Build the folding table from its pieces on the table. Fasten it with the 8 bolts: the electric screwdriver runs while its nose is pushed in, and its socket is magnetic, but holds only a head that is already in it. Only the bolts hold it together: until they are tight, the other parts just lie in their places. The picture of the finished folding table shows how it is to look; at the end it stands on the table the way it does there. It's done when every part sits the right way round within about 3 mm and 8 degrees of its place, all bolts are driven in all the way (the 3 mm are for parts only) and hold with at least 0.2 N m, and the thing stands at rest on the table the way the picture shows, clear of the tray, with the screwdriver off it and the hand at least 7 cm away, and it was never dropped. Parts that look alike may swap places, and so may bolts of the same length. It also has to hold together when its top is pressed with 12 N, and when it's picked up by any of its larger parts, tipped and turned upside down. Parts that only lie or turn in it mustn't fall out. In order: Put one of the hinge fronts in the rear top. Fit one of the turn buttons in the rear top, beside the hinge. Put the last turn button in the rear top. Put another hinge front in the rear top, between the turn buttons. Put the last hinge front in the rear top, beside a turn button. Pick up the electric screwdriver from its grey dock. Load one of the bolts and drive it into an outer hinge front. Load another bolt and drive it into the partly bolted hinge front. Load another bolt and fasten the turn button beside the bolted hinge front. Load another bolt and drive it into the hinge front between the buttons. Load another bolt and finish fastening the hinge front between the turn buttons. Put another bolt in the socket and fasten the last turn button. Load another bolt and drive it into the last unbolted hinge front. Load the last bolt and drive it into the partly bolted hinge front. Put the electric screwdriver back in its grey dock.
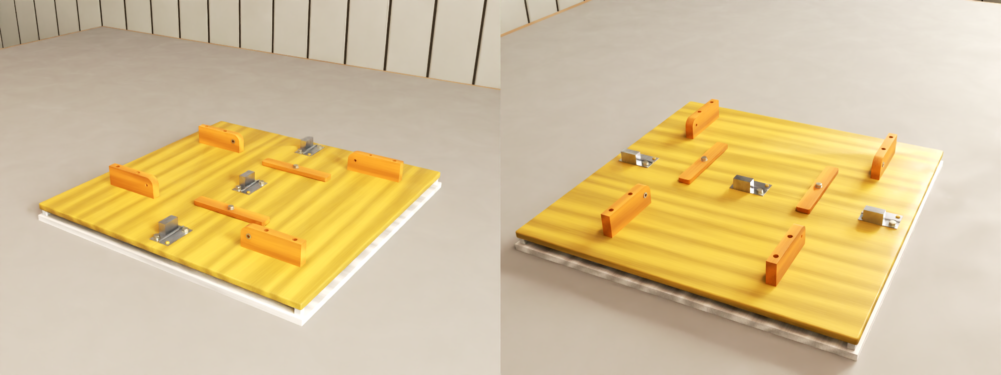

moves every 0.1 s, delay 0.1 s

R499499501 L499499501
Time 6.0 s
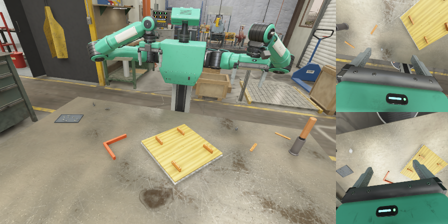C531 R474563496500600500598500478110e393549515 L589563433500600500403500522110e656548484

hold
hold
R500500502 L500499502
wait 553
L499499501500500500460
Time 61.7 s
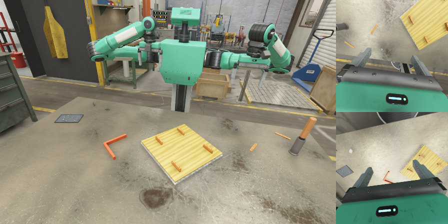C531 R474563496500600500598500478110e393549515 L590563433500600500403500522110e656548484

L501501503500502500460
L503505506500505500460e505500505
L507514511500510500470e512499513
L510524516499517500500e517500519
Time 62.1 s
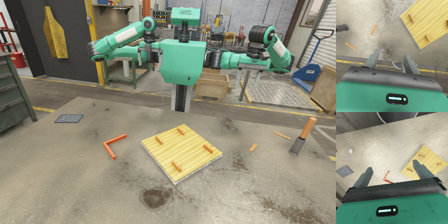C531 R474563496500600500598500478110e393549515 L591565434500600500404500527055e657548485

L513534519499523500500
L514541520500527500500e521515523
L513546520501528500500
L512546519500529500500
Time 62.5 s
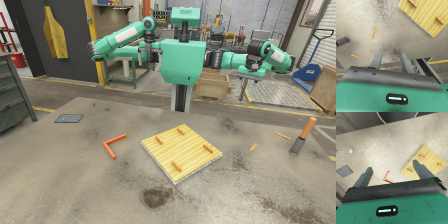C531 R474563496500600500598500478110e393549515 L596580442500600500419500558048e666551494

R499499501 L513548520500529500500
L513549520500529500500
L512549519500529500500
L511549519500530500500
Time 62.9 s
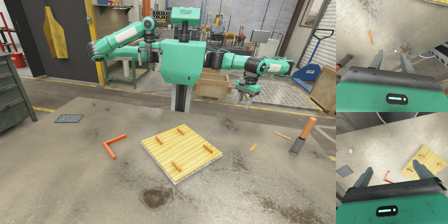C531 R474563496500600500598500478110e393549515 L602601449500600500450500586048e674559504

L511548518500530500500
L511548518500529500500
L512547519500529500500
L513548522500529500500
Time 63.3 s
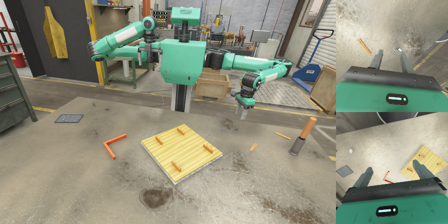C531 R474563496500600500598500478110e393549515 L607622456500600500490500600048e679564514

L513543522499528500500
L512535521499525500500
L511525517500519500500
L508516512500512500500
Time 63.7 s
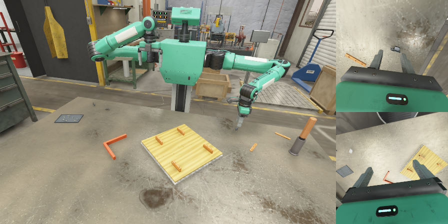C531 R474563496500600500598500478110e393549515 L613639465500600500528500596048e682565523

L505508507500506500500
hold
hold
L499498501500500500500
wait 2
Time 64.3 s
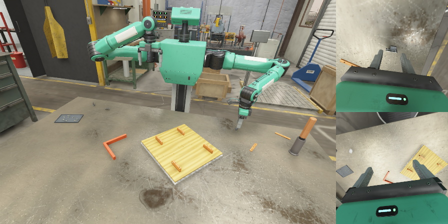C531 R474563496500600500598500478110e393549515 L615643467499600500536500593048e683565526

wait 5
L500501500
L501504500
L501508500
L500510500
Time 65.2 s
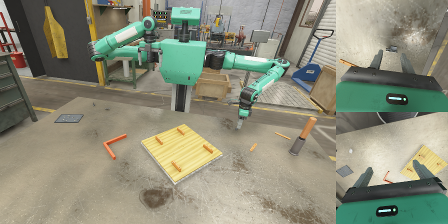C531 R474563496500600500598500478110e393549515 L615644467499600500536500593048e683565526

L500510500
L500508500
L500507501
L500507501
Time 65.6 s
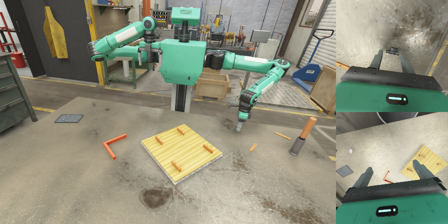C531 R474563496500600500598500478110e393549515 L615648466499600500536500593048e683566524

L500506501
L499503501
L499501501
hold
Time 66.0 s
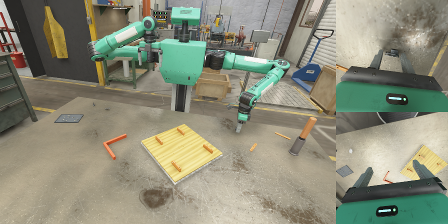C531 R474563496500600500598500478110e393549515 L615651466499600500536500593048e683567524

hold
L499498501499500500460
L499498501500500500460
L500499501500500500460
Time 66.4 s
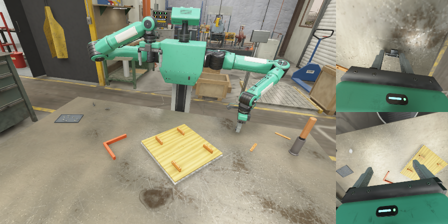C531 R474563496500600500598500478110e393549515 L615651466499600500536500593035e683567524

L500499500500500500490
L500499501500500500490
L499499501500500500490
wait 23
R500500500500500500460 L500498501
R504502497499501499460e501499500 L500496501
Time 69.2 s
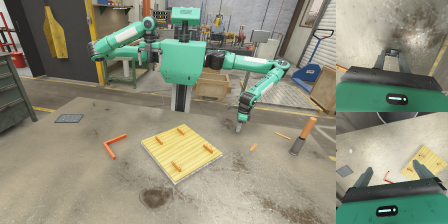C531 R474563496500600500598500478110e393549515 L615651466499600500536500593035e683567524

R510505493499502497460e501496500 L498492500e500500499
R517510486499503494460e500492501 L494487499
R523517481498504492460e500488502 L487481497501500501500
R528526477497506490480e502492500 L474480496505500507500
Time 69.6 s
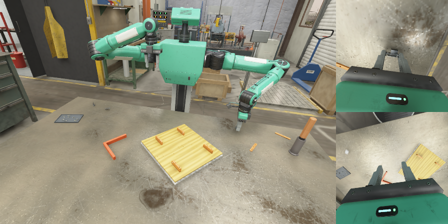C531 R479565492504600499597496476041e394547515 L614648466499600500536500593035e683566524

R531530476497506489500 L462478494508501512500
R531533476498506488500e507519489 L453479492509501515500
R529535477498506488500e507531488 L449480491509501516500
R528535476498507488500 L448479492509501516500e484502466
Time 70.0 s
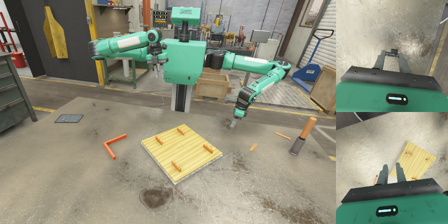C531 R491577482518598495593482468021e396548513 L600640463485598510537496593035e679567515

R529535475498507488500 L448478493509501515500
R531534475498506488500 L448478492509501515500
R532535476498506488500 L447480493509501516500
R532533476499506487500 L448480493509501516500
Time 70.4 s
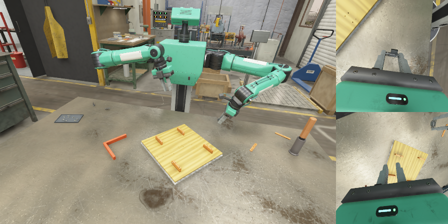C531 R503592471533594491585466460021e400561507 L579631460465591524540491591035e672568502

R531531476499506487500 L448481493509501516500
R530527477499506488500 L448482492509500516500e475508470
R528523480500505490500 L448484492509500515500
R522519485500503494500 L448487493508501515500
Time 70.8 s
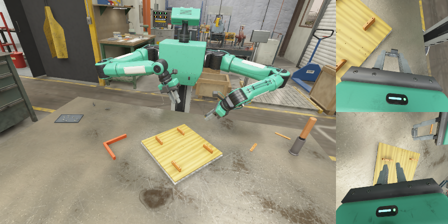C531 R516605460547587486575452454021e406574503 L557624457447576536544488589035e663572489

R516517490 L448490493508501515500e471518473
R509510495 L452492493508500514500
R504506499499500499500 L460495493506500512500
L473498496504500508500
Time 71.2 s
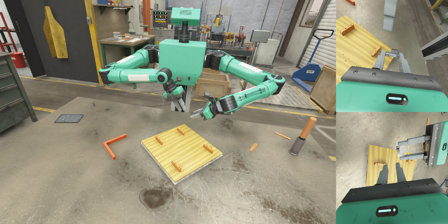C531 R523613455551585485571449452021e411580500 L536619454433559546547486587035e651578479

L484500498502499505500
R500499501 L493499500501499502500
L498499501e497499498
hold
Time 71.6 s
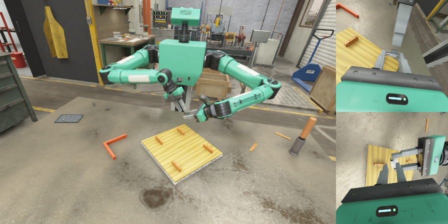C531 R524613455552584485571448452021e411580500 L528619452428551548548486587035e645582476

hold
hold
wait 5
R500500501
R501501501
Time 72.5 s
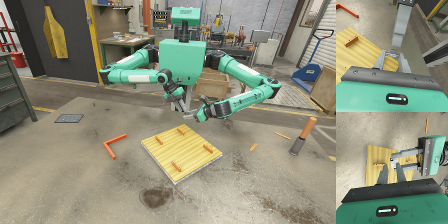C531 R524613455552584485571448452021e411580500 L528619452428551548548486587035e645582475

R502504500
R504506499
R505508499
R505507500
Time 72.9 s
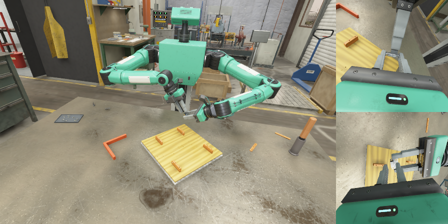C531 R525615454552584485571448452021e412581500 L528619452428551548548486587035e645582475

R504505500
R502503500
R501502500
hold
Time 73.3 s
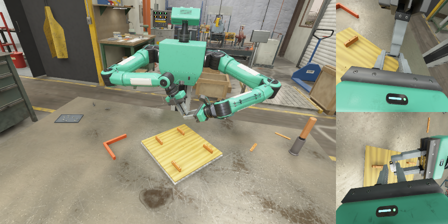C531 R527618453552584485571448452021e414582499 L528619452428551548548486587035e645582475

hold
R499499501500500500479
hold
hold
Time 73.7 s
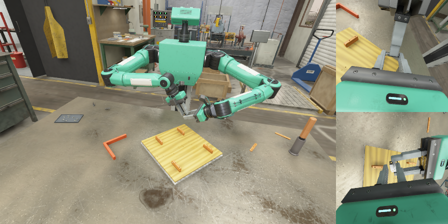C531 R527618453552584485571448452013e414583499 L528619452428551548548486587035e645582475

hold
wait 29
L499499502500500500515
L499499502500500500511
hold
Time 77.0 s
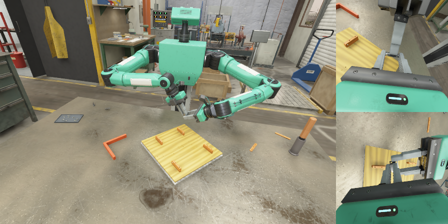C531 R527618453552584485571448452007e414583499 L528619452428551548548486587045e645582475

hold
L500499500
L502497499
L507495497
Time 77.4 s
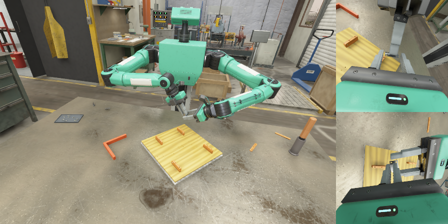C531 R527618453552584485571448452007e414583499 L528619452428551548548486587046e645582475

R498498500 L514494495
R496498495501500501500 L523495493498501499500
R491499487502502502500 L533500490493502494500e513488508
R486502477504504505500 L542506488489503490540
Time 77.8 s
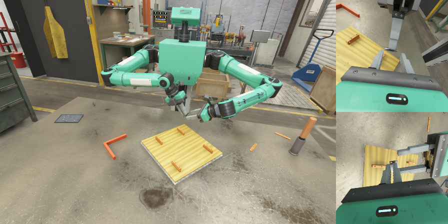C531 R526618452551585485571449452007e414582499 L533617450429551548548486586046e648581477

R479507466506507510500 L550512487487503488540
R475512459508509513500 L554516487487504487537e518487514
R473517456507510514500 L556518489487504486500
R470521456506510514500 L556519490487505486500
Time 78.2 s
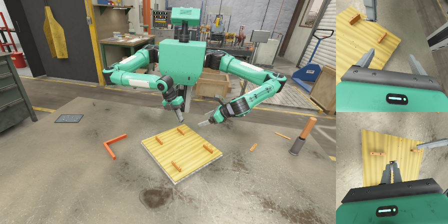C531 R518621439540591489571462441007e419579496 L553622444440569540551494586097e656575483

R471523457506510513500 L554519491487505486500
R472526457505510513500 L553519490487505486500e513492515
R472527457504510513500 L553519490487505486500
R472527460504510514500 L554520490488505486500
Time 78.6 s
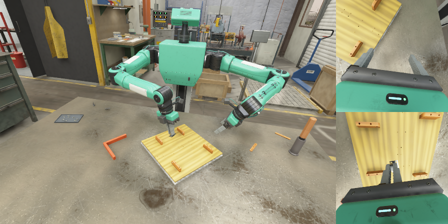C531 R506631421521598495567482428007e429577490 L576631439457586529556500583097e663572490

R475526464503509513500 L554521490488505485500
R480519470502507510500 L554518489488506485500
R486512480501505507500 L555515489489506485500
R491506489500503505500 L554511489490505485500e508495512
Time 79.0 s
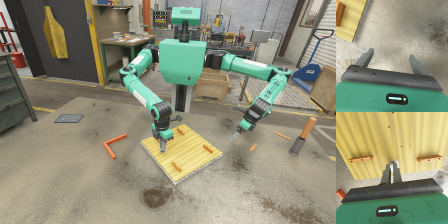C531 R496641405504600500560497420007e446577486 L599639433477596515562503578097e669570497

R496502496 L549508489491505487500
R498500500 L540506491492504489500
L527505495495503492500
L515501497497502495500
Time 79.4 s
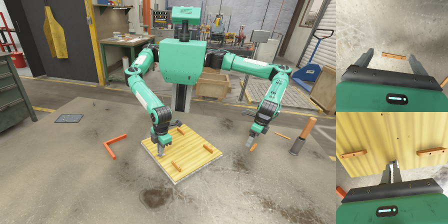C531 R494643402499600500558500418007e451576485 L620644428495600503568501573097e673569503

L506499499
L501499501499500499500
hold
L499499501
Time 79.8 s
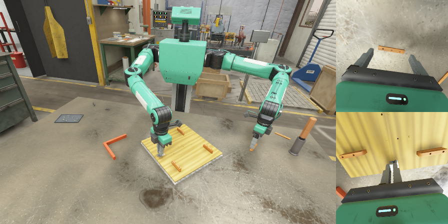C531 R494643402500600500558500418007e451576485 L624644427500600500569500572097e673569504

hold
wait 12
R499500502
R499502502
R498503502
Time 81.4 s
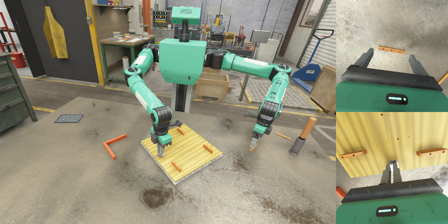C531 R494644402500600500558500418007e451576485 L624644427500600500569500572097e673569504

R498504502
R499504503
R499504502
R499504502
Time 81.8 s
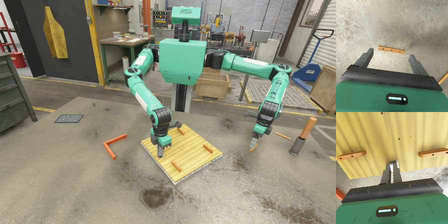C531 R494646402500600500558500418007e451577485 L624644427500600500569500572097e673569504

R499503502
R499502502
R499502502
hold
hold
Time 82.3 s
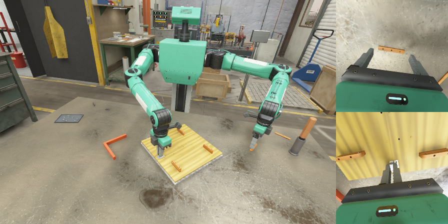C531 R494647402500600500558500418007e451578485 L624644427500600500569500572097e673569504

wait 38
L499500501
L499503501
L499507500
L499512500
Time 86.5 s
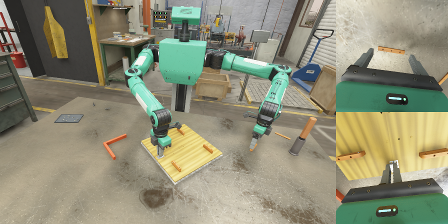C531 R494647402500600500558500418007e451578485 L624646427500600500569500572097e673569504

L499514500
L499512501
L499508501
L500504501
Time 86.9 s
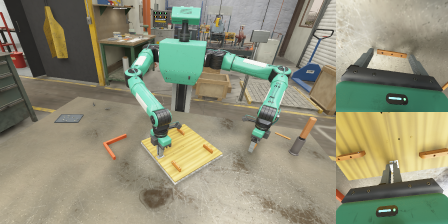C531 R494647402500600500558500418007e451578485 L624651427500600500569500572097e672570502

L500502501
hold
L499499501
L499499501500500500460
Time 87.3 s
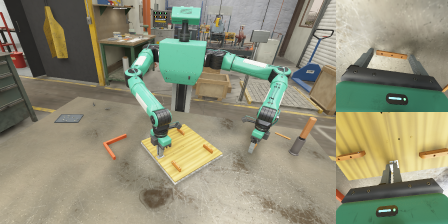C531 R494647402500600500558500418007e451578485 L624652427500600500569500572097e672571502

L499499501500500500460
L499499501500500500460
L499499501500500500490
L499499501500500500490
L500499501500500500490
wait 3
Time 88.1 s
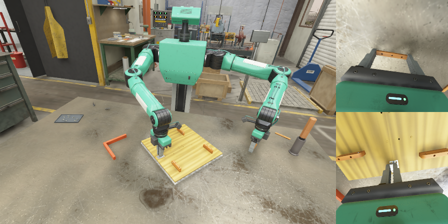C531 R494647402500600500558500418007e451578485 L624652427500600500569500572083e672571502

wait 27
R499501502500500500515
R499501502500500500511
hold
hold
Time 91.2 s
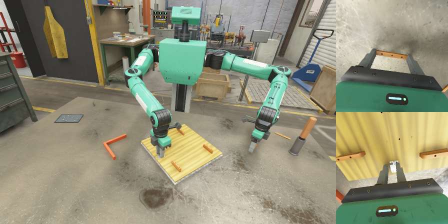C531 R493647402500600500558500418018e451579485 L624652427500600500569500572083e672571502

L499498501
R500496501 L499496501
R499492501 L498492501
R499487503 L493487502
R499483506500501498500 L484484502499500502500
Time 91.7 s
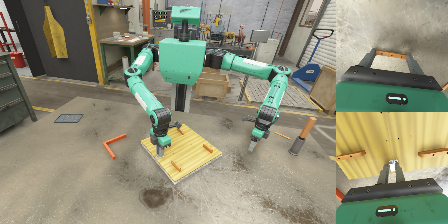C531 R493646402500600500558500418018e451578485 L623651427500600500569500572083e672571503

R499479512501505493500 L470481504499500508500
R500475517502510486508 L459478506499501514500
R502473522505515478500 L452475507498501517500
R504471524507518472500 L449473508498501518500
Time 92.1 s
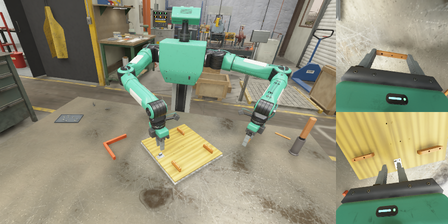C531 R494637407513599501549494413026e441576487 L610643429486599499569510572083e672570503

R504467524509519470500 L448470509498501518500e499496497
R504465523511518471500 L448468508498501518500
R505464522513517472500 L449466507498501518500
R505463520515516472500 L450465506498501517500
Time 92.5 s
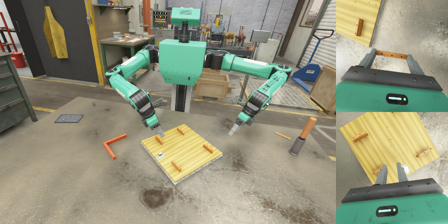C531 R496623417552585504521491403026e422582494 L589630432462592497565529570083e673569503

R503463521516514472500 L451464506498501517500
R502463521517513472500 L451463506498501517500
R501462521518511473500 L451463507498501518500
R501461521519510473500 L451463507498501518500e492500489
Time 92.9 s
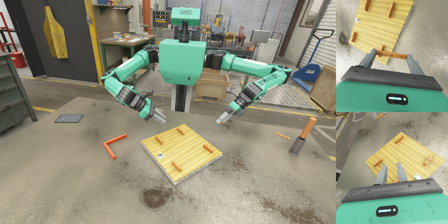C531 R498608425582557506500509400026e412590503 L569615435441580496557546569083e671569500

R500461522521508473500 L452463506498501518500
R498462523521506473500 L453464506497501517500
R497464523522504472500 L452464506497500517500
R497464523522502472500 L452462506497500517500e487504482
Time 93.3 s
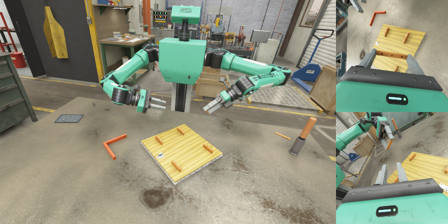C531 R498592434598521507499537407026e406599512 L549601437423563495544560567083e668570495

R500467523522500473500e501532517 L451464507498501517500
R504472521519499476500 L451466508498501517500
R509478516512499485500 L451468509497500518500
R512490511 L452473510497500518500
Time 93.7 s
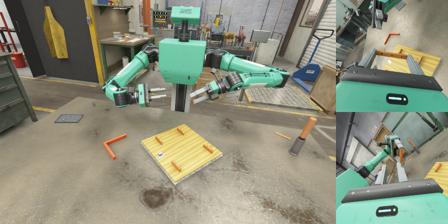C531 R499579442598483507516559421026e405611519 L528586440410542494529571565083e661570488

R511494506501500498500 L456477508497500516500
R508497503 L461482506498500513500
L472488505499500509500
L483493505499500506500
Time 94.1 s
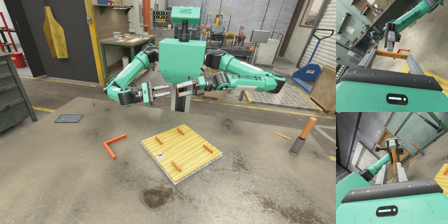C531 R503577444598480507518560422026e407613520 L511577443403522493513577563083e652576480

R500499502 L493496503
L498498502
hold
hold
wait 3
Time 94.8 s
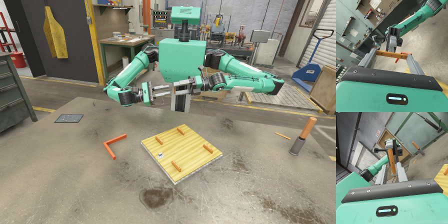C531 R503577444598481507518560422026e407613520 L508576444402519493510578562083e649577478

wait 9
R501499501
R504499501
R507498501
R512496502500499499500
R514495503
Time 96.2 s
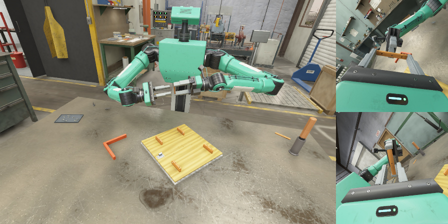C531 R504577444598481507518560422026e408613519 L508576444402519493510578562083e649577478

R511496502500500499500
R505498502
hold
hold
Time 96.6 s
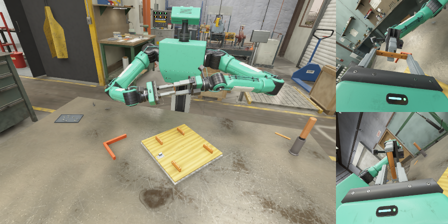C531 R509576444598479508519560422026e410614517 L508576444402519493510578562083e649577478

R500499501500500500474
hold
hold
hold
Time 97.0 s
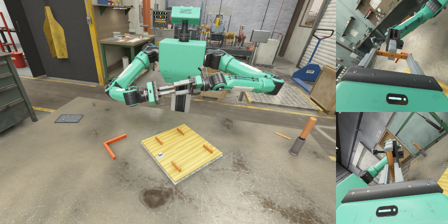C531 R509576444598479507519560422013e410614517 L508576444402518493510578562083e649577478

hold
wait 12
L500499501500500500514
hold
hold
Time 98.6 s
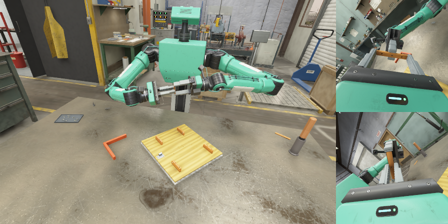C531 R509576444598479507519560422013e410614517 L508576444402518493510578562093e649578478

hold
hold
R498500500 L502499502
R497503497 L506498502e504498503
R497508493 L513497502
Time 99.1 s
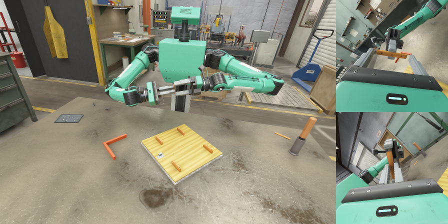C531 R509576444598479508519560422013e410614517 L509576444402518493510578562097e650578478

R499515488500500503500 L522497503500500499500
R504527482502500520500 L534500504505499496500
R507538478504500538500 L544502506511498492500
R505543477504501542500 L550505507514496490500e530482531
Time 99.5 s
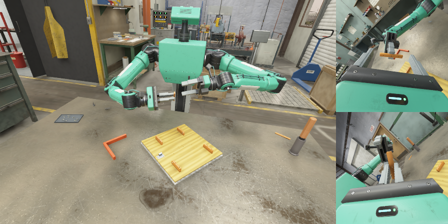C531 R509585437600497508508564424013e411610514 L520576445403523493512574566097e657577484

R504546479503502538500 L553510508515496489500
R503547481503503535500 L554515506515495488500
R502546481503503534500 L554518505515495488500
R501545481502504533500 L553519505515494488500
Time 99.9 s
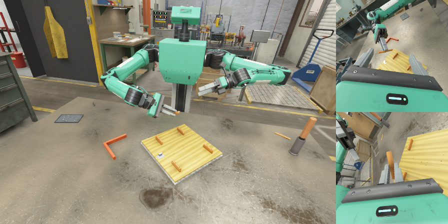C531 R511605428587548507470564429013e411589503 L543581447409540493518556581097e670570498

R500545481501505533500 L551521506514493488500
R499545481500505534500 L552523506514493488500
R499543481500506534500 L552524506514492488500
R499541479500506533500 L552524505513492488500
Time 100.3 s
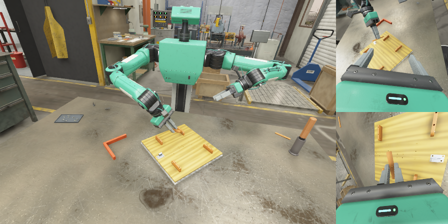C531 R511625420556583505440544434013e423576494 L565590448417556494517535592097e678566513

R499539477499506532500 L552524505512491488500
R499533477498506530500 L552525505512490488500
R500526480497505526500 L553526505512490488500
R501517486498504518500 L552526506511490488500
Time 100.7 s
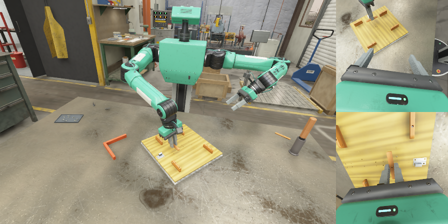C531 R510640410514599502421512440013e446570485 L588601449429570495508516598097e683563525

R501510492499502511500 L550525506511489487500
R500504498499501505500 L549524506510488487500e503499515
L549524505510488488500
L550526505509488488500
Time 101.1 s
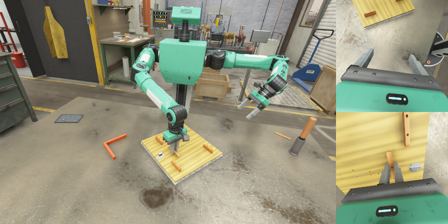C531 R511644406500600500418500442013e460570483 L609612451443582496493500600097e685561534

L551526504508488487500
L551526505508487487500
L552525505508486487500
L552524506507486487500e501500507
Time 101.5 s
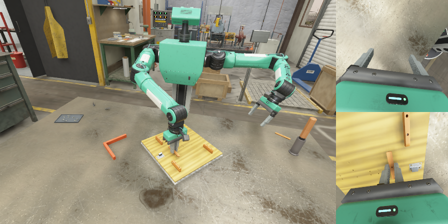C531 R511644406500600500418500442013e460571483 L631624452459591497474491596097e686559539

R499499501e506499500 L552523506506486487500
L553522506505486487500e501500505
L553521506504486487500
L553521506504486487500
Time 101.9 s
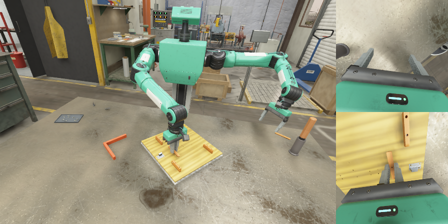C531 R511644406500600500418500442013e460570483 L654634453477597499453490588097e687557542

L553518505503486487500
L548516505502487489500
L541513504501489490500
L529509503501492492500
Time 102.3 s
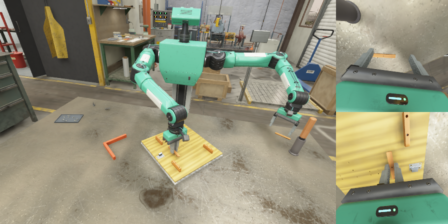C531 R511644406500600500418500442013e460571483 L675642454493600500436496577097e687557543

L518505502501495495500
L509501501
L502499501500499499500
hold
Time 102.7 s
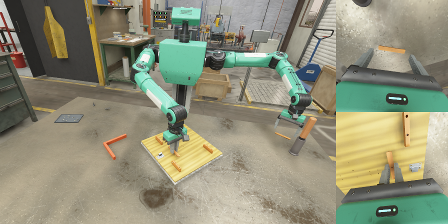C531 R511644406500600500418500442013e460571483 L682644455499600501431499572097e687557542

hold
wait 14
R500500501
R499501501
R499503501
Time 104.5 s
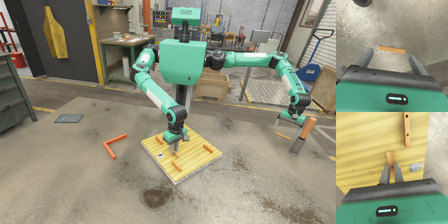C531 R511644406500600500418500442013e460571483 L682644455500600501431500572097e687557542

R498503501
R499503501
R499503501
R500503501
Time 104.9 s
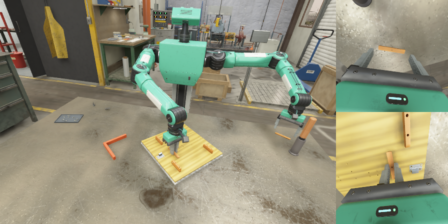C531 R510646406500600500418500442013e461572483 L682644455500600501431500572097e687557542

R499502501
R499501501
R499501501
hold
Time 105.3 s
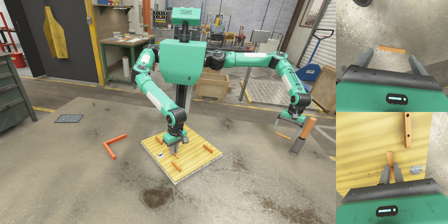C531 R511647406500600500418500442013e461572483 L682644455500600500431500572097e687557542

hold
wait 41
L499502500
L499505500
L499510500
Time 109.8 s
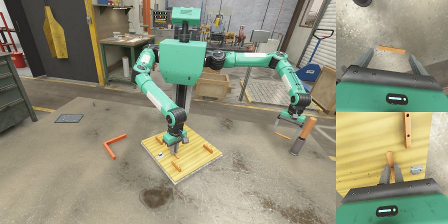C531 R511647406500600500418500442013e461573483 L682644455500600500431500572097e687557542

L499513501499501500500
L499513501
L500510501
L500506500
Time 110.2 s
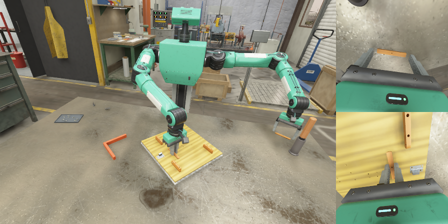C531 R511647406500600500418500442013e461573483 L682650454500600500431500573097e686558541

L499503501
L499501501
hold
hold
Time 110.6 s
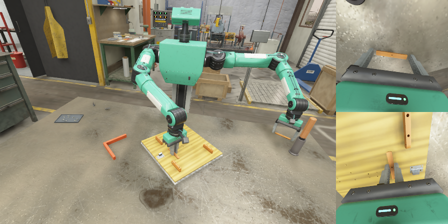C531 R511647406500600500418500442013e461573483 L682652454500600500431500573097e686558540

L499499501500500500460
L499499501500500500460
L499498501500500500460
L499498500500500500490
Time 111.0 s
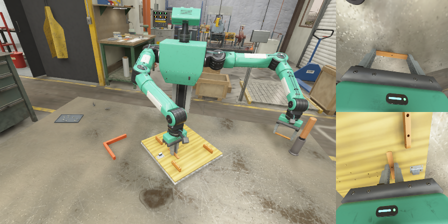C531 R511647406500600500418500442013e461573483 L682652455500600500431500573083e686558540

L499498500500500500490
L499499501500500500490
hold
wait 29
R499501501500500500515
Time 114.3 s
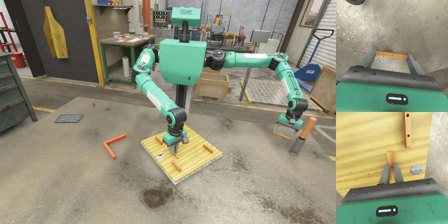C531 R511647406500600500418500442013e461573483 L682652455500600500431500573083e686558540

R499501501500500500511
hold
hold
R499498502 L500498501
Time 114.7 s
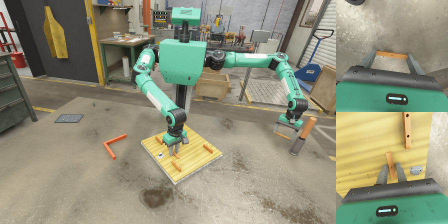C531 R511648406500600500418500442024e461573483 L682652454500600500431500573083e686558540

R499495502 L500495500
R498491502 L497490500
R496487504 L492484499
R490484508500501500500 L486479498
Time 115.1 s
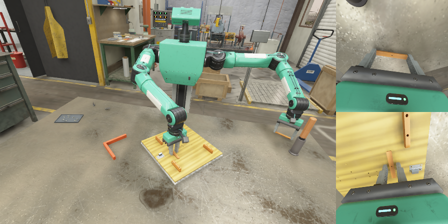C531 R510646406500600500418500442024e461572483 L681650454500600500431500573083e686558540

R481483515500505500500 L476474495
R472485523500509500525 L465473493500501500500
R463489530500514500500 L456474492
R458493534500516500500 L452477492500502500500
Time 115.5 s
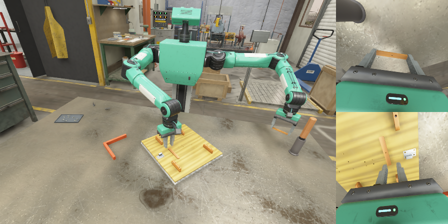C531 R502639413500600500413500450036e447566484 L670640452500600500432500573083e686558540

R456494536500517500500 L451480491
R455496537501516500500 L450483490500502500500
R455497537501516499500 L450485489
R456499537501516500500 L449486489500501500500
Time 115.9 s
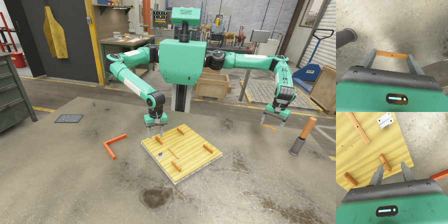C531 R484637428500600499404500471049e423561492 L649632448500600500434500575083e685561534

R456499536501516500500 L448488488500501500500
R456499535501515500500e459493528 L449490488500502500500
R454498536501515500500 L449492487
R454498537500515500500 L448494487
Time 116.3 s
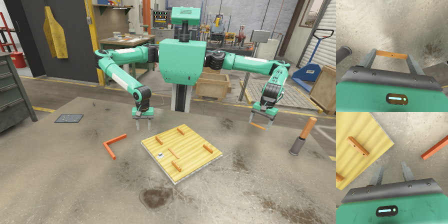C531 R467637443500600500400500494049e404558504 L628627443500600500435500576083e682567522

R455499537500516500500 L448496488500502500500
R455499536501516500500 L448496489e479514460
R455500534501515500500 L449497490499502500500
R455501534500515500500e470498542 L449499490
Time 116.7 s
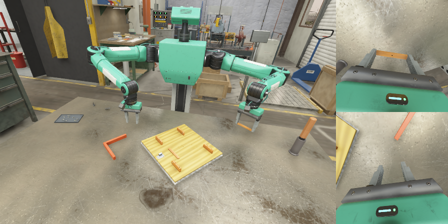C531 R448637458500600500401500516049e387557521 L606626438500600500437500577083e674573505

R455501534500515500500 L449501490500501501500
R456500535501515500500 L449502489500501501500e468512461
R457501534501515500500 L451504488500502500500
R457501534500516500500 L451506488
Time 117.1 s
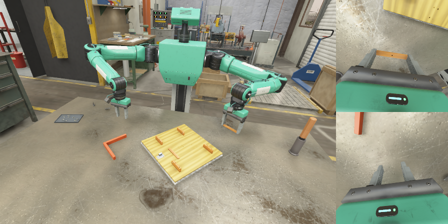C531 R430637472500600500407501537049e375557541 L585627434500600500438500579083e662579490

R457499535500516500500 L449509489500502500500
R457499536500515500500e485502551 L448510490
R456501535501515500500 L449513490499501501500
R456503535501515501500 L450516490499501501500
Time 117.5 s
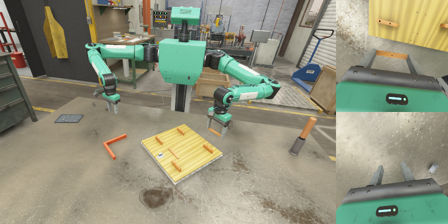C531 R412637487501600499418501557049e368559563 L563631429500600501440500580083e646583477

R456504536501515501500 L452519490499502500500
R457501536500515500500e498511554 L456517489
R457501536500515500500 L462517492
R458501535500515500500 L470516494500501501500
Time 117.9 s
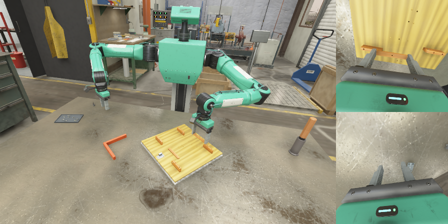C531 R393639502501600500433501574049e366561586 L543639425500600500442500581083e628588468

R459501534500515501500e505509544 L480511496
R460503535500516501500 L490507498e489502495
R459503535500516500500e509510539 L497503499
R460503533500514500500 L500499500
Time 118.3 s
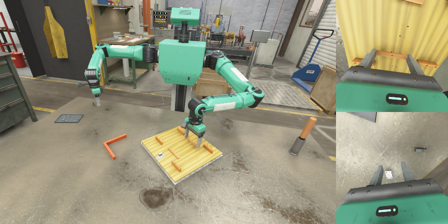C531 R376640517500600499451501587049e368566607 L535643424500600500442500582083e620592465

R464504531501513500500e509508527
R471503526501511501500
R480503518500508501500
R489502511500504501500
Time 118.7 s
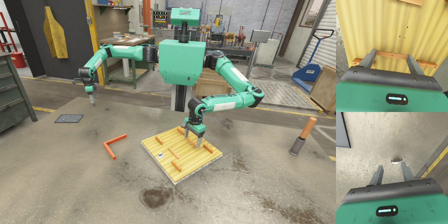C531 R362642529500600500467500595049e373569620 L535643424500600500442500582083e620591464

R496500505
hold
R501498501500500500500
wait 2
R501499500
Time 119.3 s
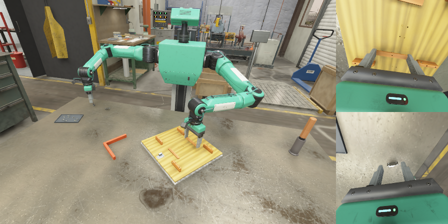C531 R360643531500600500470500595049e374569622 L535643424500600500442500582083e620591464

hold
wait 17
L502501500
L502503500
L503504501
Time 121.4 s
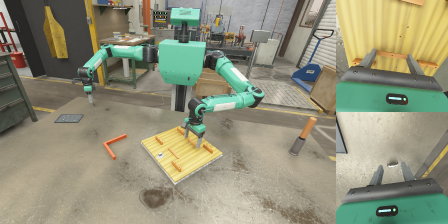C531 R360643531500600500470500595049e374569622 L536644424500600500442500582083e620591464

L503505501
L502505501
L501505500
L501504500
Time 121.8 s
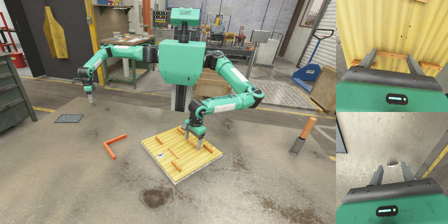C531 R360643531500600500470500595049e374569622 L536646424500600500442500582083e620593465

L501503500
hold
L501502501
hold
hold
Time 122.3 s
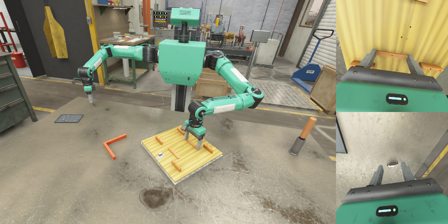C531 R360643531500600500470500595049e374569622 L536647424500600500442500582083e620593465

L502501500
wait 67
R501499501
R502501501
R502504501
R502508500
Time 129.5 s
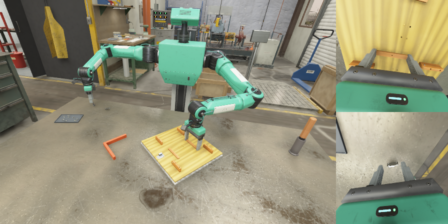C531 R360643531500600500470500595049e374569622 L536647424500600500443500582083e620593465

R502510500
R502509500
R502508500
R502508501
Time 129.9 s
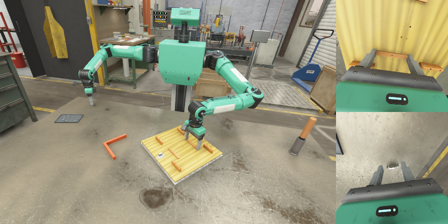C531 R360647531500600500470500595049e373568621 L536647424500600500443500582083e620593465

R501507501
R501505501
R501502501
R501500501
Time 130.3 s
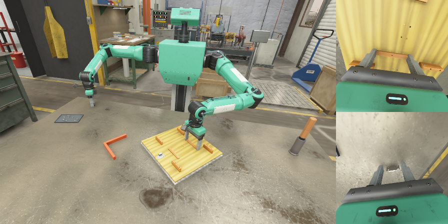C531 R361651531500600500470500595049e373568620 L536647424500600500443500582083e620593465

hold
R501499500500500500460
R501499500500500500460
R501499500500500500460
R501499501500500500490
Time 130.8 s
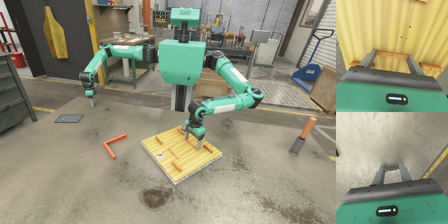C531 R361651531500600500470500595035e373568619 L536647424500600500443500582083e620593465

R501499501500500500490
R501499501500500500490
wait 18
L502500500500500500514
L502500500500500500511
hold
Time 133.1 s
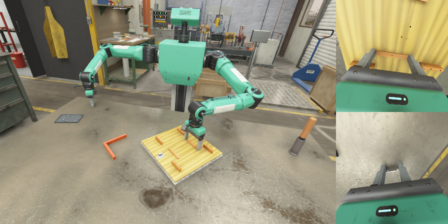C531 R361651531501600500470500595035e373568620 L536648424500600500443500582097e620593465

hold
R501498500
R501496500 L501498501
R501493500 L501495501
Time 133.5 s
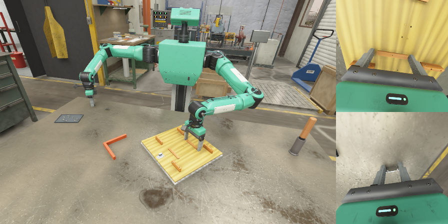C531 R361651531501600500470500595035e373568620 L536648424500600500443500582094e620593465

R505489498 L499489502
R511485495 L497484504
R522482489502496500500 L490480510496503501500
R533481482504492500500 L483479517490508503460
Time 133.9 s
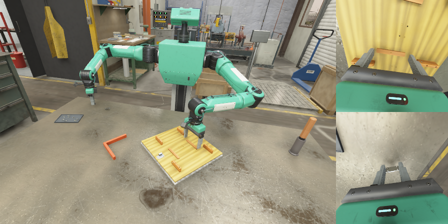C531 R363646529500600500469500595035e373568620 L535643425500600499443500582094e620592465

R542482477505489499500 L474479523484513505460
R547483475504489499500 L468480526480516506460e499495499
R548484474504489499500 L463480529478516505460
R547485474504489498500 L462479531478516504468
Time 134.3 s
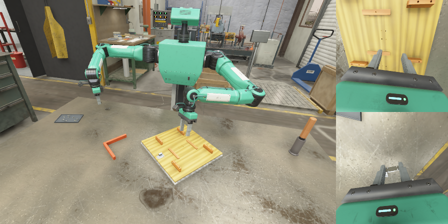C531 R381639519501600506455495589035e369566608 L524634434490597476459518589043e621590464

R547486475505490498500e494490450 L462480533478516503500
R548486475505490498500 L462480533477515502500
R548486473504489498500e499486443 L462480534477514501500
R546487474504489497500 L463482533477513499500
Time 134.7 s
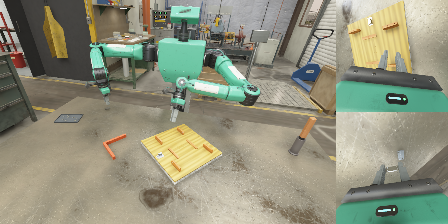C531 R400634508502599514442490581035e366562588 L507626448478584450477546586021e613588462

R546485473504490497500e506485442 L463482533476512498500
R548486474504490497500 L464485535475512497500e447498490
R549485473504490497500e515486441 L464486535475511497500
R549486474504489497500 L463490535475510496500e437496496
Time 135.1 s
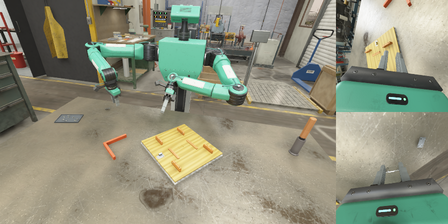C531 R419629496503598520430488570035e367557565 L492620463469562428493574567021e594586459

R547483473504490497500 L465490529475508496500
R548486474504490497500 L467494524475507495500
R548490474504490497500 L474502513483505496500
R548491474504490496500 L481504503
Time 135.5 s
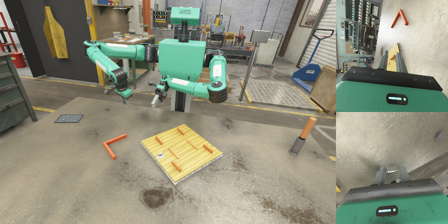C531 R439623484504596527419487558035e376551541 L477617474463536415504593538021e568584459

R550492474504490496500 L490505496499500500500e492499501
R549494474504490496500 L496503495
R545497475503491496500
R539499478503492496500
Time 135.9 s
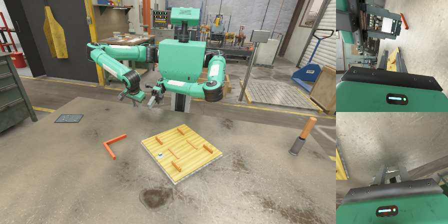C531 R458620472505594534411489544035e389551520 L473619472463534414505594535021e562583460

R529501485502494497500
R519502492501496498500
R510501497
hold
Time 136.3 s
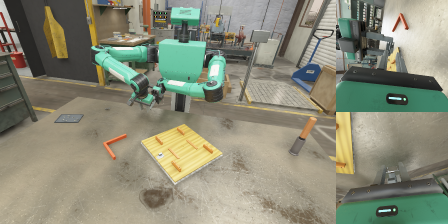C531 R469621466506593537408491537035e399553509 L473619473462534414505594535021e562583460

R501499500
hold
hold
L501499500
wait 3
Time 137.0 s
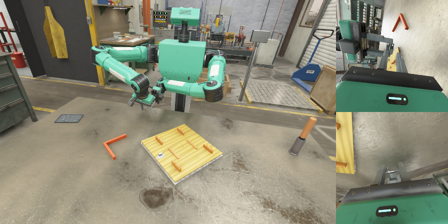C531 R469621466506593536408491537035e399553508 L473619472462534414505594535021e562583460

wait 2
L501500500
L500500497
L499501494
L498501491500499499500
L497502491
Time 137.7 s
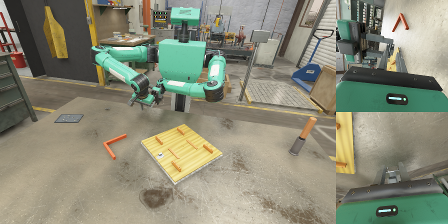C531 R469621466506593536408491537035e399553508 L473619471463534414505594535021e563583460

L497502492
L498502494
L500502495
L500501498
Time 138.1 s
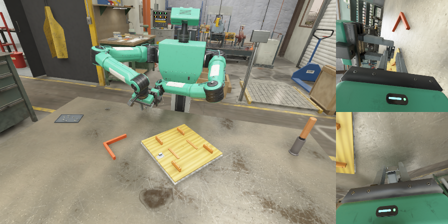C531 R469621466506593536408491537035e399553508 L471621467464535414505593535021e563583460

hold
hold
L501499501499500500479
hold
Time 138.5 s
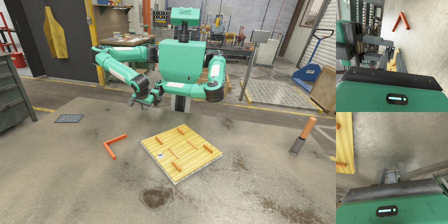C531 R469621466506593536408491537035e399553508 L471621467464535414505593535019e563583460

hold
hold
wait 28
R501499501500500500515
R501499501500500500513
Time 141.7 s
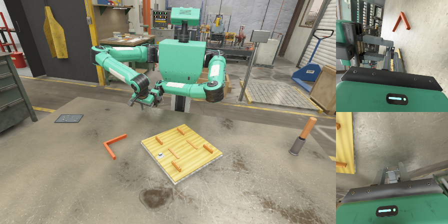C531 R469621466506593536408491537036e399553509 L471621467464534413505594534007e563583460

hold
hold
R501498501
R501496500
R500492498
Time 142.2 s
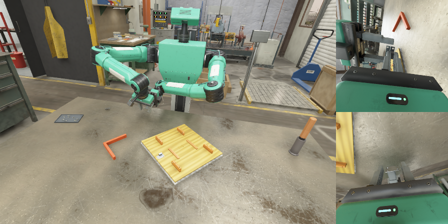C531 R469621466506593536408491537048e399553509 L471621467464534413506594534007e563583460

R496488495 L502498499
R488485493499498500500 L505496496502499501500
R476484492497495499500 L512493491505498501500
R463485494496491498500e483492517 L522493483512496502500e533496494
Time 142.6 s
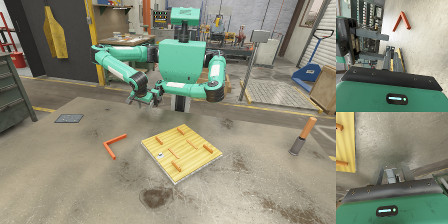C531 R467617464506593536407492536050e399552509 L471620466463535414505593535007e564583460

R454488497495489497500 L529495475523493505500
R449492501494488497500 L534499469531490507500
R447499507494488497500 L539506466532488506500
R448503513494488498500 L540510465530487505500e551506503
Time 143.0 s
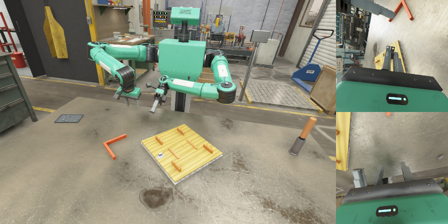C531 R449612462505595530403498523048e389549519 L482619456469557424496579561007e582583457

R450508518494487498500 L540514466528485503500
R452510521495487498500 L539517467528484502500
R454514524495488498500 L538521468528483501500
R457516526495488498500e478508544 L538524469527483499500
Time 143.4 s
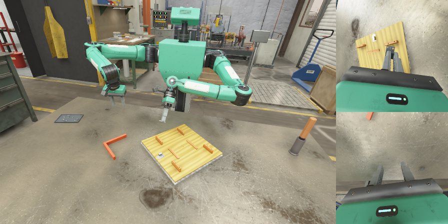C531 R427615469504597523400503505048e377553537 L497625441480584449477546586007e601586459

R460519529495488499500 L538526470525482497500
R462520532494487499500 L537528471524482496500
R464520533494487499500 L532526475522483495500
R466520535495488499500 L526522481518486495500
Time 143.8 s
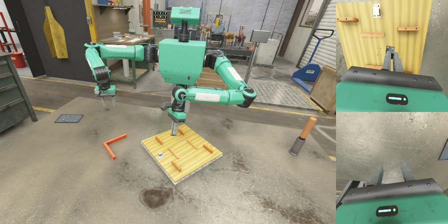C531 R410624481503599515401505486048e369557557 L512636428492598481455514588007e607590461

R471522537495488500500 L517515488511491496500
R476524541495488500500 L510510494506495498500
R480522544495488500500 L505504498
R484521546495488500500
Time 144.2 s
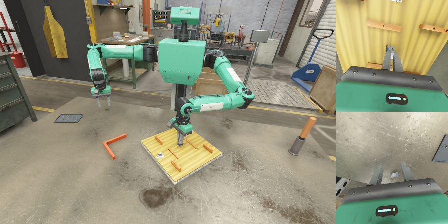C531 R397633497501600508405504468048e366562579 L520643421500600499443500582007e605592461

R489518543495489500500
R493515535496491500500
R497509524498494500500
R500505514499496501500
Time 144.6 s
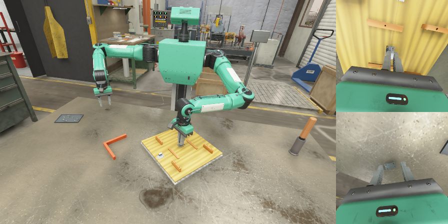C531 R392641514501600501411501454048e367564601 L520643421500600500443500582007e605592461

hold
hold
hold
hold
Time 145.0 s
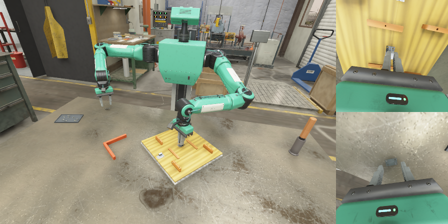C531 R392643518500600500413500451048e368564605 L520644421500600500443500582007e605592461

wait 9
L501500501
L501501501
L502502501
L502504500
L502505500
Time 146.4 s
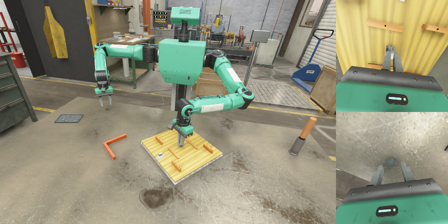C531 R392643517500600500413500451048e368564605 L520644421500600500443500582007e605593461

L501504501
L501503501
L501503501
L501502501
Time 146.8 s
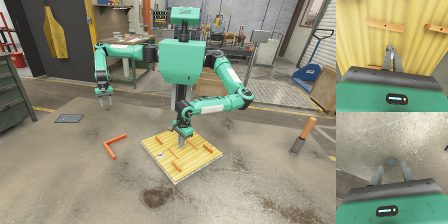C531 R392643517500600500413500451048e368564605 L521646421500600500443500582007e605594461

L501502501
hold
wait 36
R501499501
R502501501
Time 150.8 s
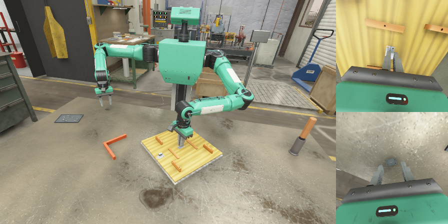C531 R392643518500600500413500451048e368564605 L520647421500600499443500582007e605594462

R502504501
R502507500
R501508500
R502509500
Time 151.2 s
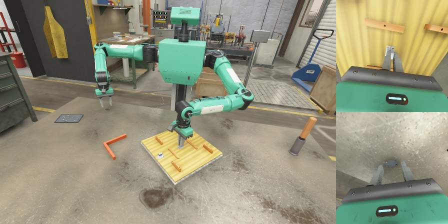C531 R392646518500600500413500451048e368564604 L520647421500600499443500582007e605594462

R502509501
R501508501
R501507501
R501505500
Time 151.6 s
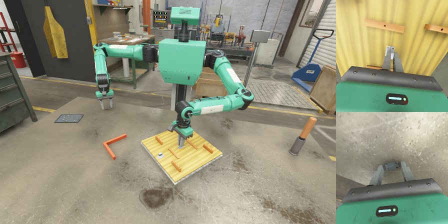C531 R392649518500600500413500451048e368565603 L520647421500600499443500582007e605594462

R501502500
R501500500
hold
R501499501500500500460
R501499501500500500460
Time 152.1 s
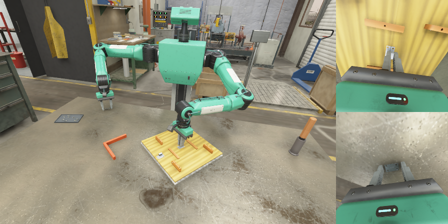C531 R392651517500600500413500451048e367565602 L520647421500600499443500582007e605594462

R501499500500500500460
R501499500500500500490
R501499500500500500490
R501499501500500500490
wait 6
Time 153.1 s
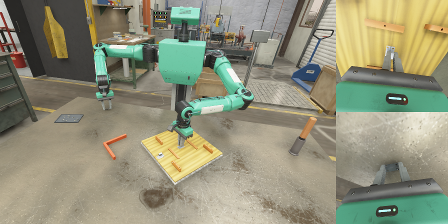C531 R392651517500600500413500451035e367565602 L520647421500600499443500582007e605594462

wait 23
L501501501500500500515
L501501501500500500514
hold
hold
R501497500 L501497500
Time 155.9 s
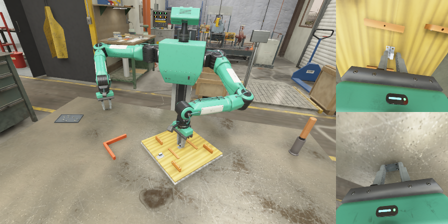C531 R392651517500600500413500451035e367565602 L520647421500600499443500582021e605594462

R501495500 L501495500
R504491499 L501491501
R508487497 L500486503
R518484491500497494500 L497483506500504502500e503492497
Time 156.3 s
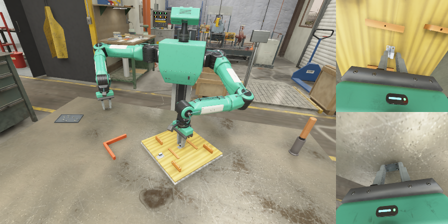C531 R393649517500600500413500451035e367565602 L520646421500600499443500582021e605594461

R530483484499492483500 L493482511500511507500
R540482478498488475500e497498481 L489483515499519513500
R547479475496487473500 L486483519497526518500
R549477473495488473500 L484483521495529520500
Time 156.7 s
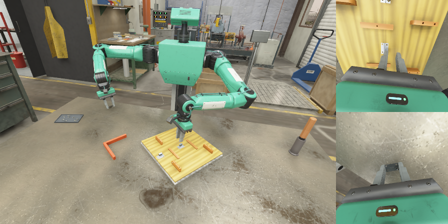C531 R403643511520598499420516442035e367565598 L517639425490600500456496590021e609591461

R548477473494488473500 L483482521493529520500
R547475472493489472500e499498469 L483479520490528520500
R547474473492490472500 L484480520489527520500
R547472473491490473500 L485479519487526520500
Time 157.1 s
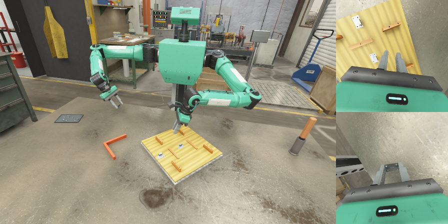C531 R423633499556583498442538428035e366564587 L510631433462593500497498600021e618594465

R546473474490491473500e502505467 L485479518486525519500
R545472473489492472500 L485476518484524519500e513515509
R544473472488493472500e505511465 L485476519482523520500
R545474472487495473500 L486477519481521520500e511517511
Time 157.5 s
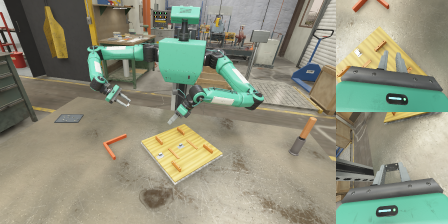C531 R441622487583555497469543415035e366566573 L504622441438579501531522593021e624599469

R545472472487496473500e509517462 L486475518479520520500
R544474473487497473500 L486479519478518520500
R542472472487498473500 L486477519477516520500
R540477474488500474500 L486480521476515520500
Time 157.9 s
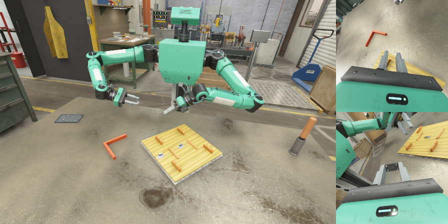C531 R459611474598519497490534406035e369574558 L498612449419558502543558569021e628605474

R536481476488501477500e519533466 L485479521474513520500
R528487482491501482500 L484481521473511520500
R519491489494501488500 L483484520473509520500
R511495495497501493500 L482488516478507516500
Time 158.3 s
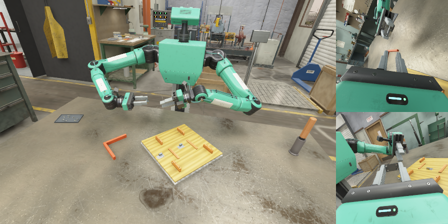C531 R473603464599487497499519402035e376586545 L491604457406533503532588535021e629613479

L482495512489503508500
R501499500 L484499507
R500500501500500500500 L488501503
L493501501500500500500
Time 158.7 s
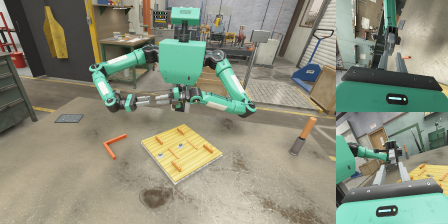C531 R476602462598480496499516401035e378590543 L484602462402519503520597515021e624619481

R501499501
hold
hold
hold
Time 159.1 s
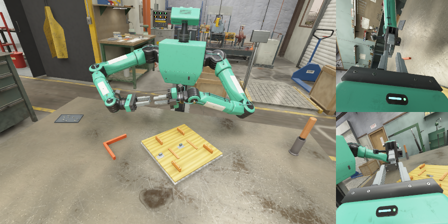C531 R476602462598480496500516401035e378590543 L482602462402519503520597516021e622620480

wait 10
L498499501
L496500500
L492501500500500499500
L490502499
L489502500
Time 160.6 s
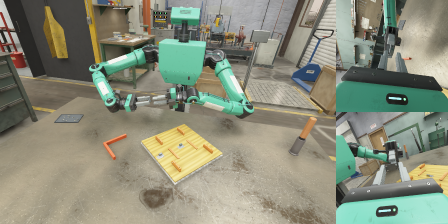C531 R476602462598480496500516401035e378590543 L480603462402520503520597516021e620620480

L491501501
L494500501
L498500501
L500500501
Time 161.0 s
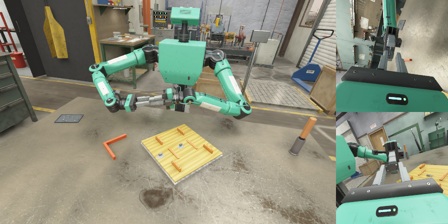C531 R476602462598480496500516401035e378590543 L476604462402520503521597516021e617621478

hold
L500499501500500500479
hold
hold
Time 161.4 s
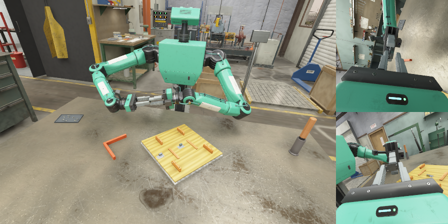C531 R476602462598480496500516401035e378590543 L476604462402520503521597516009e616621478

hold
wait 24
R501499501500500500514
R501499501500500500511
hold
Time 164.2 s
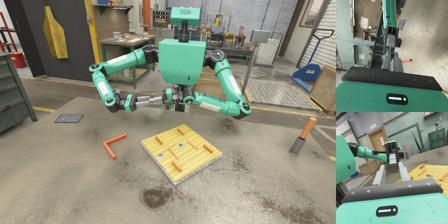C531 R476602462598480496500516401045e378590543 L476604462402520503521597516007e616621478

R500500501 L503499501
R497500501 L506498500
R491500502 L512497499
R483499503 L518497497
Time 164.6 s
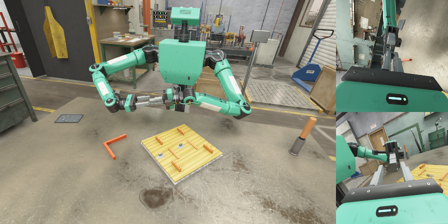C531 R475602462598480496500516401046e377590543 L477604462402520503521597516007e617621479

R474498504503499504500 L525501494510497493500e515497504
R465498504508499511500e488475513 L531507491526492482500e512489497
R457499505513499516463 L535512490534488476500
R451501506515499519500 L536515489532486476500
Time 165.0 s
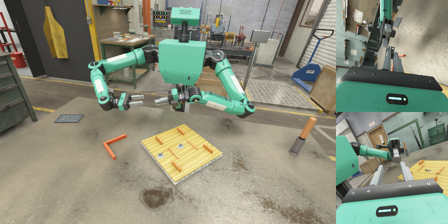C531 R465602464599487496499522402046e374585548 L486605459405531503531589533007e623618479

R447505507516500521500 L535519490527485478500
R445508506516501521500e492473516 L535521491525483479500
R445510506516503520500 L535522492523482480500
R446512506516504520500 L535522492522480480500
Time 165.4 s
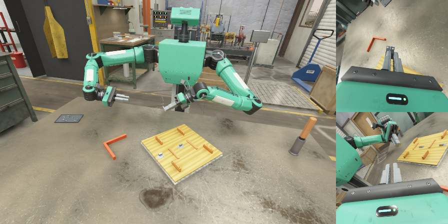C531 R443604467599516496490542410008e369572557 L501613454420560502543555572007e630609477

R446515507516505521500 L535524491520479480500
R447516507515505521500 L534524489518478480500
R447517507514506521500e499488505 L534524489517476480500
R448518506513508520500 L534523489515475480500e500492495
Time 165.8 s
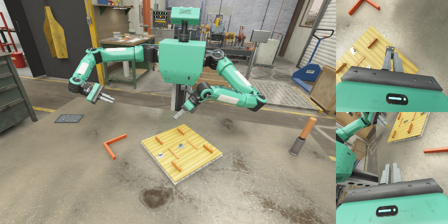C531 R419610470590544496469557423008e368566563 L515623449440580502528519594007e633603476

R447520507513509520500e499490502 L534522490513474480500
R446522507513510521500 L535524491512473480500e498499494
R446517506511510521500e500489499 L535519490509472481500
R445522507511512521500 L535522492507471480500e497499496
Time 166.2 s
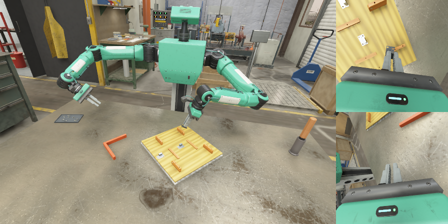C531 R397619473573568497444558441008e367563566 L529632444465594501493496600007e634600475

R446520506510512521500e501492496 L533517492505473481500
R447523506509513521500 L530519494504476483500
R448520504507513521500 L523512494502481487500
R446524506507514521500 L516510498500487491500
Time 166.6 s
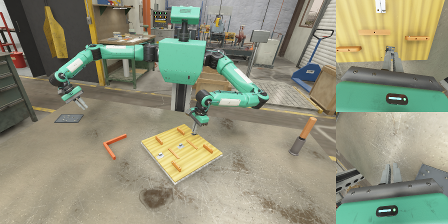C531 R373628476550586498420546462008e367560566 L542641440492600500454496589007e633598474

R446524506506515521500 L509504499499493495500
R446524506504515521500e502498493 L505501500500497498500
R450522505503514520500 Le499503498
R455519504502513519500e502501490
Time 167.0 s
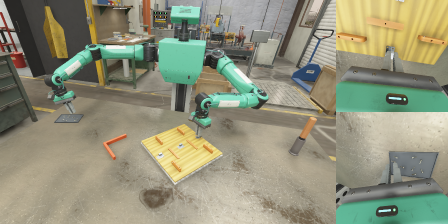C531 R350638479523597499404523485008e367560565 L547644439501600500443501582007e633598474

R465517503501510515500
R477508500500506510500
R489506500500503506500
R497501499 L501499500
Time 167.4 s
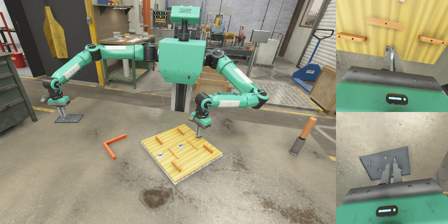C531 R334645481503600500400503500008e368561563 L547644439501600500443500582007e633598473

hold
hold
hold
hold
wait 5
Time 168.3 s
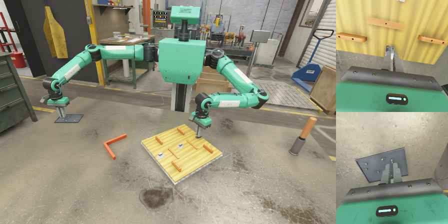C531 R333646480500600500400500501008e368561562 L547644439501600500443500582007e633598473

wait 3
L501500501
L501501501
L501503501
L501504501
L501504501
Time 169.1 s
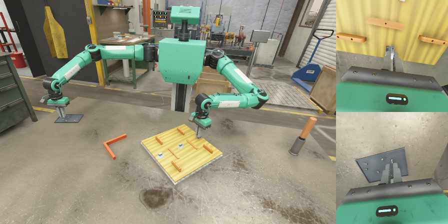C531 R333646480500600500400500501008e368561562 L547645439501600500443500582007e633598474

L501504501
L501504500
L501503500
L501502500
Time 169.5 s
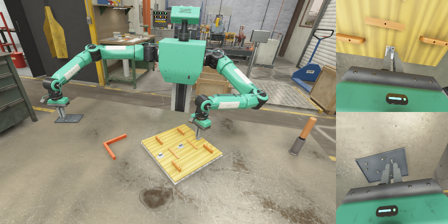C531 R333646480500600500400500501008e368561562 L547646439501600500443500582007e633599474

L501502500
hold
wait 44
L501502501500500500514
L501502501500500500511
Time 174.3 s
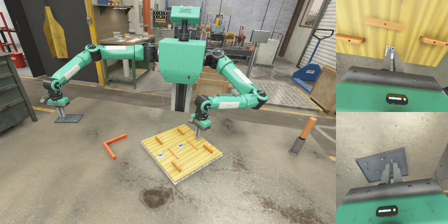C531 R333646480500600500400500501008e368561562 L546647439501600500443500582009e632599474

hold
hold
L501498501
L502496500
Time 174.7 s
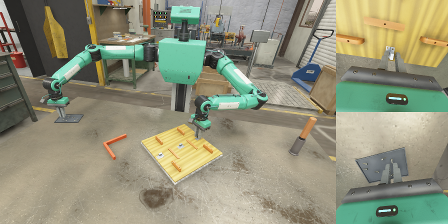C531 R333646480500600500400500501008e368561562 L546647439501600500443500582018e632599474

L502493500
L504488500
L508483500500499500500
L518480498500497500500
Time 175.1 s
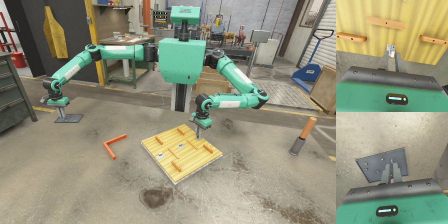C531 R333646480500600500400500501008e368561562 L548644439501600500443500582018e633598474

R501498501 L528479497500495500528
R501498501 L539480496500492500500
L545480495500490500500
L548480494500489500500
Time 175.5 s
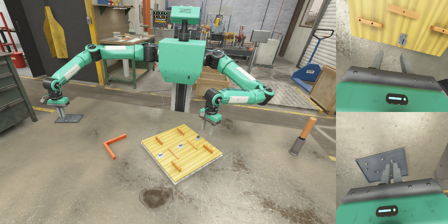C531 R333646480500600500400500501008e368561562 L560635437501600500436500576046e641594477

L548479494500489500500
L549478496500490500500
L550476496500490500500
L550476494500490500500e525480520
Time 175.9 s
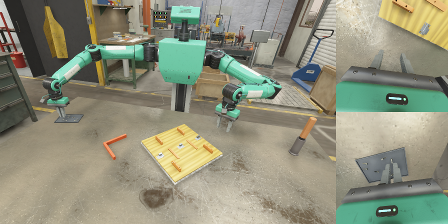C531 R333646480500600500400500501008e368561562 L580626434501600500425500566046e654587485

L549476493500490500500
L549476493500490500500
L550477495500490500500
L549478495500490499500
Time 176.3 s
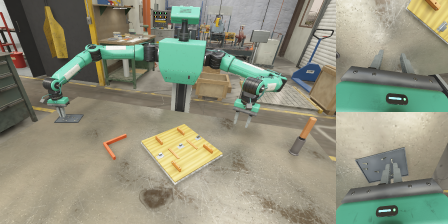C531 R333646480500600500400500501008e368561562 L600617431500600500416500554046e665579494

L548477494500490499500
L546477494500490500500
L546477494500490500500
L547478495500490499500
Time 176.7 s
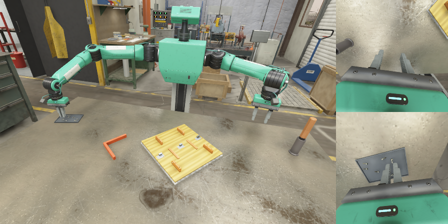C531 R333646480500600500400500501008e368561562 L620607428500600500409500541046e671574502

L548479494500490499500
L549479493500490500500
L548479493500490500500
L549481494500490499500
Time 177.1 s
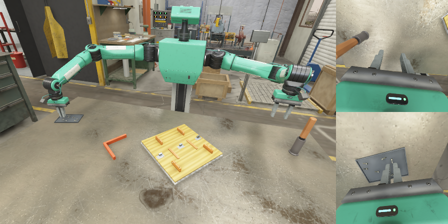C531 R333646480500600500400500501008e368561562 L640599424500600501404500528046e674570506

L550483495499490499500e502492503
L550488496499490499500
L549491496500490499500
L546496496500491499500
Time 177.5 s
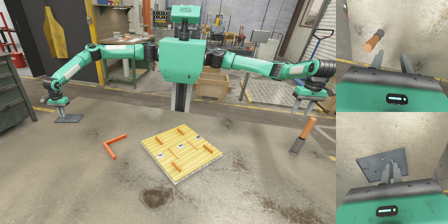C531 R333646480500600500400500501008e368560562 L661592421501600500401501513046e676567508

L539498496500492500500
L527499498499495500500
L516499499499497499500
L507499501
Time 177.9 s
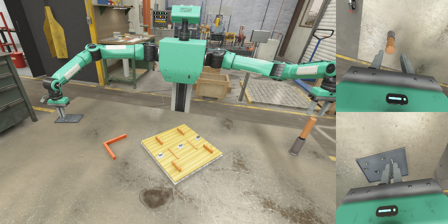C531 R333646480500600500400500501008e368560562 L675592419500600500400500504046e675567507

hold
hold
hold
hold
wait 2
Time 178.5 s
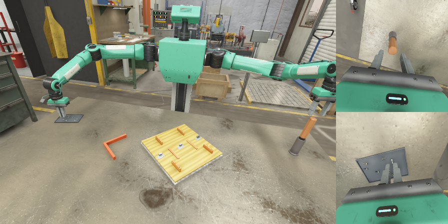C531 R333646480500600500400500501008e368560562 L676592419501600500400501503046e676566508

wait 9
L500501500
L500504500
L500511500
L500518501499500501500
L500525501
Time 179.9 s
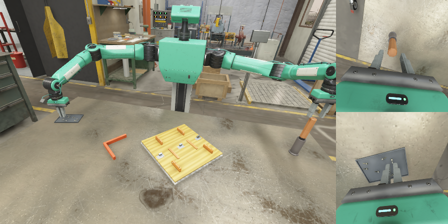C531 R333646480500600500400500501008e368560562 L676595419501600500400501503046e676567508

L501530502
L500532501
L500531500
L501526500
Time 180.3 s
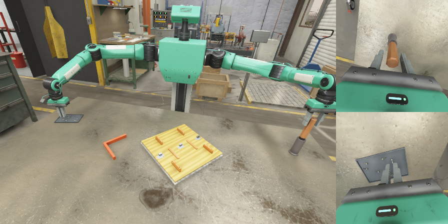C531 R333646480500600500400500501008e368560562 L676608419500600500400500503046e677569511

L501520500
L500512501
L500506501
L500502501
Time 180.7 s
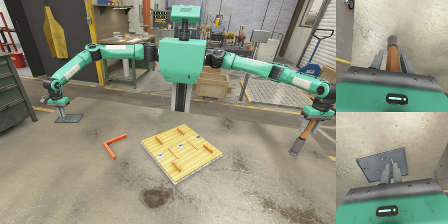C531 R333646480500600500400500501008e368560562 L676616418500600499400500503046e677570512

hold
hold
L500499501500499500460
L500499501500499500460
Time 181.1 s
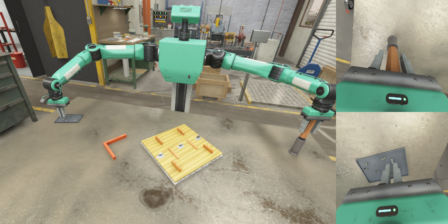C531 R333646480500600500400500501008e368560562 L676616418500600499400500503046e677570512

L500499501500500500460
L502499502500500499473
hold
hold
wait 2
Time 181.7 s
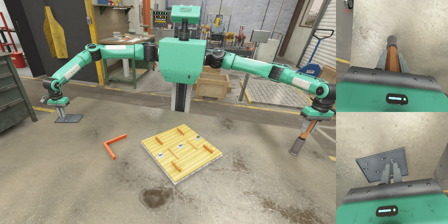C531 R333646480500600500400500501008e368560562 L676616418500600499400500502027e677570512

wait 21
R500500501
R500502501
R501503501
R501504501
R500504501
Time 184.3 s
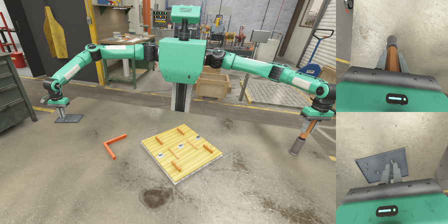C531 R333647480500600500400500501008e368561562 L676616418500600499400500502027e677570512

R500504501
R500504501
R500505501
R500505501
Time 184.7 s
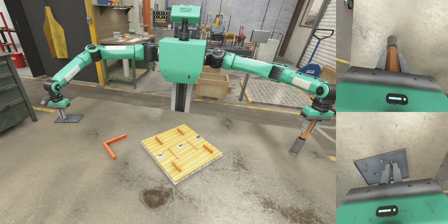C531 R333649480500600500400500501008e368562561 L676616418500600499400500502027e677570512

R501505500
R501505500
R500504501
R500499501 L500499501500500500500
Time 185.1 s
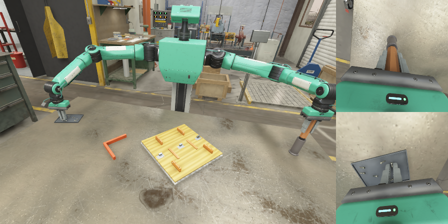C531 R333652480500600500400500501008e368563560 L676616418500600499400500502027e677570512

hold
hold
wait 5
R500499502
hold
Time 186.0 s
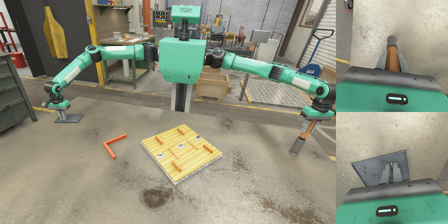C531 R333652480500600500400500501008e368563560 L676616418500600499400500502027e677571512

hold
R501499501500500500492
hold
hold
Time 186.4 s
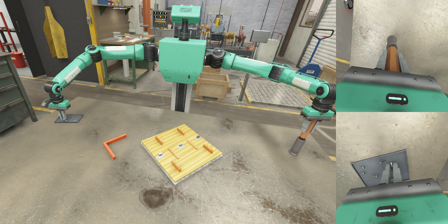C531 R333652480500600500400500501002e368563560 L676616418500600499400500502027e677571512

hold
hold
hold
R500499501
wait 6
R500497501 L500496501
R500494500 L500491502
R504489500 L500481502
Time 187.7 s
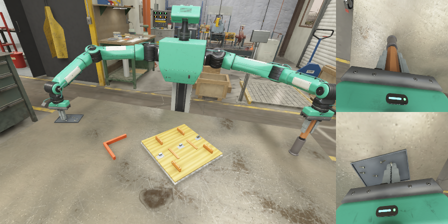C531 R333651480500600500400500501002e368563560 L676616418500600500400500502027e677571512

R509485499 L500471502
R519482497497497497500 L499463501
R531482495495492493500 L499460501
R543485493494488491500 L498460501
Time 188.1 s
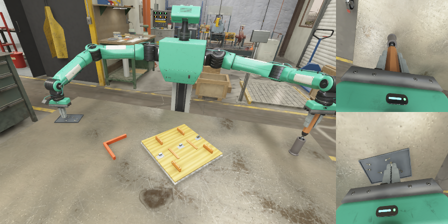C531 R337646479501600499400501500002e368561563 L676606419500600499400500502027e677569511

R551489492493488490500 L496461501
R556491491492488490500 L488468501
R556491491492488490500e499498506 L477475503500501501500
R556491489491487490500 L463484504501502502500
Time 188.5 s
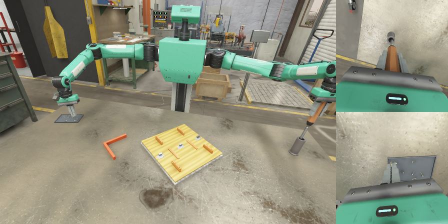C531 R357641475515598490402513482002e367560569 L674591419500600499400500502027e675567507

R556492489491487491500 L453491505502502503500
R556493490490488492500 L446498505502502503500
R557492490489488491500 L443499506502502504500
R556492491489488491500 L443500506502502504500e494501489
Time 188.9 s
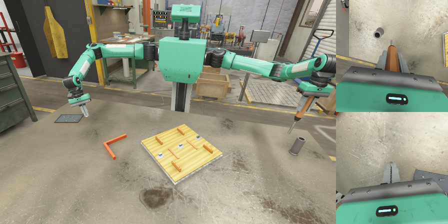C531 R381638470529594481410520462002e366560570 L656587420497600502400497505027e674568505

R556495491489489492500e501502493 L444500506502502504500e494497488
R555496490489489493500 L444499507502502504500e492496487
R554493488488489493500e502501488 L443498508502503504500
R555494488487490493500 L442499507502503504500e489496483
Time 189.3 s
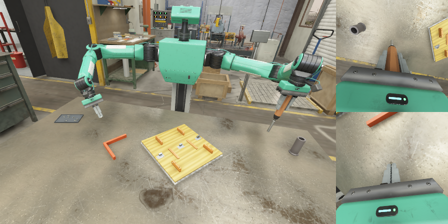C531 R404635465542586473420522445002e367561569 L632587423492600505401492508027e671567500

R555496489487490493500 L442500506502502503500
R554493489486490493500 L444497505501502503500e485496479
R554497491487490494500 L444500506501502504500e484497479
R554498491486491494500 L444499505502502504500
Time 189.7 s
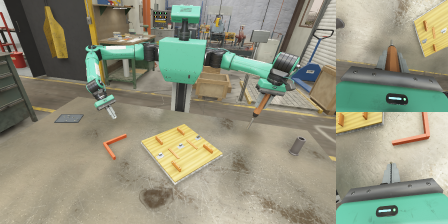C531 R427633459555576465431517430002e368563563 L608588426488599508401487511027e666567493

R555498491485491494500 L443498506502502504500e478498475
R549502492487492495500 L443500506502502504500
R543501493488494495500 L443498506501502504500
R532501496491496496500 L443500506501502504500
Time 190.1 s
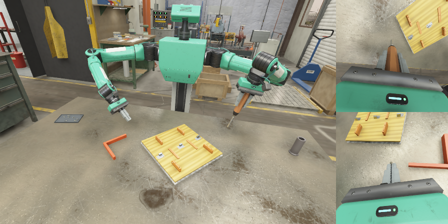C531 R449633455565564459442507419002e370568555 L585588429483598511403482513027e657566484

R521501498494497498500 L442500506501502504500e469503473
R511500500 L444499506501502503500
L446498505501502503500
R500497501499500500500 L446496506501502504500
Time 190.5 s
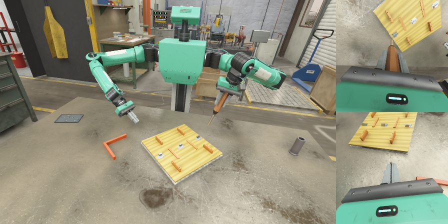C531 R459634453569558456446501416002e371573551 L561589431479597513404477516027e645568473

L446499508501502504500
L445499508501502504500
L445499506502503504500
L444499506502502504500e458500483
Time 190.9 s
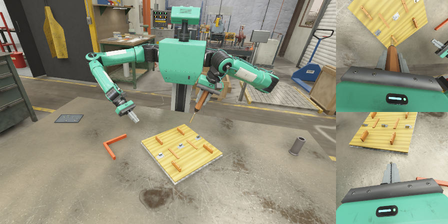C531 R459633453569558456446500416002e371573551 L538589434475595516406472518027e630569465

L443499507501502504500
R501499501 L444499508500502504500
L445500507501502504500
L445498506501502504500
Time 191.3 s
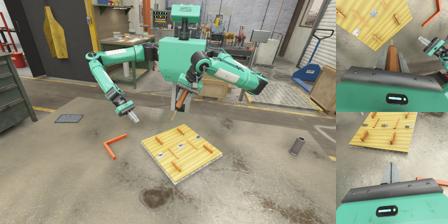C531 R459634453569558456446500416002e372572551 L514589437471594519408467521027e612570458

L446498506501502504500
L448499506501502504500e457498495
L449500504501502505500
L458502503500502504500
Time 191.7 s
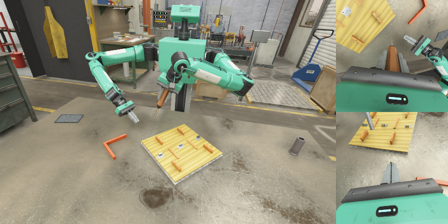C531 R459634453569558456446500416002e372572551 L491589440467592522410462522027e593570456

L469505504
L482505504
L492504503
L499502502
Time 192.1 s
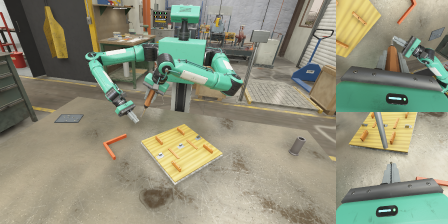C531 R459634453569558456446500416002e372572551 L476592442464590523412459524027e581570456

hold
L501498501
hold
hold
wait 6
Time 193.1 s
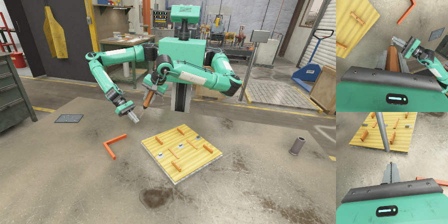C531 R459634453569558456446500416002e372572551 L476592442464590523412459524027e580571456

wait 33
L501499501
L499501502
L497504503
L494509504
L493512504
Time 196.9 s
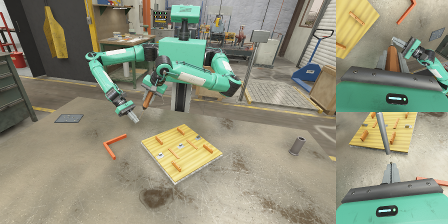C531 R459634453569558456446500416002e372572551 L474594442464590523412459524027e579572456

L495511504
L498508504
L499506504
L499505503
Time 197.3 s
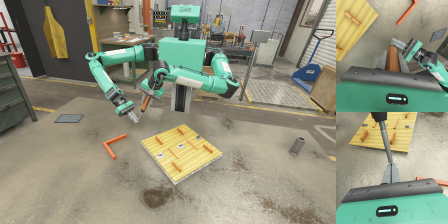C531 R459634453569558456446500416002e372572551 L472599444464590523412459524027e578574457

L499504502
R502496500 L499504502
L499504502
hold
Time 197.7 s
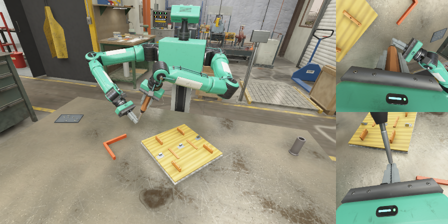C531 R458634453568559456446501416002e372572550 L471600444464590523412459524027e578575457

L500500502
L501498501
L501497501
L502498501
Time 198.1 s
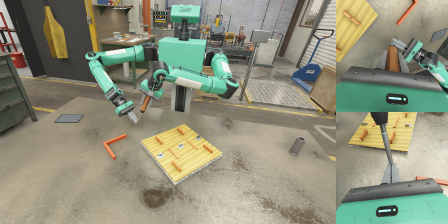C531 R458634453568558456446500416002e372572550 L471600444464590523412459524027e577575457

hold
hold
hold
hold
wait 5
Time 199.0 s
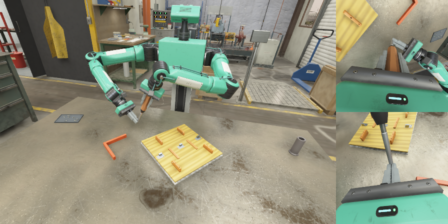C531 R459634453568558456446500416002e372572550 L472600444464590523412459524027e578575457

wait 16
R502498501500500500514
R502498501500500500511
hold
R501500501
R500499502 L501496501
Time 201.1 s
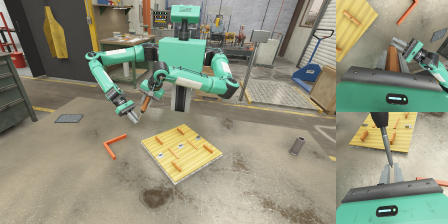C531 R459633453569558456446500416013e372571550 L472600444464590523412459524027e578575457

R498498503 L502494500
R493494505 L505490497
R487490507 L508486491e502490498
R479487509506505499496 L512485481498500498500
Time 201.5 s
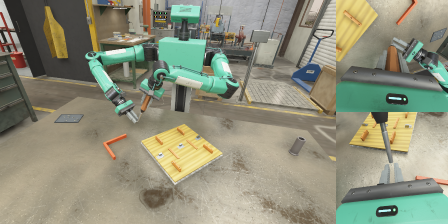C531 R457633454569558456446501416013e371571552 L472599443464590523412459524027e578575457

R469487511518513497500 L516488470495500493500
R462488512526519497500e494476516 L520494461493500489500
R457491513528522497500 L523502453492500487500
R455494513527523498500 L525509449492500487500
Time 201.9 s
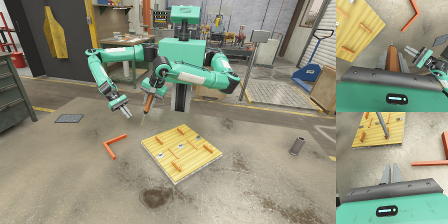C531 R445628458564565459434520428008e368566560 L478595431472594518409468526027e576566456

R454497513526524498500 L524514449492499487500
R454498512525525499500 L522516454492499488500
R454499512524526500500 L519516460492500489500
R454502513523527500500 L515514469494501491500
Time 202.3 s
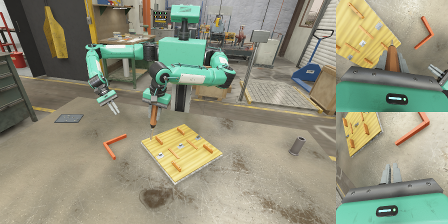C531 R426627464554577465416544467008e367560568 L486600410490599507405489528027e569561457

R453504513522527501500 L511510480496500494500
R452505514521528502500e499493506 L507506489497500497500
R454505513520529502500
R456506514519530503500
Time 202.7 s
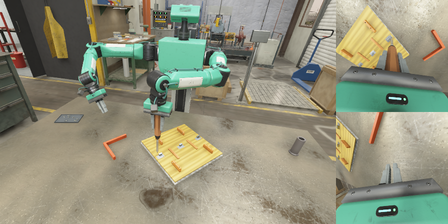C531 R405628469542587473413547516008e366558574 L490605400500600501404499529027e564560458

R456508514518530503500
R454508514517530504500
R454510513515531505500
R454511512514531506500
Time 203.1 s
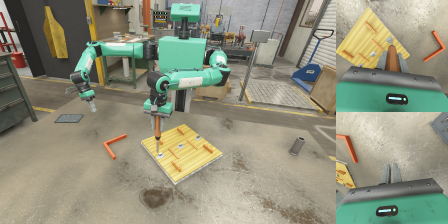C531 R386632475529594482430534563008e366557576 L491606400500600500404500529027e564559458

R454513512513532506500e501497493
R455514512512532507500
R456515513511533508500
R459516513509531508500
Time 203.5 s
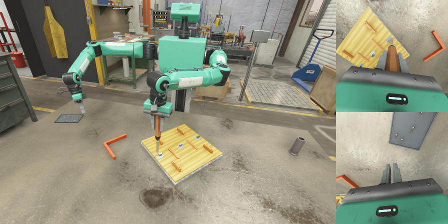C531 R367638480515598490465514592008e366556575 L490605400500600500404500529027e564559458

R464515511507528508500
R472512508505522507500
R483507505503514505500
R492503503502508503500
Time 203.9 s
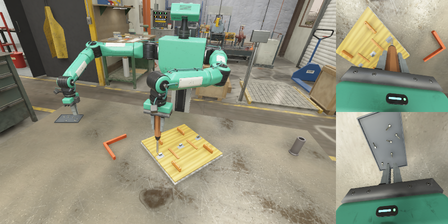C531 R351644485503600498504502600008e366557573 L490606400500600500404500529027e564559458

hold
R500499501
hold
hold
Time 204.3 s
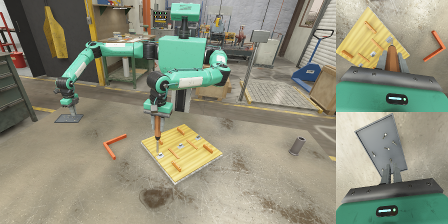C531 R349646486500600500511500599008e366558572 L491606400500600500404500529027e564559458

hold
hold
hold
hold
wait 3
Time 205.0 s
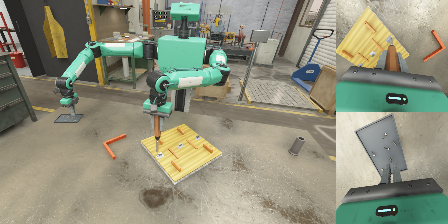C531 R349646486500600500511500599008e366558572 L491606400500600500404500529027e564559458

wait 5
L501499501
L501501501
L501502501
L501503501
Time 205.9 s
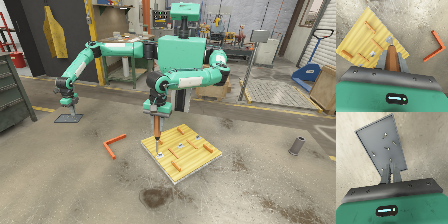C531 R349646486500600500511500599008e366558572 L490606400500600500404500529027e564559458

L502503501
L502503501
L502503501
L501503501
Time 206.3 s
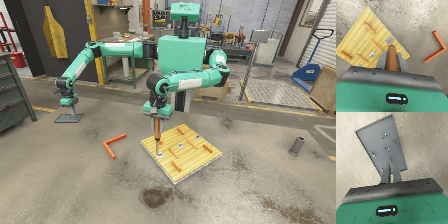C531 R349646486500600500511500599008e366558572 L491608400500600500404500529027e564560458

L501503501
L501503502
L502504502
L502504501
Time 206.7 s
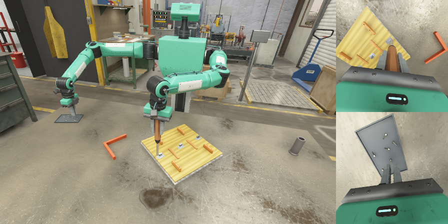C531 R349646486500600500511500599008e366558572 L490610400500600500404500529027e564562458

L502503501
L501498502
hold
hold
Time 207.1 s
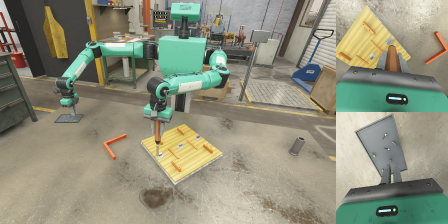C531 R349646486500600500511500599008e366558572 L490611400500600500404500529027e564562458

L502498501
hold
hold
hold
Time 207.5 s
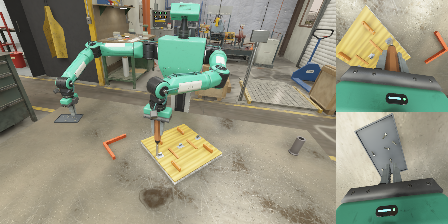C531 R349646486500600500511500599008e366558572 L491611400500600500404500529027e564562458

hold
L501499501
hold
L502499501
hold
L502499502
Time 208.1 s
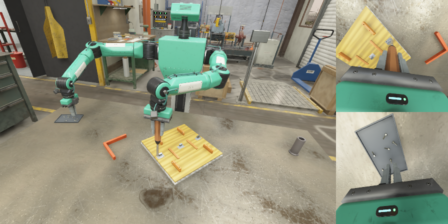C531 R349646486500600500511500599008e366558572 L491612399500600500404500529027e564562458

hold
L501499502
L500499502
L500499501
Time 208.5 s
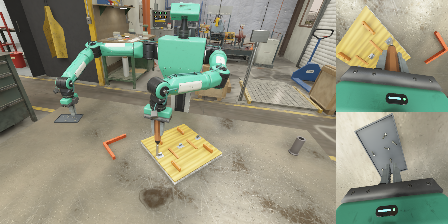C531 R349646486500600500511500599008e366558572 L491612400500600500404500529027e565562458

hold
L501499500
L502498500
L502498501
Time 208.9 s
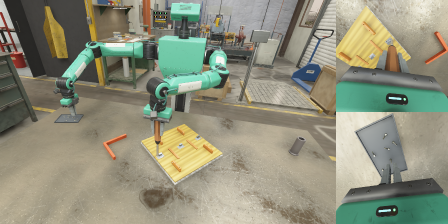C531 R349646486500600500511500599008e366558572 L490612399500600500404500529027e563562458

hold
L501498502
hold
hold
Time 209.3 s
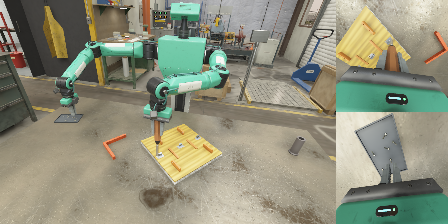C531 R349646486500600500511500599008e366558572 L491612399500600500404500529027e564562458

hold
hold
L501500502
L501503502
L501506501
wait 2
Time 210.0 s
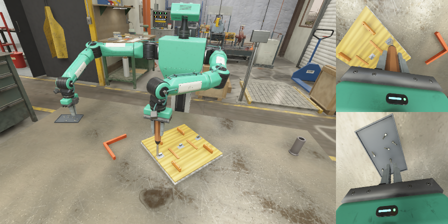C531 R349646486500600500511500599008e366558572 L490612400500600500404500529027e564563458

hold
hold
hold
hold
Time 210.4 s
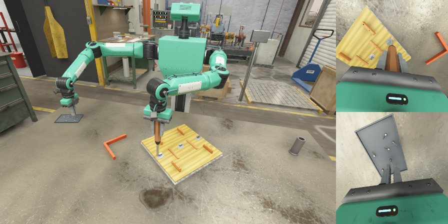C531 R349646486500600500511500599008e366558572 L490612399500600500404500529027e563563458

L502504501e496513502
hold
L501505501
hold
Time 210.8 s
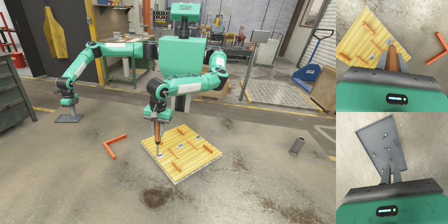C531 R349646486500600500511500599008e366558572 L490613400500600500404500529027e563566458

hold
L502504501
R501502500
R501505500 L502505501
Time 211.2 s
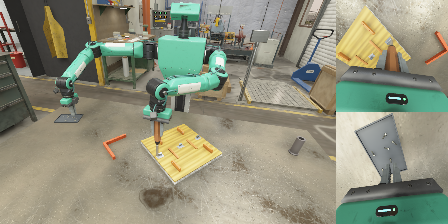C531 R349646486500600500511500599008e366558572 L490613399500600500404500529027e563566458

R501508499
R501510499 L501504501
R501509500
R501507500 L501505501
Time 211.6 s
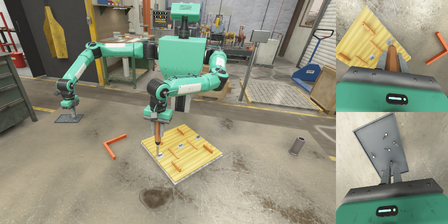C531 R349649485500600500510500599008e366558570 L491613400500600500404500529027e563566458

R501504500
R501502501
hold
R501500501500500500493
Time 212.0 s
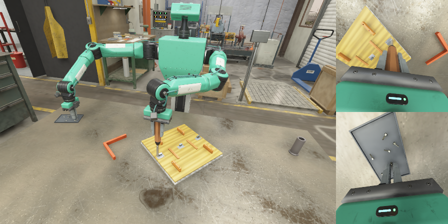C531 R349652485500600500511500599008e366559569 L490613400500600500404500529027e563566458

hold
hold
L501505501
hold
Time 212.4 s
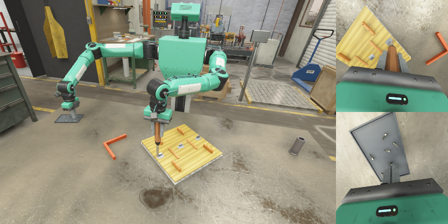C531 R349652485500600500511500599001e366559569 L491613400500600500404500529027e563566458

hold
hold
hold
L501505501
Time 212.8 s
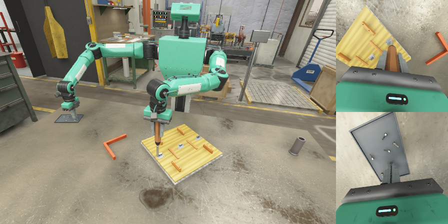C531 R349652485500600500511500599002e366559569 L490613400500600500404500529027e563566458

hold
hold
hold
L502505501
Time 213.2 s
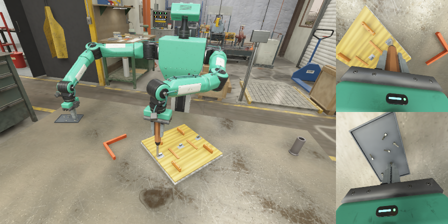C531 R349652485500600500511500599002e366559569 L490613400500600500404500529027e563566459

hold
hold
L501505501
hold
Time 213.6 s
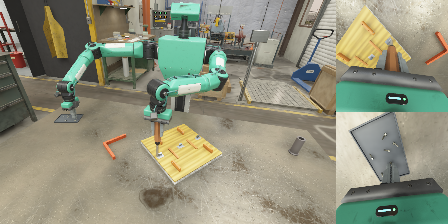C531 R349652485500600500511500599002e366559569 L491614400500600500404500529027e563566458

hold
hold
Le495511502
hold
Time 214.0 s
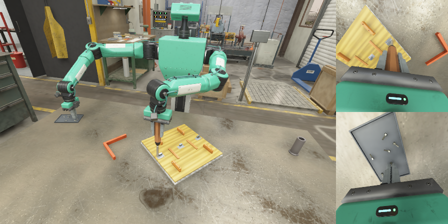C531 R349652485500600500511500599002e366559569 L490614400500600500404500528027e563566458

hold
hold
hold
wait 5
L502505501e495511503
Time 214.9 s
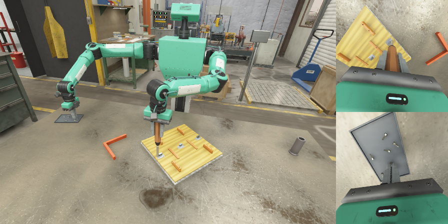C531 R349652485500600500511500599002e366559570 L490614400500600500404500529027e563568459

hold
R501499501
R501497501 L501503501
R502493500 L501499501
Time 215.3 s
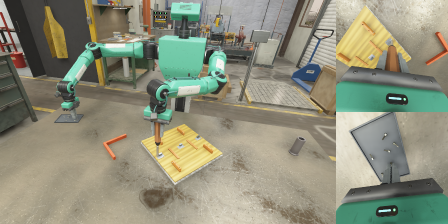C531 R349652485500600500511500599002e366559569 L491614400500600500404500529027e562570459

R506486498 L501494501
R512482497499496499500 L501489501
R523481495497485496500 L501484504
R533483493494474493500 L499477510500500502500
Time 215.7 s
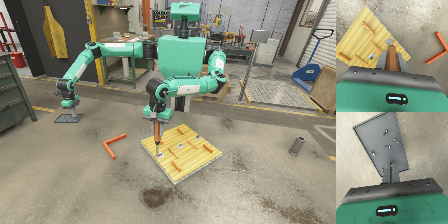C531 R351647484501600499509500600002e366558571 L490612399500600500404500529027e562570459

R542485489491468492500 L496478520502500504500
R547488486490467492500 L491479529505500507500
R550490487489467492500 L486480538507500510500
R551490488488467493500 L483479545508500513500e513512499
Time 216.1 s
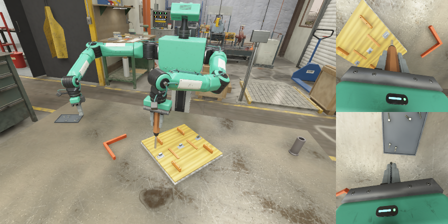C531 R367641479513599491467513594002e366558573 L488604407494600503404494529027e566569458

R550489489487468494500 L483478548508500513500
R549490488486468495500 L483477549509500513500
R549492487484469495500e501501492 L482480548510500515500
R549492487483469496500 L483485543510500515500
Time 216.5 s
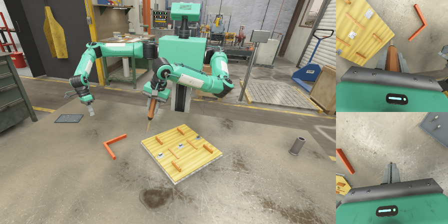C531 R387638474527595483431532565002e366559573 L481595426477596514407474527027e571576458

R550492488482470497500 L487492534506500509500
R551494488480470497500 L491498525
R550494487479471498500 L494502515501500501500
R549494487479472499500e503506485 L497503507
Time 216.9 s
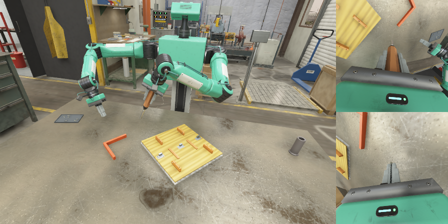C531 R408635468541588474413546519002e366560570 L476592440465591523412460524027e572583460

R551495487478472500500
R550496488476473500500 L501499501
R550496489475474500500
R549495488474475501500e505512481
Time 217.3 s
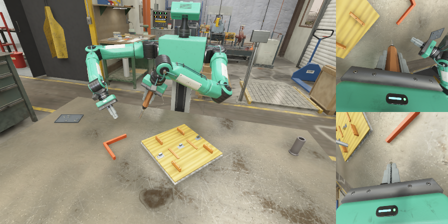C531 R428634461553578466416543468002e368563564 L475593442464590523412459524027e572584460

R549497489474477502500
R547498490474478502500
R542500492475481502500
R535502493479485502500
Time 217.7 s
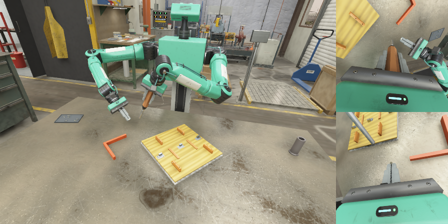C531 R448633456563566460433521429002e370569556 L474593442464590523412459524027e572584460

R524502495485490502500
R515500497491494501500
R507499500496497501500
R503499501
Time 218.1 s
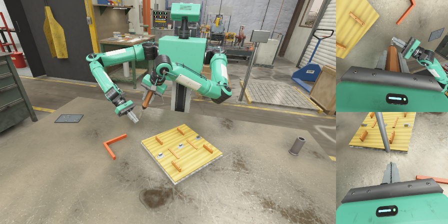C531 R458634453569558456445501416002e372575552 L474593442464590523412459524027e572584460

hold
hold
hold
hold
hold
R501499501
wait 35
L501501502
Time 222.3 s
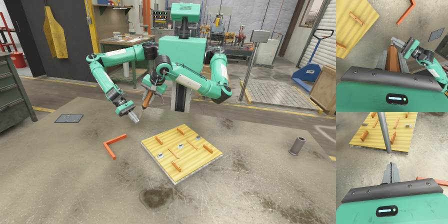C531 R459634453569558456446501416002e372575552 L474593442464590523412459524027e572584460

L500503504
L498508505
L496512506
L496513506
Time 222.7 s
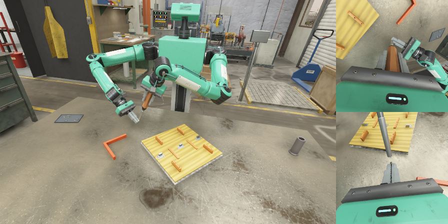C531 R459634453569558456446501416002e372575552 L474596443464590523412459524027e572586460

R501498501 L497510505e499503501
L498507503
L499506502
L499507503
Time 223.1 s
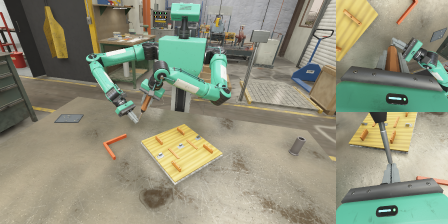C531 R459634453568559456446501416002e372575552 L472600444464590524412459524027e572588461

L498506503
hold
L499503502
L501501502
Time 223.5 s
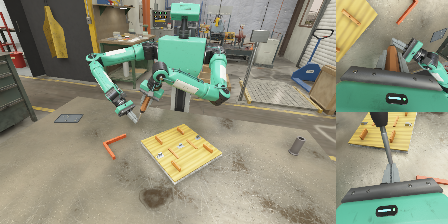C531 R458635453568559457446501416002e372575552 L471601444464590523412459523027e571588461

L502499501
L502498501
L501498501
R502497500499500499500
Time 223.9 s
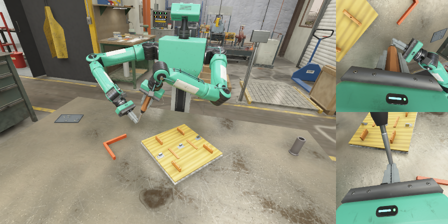C531 R459634453568559456446501416001e372575552 L472600444464590523412459524027e572588461

R502497500
hold
hold
hold
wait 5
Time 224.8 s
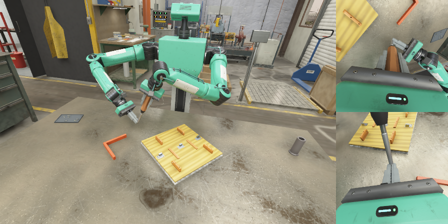C531 R459634453568558456446501416001e372575552 L472600444464591523412459524027e571588461

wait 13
R503497500499500500514
R503497500499500500512
R502498501
hold
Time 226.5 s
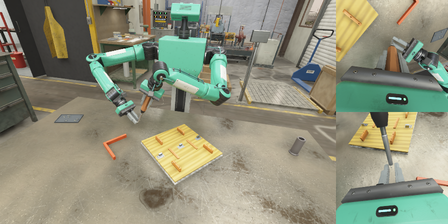C531 R459634453568558456446500416014e372575552 L471601444464591523412459524027e571588461

R500499502 L502497500
R499497502 L503495500
R495494504 L506491497
R489490506 L509486492
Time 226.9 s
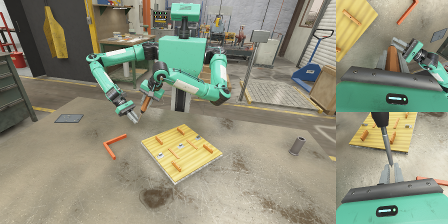C531 R458634453569558456446500416013e372575553 L472600444464590523412459524027e571588461

R481488508505503499496 L514484484499500498500
R472488509516512496500 L521487473495500494500
R465489509525519494500e493479513 L527494463493500489500
R461491509528523494500 L531501455492500488500
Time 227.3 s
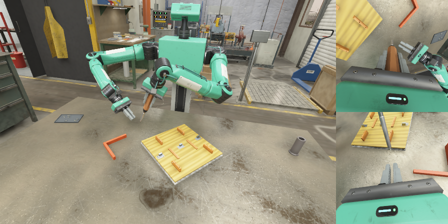C531 R451629456567560457440509421008e370571559 L477596437468592521410463525027e573583459

R459492509528523495500 L532507451492500487500
R458495510527524495500 L532512450492500487500e498477497
R457497510526525495500 L530516453492500488500
R457498510525526496500 L527517458492500489500
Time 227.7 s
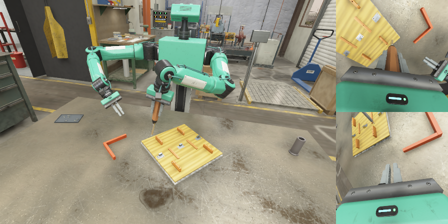C531 R433627460559571462421542455008e367564565 L489599417485598510406483528027e573573457

R459499510524526497500 L522515466493500491500
R458500510523526497500 L515511477495500494500
R458502510522527497500 L509506488497500496500
R459502510521528498500e499493504 L504502496
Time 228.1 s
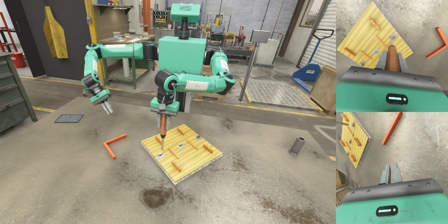C531 R415627465551580467417555504008e366561571 L497605402498600501404498529027e571570457

R459503510521529499500
R459503510520530499500 L501498501
R458505511519530499500
R457505510519531500500
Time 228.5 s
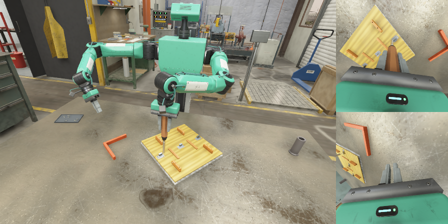C531 R397628469542587473431549553008e366558574 L498606400500600500404500529027e571569457

R457505510518531501500
R458506509516531502500
R459507509515532502500e501496494
R459508510515533502500
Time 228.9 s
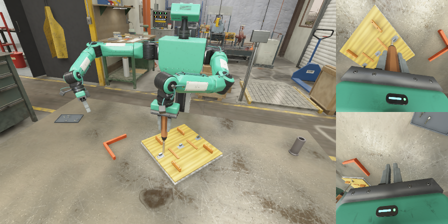C531 R379631473531593480464531588008e366558575 L498606400500600500404500529027e570569457

R460509511514533503500
R459510511513533504500
R459508510512533504500
R459508509510534505500
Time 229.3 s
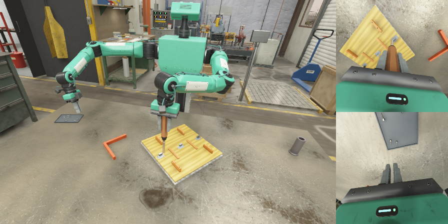C531 R361636477520597487509511599008e366557574 L498606400500600500404500529027e571569457

R458510510509534506500
R460511511509534506500e502499486
R462512511508533506500
R467511509506530506500
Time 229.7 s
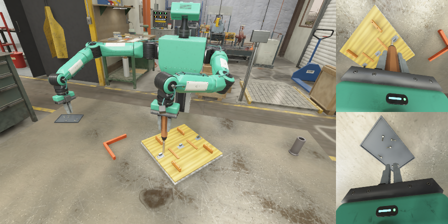C531 R344641482510599494555500583008e366557570 L498606400500600500404500529027e571568457

R473511507504524506500
R482506505503516504500
R490502504501510503500
R496500502
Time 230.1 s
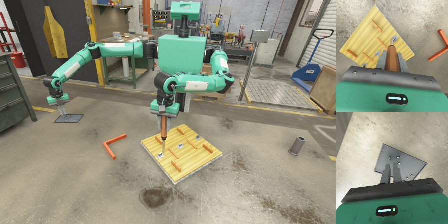C531 R332645485502600500581499559008e367558566 L498606400500600500404500529027e571568457

hold
hold
hold
hold
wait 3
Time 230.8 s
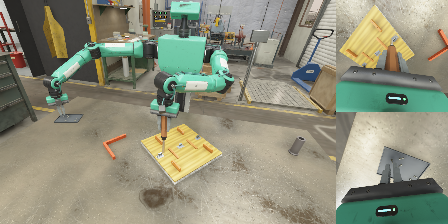C531 R331646485500600500583500556008e367558566 L498606400500600500404500529027e571568457

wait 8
L501500501
L501501502
L501503502
L501503502
L501504501
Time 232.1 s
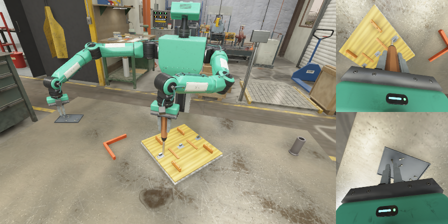C531 R330646485500600500583500556008e367558566 L498608400500600500404500529027e571569457

L500503501
L501503501
L501503502
L502503502
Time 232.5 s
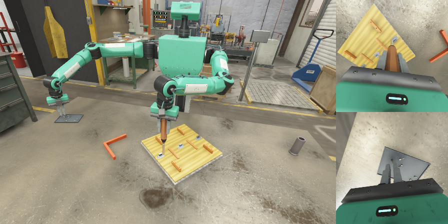C531 R330646485500600500583500556008e367558566 L497610401500600500404500529027e570570458

L501503502
L501503501
L501503501
L501498501
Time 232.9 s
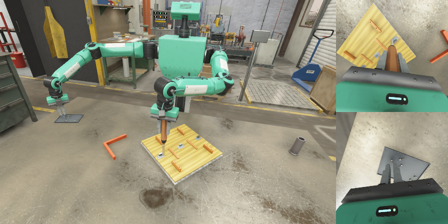C531 R331646485500600499583500556008e367558566 L497611401500600500404500529027e571571458

hold
hold
hold
hold
hold
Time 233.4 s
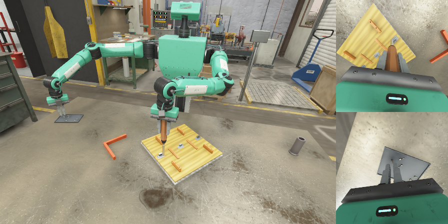C531 R331646485500600500583500556008e367558566 L497611401500600500404500529027e571571458

hold
L502498501
L502499501
L503499501
hold
L502499502
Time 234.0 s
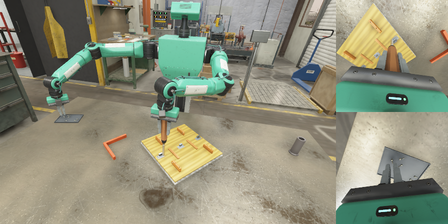C531 R330646485500600499583500556008e367558566 L498611401500600500404500529027e571571458

L501499502
L500499502
L499499501
hold
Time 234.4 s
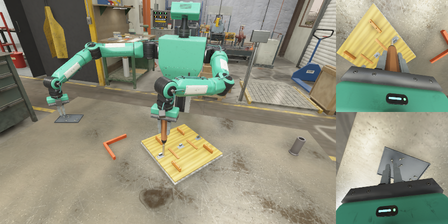C531 R331646485500600499583500556008e367558566 L498611401500600499404500529027e571571458

L501499500
L502499500
L503499500
hold
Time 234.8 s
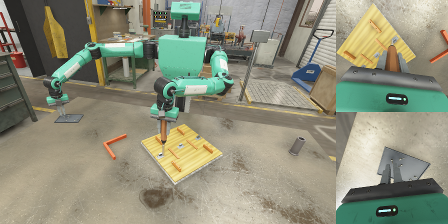C531 R331646485500600500583500556008e367558566 L497611401500600500404500529027e570571458

L502498502
hold
L501498502
hold
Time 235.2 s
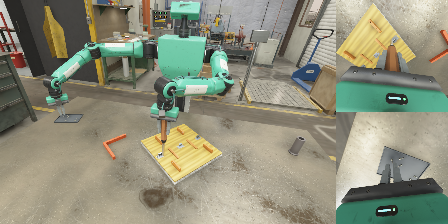C531 R331646485500600500583500556008e367558566 L498611401500600500404500529027e571571458

hold
Le483522507
hold
L501503502
L501503501
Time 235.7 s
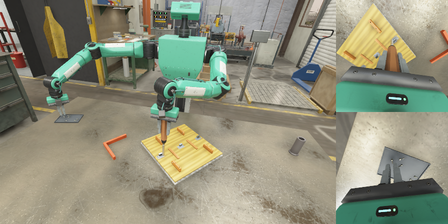C531 R330646485500600500583500556008e367558566 L497611401500600499404500529027e568577459

hold
L501504501
hold
hold
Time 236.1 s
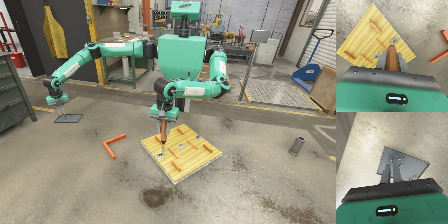C531 R331646485500600499583500556008e367558566 L497612401500600499404500529027e568578460

hold
hold
L502503501e495507503
L502504501
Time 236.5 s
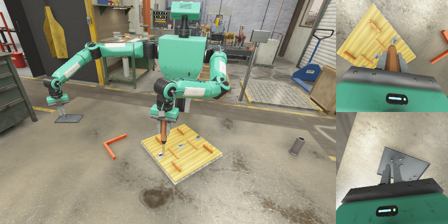C531 R331646485500600499583500556008e367558566 L497612401500600499404500529027e567578460

hold
L502504501
hold
hold
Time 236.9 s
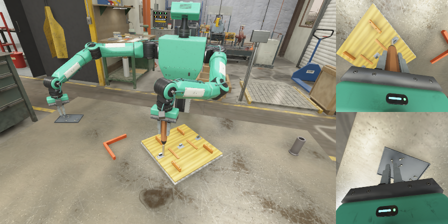C531 R331646485500600499583500556008e367558566 L497612401500600499404500529027e567579460

R501500500 L501504501
R502502500 L501505501
R502506500
R502509500
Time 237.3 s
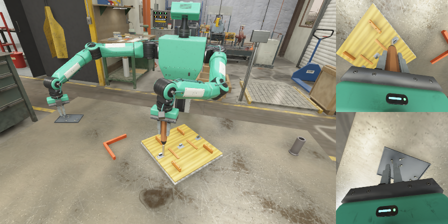C531 R331647485500600499583500556008e367559566 L497613401500600499404500529027e567579460

R502511501
R502509501 L502505501
R501506501
R501503501
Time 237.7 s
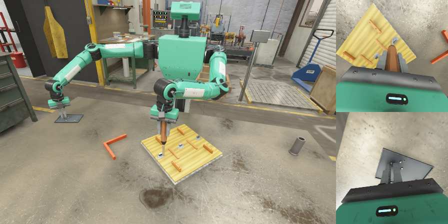C531 R331651485500600499583500556008e367560564 L497613401500600499404500529027e567579460

hold
hold
R501500500500500500492 L501505501
hold
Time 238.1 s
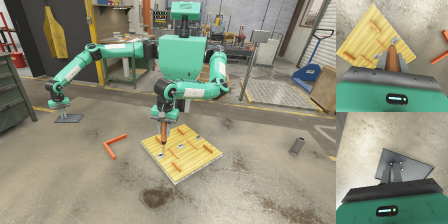C531 R331652485500600499583500556008e367560564 L498613401500600499404500529027e567580460

hold
L502505501
hold
hold
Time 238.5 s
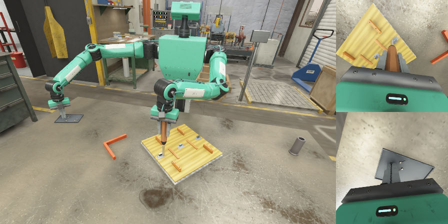C531 R331652485500600499583500556002e367560564 L498613401500600499404500529027e567580460

L501505501
hold
hold
L502505501
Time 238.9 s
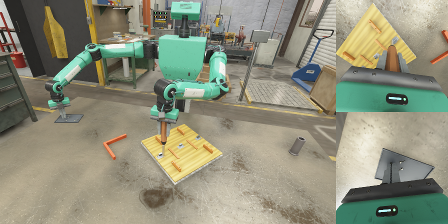C531 R331652485500600499583500556002e367560564 L497613401500600499404500529027e567580460

hold
L502506501
hold
hold
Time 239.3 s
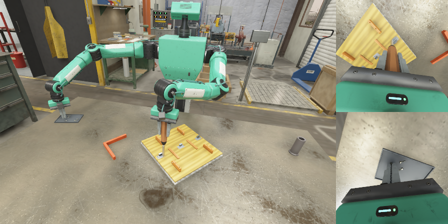C531 R331652485500600499583500556002e367560564 L498613401500600499404500529027e567580460

hold
L501505501
hold
hold
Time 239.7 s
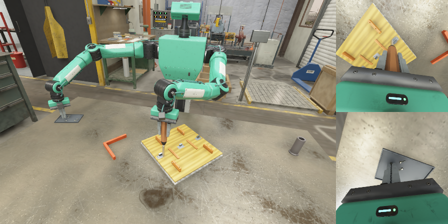C531 R331652485500600499583500556002e367560564 L497614401500600499404500529027e567580460

hold
hold
L502505501
hold
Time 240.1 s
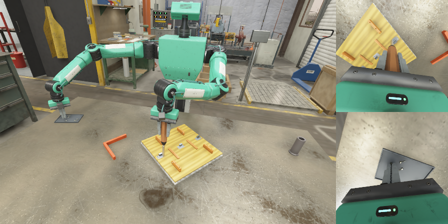C531 R331652485500600500583500556002e367560564 L497614401500600499404500528027e567580460

L501506501
hold
hold
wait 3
Le492512505
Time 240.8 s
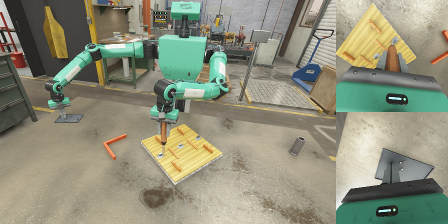C531 R331652485500600499583500556002e367561564 L497614401500600499404500529027e567580460

hold
hold
R501499501 L502505501
R501496501 L502503501
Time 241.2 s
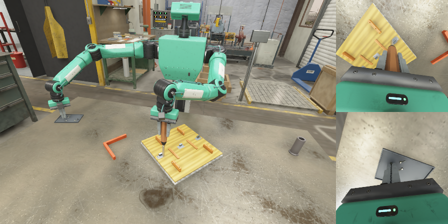C531 R331652485500600499583500556002e367561564 L497614401500600499404500529027e565582461

R503491501 L502498501
R507485500 L501492501
R515482497499493499500 L501487503
R525481494497480496500 L500481505
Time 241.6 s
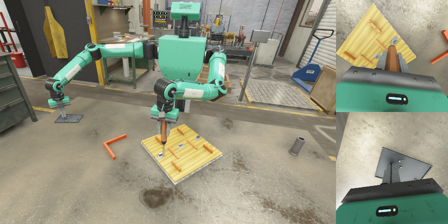C531 R332649485500600499583500556002e367560566 L497613400500600500404500529027e565582461

R534483493494470494500 L496477512501500503500
R540487492493466493500 L490480521504500506500
R544491491492465494500 L484482531506500509500e505500499
R545492491491465494500 L479481539507500511500e512496497
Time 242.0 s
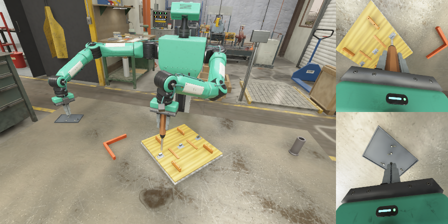C531 R345643482508599494557501582002e366558570 L495605405496600502404496529027e565581461

R544492492490466495500 L477478545507500512500e516493496
R544492492489466495500 L476476547508500513500e515491495
R545493491488466496500e500501499 L475478548509500514500e514493496
R545492490487467497500 L475481547511500515500
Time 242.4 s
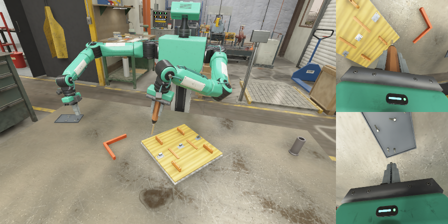C531 R363640477520597487510511599002e366558573 L486597423480597512407477528027e572579459

R545492490486467497500 L478486541509500513500e501512503
R545494491485467498500 L483494533
R545494490484468499500 L489500521
R547493490483468499500 L493502511
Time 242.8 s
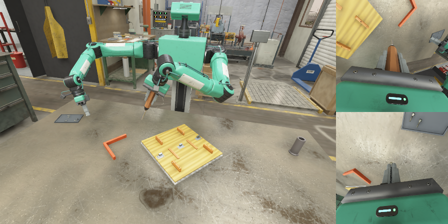C531 R381637472531593480465531588002e366559573 L477592440465591523412460524027e574583460

R547494491482469499500 L498502504
R546494491481469500500e501502492
R544494491480470501500 L501499501500500501500
R544494491479470501500
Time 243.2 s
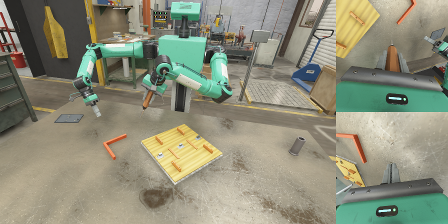C531 R400635468541587474431549554002e366560571 L475593442465591523412460524027e573584460

R545495491479471502500
R545496491478472503500
R546496491477472503500
R545496491476473503500
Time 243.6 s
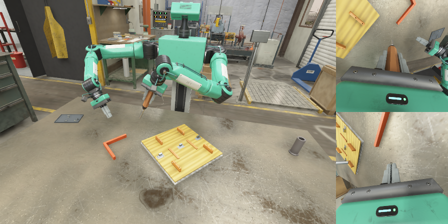C531 R418634463551580468416555504002e367563567 L475593442464590523412459524027e573584460

R545497490475474504500
R544498490474475505500
R544498490474475505500e506512481
R544498491473476505500
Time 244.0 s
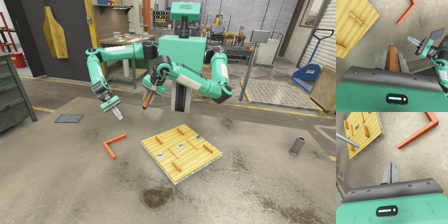C531 R436633458559571462421542455002e368568562 L475593442464590523412459524027e573584460

R542499492474478505500
R538502494476481505500
R530501495481486504500
R520501497487491503500
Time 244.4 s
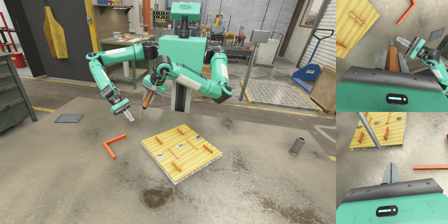C531 R453633454567561458439512422002e371574555 L475593442464590523412459524027e573584460

R511499499493495502500
hold
R502499501499500500500
hold
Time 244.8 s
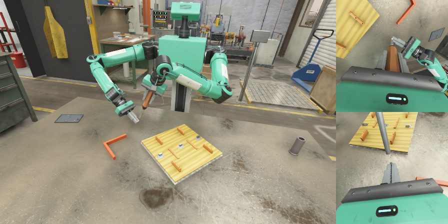C531 R459634453569558457446500416002e372576552 L475593442464590523412459524027e573584460

hold
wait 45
L500500502
L498502503
L497507504
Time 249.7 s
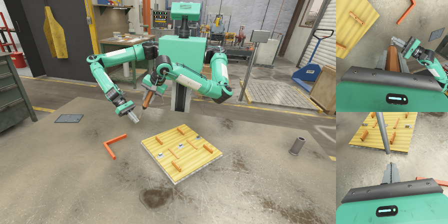C531 R459634453569558456446500416002e372577553 L475593442464590523412459524027e573584460

L496511505
L496512505
L496509503
R501498501 L498507502
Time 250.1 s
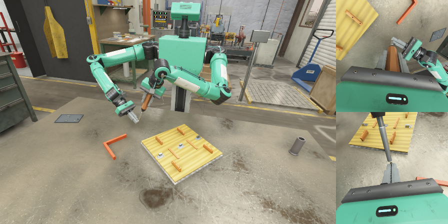C531 R459634453569558456446500416002e372577553 L472598444464590523412459524027e572587461

R501498501 L499506502
L499506503
L499506502
L499504502
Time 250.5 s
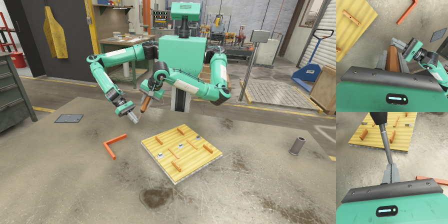C531 R458635453568559456446501416002e372576553 L471600444464590523412459524027e571588462

hold
hold
L502498501
L502497501
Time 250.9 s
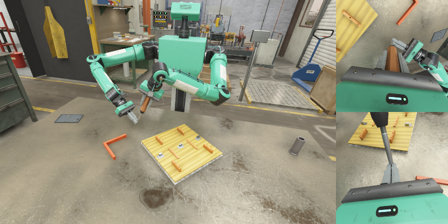C531 R458634453568559456446500416002e372576553 L471601444464590523412459524027e571588462

L502497501
hold
hold
hold
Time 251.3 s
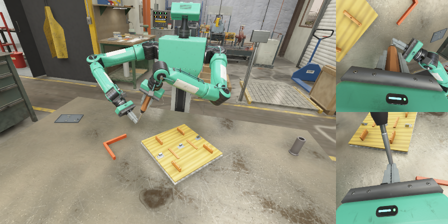C531 R458634453568558456446500416001e372576553 L472600444464591523412459524027e571588461

hold
hold
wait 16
R502498500500500500514
R502498500500500500512
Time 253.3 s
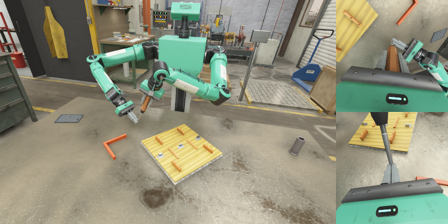C531 R458634453568558456446500416001e372576553 L472600444464591523412459524027e571588461

hold
hold
hold
R500498502 L502496501
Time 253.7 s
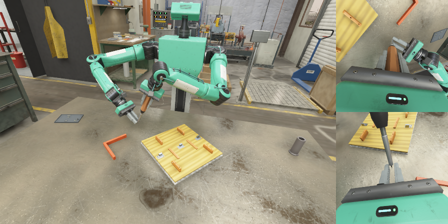C531 R459634453568558456446500416013e372576552 L471601444464591523412459524027e571588461

R498496504 L504492499
R491492506 L507488496
R484488507499499501496 L511485492
R473486509497495506500 L518485486498500497500
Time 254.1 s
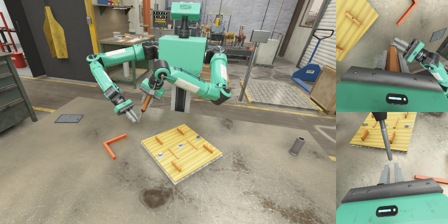C531 R456632454568558456446500416013e372576554 L473598443464590523412459524027e572587461

R463486511495491513500 L526487478496500493500
R454488512494488517500e493482518 L534493471494500491500e515472492
R450491512494487518500 L539499467494500490500e521469492
R449494511495487518500 L541503464493500490500
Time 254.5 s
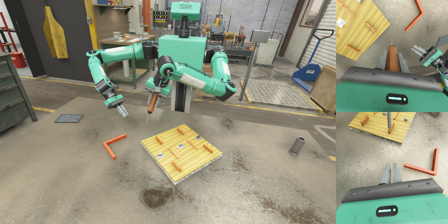C531 R439627459562568461459485410008e369570563 L484594432474595517408470526027e576579459

R449498511495486517500 L541508463493500489500
R449500512496485517500 L538512464494500489500
R448502513497485517500 L536514467494500490500
R448503513497485516500 L532514471494500491500
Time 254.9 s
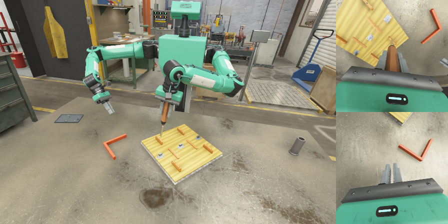C531 R417626464551580468484472405008e367566570 L500599416489599508405487528027e583572457

R447503513497484516500 L529513475494500492500
R448504513498484515500 L521509482496500494500
R447506513499483515500 L514506489497500496500e502496499
R448507513499483515500e500497500 L507502495
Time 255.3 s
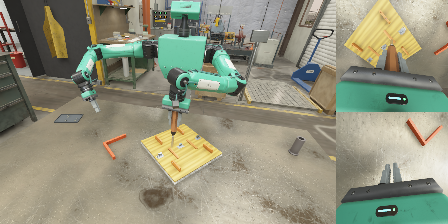C531 R395628470539589475512468406008e366564575 L510604406499600501404498529027e586571456

R449508513500483515500
R449509512500482514500
R449513512501482514500
R449513512502482513500
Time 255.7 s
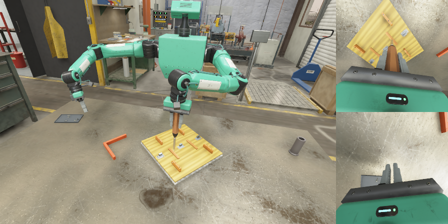C531 R373633475526595484542474413008e366563576 L511605406500600500404500529027e587569456

R450513512503482513500
R450514512503481513500
R450514512504481513500
R455514511504483511500e501502486
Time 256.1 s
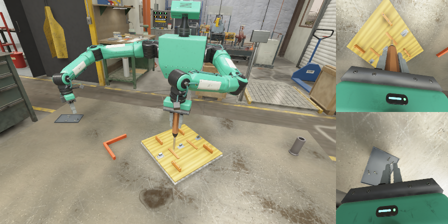C531 R351639480512599493567487427008e366564574 L510605406500600500404500529027e587569456

R463514509504485509500
R473509506503489507500
R484506504502493505500
R493503503
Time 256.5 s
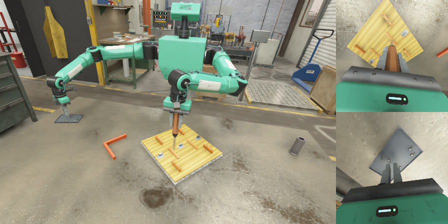C531 R337645484501600500581499441008e367565570 L510605405500600500404500529027e587570456

hold
hold
hold
hold
hold
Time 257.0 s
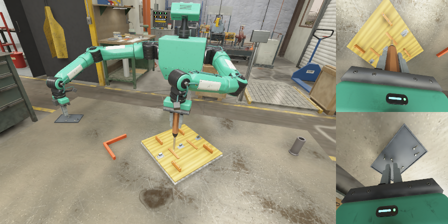C531 R336645484500600500582500442008e367565569 L510605405500600500404500529027e587570456

hold
hold
hold
hold
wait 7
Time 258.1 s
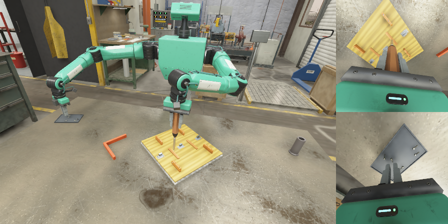C531 R336645484500600500582500442008e367565569 L510605405500600500404500529027e587570456

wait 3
L501499501
L501500501
L501502501
L502503501
L502504501
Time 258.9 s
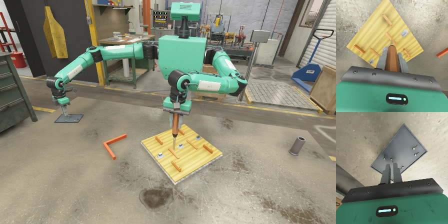C531 R336645484500600500582500442008e367565569 L510606405500600500404500529027e587571456

L502504500
L501504501
L501504501
L501503502
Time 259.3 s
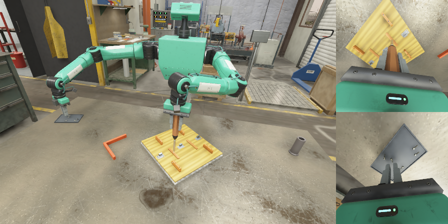C531 R336645484500600500582500442008e367565569 L511608405500600500404500529027e587572456

L501503502
L501503501
L501504501
L501503501
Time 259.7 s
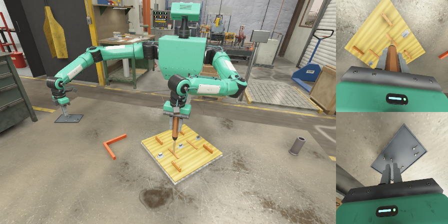C531 R336645484500600500582500442008e367565569 L511610405500600500404500529027e587573456

L501498501
hold
hold
hold
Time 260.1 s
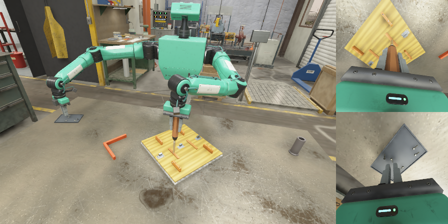C531 R336645484500600500582500442008e367565569 L510610405500600500404500529027e587573456

hold
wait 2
L501499501
L500499501
hold
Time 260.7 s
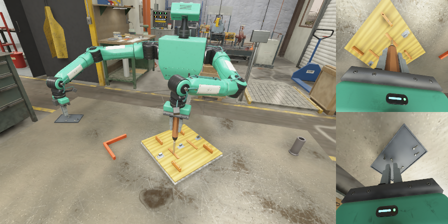C531 R336645484500600500582500442008e367565569 L511610405500600500404500529027e587573456

L501499500
L502499500
L503499501
L502499502
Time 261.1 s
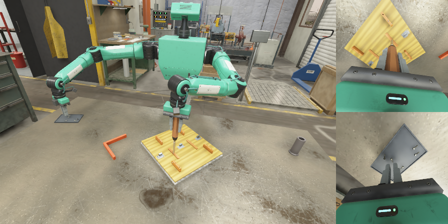C531 R336645484500600500582500442008e367565569 L511610405500600500404500529027e587573456

L501499503
hold
L500499502
L500499501
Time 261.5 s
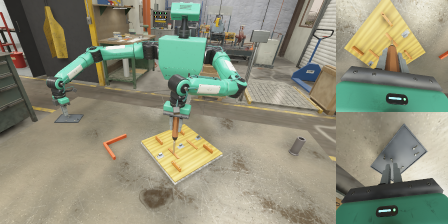C531 R336645484500600500582500442008e367565569 L511610406500600499404500529027e588574456

L500499500
hold
L501498501
hold
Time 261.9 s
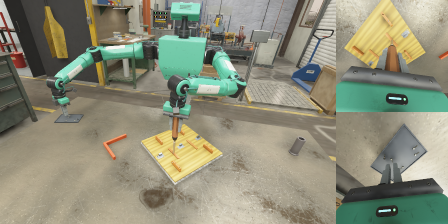C531 R336645484500600500582500442008e367565569 L510610405500600500404500529027e587573456

hold
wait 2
Le485527505
L501499501
L502504501
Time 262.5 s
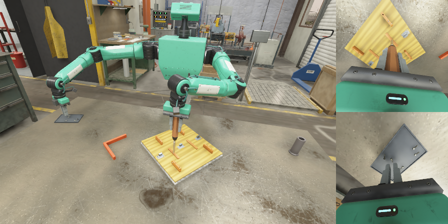C531 R336645484500600500582500442008e367565570 L510610405500600500404500529027e585577457

L502503501
L502504501
hold
hold
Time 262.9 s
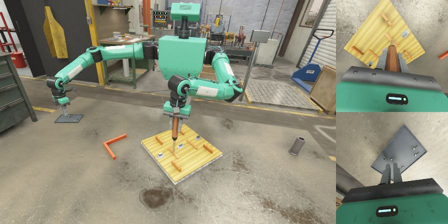C531 R336645484500600500582500442008e367566570 L510610406499600500404499529027e584581458

L501503501
hold
hold
L501503501e494507502
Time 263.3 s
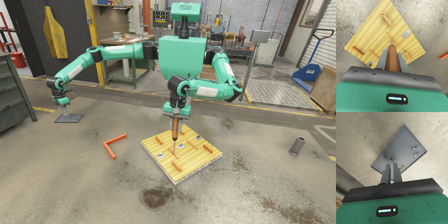C531 R336645484500600500582500442008e367566569 L510611405500600500404500529027e584581458

L501504501
hold
L501504501
L501504501
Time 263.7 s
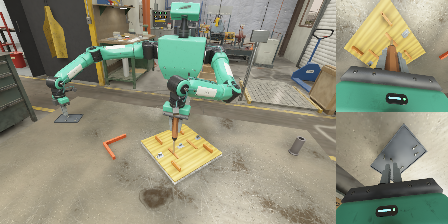C531 R336645484500600500582500442008e367565569 L510611405500600500404500529027e583582458

L501505501
hold
R501501500
R502505500
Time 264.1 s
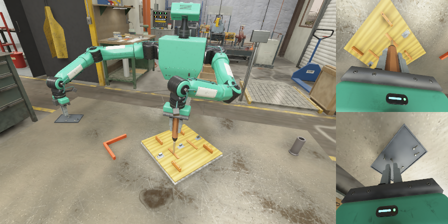C531 R336645484500600500582500442008e367565569 L510611405500600500404500529027e583582458

R503509500 L501505501
R502511501
R501510501
R501507500
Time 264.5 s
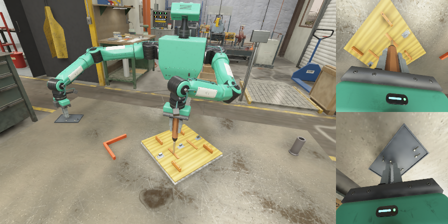C531 R336649484500600500582500442008e367567568 L510612406500600500404500529027e583583458

R501504500
L501505501
R501500501
R501499500500500500492
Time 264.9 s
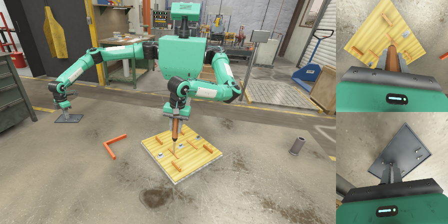C531 R336652484500600500582500442008e367567568 L510612405500600500404500529027e583583458

R501499500
hold
L501505501
hold
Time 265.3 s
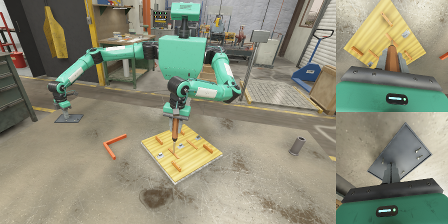C531 R336652484500600500582500442001e367567568 L510612405500600500404500529027e583583459

hold
hold
hold
L501505501
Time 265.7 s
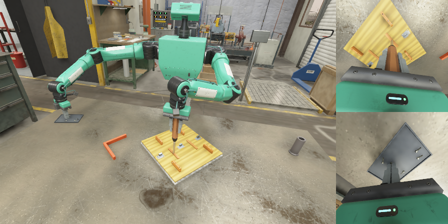C531 R336652484500600500582500442001e367567568 L510612406500600500404500529027e583583459

hold
hold
hold
L501505501
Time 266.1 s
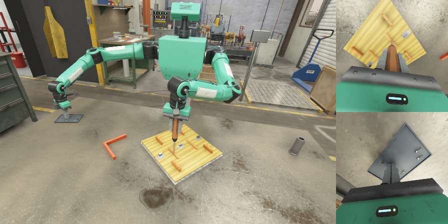C531 R336652484500600500582500442002e367567568 L510612406500600500404500529027e583583459

hold
hold
L501505501
hold
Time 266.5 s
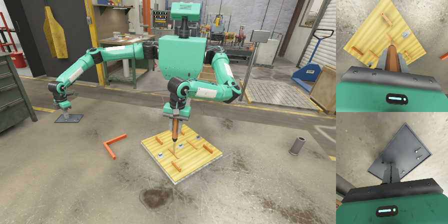C531 R336652484500600500582500442002e367567568 L510612406500600500404500529027e583583459

hold
hold
Le495508503
L501505501
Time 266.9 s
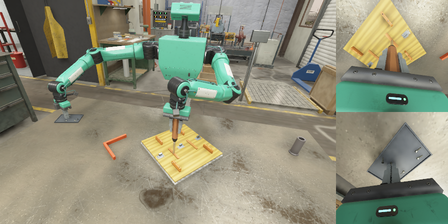C531 R336652484500600500582500442002e367567568 L510612405500600500404500529027e583583459

hold
hold
hold
L501506500
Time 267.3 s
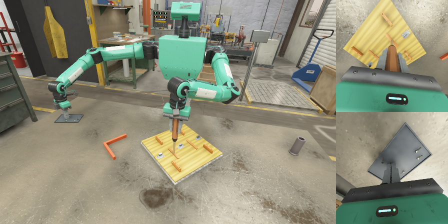C531 R336652484500600500582500442002e367567567 L510612406500600500404500529027e582584459

hold
hold
L501506501
hold
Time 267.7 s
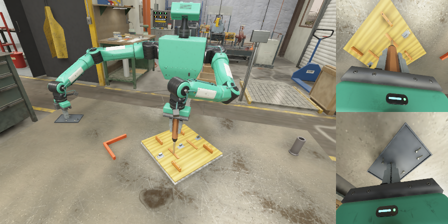C531 R336652484500600500582500442002e367567567 L510612405500600500404500529027e582584459

Le496509502
hold
L501505501
R501496501 L501503501
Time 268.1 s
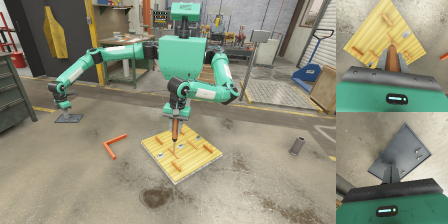C531 R336652484500600500582500442002e367568568 L510612405500600500404500529027e581586459

R502493500 L501500501e502495499
R505487499 L501494501e504487496
R512483497499502499500 L500489502e504482495
R523482495498508496500 L498484504e503480495
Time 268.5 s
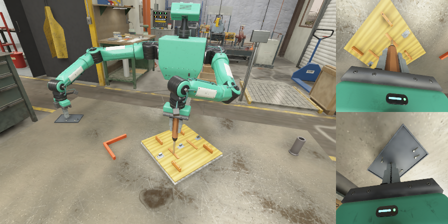C531 R338649483500600500581500442002e367567568 L510611405500600500404500529027e583583459

R535483493496514492500 L494476508500500502500e500476495
R547486491495517490500 L486478516503500504500e500479496
R554489489495518489500 L477480524505500508500e498483497
R556491489497519488500 L469482531507500511500
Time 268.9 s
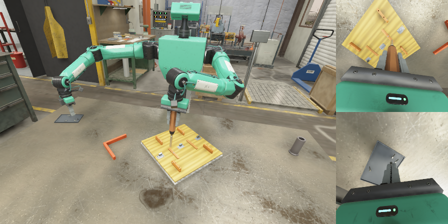C531 R353643480510599493568488427002e366565572 L506604410496600503404495529027e584575457

R555489488497519487500 L464480536507500512500
R556491488498519486500 L462482542508500512500e487508502
R555491487498519486500 L462480543508500513500
R556491487499518486500 L463481540509500515500
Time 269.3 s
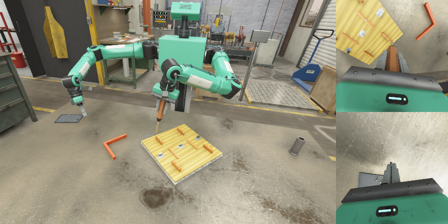C531 R376639474525596485542475413002e366565574 L491596426480597513407477527027e581575457

R557491487499517486500 L465484537509500515500
R556492488500517486500 L471490529506500510500
R555493488501517485500 L478497521
R553493489501517485500e501502490 L488502512
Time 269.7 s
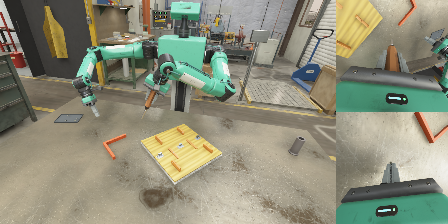C531 R399636468538589476512469406002e367566572 L477591440464590523412459524027e576581459

R554493491502517484500 L495503507e496501500
R554492490502516484500 L500501502
R555493489503515484500
R555495488504515483500
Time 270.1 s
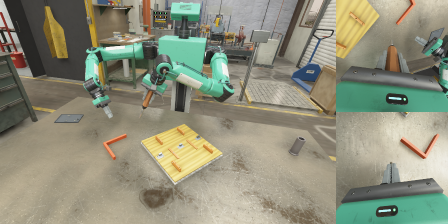C531 R421633462551580467483472405002e367567568 L475592442464590523412459524027e574581459

R555496487504514483500
R555498489505514483500
R553499491505513483500
R548500492505511484500
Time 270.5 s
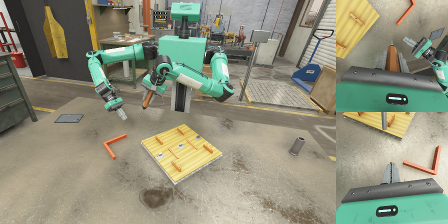C531 R443633457562568461458486410002e369571561 L475593442464590523412459524027e574581459

R540501492504509487500
R528501494503506491500
R518501497502504494500
hold
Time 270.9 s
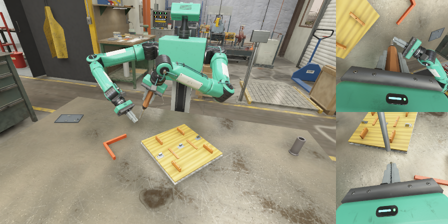C531 R458633453568559457447499415002e372576553 L475593442464590523412459524027e574581459

R503499501 L501498502
hold
hold
hold
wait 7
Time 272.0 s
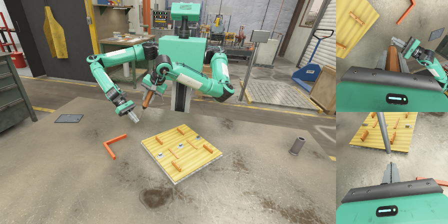C531 R459633453569558456446501416002e372577553 L475593442464590523412459524027e574581459

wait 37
L501499501
L499502503
L497506504
L496510505
L496511504
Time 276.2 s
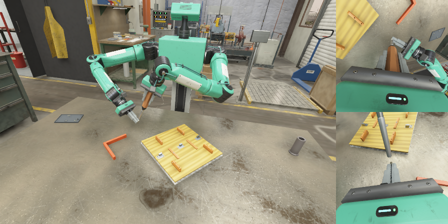C531 R459633453569558456446501416002e372577553 L473595443464590523412459524027e573582459

L497510503
L498507503
L498506503
L498505503
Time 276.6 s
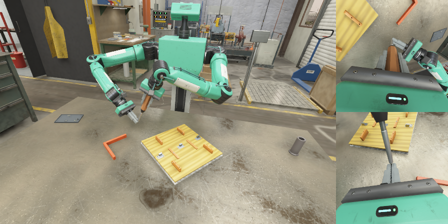C531 R459634453568559457446501416002e372577553 L472599444464590523412459524027e573585460

L498505503
L499504503
hold
L500501502
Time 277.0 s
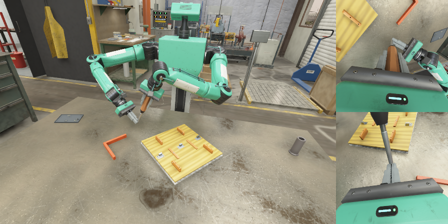C531 R458634453568559457446501416002e372576553 L471600444465591523412459524027e572586460

L501499502
L502498501
L502497501
hold
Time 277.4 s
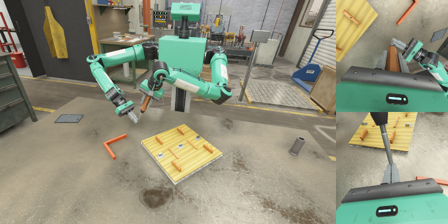C531 R459634453568559457446501416001e372576553 L472600444464590523412459524027e573586460

hold
hold
hold
hold
hold
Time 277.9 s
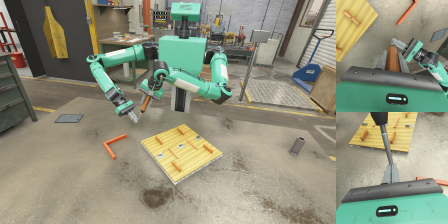C531 R459634453568559456446501416001e372577553 L472600444464591523412459524027e573585460

hold
hold
hold
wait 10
R502498501499500500514
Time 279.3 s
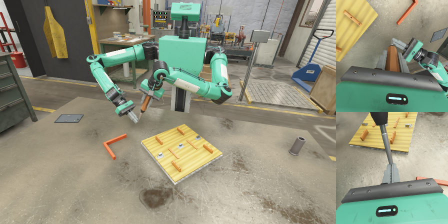C531 R459634453568559456446501416001e372577553 L472600444464591523412459524027e573585460

R502498501499500500512
hold
L501498501
R500499501 L502496500
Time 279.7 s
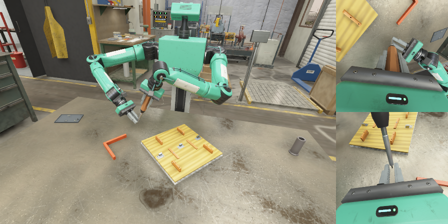C531 R459633453568558456446500416013e372577553 L472600444464590523412459524027e573586460

R498497502 L503494500
R494494505 L506491498
R487491508 L509487496
R479491509507505498496 L516486492499500498500
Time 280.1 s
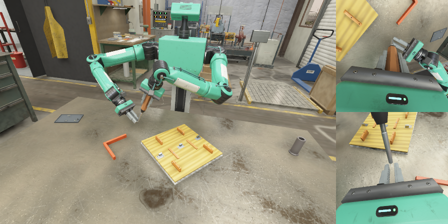C531 R457633454568558456446500416013e372576554 L472599444464590523412459524027e573585460

R470493510519513495500 L526487487497500495500
R464496511527519493500 L535491482495500492500
R461498511528521494500e495483512 L540497479494500491500e523479494
R459499510528521494500 L544503477493500490500e528476494
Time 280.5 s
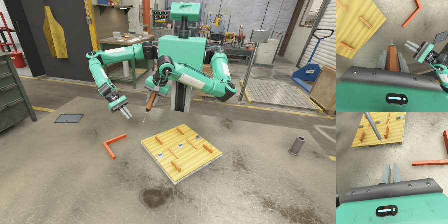C531 R445630458566563459434522428008e369571561 L482594438470594519410466526027e578580458

R457500510527522495500 L547508476493500489500
R459503510526523495500 L546513477494500489500e527485498
R458503509525524496500 L544515478494500490500e527483499
R459504510525524497500 L542515480494500490500
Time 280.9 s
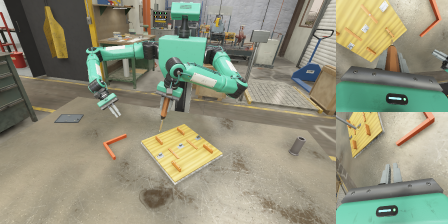C531 R428631462560572465420550466008e367566567 L500598428485598510406483528027e590573456

R459504510525525497500 L538515483494500491500
R459506511524525498500 L529513486495500493500
R458506511524526498500 L519508491497500495500
R459506512523527499500 L509504496
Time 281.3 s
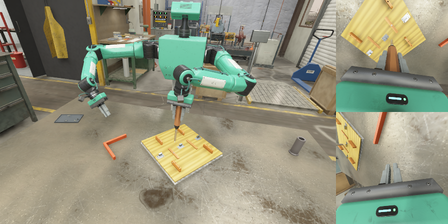C531 R410633467553580473420558516008e367563570 L515605419497600501404497529027e599570457

R459506512522528500500 L504500499
R459506511521528501500
R459506511521528501500
R459507512520529502500
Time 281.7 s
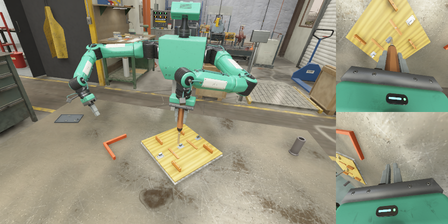C531 R392636472545587480438547562008e366561572 L517606418500600500404500529027e600570457

R458508513519530503500
R458508513518530503500
R457507511517530503500
R460507509516529504500e501497488
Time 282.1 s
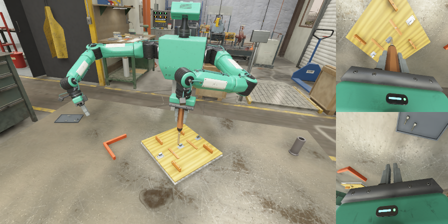C531 R375640477537592488471524593008e366561572 L517606418500600500404499529027e600570457

R465508509514526504500 Le498497499
R473505507511520504500
R483503505507514503500
R492502503504508502500
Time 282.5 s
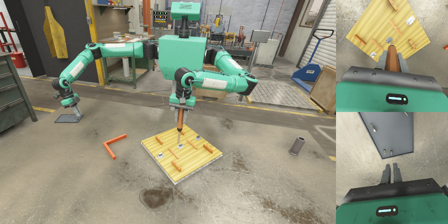C531 R359643480530595495507503600008e367559569 L517606418499600500404499529027e600569457

R497500502
hold
hold
hold
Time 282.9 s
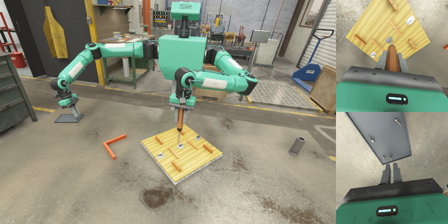C531 R357644481528596496514500599008e367559568 L517606418500600500404499529027e600570457

hold
hold
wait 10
L501499501
L501500501
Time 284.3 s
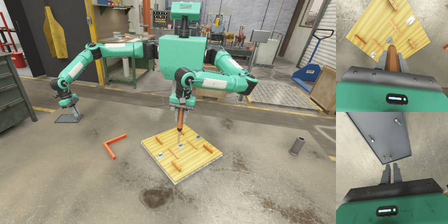C531 R357644481528596496514500599008e367559568 L517606418500600500404499529027e600570457

L502501500
L502502500
L502503501
L501503501
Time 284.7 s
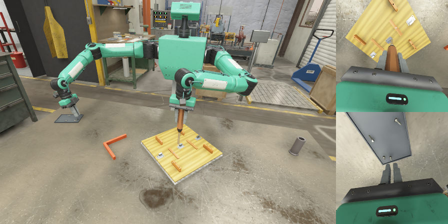C531 R357644481528596496514500599008e367559568 L517607418499600501404499529027e600570457

L502503501
L502504501
L501504501
L501504501
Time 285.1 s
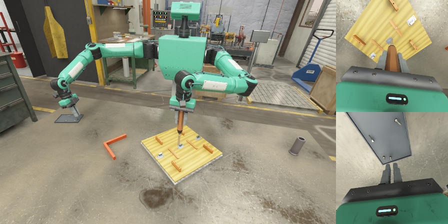C531 R357644481528596496514500599008e367559568 L517610418500600500404499529027e601571457

L501503501
L501503501
L501498501
hold
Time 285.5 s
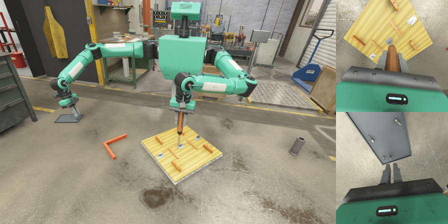C531 R357644481528596496514500599008e367559568 L517611418500600500404500529027e601572457

hold
hold
hold
hold
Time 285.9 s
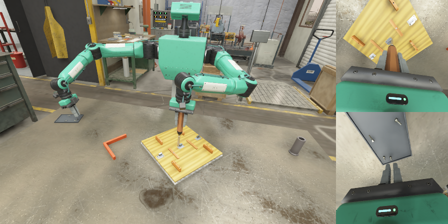C531 R357644481528596496514500599008e367559568 L517611418500600501404499529027e601572457

hold
hold
L501499500
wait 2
L502500501499500500500
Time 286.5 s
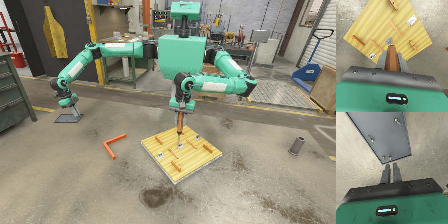C531 R357644481528596496514500599008e367559568 L517611418500600501404499529027e600572457

L502499502
hold
L501499502
L500499502
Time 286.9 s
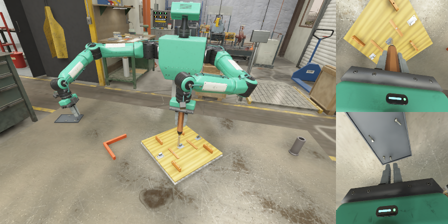C531 R357644481528596496514500599008e367559568 L517611418499600500404499529027e601572457

L499499501
L500499500
L501499499
hold
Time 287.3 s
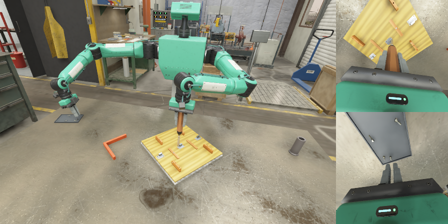C531 R357644481528596496514500599008e367559568 L517611418500600500404500529027e600572457

L502498500
L502498501
hold
hold
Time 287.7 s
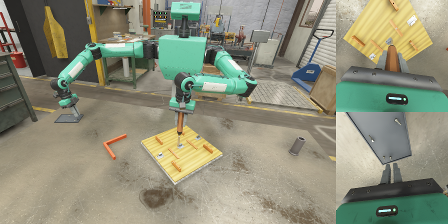C531 R357644481528596496514500599008e367559568 L517611418500600500404500529027e601572457

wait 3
L501500501
L501503501
L501506501
L501506500
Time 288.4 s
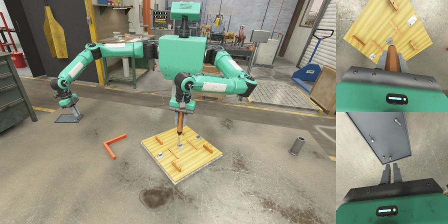C531 R357644481528596496514500599008e367559568 L517611418499600500404499529027e601573457

hold
hold
hold
hold
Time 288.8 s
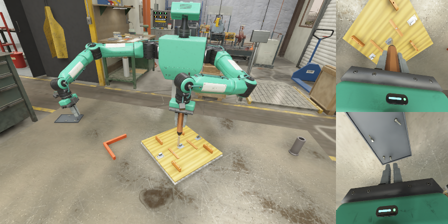C531 R357644481528596496514500599008e367559568 L517612418500600500404500529027e600573457

hold
L502504500e496512502
L502505500
hold
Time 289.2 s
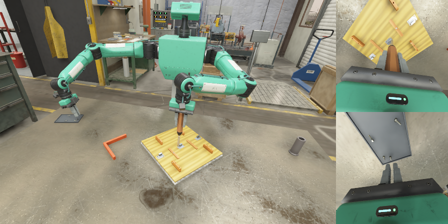C531 R357644481528596496514500599008e367559568 L517612418500600500404500529027e600574458

hold
hold
L501505501
hold
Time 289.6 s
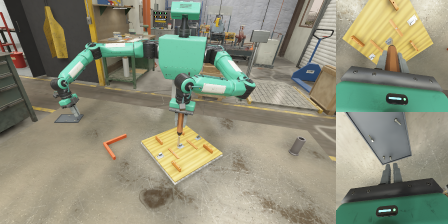C531 R357644481528596496514500599008e367559568 L517613418499600501404499529027e600576458

R501500500
R501502500
R501506500
R501510500 L501505500
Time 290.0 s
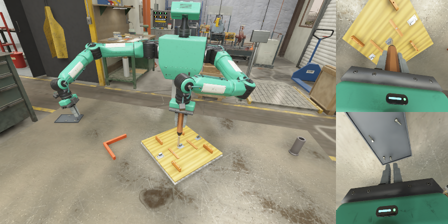C531 R357645481528596496514500599008e367559567 L517613418500600500404500529027e600576458

R501511500
R501508499
R501505500
R502503500
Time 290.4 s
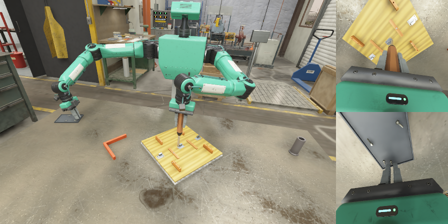C531 R357649481528596496514500599008e367561566 L517613418500600500404500529027e600576458

R501501500500500500503
R501499500500500500503 L502505500
R500499501500500500496
R499499501
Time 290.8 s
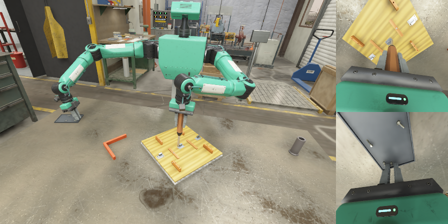C531 R357650481528596496514500599011e367561565 L517613418500600500404500529027e600576458

R497499501
R496498501 L501505500
R496499501500500504500
R498500501501499513500
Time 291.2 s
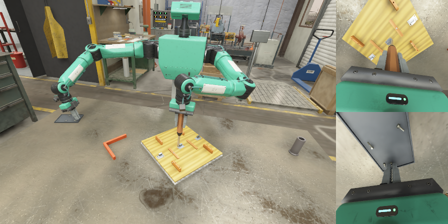C531 R356650481528596496514500599003e367561565 L517613418499600501404499529027e600576458

R500500500502498519500
R501500500502498519500
R501500500501498514500 L502505501
R501501500501499507500
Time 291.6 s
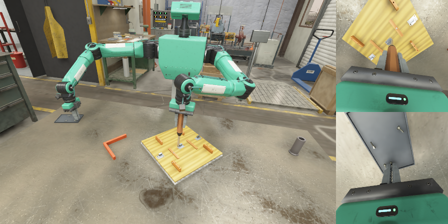C531 R355651481507600499512500599003e367559566 L517613418499600501404499529027e600576458

L501505500
R501500501 L501505500
R501500501500500500495
hold
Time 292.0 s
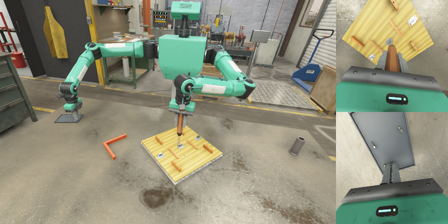C531 R355652481501600500511500599003e367559566 L517613418500600501404499529027e600576458

hold
hold
L501505500
hold
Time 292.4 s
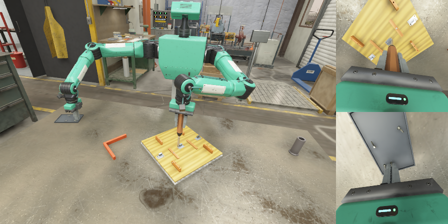C531 R355652481501600500511500599002e367559566 L517613418500600500404499529027e600576458

hold
hold
L502506500
hold
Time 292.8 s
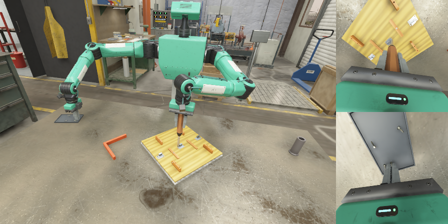C531 R355652481501600500511500599002e367559566 L517614418500600500404500528027e600576458

hold
R501499500
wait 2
L501505500
R501496500 L501504500
R501493500 L501501500
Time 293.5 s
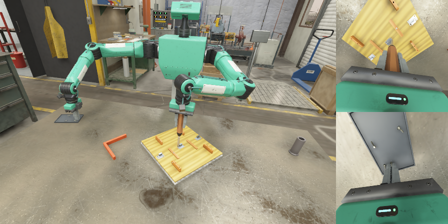C531 R355652481501600500511500599002e367559566 L517614418500600501404499529027e600576458

R505488499 L502495500
R511484498499498500500 L501489501499500500500
R521483496497487497500 L499484502
R530483494494475493500 L494478505
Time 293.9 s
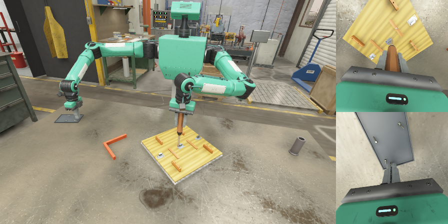C531 R358647480501600499508501600002e367558567 L517611418500600501404500529027e600576458

R538485492492469491500 L484478511502500504500
R543488490491468492500 L474480516505500507500
R546490489489467493500 L464481520506500510500e480499498
R546491489488467493500 L457480524507500512500
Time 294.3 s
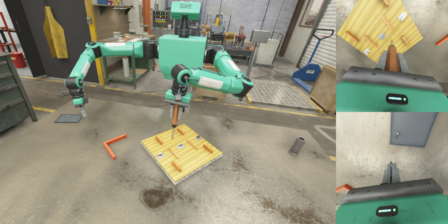C531 R373641476514599491465514593002e366558570 L509603423493600505405492529027e596573457

R545492490487467493500 L455478526508500513500
R546492490486468494500e501501495 L455478527508500513500
R548491489484468495500 L455480527509500515500
R549490489483469496500 L457484525509500515500
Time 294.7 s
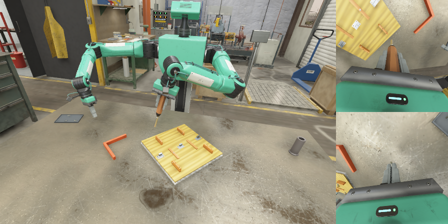C531 R392638471529594482429533562002e366558570 L489594433476596516408472527027e586574457

R547491490482469497500 L466492521506500510500
R546491490481470498500 L475498516
R546492490479471498500 L485501510
R547492491478472498500e502505490 L493502505
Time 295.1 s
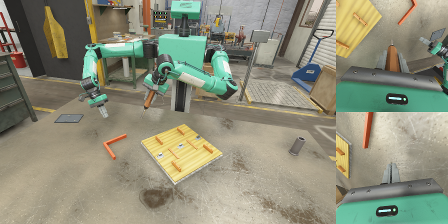C531 R411635465541587474413546515002e367560568 L476592441465591523412460524027e577577458

R547493491478472499500 L500501502
R547494491477473500500
R547496490476474501500 L502498501500500501500
R547498490475475502500
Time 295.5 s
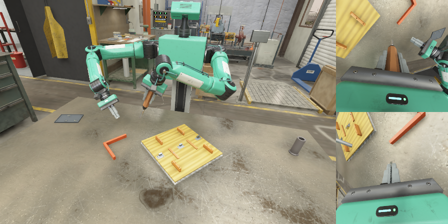C531 R431633461554577466417543465002e368563564 L475593442465591523412460524027e576578458

R547498489474476502500
R547499489473477502500e507517481
R542500490475480502500 Le500497499
R536500491478484502500
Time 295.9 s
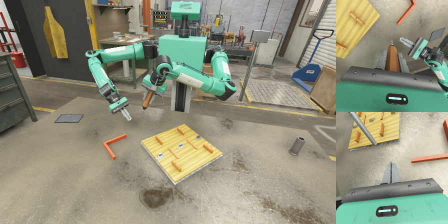C531 R450633456564565459434519427002e370569557 L475593442465591523412459524027e576579458

R526500494483489502500
R516501498489493502500
R508499500
R503499501499499500500
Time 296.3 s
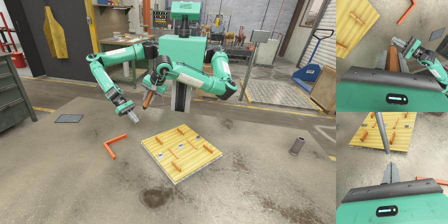C531 R459633453568558456446500416002e372574552 L475593442465591523412459524027e576578458

hold
hold
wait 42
L502499500
L504501499501500501500
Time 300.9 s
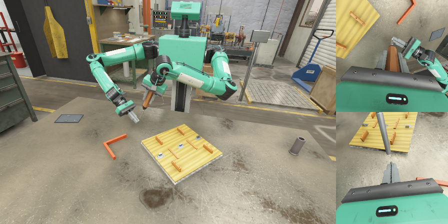C531 R459633453569558456446500416002e372575552 L475593442465591523412459524027e576578458

L504506498502500503500
L503511499503500505500
L501512501503500506500
L499511503503500504500
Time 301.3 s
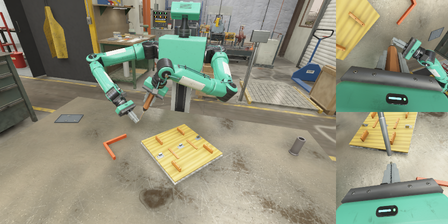C531 R459633453569558456446500416002e372575552 L476596441461589525413456523027e578581459

L497508504502500503500
L496507504
L497505503
L498505504
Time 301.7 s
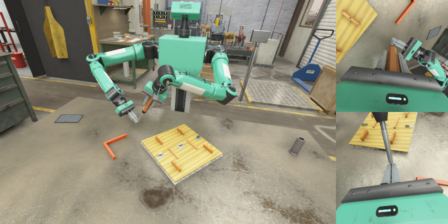C531 R459634453568558456446501416002e372575552 L474600442458586528415451522027e579585460

L499505503
hold
hold
L501499501
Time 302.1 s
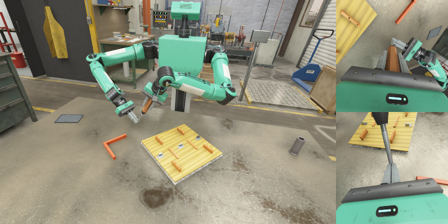C531 R459634453568559456446501416001e372575552 L474602442457586528415451522027e579586460

L501498501
L501497501
hold
hold
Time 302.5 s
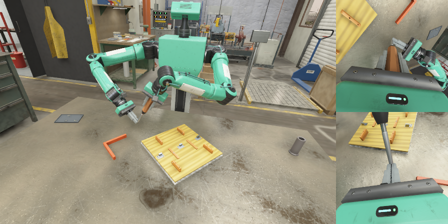C531 R459634453568559456446501416002e372575552 L474601442458586528415451522027e579586460

hold
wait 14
R502497500499500500514
R502497500499500500511
L501499501
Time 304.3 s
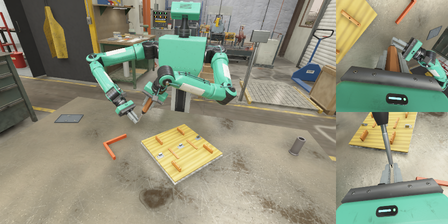C531 R459633453568558456446500416016e372575552 L474601442458586528415451522027e579586460

hold
hold
R500498502 L502496501
R497496503 L504494500
R491494505 L508489498
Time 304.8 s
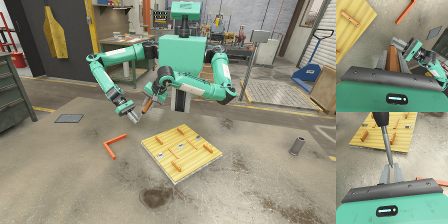C531 R459633453568558456446500416013e372574552 L474601442458586528415451522027e579586460

R485492507501500500496 L512486495
R476492509510507497500 L522485491497500496500
R468493510523516493500 L532488487495500492500
R462496510529521491500 L541493483493500489500
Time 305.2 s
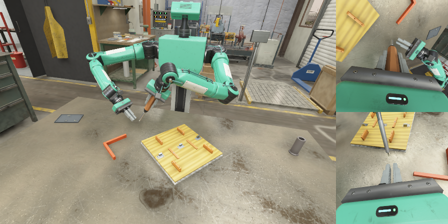C531 R452631455568559457443505418008e370573557 L479597440459587527414453522027e581583459

R460498509529522492500 L546500480493500488500
R458500508528523493500 L548504479492500488500e525486497
R457501508527523494500e496488509 L549507480492500488500
R457502509527523494500 L550510481492500487500e527486500
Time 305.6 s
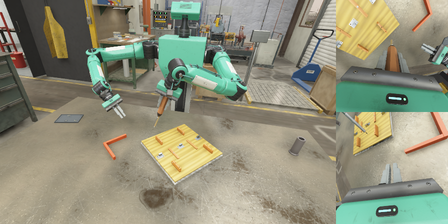C531 R435630459563568462425542450008e368567564 L496597431474595517408471527027e591577457

R457501508526524495500e498490506 L548513482492500487500e528480501
R458502508526525495500 L544514483493500488500
R458506510525526496500 L538515486494500490500
R458506509524526496500 L527510489496500493500
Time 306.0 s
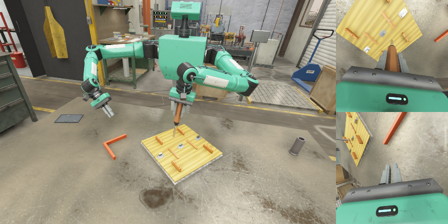C531 R417632463558575468420560498008e367563568 L516603423492600505405491529027e603571457

R458506509524527497500 L518506493497500495500
R458506509524528498500 L509503497
R457507510523528498500
R456507510522528498500
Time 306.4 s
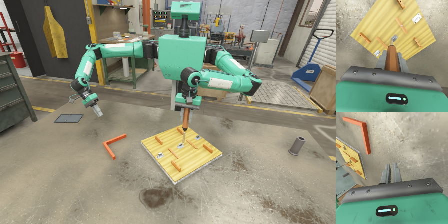C531 R399634467551582475433557548008e366561570 L524606419500600500404500529027e606571458

R456508509521529499500
R458508509521529500500e501495491
R458508509521530501500
R458507508519530502500
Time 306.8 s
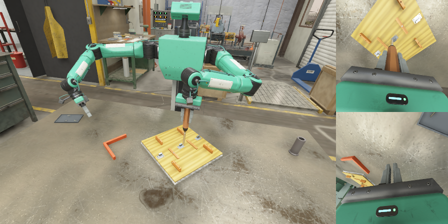C531 R380638471545587481464537586008e366560570 L524607419500600500404500529027e607571458

R458508508519531502500
R462508508517529502500
R467507507514525502500
R476505506510519502500
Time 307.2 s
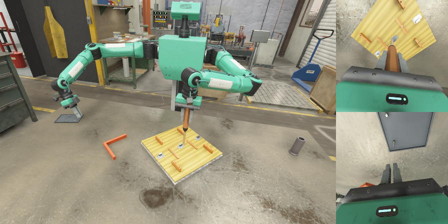C531 R363642475537592488505511599008e367559566 L524607419500600500404500529027e607571458

R485503505507512502500
R493500504503506501500
R499499502
hold
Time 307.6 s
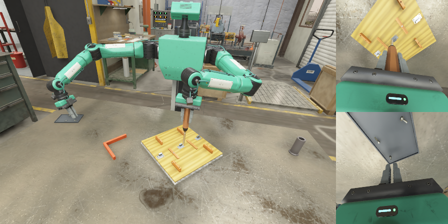C531 R355644476534594491525500597008e367560564 L524607419500600500404500529027e607571458

hold
hold
hold
hold
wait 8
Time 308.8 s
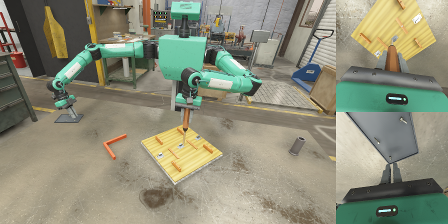C531 R355644477534594491525500597008e367560564 L524607419500600500404500529027e607571458

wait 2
L501499501
L501500501
L502502501
L502504501
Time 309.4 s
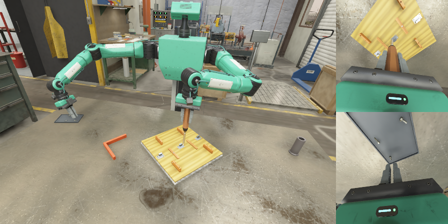C531 R355644477534594491525500597008e367560564 L524607419500600500404500529027e607571458

L501505501e499500500
L501505501
L501504500
L501505501
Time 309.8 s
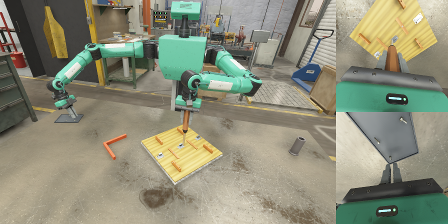C531 R355644477534594491525500597008e367559564 L524609419500600500404500529027e607572458

L501504501
L501504501
L501503501
L501498501
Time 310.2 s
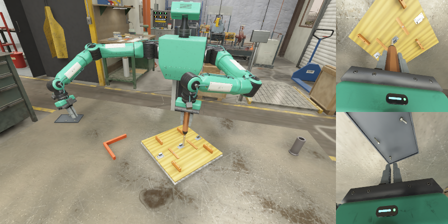C531 R355644477534594491525500597008e367560564 L524611419500600500404500529027e607573458

hold
hold
hold
hold
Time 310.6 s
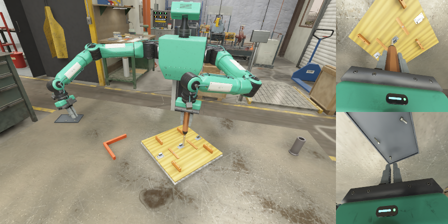C531 R355644476534594491525500597008e367560564 L524611419500600500404500529027e607573458

hold
hold
L501499500
hold
hold
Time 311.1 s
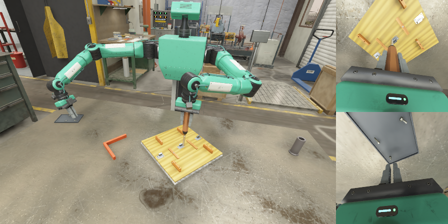C531 R355644477534594491525500597008e367560564 L524611419500600500404500529027e607573458

L502499501
hold
L501499502
hold
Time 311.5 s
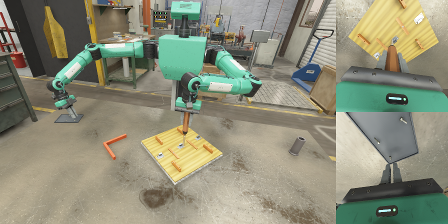C531 R355644477534594491525500597008e367560564 L524611419500600500404499529027e607573458

L500499501
L500499500
L500499500
L501499500
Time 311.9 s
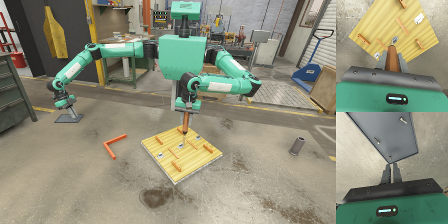C531 R355644477534594491525500597008e367560564 L524611419500600500404500529027e607573458

L502499500
hold
L501499501499500500500
hold
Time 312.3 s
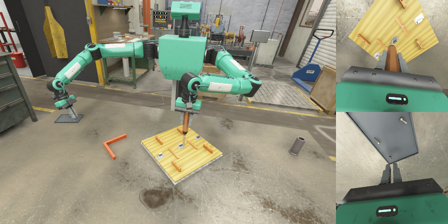C531 R355644477534594491525500597008e367560564 L524611419500600501404500529027e607573458

hold
hold
hold
Le489530504
hold
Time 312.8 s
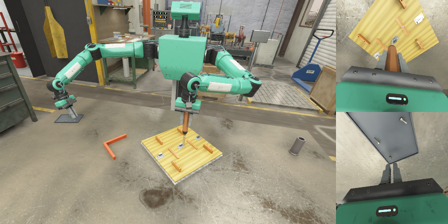C531 R355644477534594491525500597008e367560564 L524611419500600500404500529027e607573458

L501503501
L501503501
L502504501
hold
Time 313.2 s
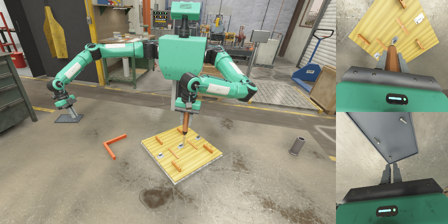C531 R355644477534594491525501597008e367560564 L524612419500600500404500529027e604580460

L501503500
hold
hold
hold
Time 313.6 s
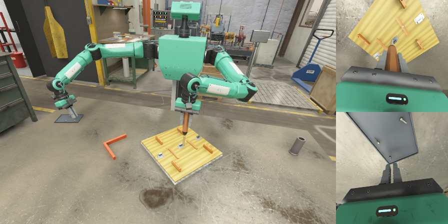C531 R355644477534594491525501597008e367560564 L524612419500600500404500529027e604580460

Le496509502
L501504500
hold
hold
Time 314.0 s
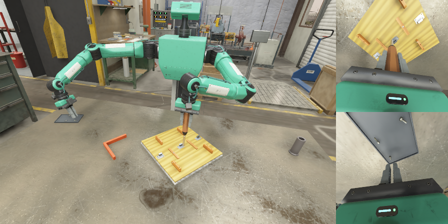C531 R355644477534594491525501597008e367560564 L524612419500600500404500529027e603582460

L501503501
L501504501
hold
R501502500 L501504500
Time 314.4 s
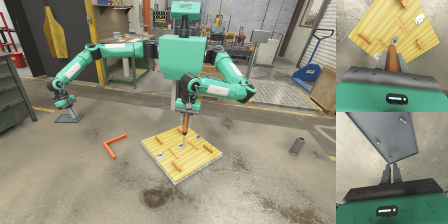C531 R355644477534594491525501597008e367560564 L524613419500600500404500529027e603583460

R501505500 L501504500
R501508501
R502509500 L501504501
R502509500
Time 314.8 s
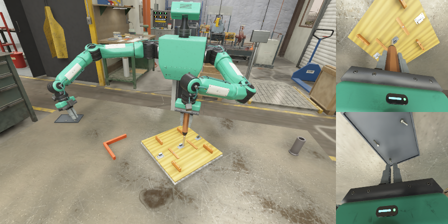C531 R355647477534594491525501597008e368560563 L524613419500600501404500529027e603583460

R502507500
R501504500 L501504500
R501501500
hold
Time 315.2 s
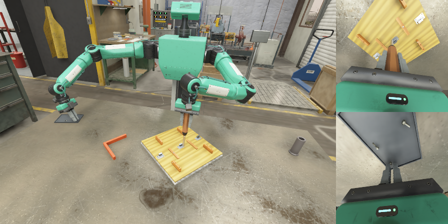C531 R355650477534594491525500597008e368562562 L524613419500600500404500529027e603583460

R501499501500500500503 L501504501
R500499501500500500503
R500499501500500500503 L501505501
R500498500500500500503
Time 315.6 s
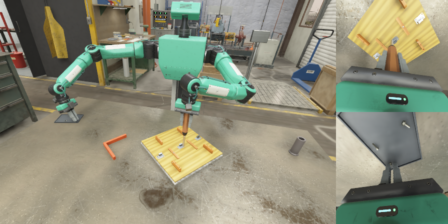C531 R355650477534594491525500597008e368562562 L524613419500600500404500529027e603583460

R499499500500500500497
R498499501
R496499502
R496499502501500505500
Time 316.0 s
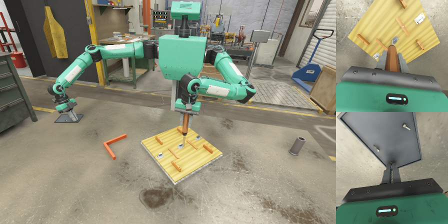C531 R354650477534594491525500597004e368562562 L524613419500600500404500529027e603583460

R498500501502499511500
R500500500503498515500
R501500500504498517500
R501501500504499517500
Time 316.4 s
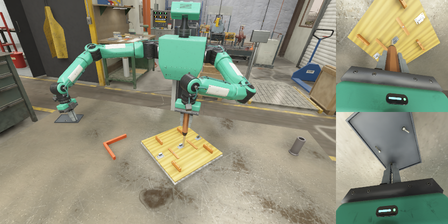C531 R353651477519598495523501597004e368560562 L524613419500600500404500529027e604583460

R501501501503499515500 L501504500
R501501500502499510500 L501505500
R501501501501500505500
hold
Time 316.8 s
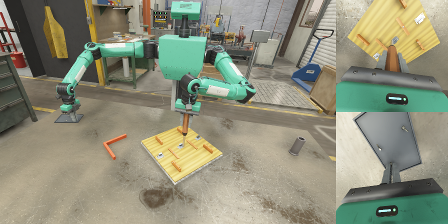C531 R353652477501600499522500598004e368558562 L524613419500600500404500529027e603583460

hold
R501500500500500500495
hold
hold
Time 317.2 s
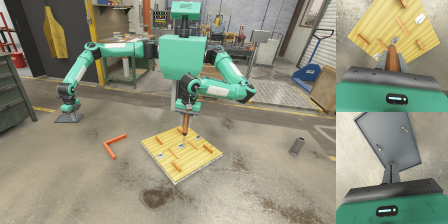C531 R353652477500600499522501598002e368558561 L524614419500600500404500529027e603583460

hold
hold
hold
hold
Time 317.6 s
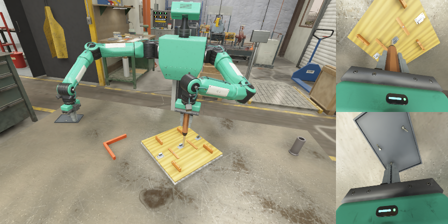C531 R353652477500600499522501598002e368558561 L524614419500600500404500529027e603583460

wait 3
R501499501 L501503500
R501496501 L501501501e502496499
R503492500 L501497501e503491498
R505486500 L502492501e503488497
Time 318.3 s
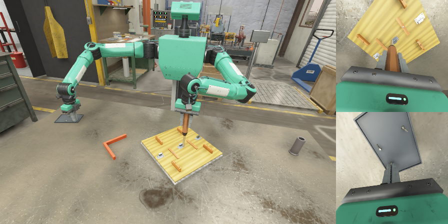C531 R353651477500600499522501598002e368558562 L524613419500600500404500529027e604582460

R512483499499495498500e500493501 L501488501e502484497
R522483496497484495500 L499481501e500478496
R532484494494474493500 L493478505500500501500e497473494
R538488493492469493500 L484481509502500503500e494476494
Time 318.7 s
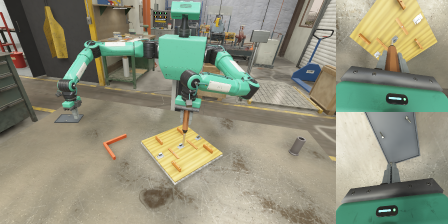C531 R359645475505600497507503600002e367555564 L523608419500600500404500529027e605576459

R542489493491468493500 L474483512503500506500
R544489492490468493500e500499500 L464482516505500509500e480495496
R544490492489469493500 L459483519506500510500
R543491492488469494500 L456483521507500511500
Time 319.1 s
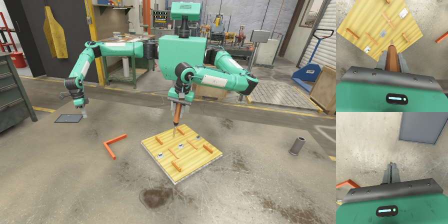C531 R376641472518598488463518591002e367556567 L511601424491599506405489529027e601569457

R543492492487469495500 L455483521507500511500
R543491491486470496500 L455480521506500511500
R544491492485470496500 L455481522506500512500
R544492491483470497500 L456484522507500513500e474505501
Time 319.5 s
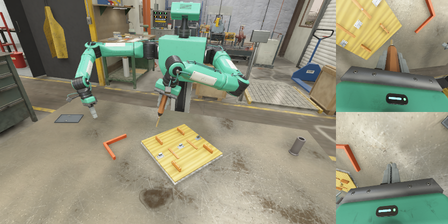C531 R394638467530593481430536561002e367557567 L492594433476596516408472527027e589571456

R544493491482471497500 L461491520507500511500
R545494491481472498500 L470496516
R544495492481472499500 L481501511
R544494492480473499500 L491502506
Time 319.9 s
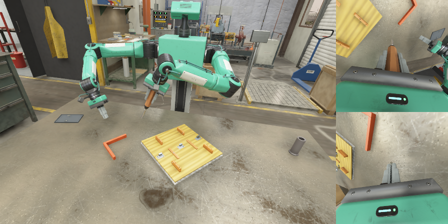C531 R412635463543586473414548516002e367559565 L476591441465591523412460524027e580573457

R544494493478473500500 L497502503
R545495493477474501500
R544496493477475501500e504509487 L501499501
R544496492476476501500
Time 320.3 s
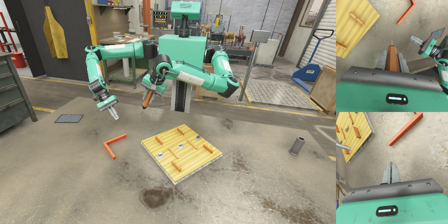C531 R430633459554577466416544468002e368563562 L475592442465591523412460524027e578574457

R543497492475477502500
R543498494475478503500
R541499494475480503500
R538501495477482503500
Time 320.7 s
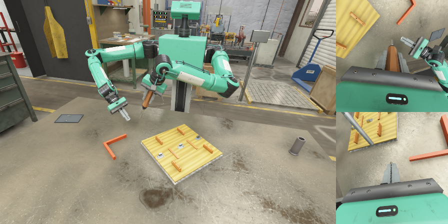C531 R448633455563566460432522430002e370568556 L475593442465591523412460524027e578573457

R530501496481486502500
R520501498487491502500
R512500499493495501500
R506499500497498500500
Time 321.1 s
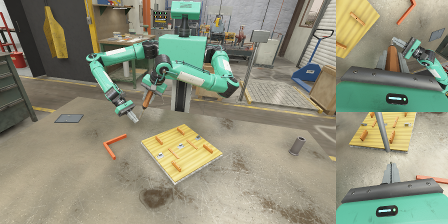C531 R459634453568558456445501416002e372574552 L475593442465591523412460524027e577573457

hold
hold
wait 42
L501500502
L500503503
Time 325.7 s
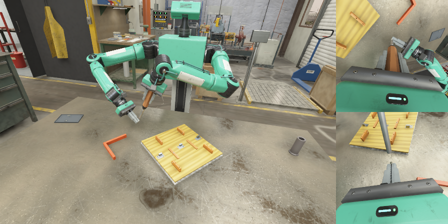C531 R459634453569558456446500416002e373575552 L475593442465591523412460524027e577573457

L498507504
L496511505
L495511505
L497509504500500501500
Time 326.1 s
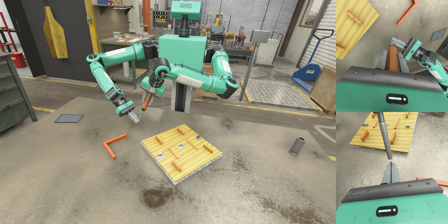C531 R459634453569558456446500416002e373575552 L473597443465591523412460524027e577576458

R501498501 L498507503
L500506502
L500505502
R502496500499500500500 L500505502
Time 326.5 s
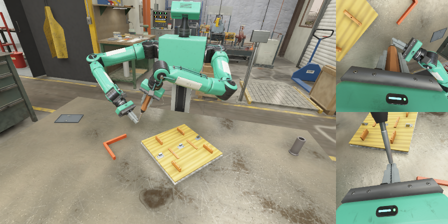C531 R459634453569558457446501416002e372575552 L472600444464590523412459524027e576578458

L500505502
L500503502
L500501502
L501498501
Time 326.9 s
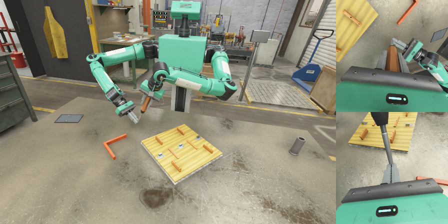C531 R459634453568559456446500416002e372575552 L472601444464590523412459524027e576578458

L501497501
L502497501
hold
hold
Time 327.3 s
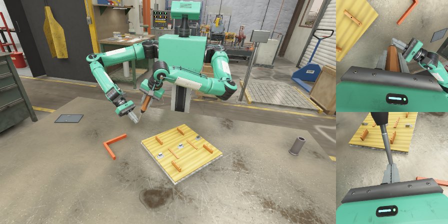C531 R459634453568558456446500416001e372575552 L472600444464591523412459524027e576578458

L501499501
hold
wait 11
R502499501500500500514
R502499501500500500512
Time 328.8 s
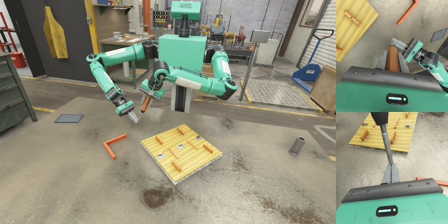C531 R459634453569558456446500416002e372575552 L472600444464591523412459524027e577578458

R501499501
hold
R500498501 L502496500
R499497502 L502494500
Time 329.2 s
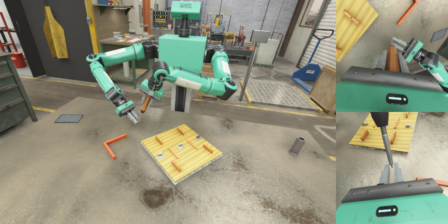C531 R459634453569558456446500416013e372575552 L472600444464591523412459524027e576578458

R494494503 L505491499
R487490506 L510485497
R477486508500499502496 L518480494499500499500
R465485509500497508500e492484516 L528478491497500496500
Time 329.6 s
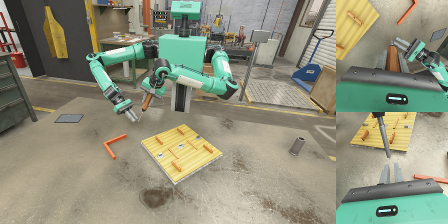C531 R455631455569558456446500416013e371574555 L474596443464591523412459524027e578577458

R455486509501495513500 L538481489496500493500e520480495
R448489508501494515500 L547485488495500492500
R443493508502494515500 L553490487495500492500
R442498509502494515500 L555497487495500491500
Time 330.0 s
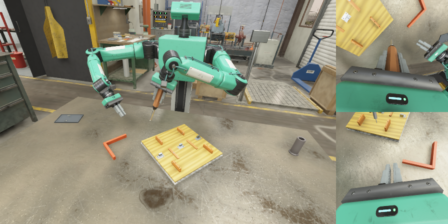C531 R435626458560570462453492412008e368567563 L491589437474595516408470526027e587570456

R443501510502494514500 L555502487495500491500
R442503510503493514500 L554509486495500491500e539486504
R443503509503493514500 L553514485495500492500e539485505
R444504509503493514500e499494501 L551518484495500492500
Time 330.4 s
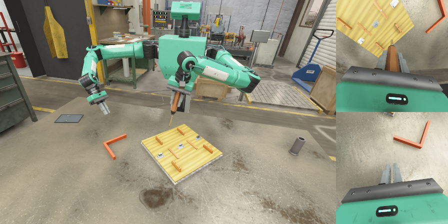C531 R410627463548582470464487408008e367564569 L513592431486599509405484528027e602566457

R444506509503493514500 L546522486495500492500
R442506509504492514500 L541522488495500492500
R442509510504492514500 L534520491496500493500
R443511510504492513500 L523515495
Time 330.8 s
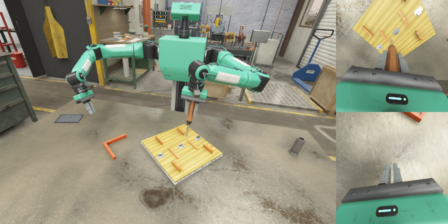C531 R386630467534592479477487404008e366562571 L531601424497600502404496529027e615566459

R443513510504492513500 L513509498499500498500
R445513509505492513500e502499488 L506503499
R446514509505492513500
R446515509505492513500 L501498501
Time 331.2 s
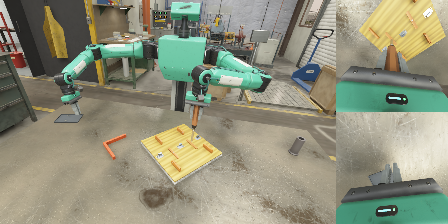C531 R362636471519597488490490401008e367562569 L535605423500600500404500529027e619567461

R447518510506492513500
R453517509506493511500
R463515506504494509500
R475511503503496507500
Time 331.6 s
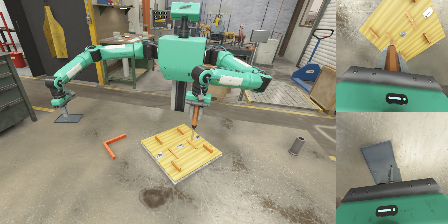C531 R341643475505600498502498400008e368563563 L535605423500600500404500529027e619567461

R486507502502497505500
R495502501
hold
hold
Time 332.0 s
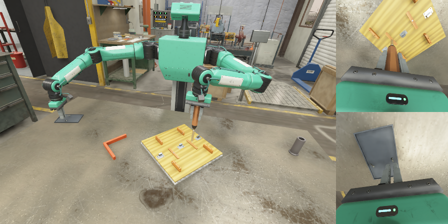C531 R336646476500600500505500400008e368565560 L535605423500600500404500529027e620567461

hold
hold
hold
hold
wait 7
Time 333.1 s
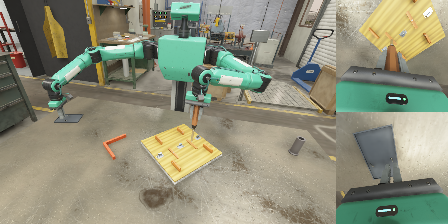C531 R336646476500600500505500400008e368565560 L535605423500600500404500529027e619567461

hold
hold
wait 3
L502500501
L502502501
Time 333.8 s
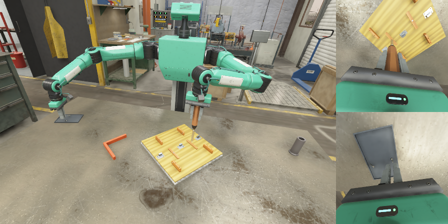C531 R336646476500600500505500400008e368565560 L535605423500600500404500529027e619567461

L502503501
L502503501
L502504501
L502504502
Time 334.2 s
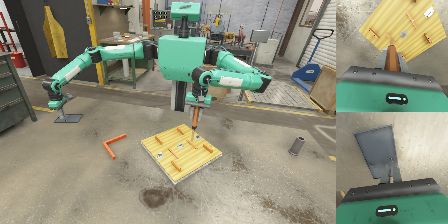C531 R336646476500600500505500400008e368565560 L536607423500600500404500529027e620568461

L502504502
L502503501
L501503501
L501502501
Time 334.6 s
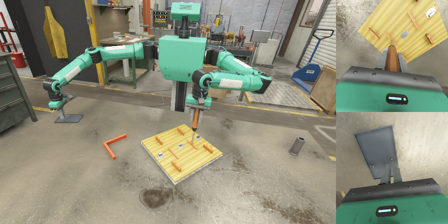C531 R336646476500600500505500400008e368565560 L536609423500600500404500529027e620569461

L501503501
L502503501
L501498501
hold
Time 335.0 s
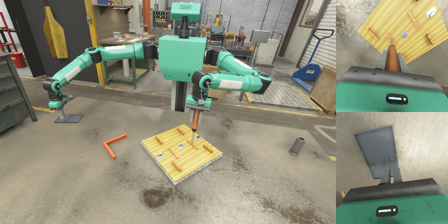C531 R336646476500600500505500400008e368565560 L536610423499600500404500529027e621570462

hold
hold
hold
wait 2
L502499501
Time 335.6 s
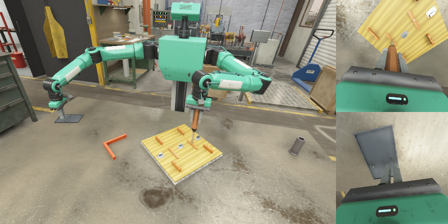C531 R336646476500600500505500400008e368565560 L536610423500600500404500529027e620570461

L503499500
L503499501
hold
hold
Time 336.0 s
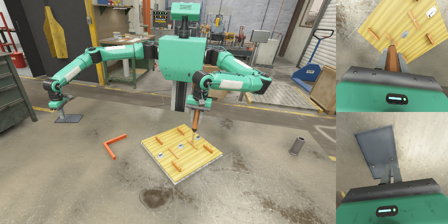C531 R336646476500600500505500400008e368565560 L536610423499600500404499529027e621570462

L501499502
L500499502
L500499501
L500499499
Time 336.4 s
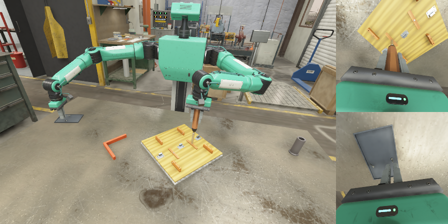C531 R336646476500600500505500400008e368565560 L536610423499600499404500529027e621570462

L501499499
L502499500
L503499501
hold
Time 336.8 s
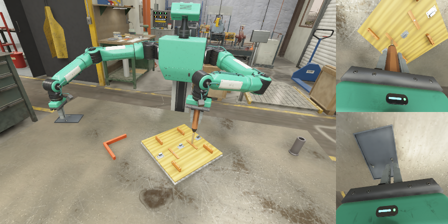C531 R336646476500600500505500400008e368565560 L536610423499600500404499529027e620570461

L502498501
L501498501
hold
hold
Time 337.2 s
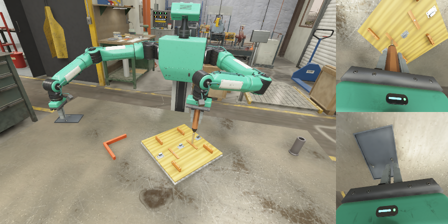C531 R336646476500600500505500400008e368565560 L536610423499600500404499529027e621570462

hold
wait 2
L501501501
L501503501
L502506501
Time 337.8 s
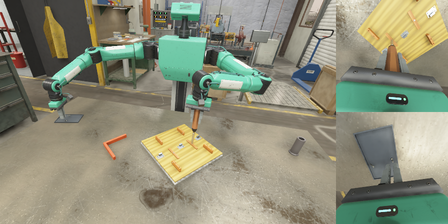C531 R336646476500600500505500400008e368565560 L536610423499600500404499529027e621570462

L502506501
hold
hold
hold
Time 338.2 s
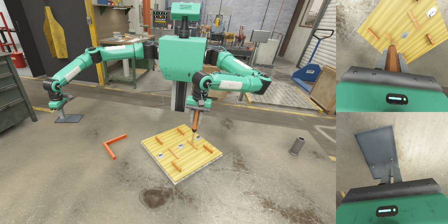C531 R336646476500600500505500400008e369565560 L536611423499600500404499529027e621571462

hold
Le495511500
L501505501
hold
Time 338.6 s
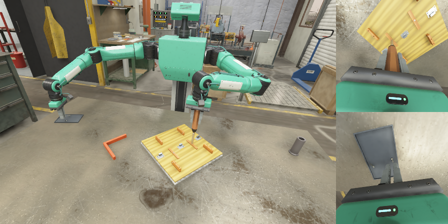C531 R336646476500600500505500400008e369565560 L536611423499600500404499529027e620572462

hold
hold
L502505501
hold
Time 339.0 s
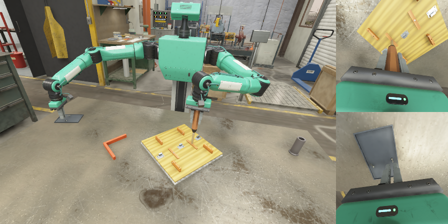C531 R336646476500600500505500400008e369565560 L536611423499600500404499529027e620573462

hold
hold
R501501500 L501505501
R501504500
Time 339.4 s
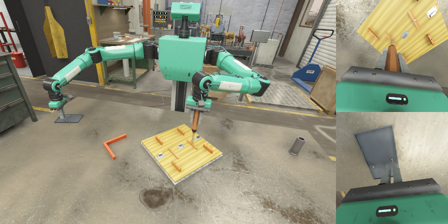C531 R336646476500600500505500400008e369565560 L536611423499600500404499529027e620573462

R501507500
R501510500 L502505501
R501510501
R501508501
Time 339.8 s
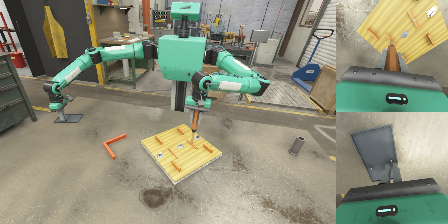C531 R336650476500600500505500400008e369566559 L536612423499600500404499529027e620573462

R501505500 L501505501
hold
R501501500
R501501500500500500492
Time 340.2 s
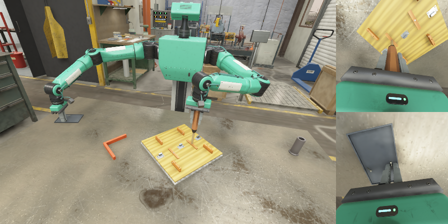C531 R336652476500600500505500400008e369567558 L536612423499600500404499529027e620573462

hold
L501506500
hold
hold
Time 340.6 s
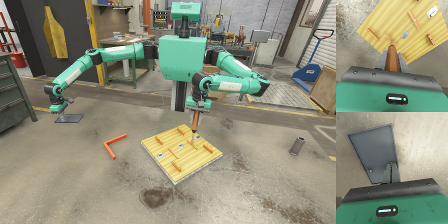C531 R336652476500600500505500400002e369567558 L536612423499600500404499529027e620574462

L502505501
hold
hold
L501506501
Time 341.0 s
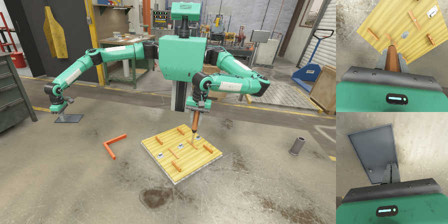C531 R336652476500600500505500400002e369567558 L536612423499600500404499529027e620574462

hold
L501505501
hold
hold
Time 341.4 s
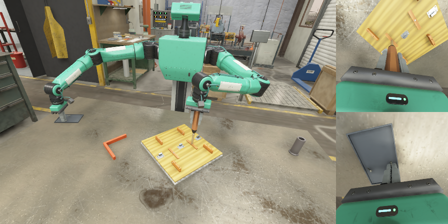C531 R336652476500600500505500400002e369567558 L536612423499600500404499529027e620574462

hold
hold
hold
hold
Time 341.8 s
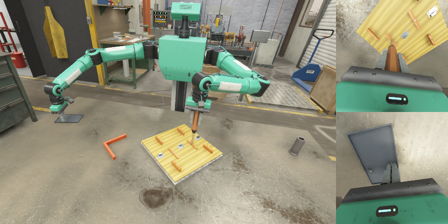C531 R336652476500600500505500400002e369567558 L536612423499600500404499529027e620574462

Le496511501
L502505501
hold
L502505500
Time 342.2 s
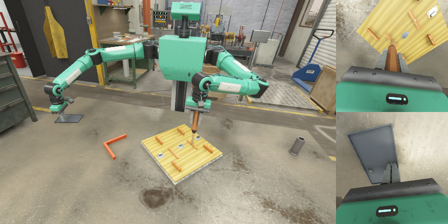C531 R336652476500600500505500400002e369567558 L536612423499600500404499529027e619576462

hold
hold
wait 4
Le497511501
hold
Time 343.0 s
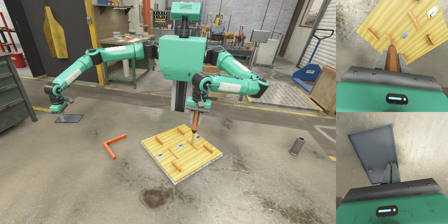C531 R336652476500600500505500400002e369567558 L536612423499600500404499529027e619576462

hold
R501499501 L502504501
R502496500 L502501501
R505490500 L502496501e500492498
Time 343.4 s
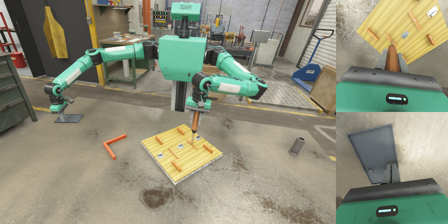C531 R336652476500600500505500400002e369567558 L536612423499600500404499529027e619578462

R510484500 L501490502e501483497
R520481499498502497500 L499485502
R531482497496505493500 L495479503
R542485494495507491500 L483480507501500502500
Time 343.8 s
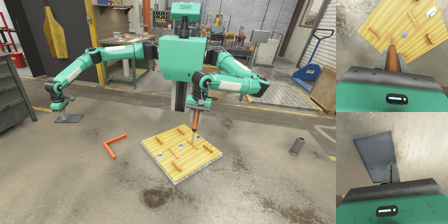C531 R340647475501600499504499400002e368565561 L536609423500600500404500529027e619573462

R549487492495508490500 L471482510503500505500e480495493
R554489492495508489500 L459484512505500508500
R555489492494508488500 L451484514506500510500
R556490492495507488500 L447484516506500510500
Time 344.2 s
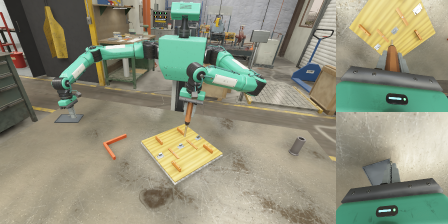C531 R359641471514599491493492401002e367564566 L525602427493600504404492529027e611571459

R556491491495507488500 L446482516506500510500
R556492491496508488500 L447482515506500510500e463499494
R556492492496508487500e500501498 L447483514506500511500
R556492493496507487500 L447485514506500512500
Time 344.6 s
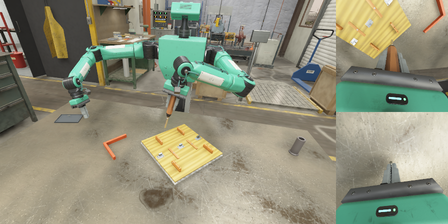C531 R382638467528594482480487403002e367565568 L502595433480597514407477527027e596572457

R555491493496507488500 L449486515507500513500
R555493492497507488500 L459493515505500509500
R556492490497507487500 L469499512502500505500
R555493490497506487500 L481503507
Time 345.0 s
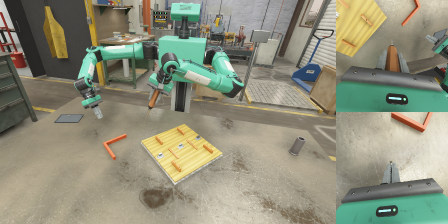C531 R404635463542587473468487406002e367565568 L481591440466591523411461524027e582574457

R555494491497506487500e503505487 L492503504
R555494492497506487500 L499501502
R556494493498506487500 L501499501
R556497494498506487500
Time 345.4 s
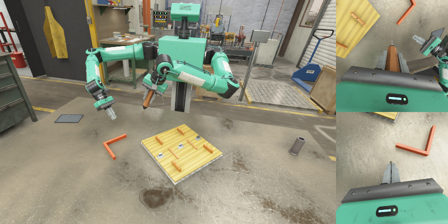C531 R427633458554577465457490410002e368567563 L475592442464591523412459524027e578575457

R554499493498505487500
R549501494498505488500
R544501494499504489500
R532501496499503492500
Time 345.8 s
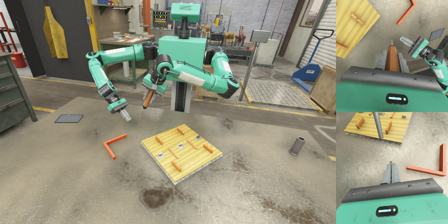C531 R449633455564565459449496414002e370573556 L475592442464591523412459524027e578575457

R521501498499502495500
R510500500
R505499501500500499500
hold
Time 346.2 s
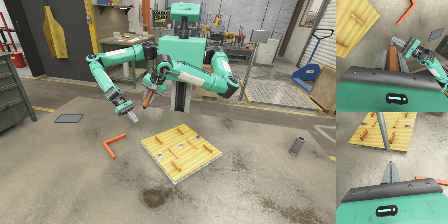C531 R458634453568559456446500416002e372576552 L475592442464591523412459524027e578575457

hold
hold
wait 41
L500499502
L499502503
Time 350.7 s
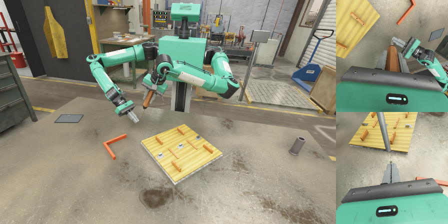C531 R459634453568558456446500416002e372576552 L475592442464591523412459524027e578575457

L497506505
L495510506
L495512506
L496511504e497503502
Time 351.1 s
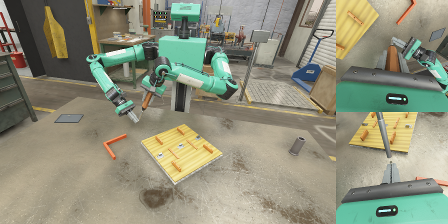C531 R459634453568558456446500416002e372576552 L473596443464591523412459524027e577576457

L498508503
L499505503
L499506503
L499505502
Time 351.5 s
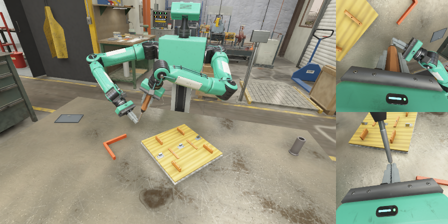C531 R458634453568559457446500416002e372575552 L472599444464591523412459524027e577578458

L499505502
hold
L500502502
L501500502
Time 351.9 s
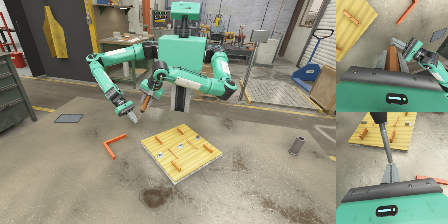C531 R458635453568559457446500416002e372575552 L472600444464591523412459524027e576578458

L502499501
R502496500 L502498501
L502499501
hold
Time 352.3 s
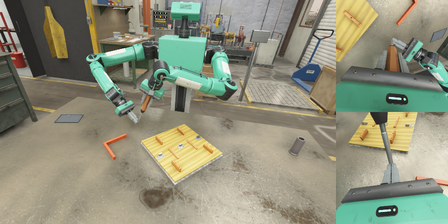C531 R458634453568559457446500416001e372575552 L472599444464591523412459524027e577578458

hold
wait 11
R501498501500500500514
R501498501500500500512
hold
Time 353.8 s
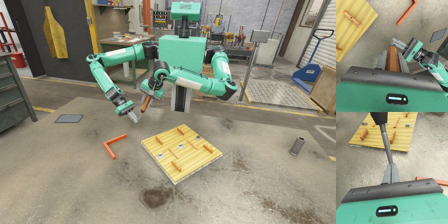C531 R458634453568559457446500416005e372575552 L472600444464590523412459524027e577578458

hold
hold
R500498502 L502495500
R498497503 L503493500
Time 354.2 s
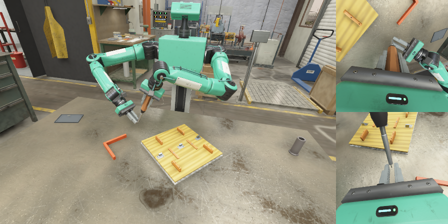C531 R458633453568559457446500416013e372575552 L472600444464591523412459524027e577578458

R491494505 L507488499
R484491508500500500496 L512484498
R474490511508504499500 L521480497499500498500
R465491514518508497500 L530479498497500495500
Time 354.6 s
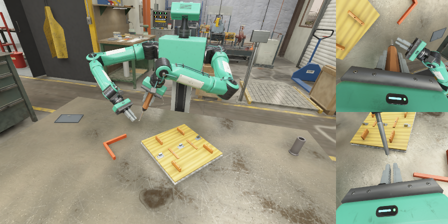C531 R453631455568559457446501416008e371574556 L475595443465591523412459524027e578577458

R458493515524511497500 L540482497496500494500
R454497515525512498500 L546488497496500493500
R451500515525513499500 L552494497496500493500
R450502516525513499500 L553498498496500492500e538493502
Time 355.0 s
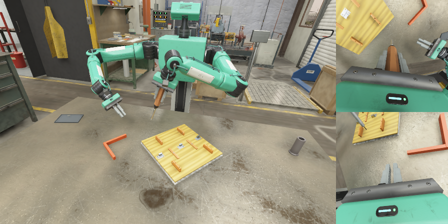C531 R435629462565569467434530431008e368569564 L492589441473595517408469526027e588572456

R450503516524514500500 L553503497496500492500e541489503
R450505515524514501500e498491503 L552507497496500492500e542484505
R448506515524515503500 L552511497495500493500
R448505514523515503500 L552513498495501493500
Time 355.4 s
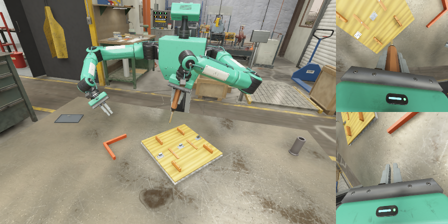C531 R413631468561577480423550460008e367565569 L513592439484598510406481528027e605568457

R449506516523516504500 L551518498496500492500
R450506517522516505500 L548521498496500492500e534502512
R450507517521516506500 L543522498496500493500
R449508516521517507500 L537519498497500494500
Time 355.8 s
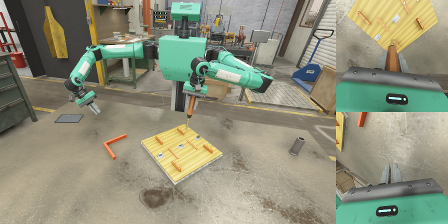C531 R392634475554584493416554497008e367563570 L533600438494600503405493529027e621568462

R449508516521517507500e502496487 L526514498498500496500
R449507516521518508500 L517509499498500497500
R448507515520518509500 L509504500
R449509516519518510500
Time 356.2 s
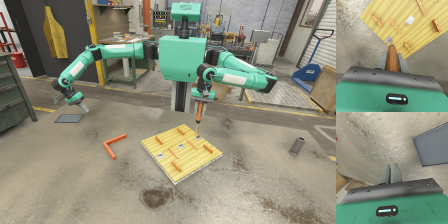C531 R370637482546588507416542534008e367562567 L543606436500600500404500529027e630570465

R449510516518518511500
R449509516518518512500
R454508514516516512500
R459508513514514511500
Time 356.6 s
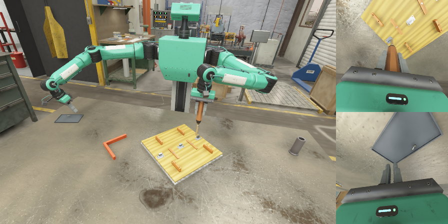C531 R349641489538591520424518563008e368563560 L543606436500600500404500529027e630570465

R469507510510511509500
R481504506506507506500
R492502503503503504500
R498500502
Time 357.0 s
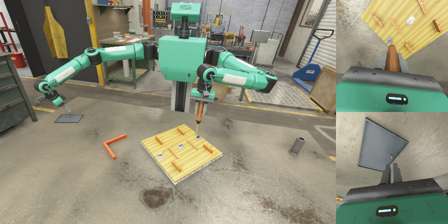C531 R337644493532591527433502575008e371565552 L543606436500600500404500529027e630570465

hold
hold
hold
hold
hold
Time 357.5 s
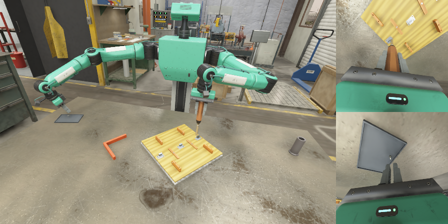C531 R337644493531591527433501575008e371565552 L543606436500600500404500529027e630570465

hold
hold
hold
hold
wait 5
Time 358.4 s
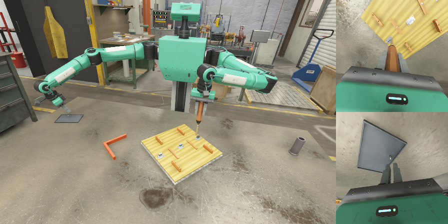C531 R337644493531591527433501575008e371565552 L543606436500600500404500529027e630570465

hold
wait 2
L502500501
L502501501
L502503501
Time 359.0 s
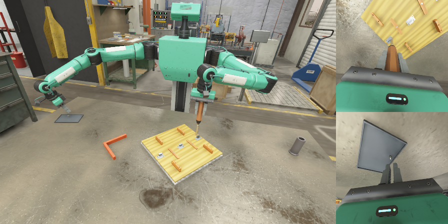C531 R337644493531591527433501575008e371565552 L543607436500600500404500529027e630570465

L501504501
L501505501
L501504502
L501504502
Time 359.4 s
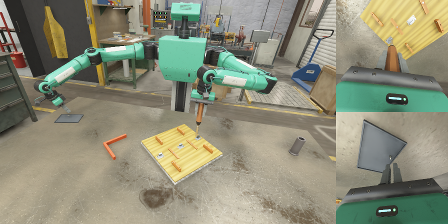C531 R337644493531591527433501575008e371565552 L543609437500600500404500529027e631571466

L501504501
L501505500
L501504500
L501498501
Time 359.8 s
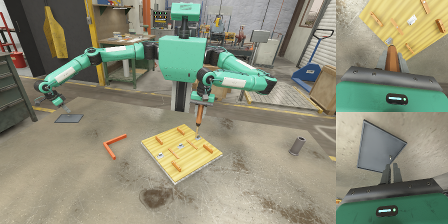C531 R337644493531591527433501575008e371565552 L543611437500600500404500529027e631572466

hold
L501499501
hold
hold
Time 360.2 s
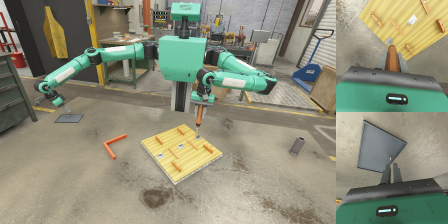C531 R337644493531591527433501575008e371565552 L543611437500600500404500529027e631572466

hold
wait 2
L500499500
hold
L501499500
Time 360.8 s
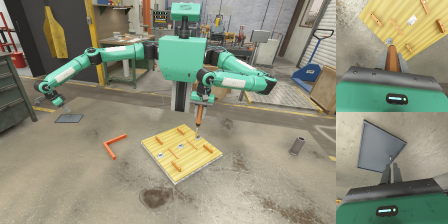C531 R337644493531591527433501575008e371565552 L543611436500600500404500529027e631572466

L502499500
L502499501
L502499502
hold
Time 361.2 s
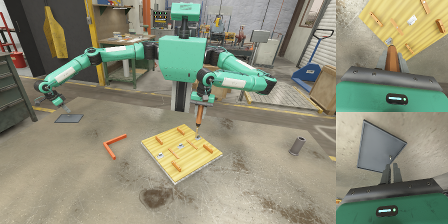C531 R337644493531591527433501575008e371565552 L543611436500600500404500529027e631572466

L500500502
hold
L499499501
L500499500
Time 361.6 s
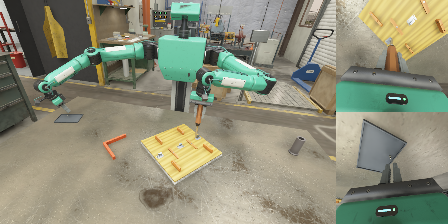C531 R337644493531591527433501575008e371565552 L543611437500600499404500529027e630572466

L501499499
hold
L502499501
hold
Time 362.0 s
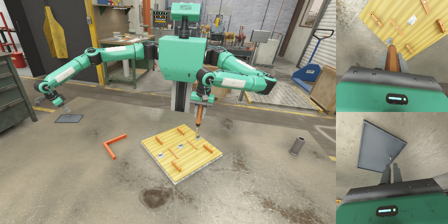C531 R337644493531591527433501575008e371565552 L543611436500600500404500529027e630572466

hold
L501499501
hold
Le491528501
L501500501
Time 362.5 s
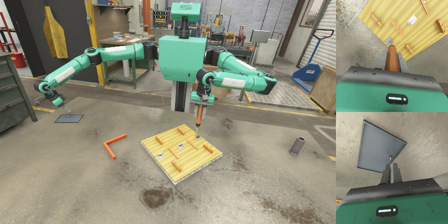C531 R337644493531591527433501575008e371565552 L543611436500600500404500529027e630572466

L501503501
L501502501
L501503501500500500500
L501503501
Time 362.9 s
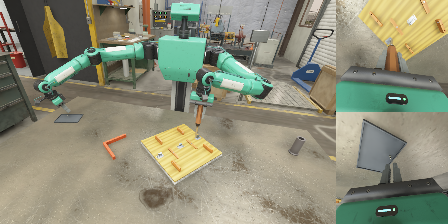C531 R337644493531591527433501575008e371565552 L543612437500600500404500529027e629579466

hold
L501503501
hold
hold
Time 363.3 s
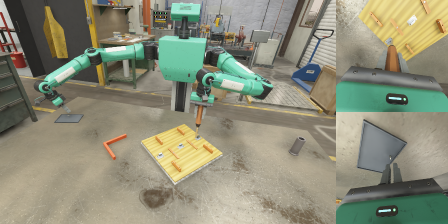C531 R337644493531591527433501575008e371565552 L543612437500600500404500529027e629580466

Le497508501
L501504501
hold
hold
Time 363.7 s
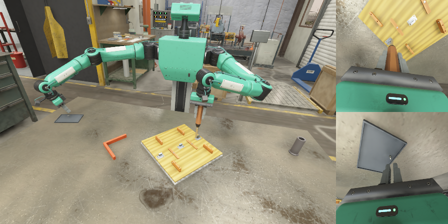C531 R337644493531591527433501575008e371565552 L543612437500600500404500529027e628581467

L501504501
hold
hold
L501504501
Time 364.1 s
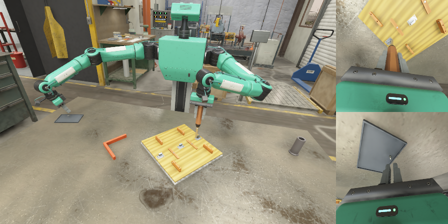C531 R337644493531591527433501575008e371565552 L543612437500600500404500529027e628581467

R501500500499501501500
R502503500499503502500
R502506500498506503500 L501504501
R503509500496508504500 L501505501
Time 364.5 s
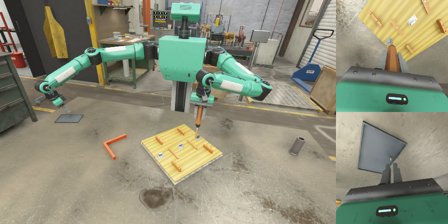C531 R337646493530592525436500576008e371565552 L543613437500600500404500529027e628582467

R502510500496506504500
R502509499498503502500
R501505499
R502502500
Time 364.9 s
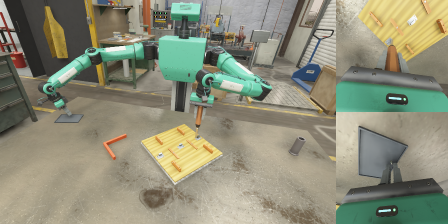C531 R338650492528594520441501581008e370566556 L543613437500600499404500529027e628582467

R502500501
hold
R501500501500500500503 L501505501
R501500501500500500503
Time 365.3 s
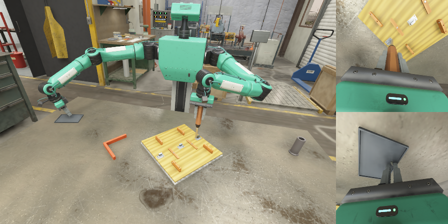C531 R338650492528594520441501581008e370566556 L543613437500600500404500529027e628582467

R500500501500500500497
R500500500
R500499498
R499499496
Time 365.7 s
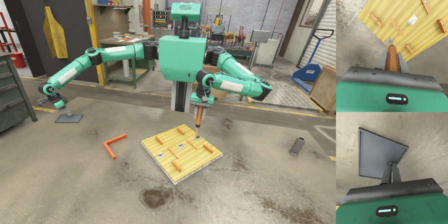C531 R338650492528594520441501581005e370566555 L543613437500600500404500529027e628582467

R498499495499500501500
R499499496496500506500
R500499499493500511500
R500499501490500514500
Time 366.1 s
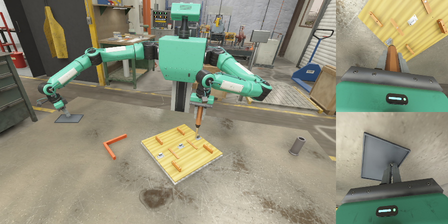C531 R336651490523596516441500581005e370566555 L543613436500600500404500529027e628582467

R501500501489500514500 L501504501
R501500500489500513500 L501505501
R502501500492500510500
R501501500495500506500
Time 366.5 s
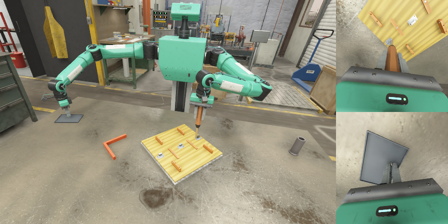C531 R336651490504600502441500581005e367562569 L543613437500600500404500529027e628582467

hold
R501500501
R501500501500500500495 L501505501
hold
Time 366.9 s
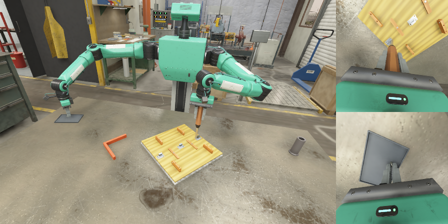C531 R337652490500600499441501581005e366562572 L543613437500600500404500529027e628582467

hold
hold
hold
hold
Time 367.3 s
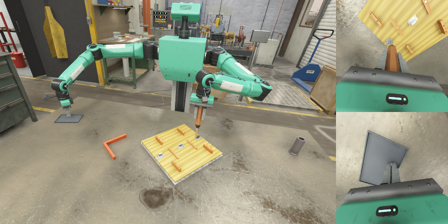C531 R336652491500600499441501581002e366562573 L543613437500600500404500528027e628582467

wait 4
R502499500
R502497500 L501502501e501497500
R503492499 L501499501e502491499
R506486499 L502494501e503484498
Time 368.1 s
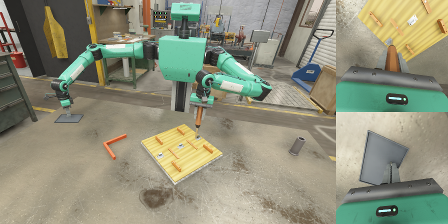C531 R337652490500600500441500581002e366562573 L543613437500600500404500529027e628581467

R512483498500498499500 L501489501e503479496
R525482494497489495500 L499483501e500477495
R536483491494481492500 L493478502
R547486488492477491500 L483481502501500503500
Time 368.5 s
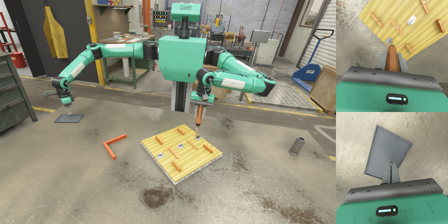C531 R342646488503600498436503577002e366561575 L543610436500600500404500529027e629574466

R554489486492477491500 L471486502503500505500
R556490485491476492500 L459486501505500507500
R555492485489476492500 L451485503505500508500e463499486
R554493486488476492500e500500497 L448484503505500509500
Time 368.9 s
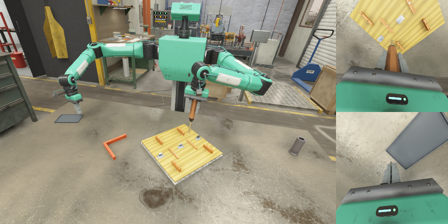C531 R363641482516598489416520550002e366560577 L531603437494600505405493529027e620572462

R554491487487477493500 L449484504505500509500
R554489487487477494500 L449484504505500509500
R555490487486477494500 L448484504505500509500
R555491486485478494500 L448483504505500509500
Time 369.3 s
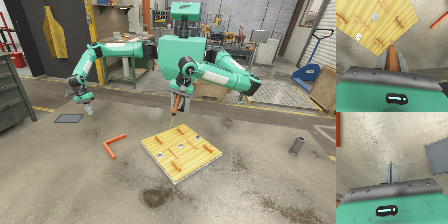C531 R384638476531593480407534515002e366560577 L509597439482598512406479528027e604572457

R555492486484479495500 L448485503505500510500e460498496
R555493486483479496500 L449488503505500511500
R556493485482479496500 L454492503505500510500
R555494484482480497500e503506481 L464498503503500506500
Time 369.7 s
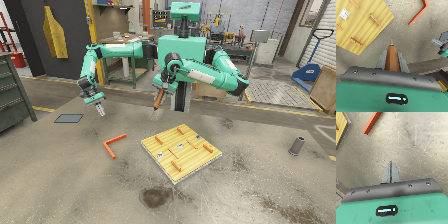C531 R407635469544585472411538477002e366562573 L487591440470593521410465526027e588571456

R554494484481481497500 L476502503
R554495485480481498500 L488503503
R555497486480482498500 L496503503
R557497485479483498500e507514474
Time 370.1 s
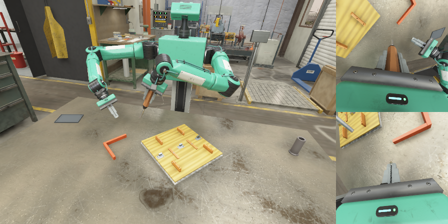C531 R429633462556575464423530443002e367565566 L475592442465591523412460525027e578572457

R554499485479484499500
R548501488480486499500
R538501491483489499500
R527502494488493500500
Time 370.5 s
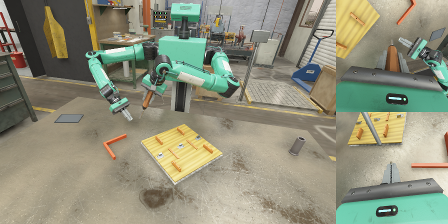C531 R451633455566563458440510421002e370572556 L475593442465591523412460525027e578573457

R517501497493496500500
R508500499
hold
hold
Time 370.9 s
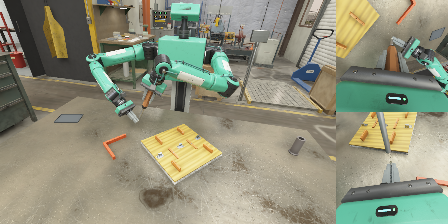C531 R459634453569557456446501416002e372576552 L475593442465591523412460525027e578573457

hold
R501499501
hold
hold
hold
hold
hold
hold
hold
L501498501
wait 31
L501499501
L500501502
L498505503
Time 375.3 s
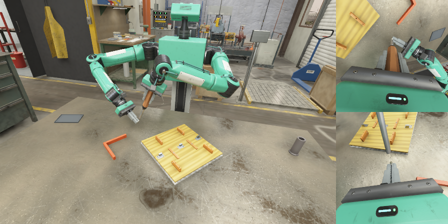C531 R459634453569557456446501416002e372576552 L474593442465591523412460525027e578573457

L496509504e497503501
L495511505
L495509504
R501498501 L497507504
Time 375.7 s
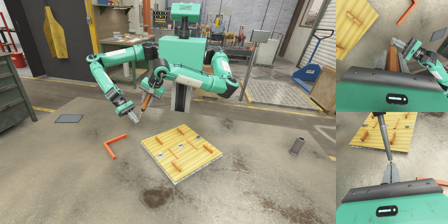C531 R459634453569557456446501416002e372575552 L472598443465591523412460525027e577574457

L499505503
R502497501499500500500 L500506503
L500506503
L499505502
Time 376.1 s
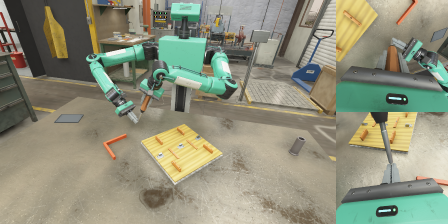C531 R459634453568558456446500416002e372575552 L471600444465591523412460525027e576576457

hold
L500502502500499501500
L502500502
L502499501
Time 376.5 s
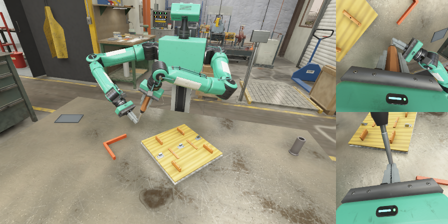C531 R458634453568558456446500416002e372575552 L471600444465591523412460524027e576576458

L501498501
R502496500 L501498501
hold
hold
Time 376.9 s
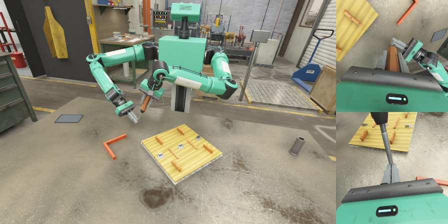C531 R458634453569558456446500416002e372575552 L472599444465591523412460524027e576576457

hold
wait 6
R502498500500500500514
R502498500500500500511
hold
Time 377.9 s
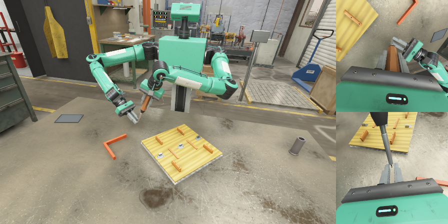C531 R459634453569558456446500416015e372575552 L472600444465591523412460524027e577576457

hold
R500499502 L502496501
R498497503 L503494500
R496492506 L506489499
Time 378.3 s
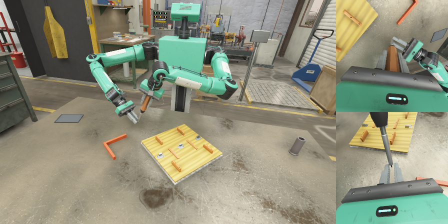C531 R459634453569558456446500416013e372575552 L472600444465591523412460524027e577576457

R495485511 L512484498
R496479516503499506500 L520481498499500499500
R496476519510499517500e498476497 L529481497498500497500
R497474520515500525500 L535483497497500495500
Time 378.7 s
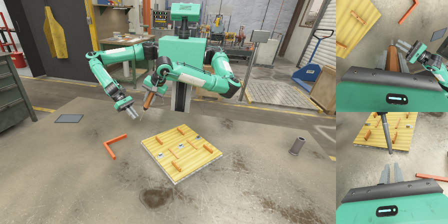C531 R456627458566563458446500416013e370571556 L477594443466591522411461524027e580574457

R498473520517501527500 L544487498497500494500
R499474520515500525500 L551491499496501493500
R499479516511500519500 L555494499496500493500e539492502
R499486512507500512500 L555498500496500493500
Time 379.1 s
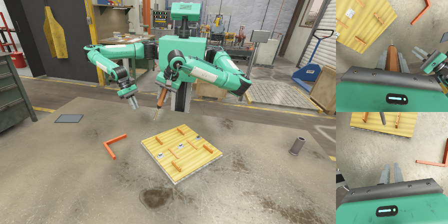C531 R455617466539589475446500416013e371559549 L496590441474595517408470527027e592570456

R499493507504500506500 L555503499496500493500
L555507498496500492500e540497508
L555510497495500492500e544487510
R501499501 L555513498495500492500
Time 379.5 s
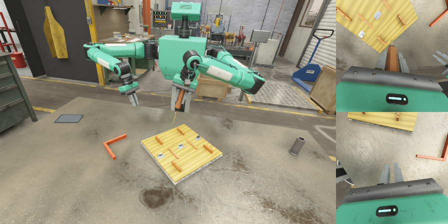C531 R455615468532593480446500416013e373556546 L518592440484598510406482528027e609568458

L554517499496500493500e541497514
Re501499497 L552520499496500493500
L545520498496500493500e531504515
L538518498497500494500
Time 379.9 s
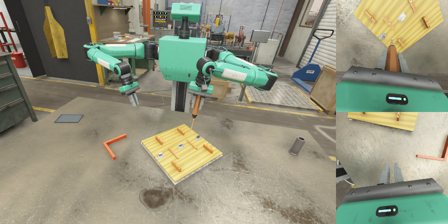C531 R455614468532593480446500416013e373556546 L540599438494600503404494529027e628566464

L527516499498500496500
L517508499498500498500
L507504501
L503500502500500499500
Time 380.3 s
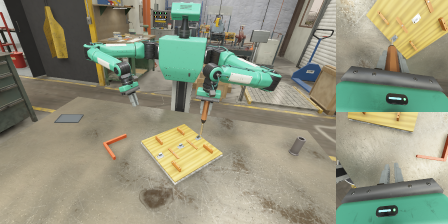C531 R455614468532593480446500416013e373556546 L550606437499600500404499529027e636568468

L500498501
hold
hold
hold
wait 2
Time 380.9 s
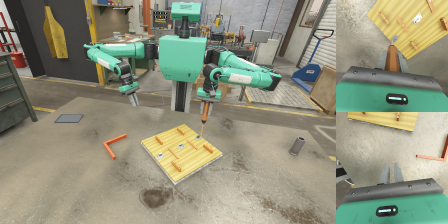C531 R455614468532593480446500416013e373556546 L550606437500600500404500529027e636568468

hold
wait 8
L500499501
L500501501
L500502501
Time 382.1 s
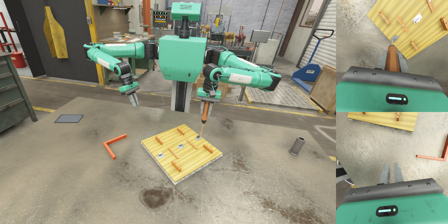C531 R455614468532593480446500416013e373556546 L550606437500600500404500529027e636568468

L500503501
L500503501
L500504501
L501504501
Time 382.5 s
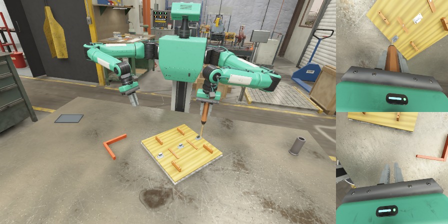C531 R455614468532593480446500416013e373556546 L550608437500600500404500529027e636569469

L501504502
L501503502
L500503501
L500504501
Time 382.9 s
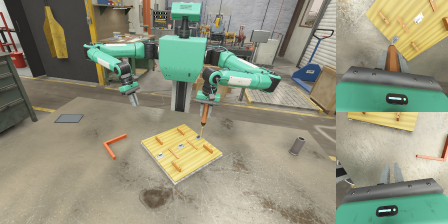C531 R455614468532593480446500416013e373556546 L550610437500600500404500529027e637570469

L500504501
L500498501
hold
hold
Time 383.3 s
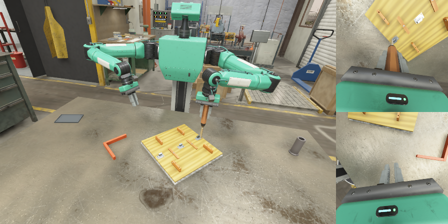C531 R455614468532593480446500416013e373556546 L550611437500600500404500529027e637570469

L501499501
hold
hold
hold
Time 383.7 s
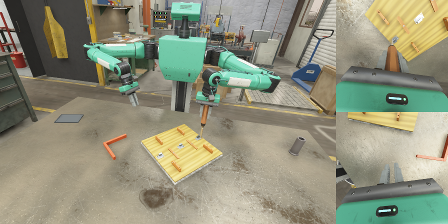C531 R455614468532593480446500416013e373556546 L550611437500600500404500529027e637570469

hold
L501499500
L502499500
L502499501
L501499502
L500499502
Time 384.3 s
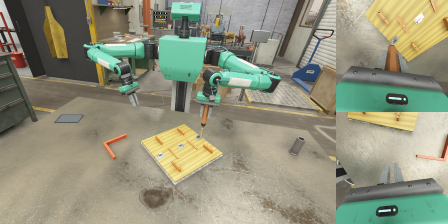C531 R455614468532593480446500416013e373556546 L550611437499600501404499529027e637570469

hold
L499499501
L500499500
hold
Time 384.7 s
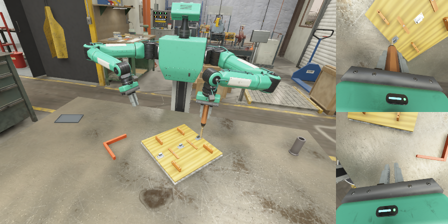C531 R455614468532593480446500416013e373556546 L550611437500600500404500529027e637570469

L502499499
L502499500
L502499501
L501499502
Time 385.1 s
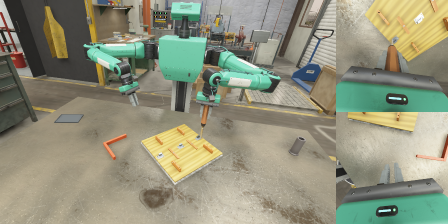C531 R455614468532593480446500416013e373556546 L550611437500600501404499529027e637571469

hold
L500499501
hold
hold
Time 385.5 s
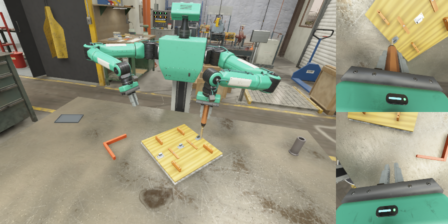C531 R455614468532593480446500416013e373556546 L550611437500600500404499529027e637571469

hold
Le492528501
hold
L501502501
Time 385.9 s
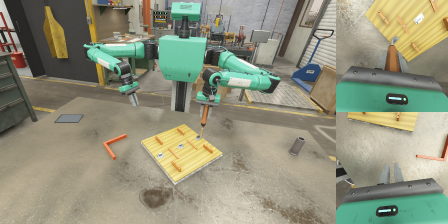C531 R455614468532593480446500416013e373556546 L550611437500600500404500529027e636574469

L501503501
hold
L501503501
hold
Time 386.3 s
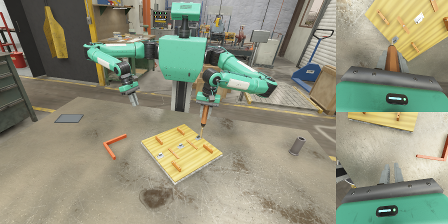C531 R455614468532593480446500416013e373556546 L550612437500600500404499529027e635578470

hold
hold
hold
L501503501e497509500
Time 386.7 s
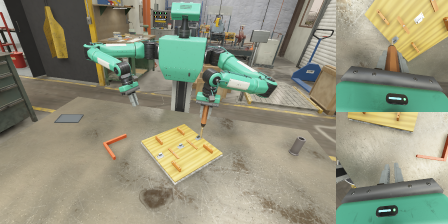C531 R455614468532593480446500416013e373556546 L550612437499600501404499529027e635578470

hold
L501504501
hold
L501504501
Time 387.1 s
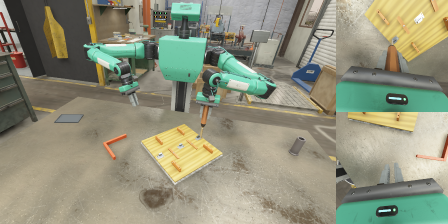C531 R455614468532593480446500416013e373556546 L550612437500600501404499529027e635580470

hold
L501504501
hold
L501504501
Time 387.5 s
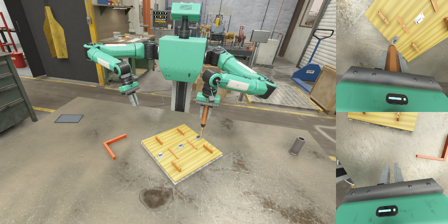C531 R455614468532593480446500416013e373556546 L550612437500600500404499529027e635580470

hold
L501504501
hold
L501504501
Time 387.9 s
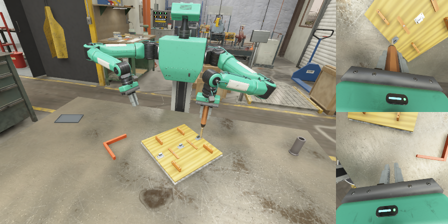C531 R455614468532593480446500416013e373556546 L550613437500600500404499529027e635580470

L501505501
hold
hold
hold
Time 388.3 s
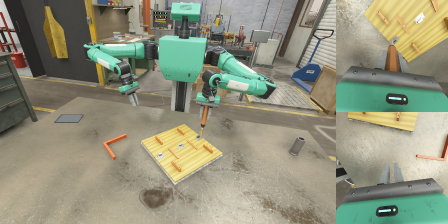C531 R455614468532593480446500416013e373556546 L550613437500600500404500529027e635580470

hold
hold
hold
L501504501
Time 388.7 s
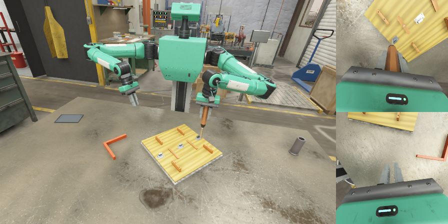C531 R455614468532593480446500416013e373556546 L550613437500600500404500529027e635580470

hold
L501505501
hold
hold
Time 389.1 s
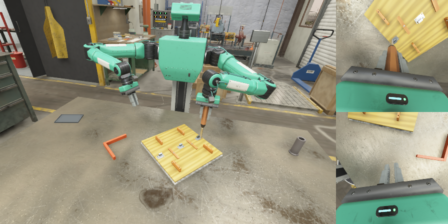C531 R455614468532593480446500416013e373556546 L550613437500600500404500529027e635580470

hold
hold
hold
hold
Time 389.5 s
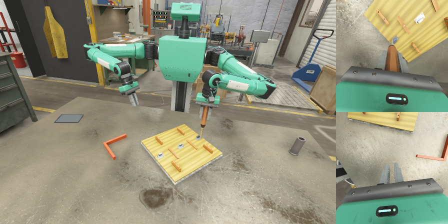C531 R455614468532593480446500416013e373556546 L550613437500600500404500529027e635580470

hold
hold
hold
hold
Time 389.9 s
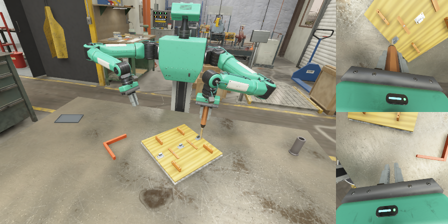C531 R455614468532593480446500416013e373556546 L550613437500600500404500529027e635580470

hold
L501504501
hold
hold
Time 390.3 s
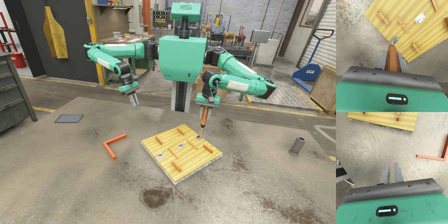C531 R455614468532593480446500416013e373556546 L550613437500600500404500529027e635580470

L501505501
hold
hold
hold
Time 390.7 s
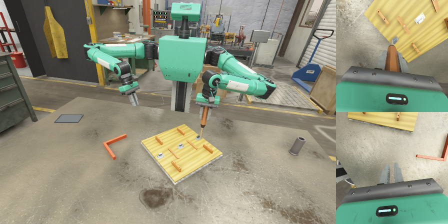C531 R455614468532593480446500416013e373556546 L550613437500600500404500529027e635580470

hold
hold
Le498509501
hold
hold
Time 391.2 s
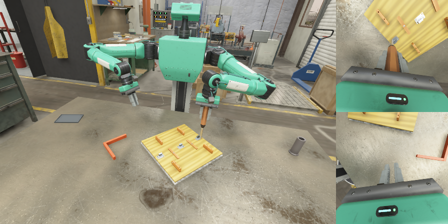C531 R455614468532593480446500416013e373556546 L550613437500600500404500529027e634581470

hold
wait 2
L501504500
hold
hold
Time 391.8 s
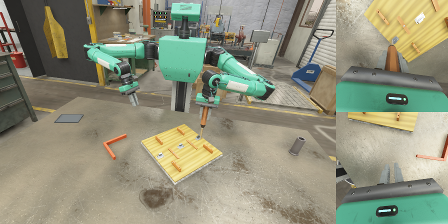C531 R455614468532593480446500416013e373556546 L550613437500600501404500529027e634582470

hold
hold
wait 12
L501503501
L501501501e502496500
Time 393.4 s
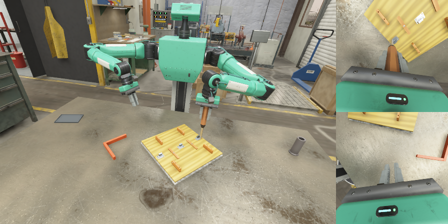C531 R455614468532593480446500416013e373556546 L550613437500600501404500529027e634582470

L501496501e503488499
L501490501e504481497
L503486501e505477497
L506479500
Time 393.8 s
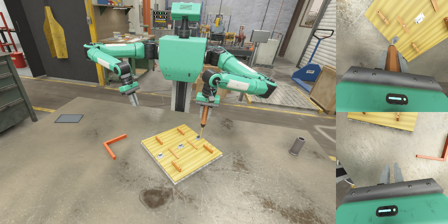C531 R455615468532593480446500416013e373556546 L550612437500600501404499529027e635578470

L514479500e510484504
L527484498
L540488495
L549492494
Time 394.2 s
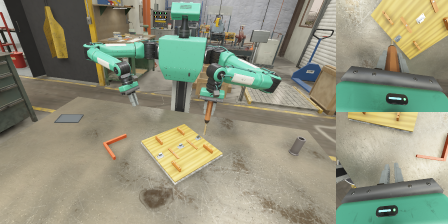C531 R455614468532593480446500416013e373555546 L556605436500600500404500529027e640571471

L554492494
L555491494
L554491494
L554491494
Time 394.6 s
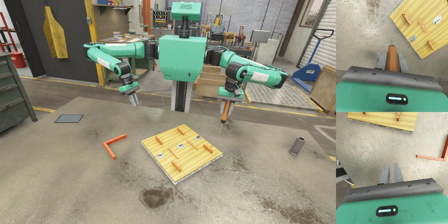C531 R455614468532593480446500416013e373556546 L578602433500600500404500529027e654568481

L555491494
L556490495
L556488495
L555488495
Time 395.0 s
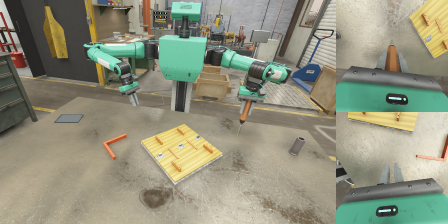C531 R455614468532593480446500416013e373556546 L601599429500600500404499529027e666565493

L555488495
L556488494
L555489494
L555489495
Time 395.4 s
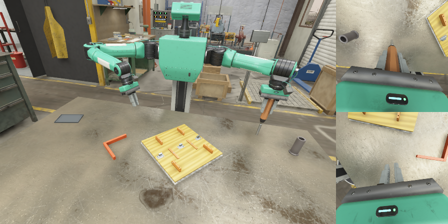C531 R455614468532593480446500416013e373556546 L624594426499600500404499529027e673563503

L555489495
L555489495e505493509
L554490494
L553491493
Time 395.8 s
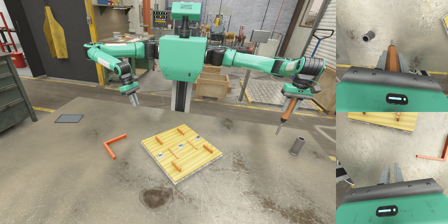C531 R455614468532593480446500416013e373556546 L648591423499600501404499529027e676560508

L551493494
L546494495
L536495496
L523496498
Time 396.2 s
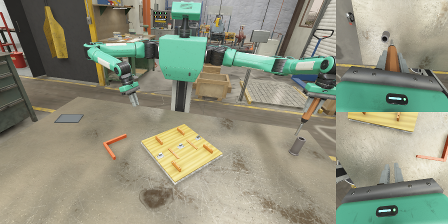C531 R455614468532593480446500416013e373555546 L669588419499600500404499529027e676559509

L511497499
hold
hold
hold
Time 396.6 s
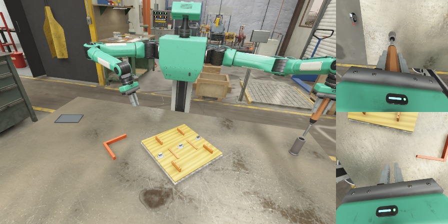C531 R455614468532593480446500416013e373555546 L676588418500600500404500529027e676559508

L499498501
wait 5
L499499501
L499501501
L499507501
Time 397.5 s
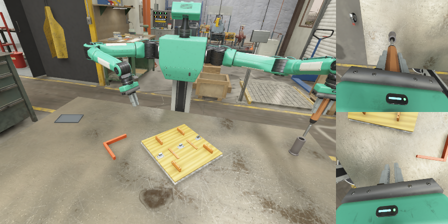C531 R455614468532593480446500416013e373555546 L676588418500600500404500529027e676559508

L499513501
L499520501
L499527501
L499530501
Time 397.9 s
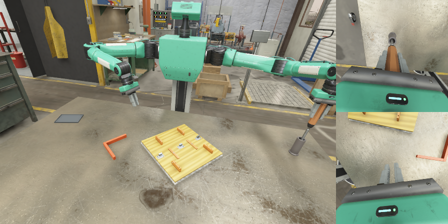C531 R455614468532593480446500416013e373555546 L676596418500600500404500529027e676560509

L499531501
L499529502
L499525502
L499519502
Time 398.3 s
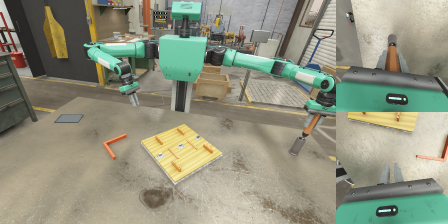C531 R455614468532593480446500416013e373555546 L676610418500600500404500529027e677562511

L499513501
L499508501
L500505501
L500504501
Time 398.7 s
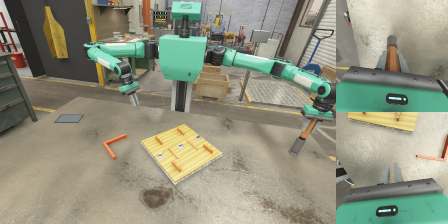C531 R455614468532593480446500416013e373555546 L676615418499600501404499529027e677564511

hold
hold
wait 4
L500502500499500500519
hold
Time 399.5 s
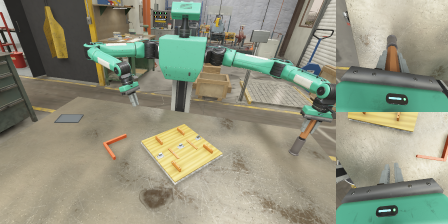C531 R455614468532593480446500416013e373555546 L676616418499600501404499529027e677564511

hold
L500499500
hold
L499494501
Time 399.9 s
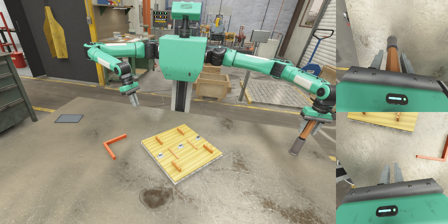C531 R455614468532593480446500416013e373555546 L676617418499600500404499529046e677564511

L499491501
L500484501
L501477502
L500471501
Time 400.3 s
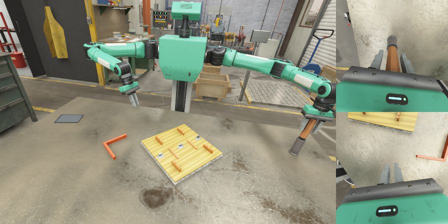C531 R455614468532593480446500416013e373555546 L676614418499600500404499529046e677564511

L499468501
L498466501
L499464501
L499466501
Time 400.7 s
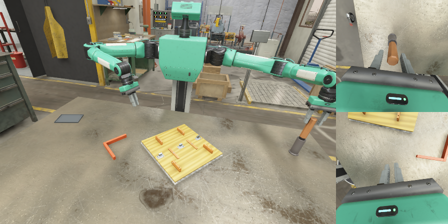C531 R455614468532593480446500416013e373555546 L676601418499600500404499529046e677562510

L499470501e496493492
L499479501
L500487501
L500494501
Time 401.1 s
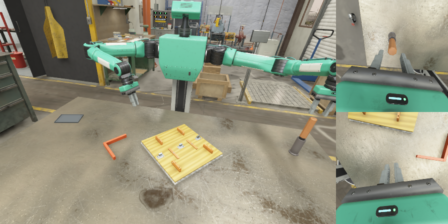C531 R455614468532593480446500416013e373554545 L676589418499600500404499529046e676559508

L499496501
hold
hold
hold
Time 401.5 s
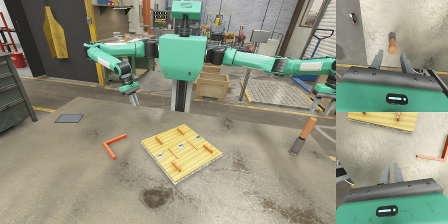C531 R455614468532593480446500416013e373555545 L676588418499600500404499529046e676559507

hold
hold
hold
hold
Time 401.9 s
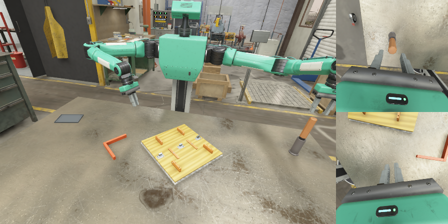C531 R455614468532593480446500416013e373555545 L676588418499600500404499529046e676559507

hold
hold
hold
hold
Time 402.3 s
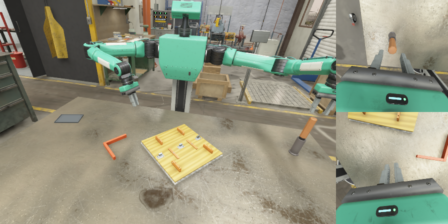C531 R455614468532593480446500416013e373555545 L676588418499600500404499529046e676559507

done
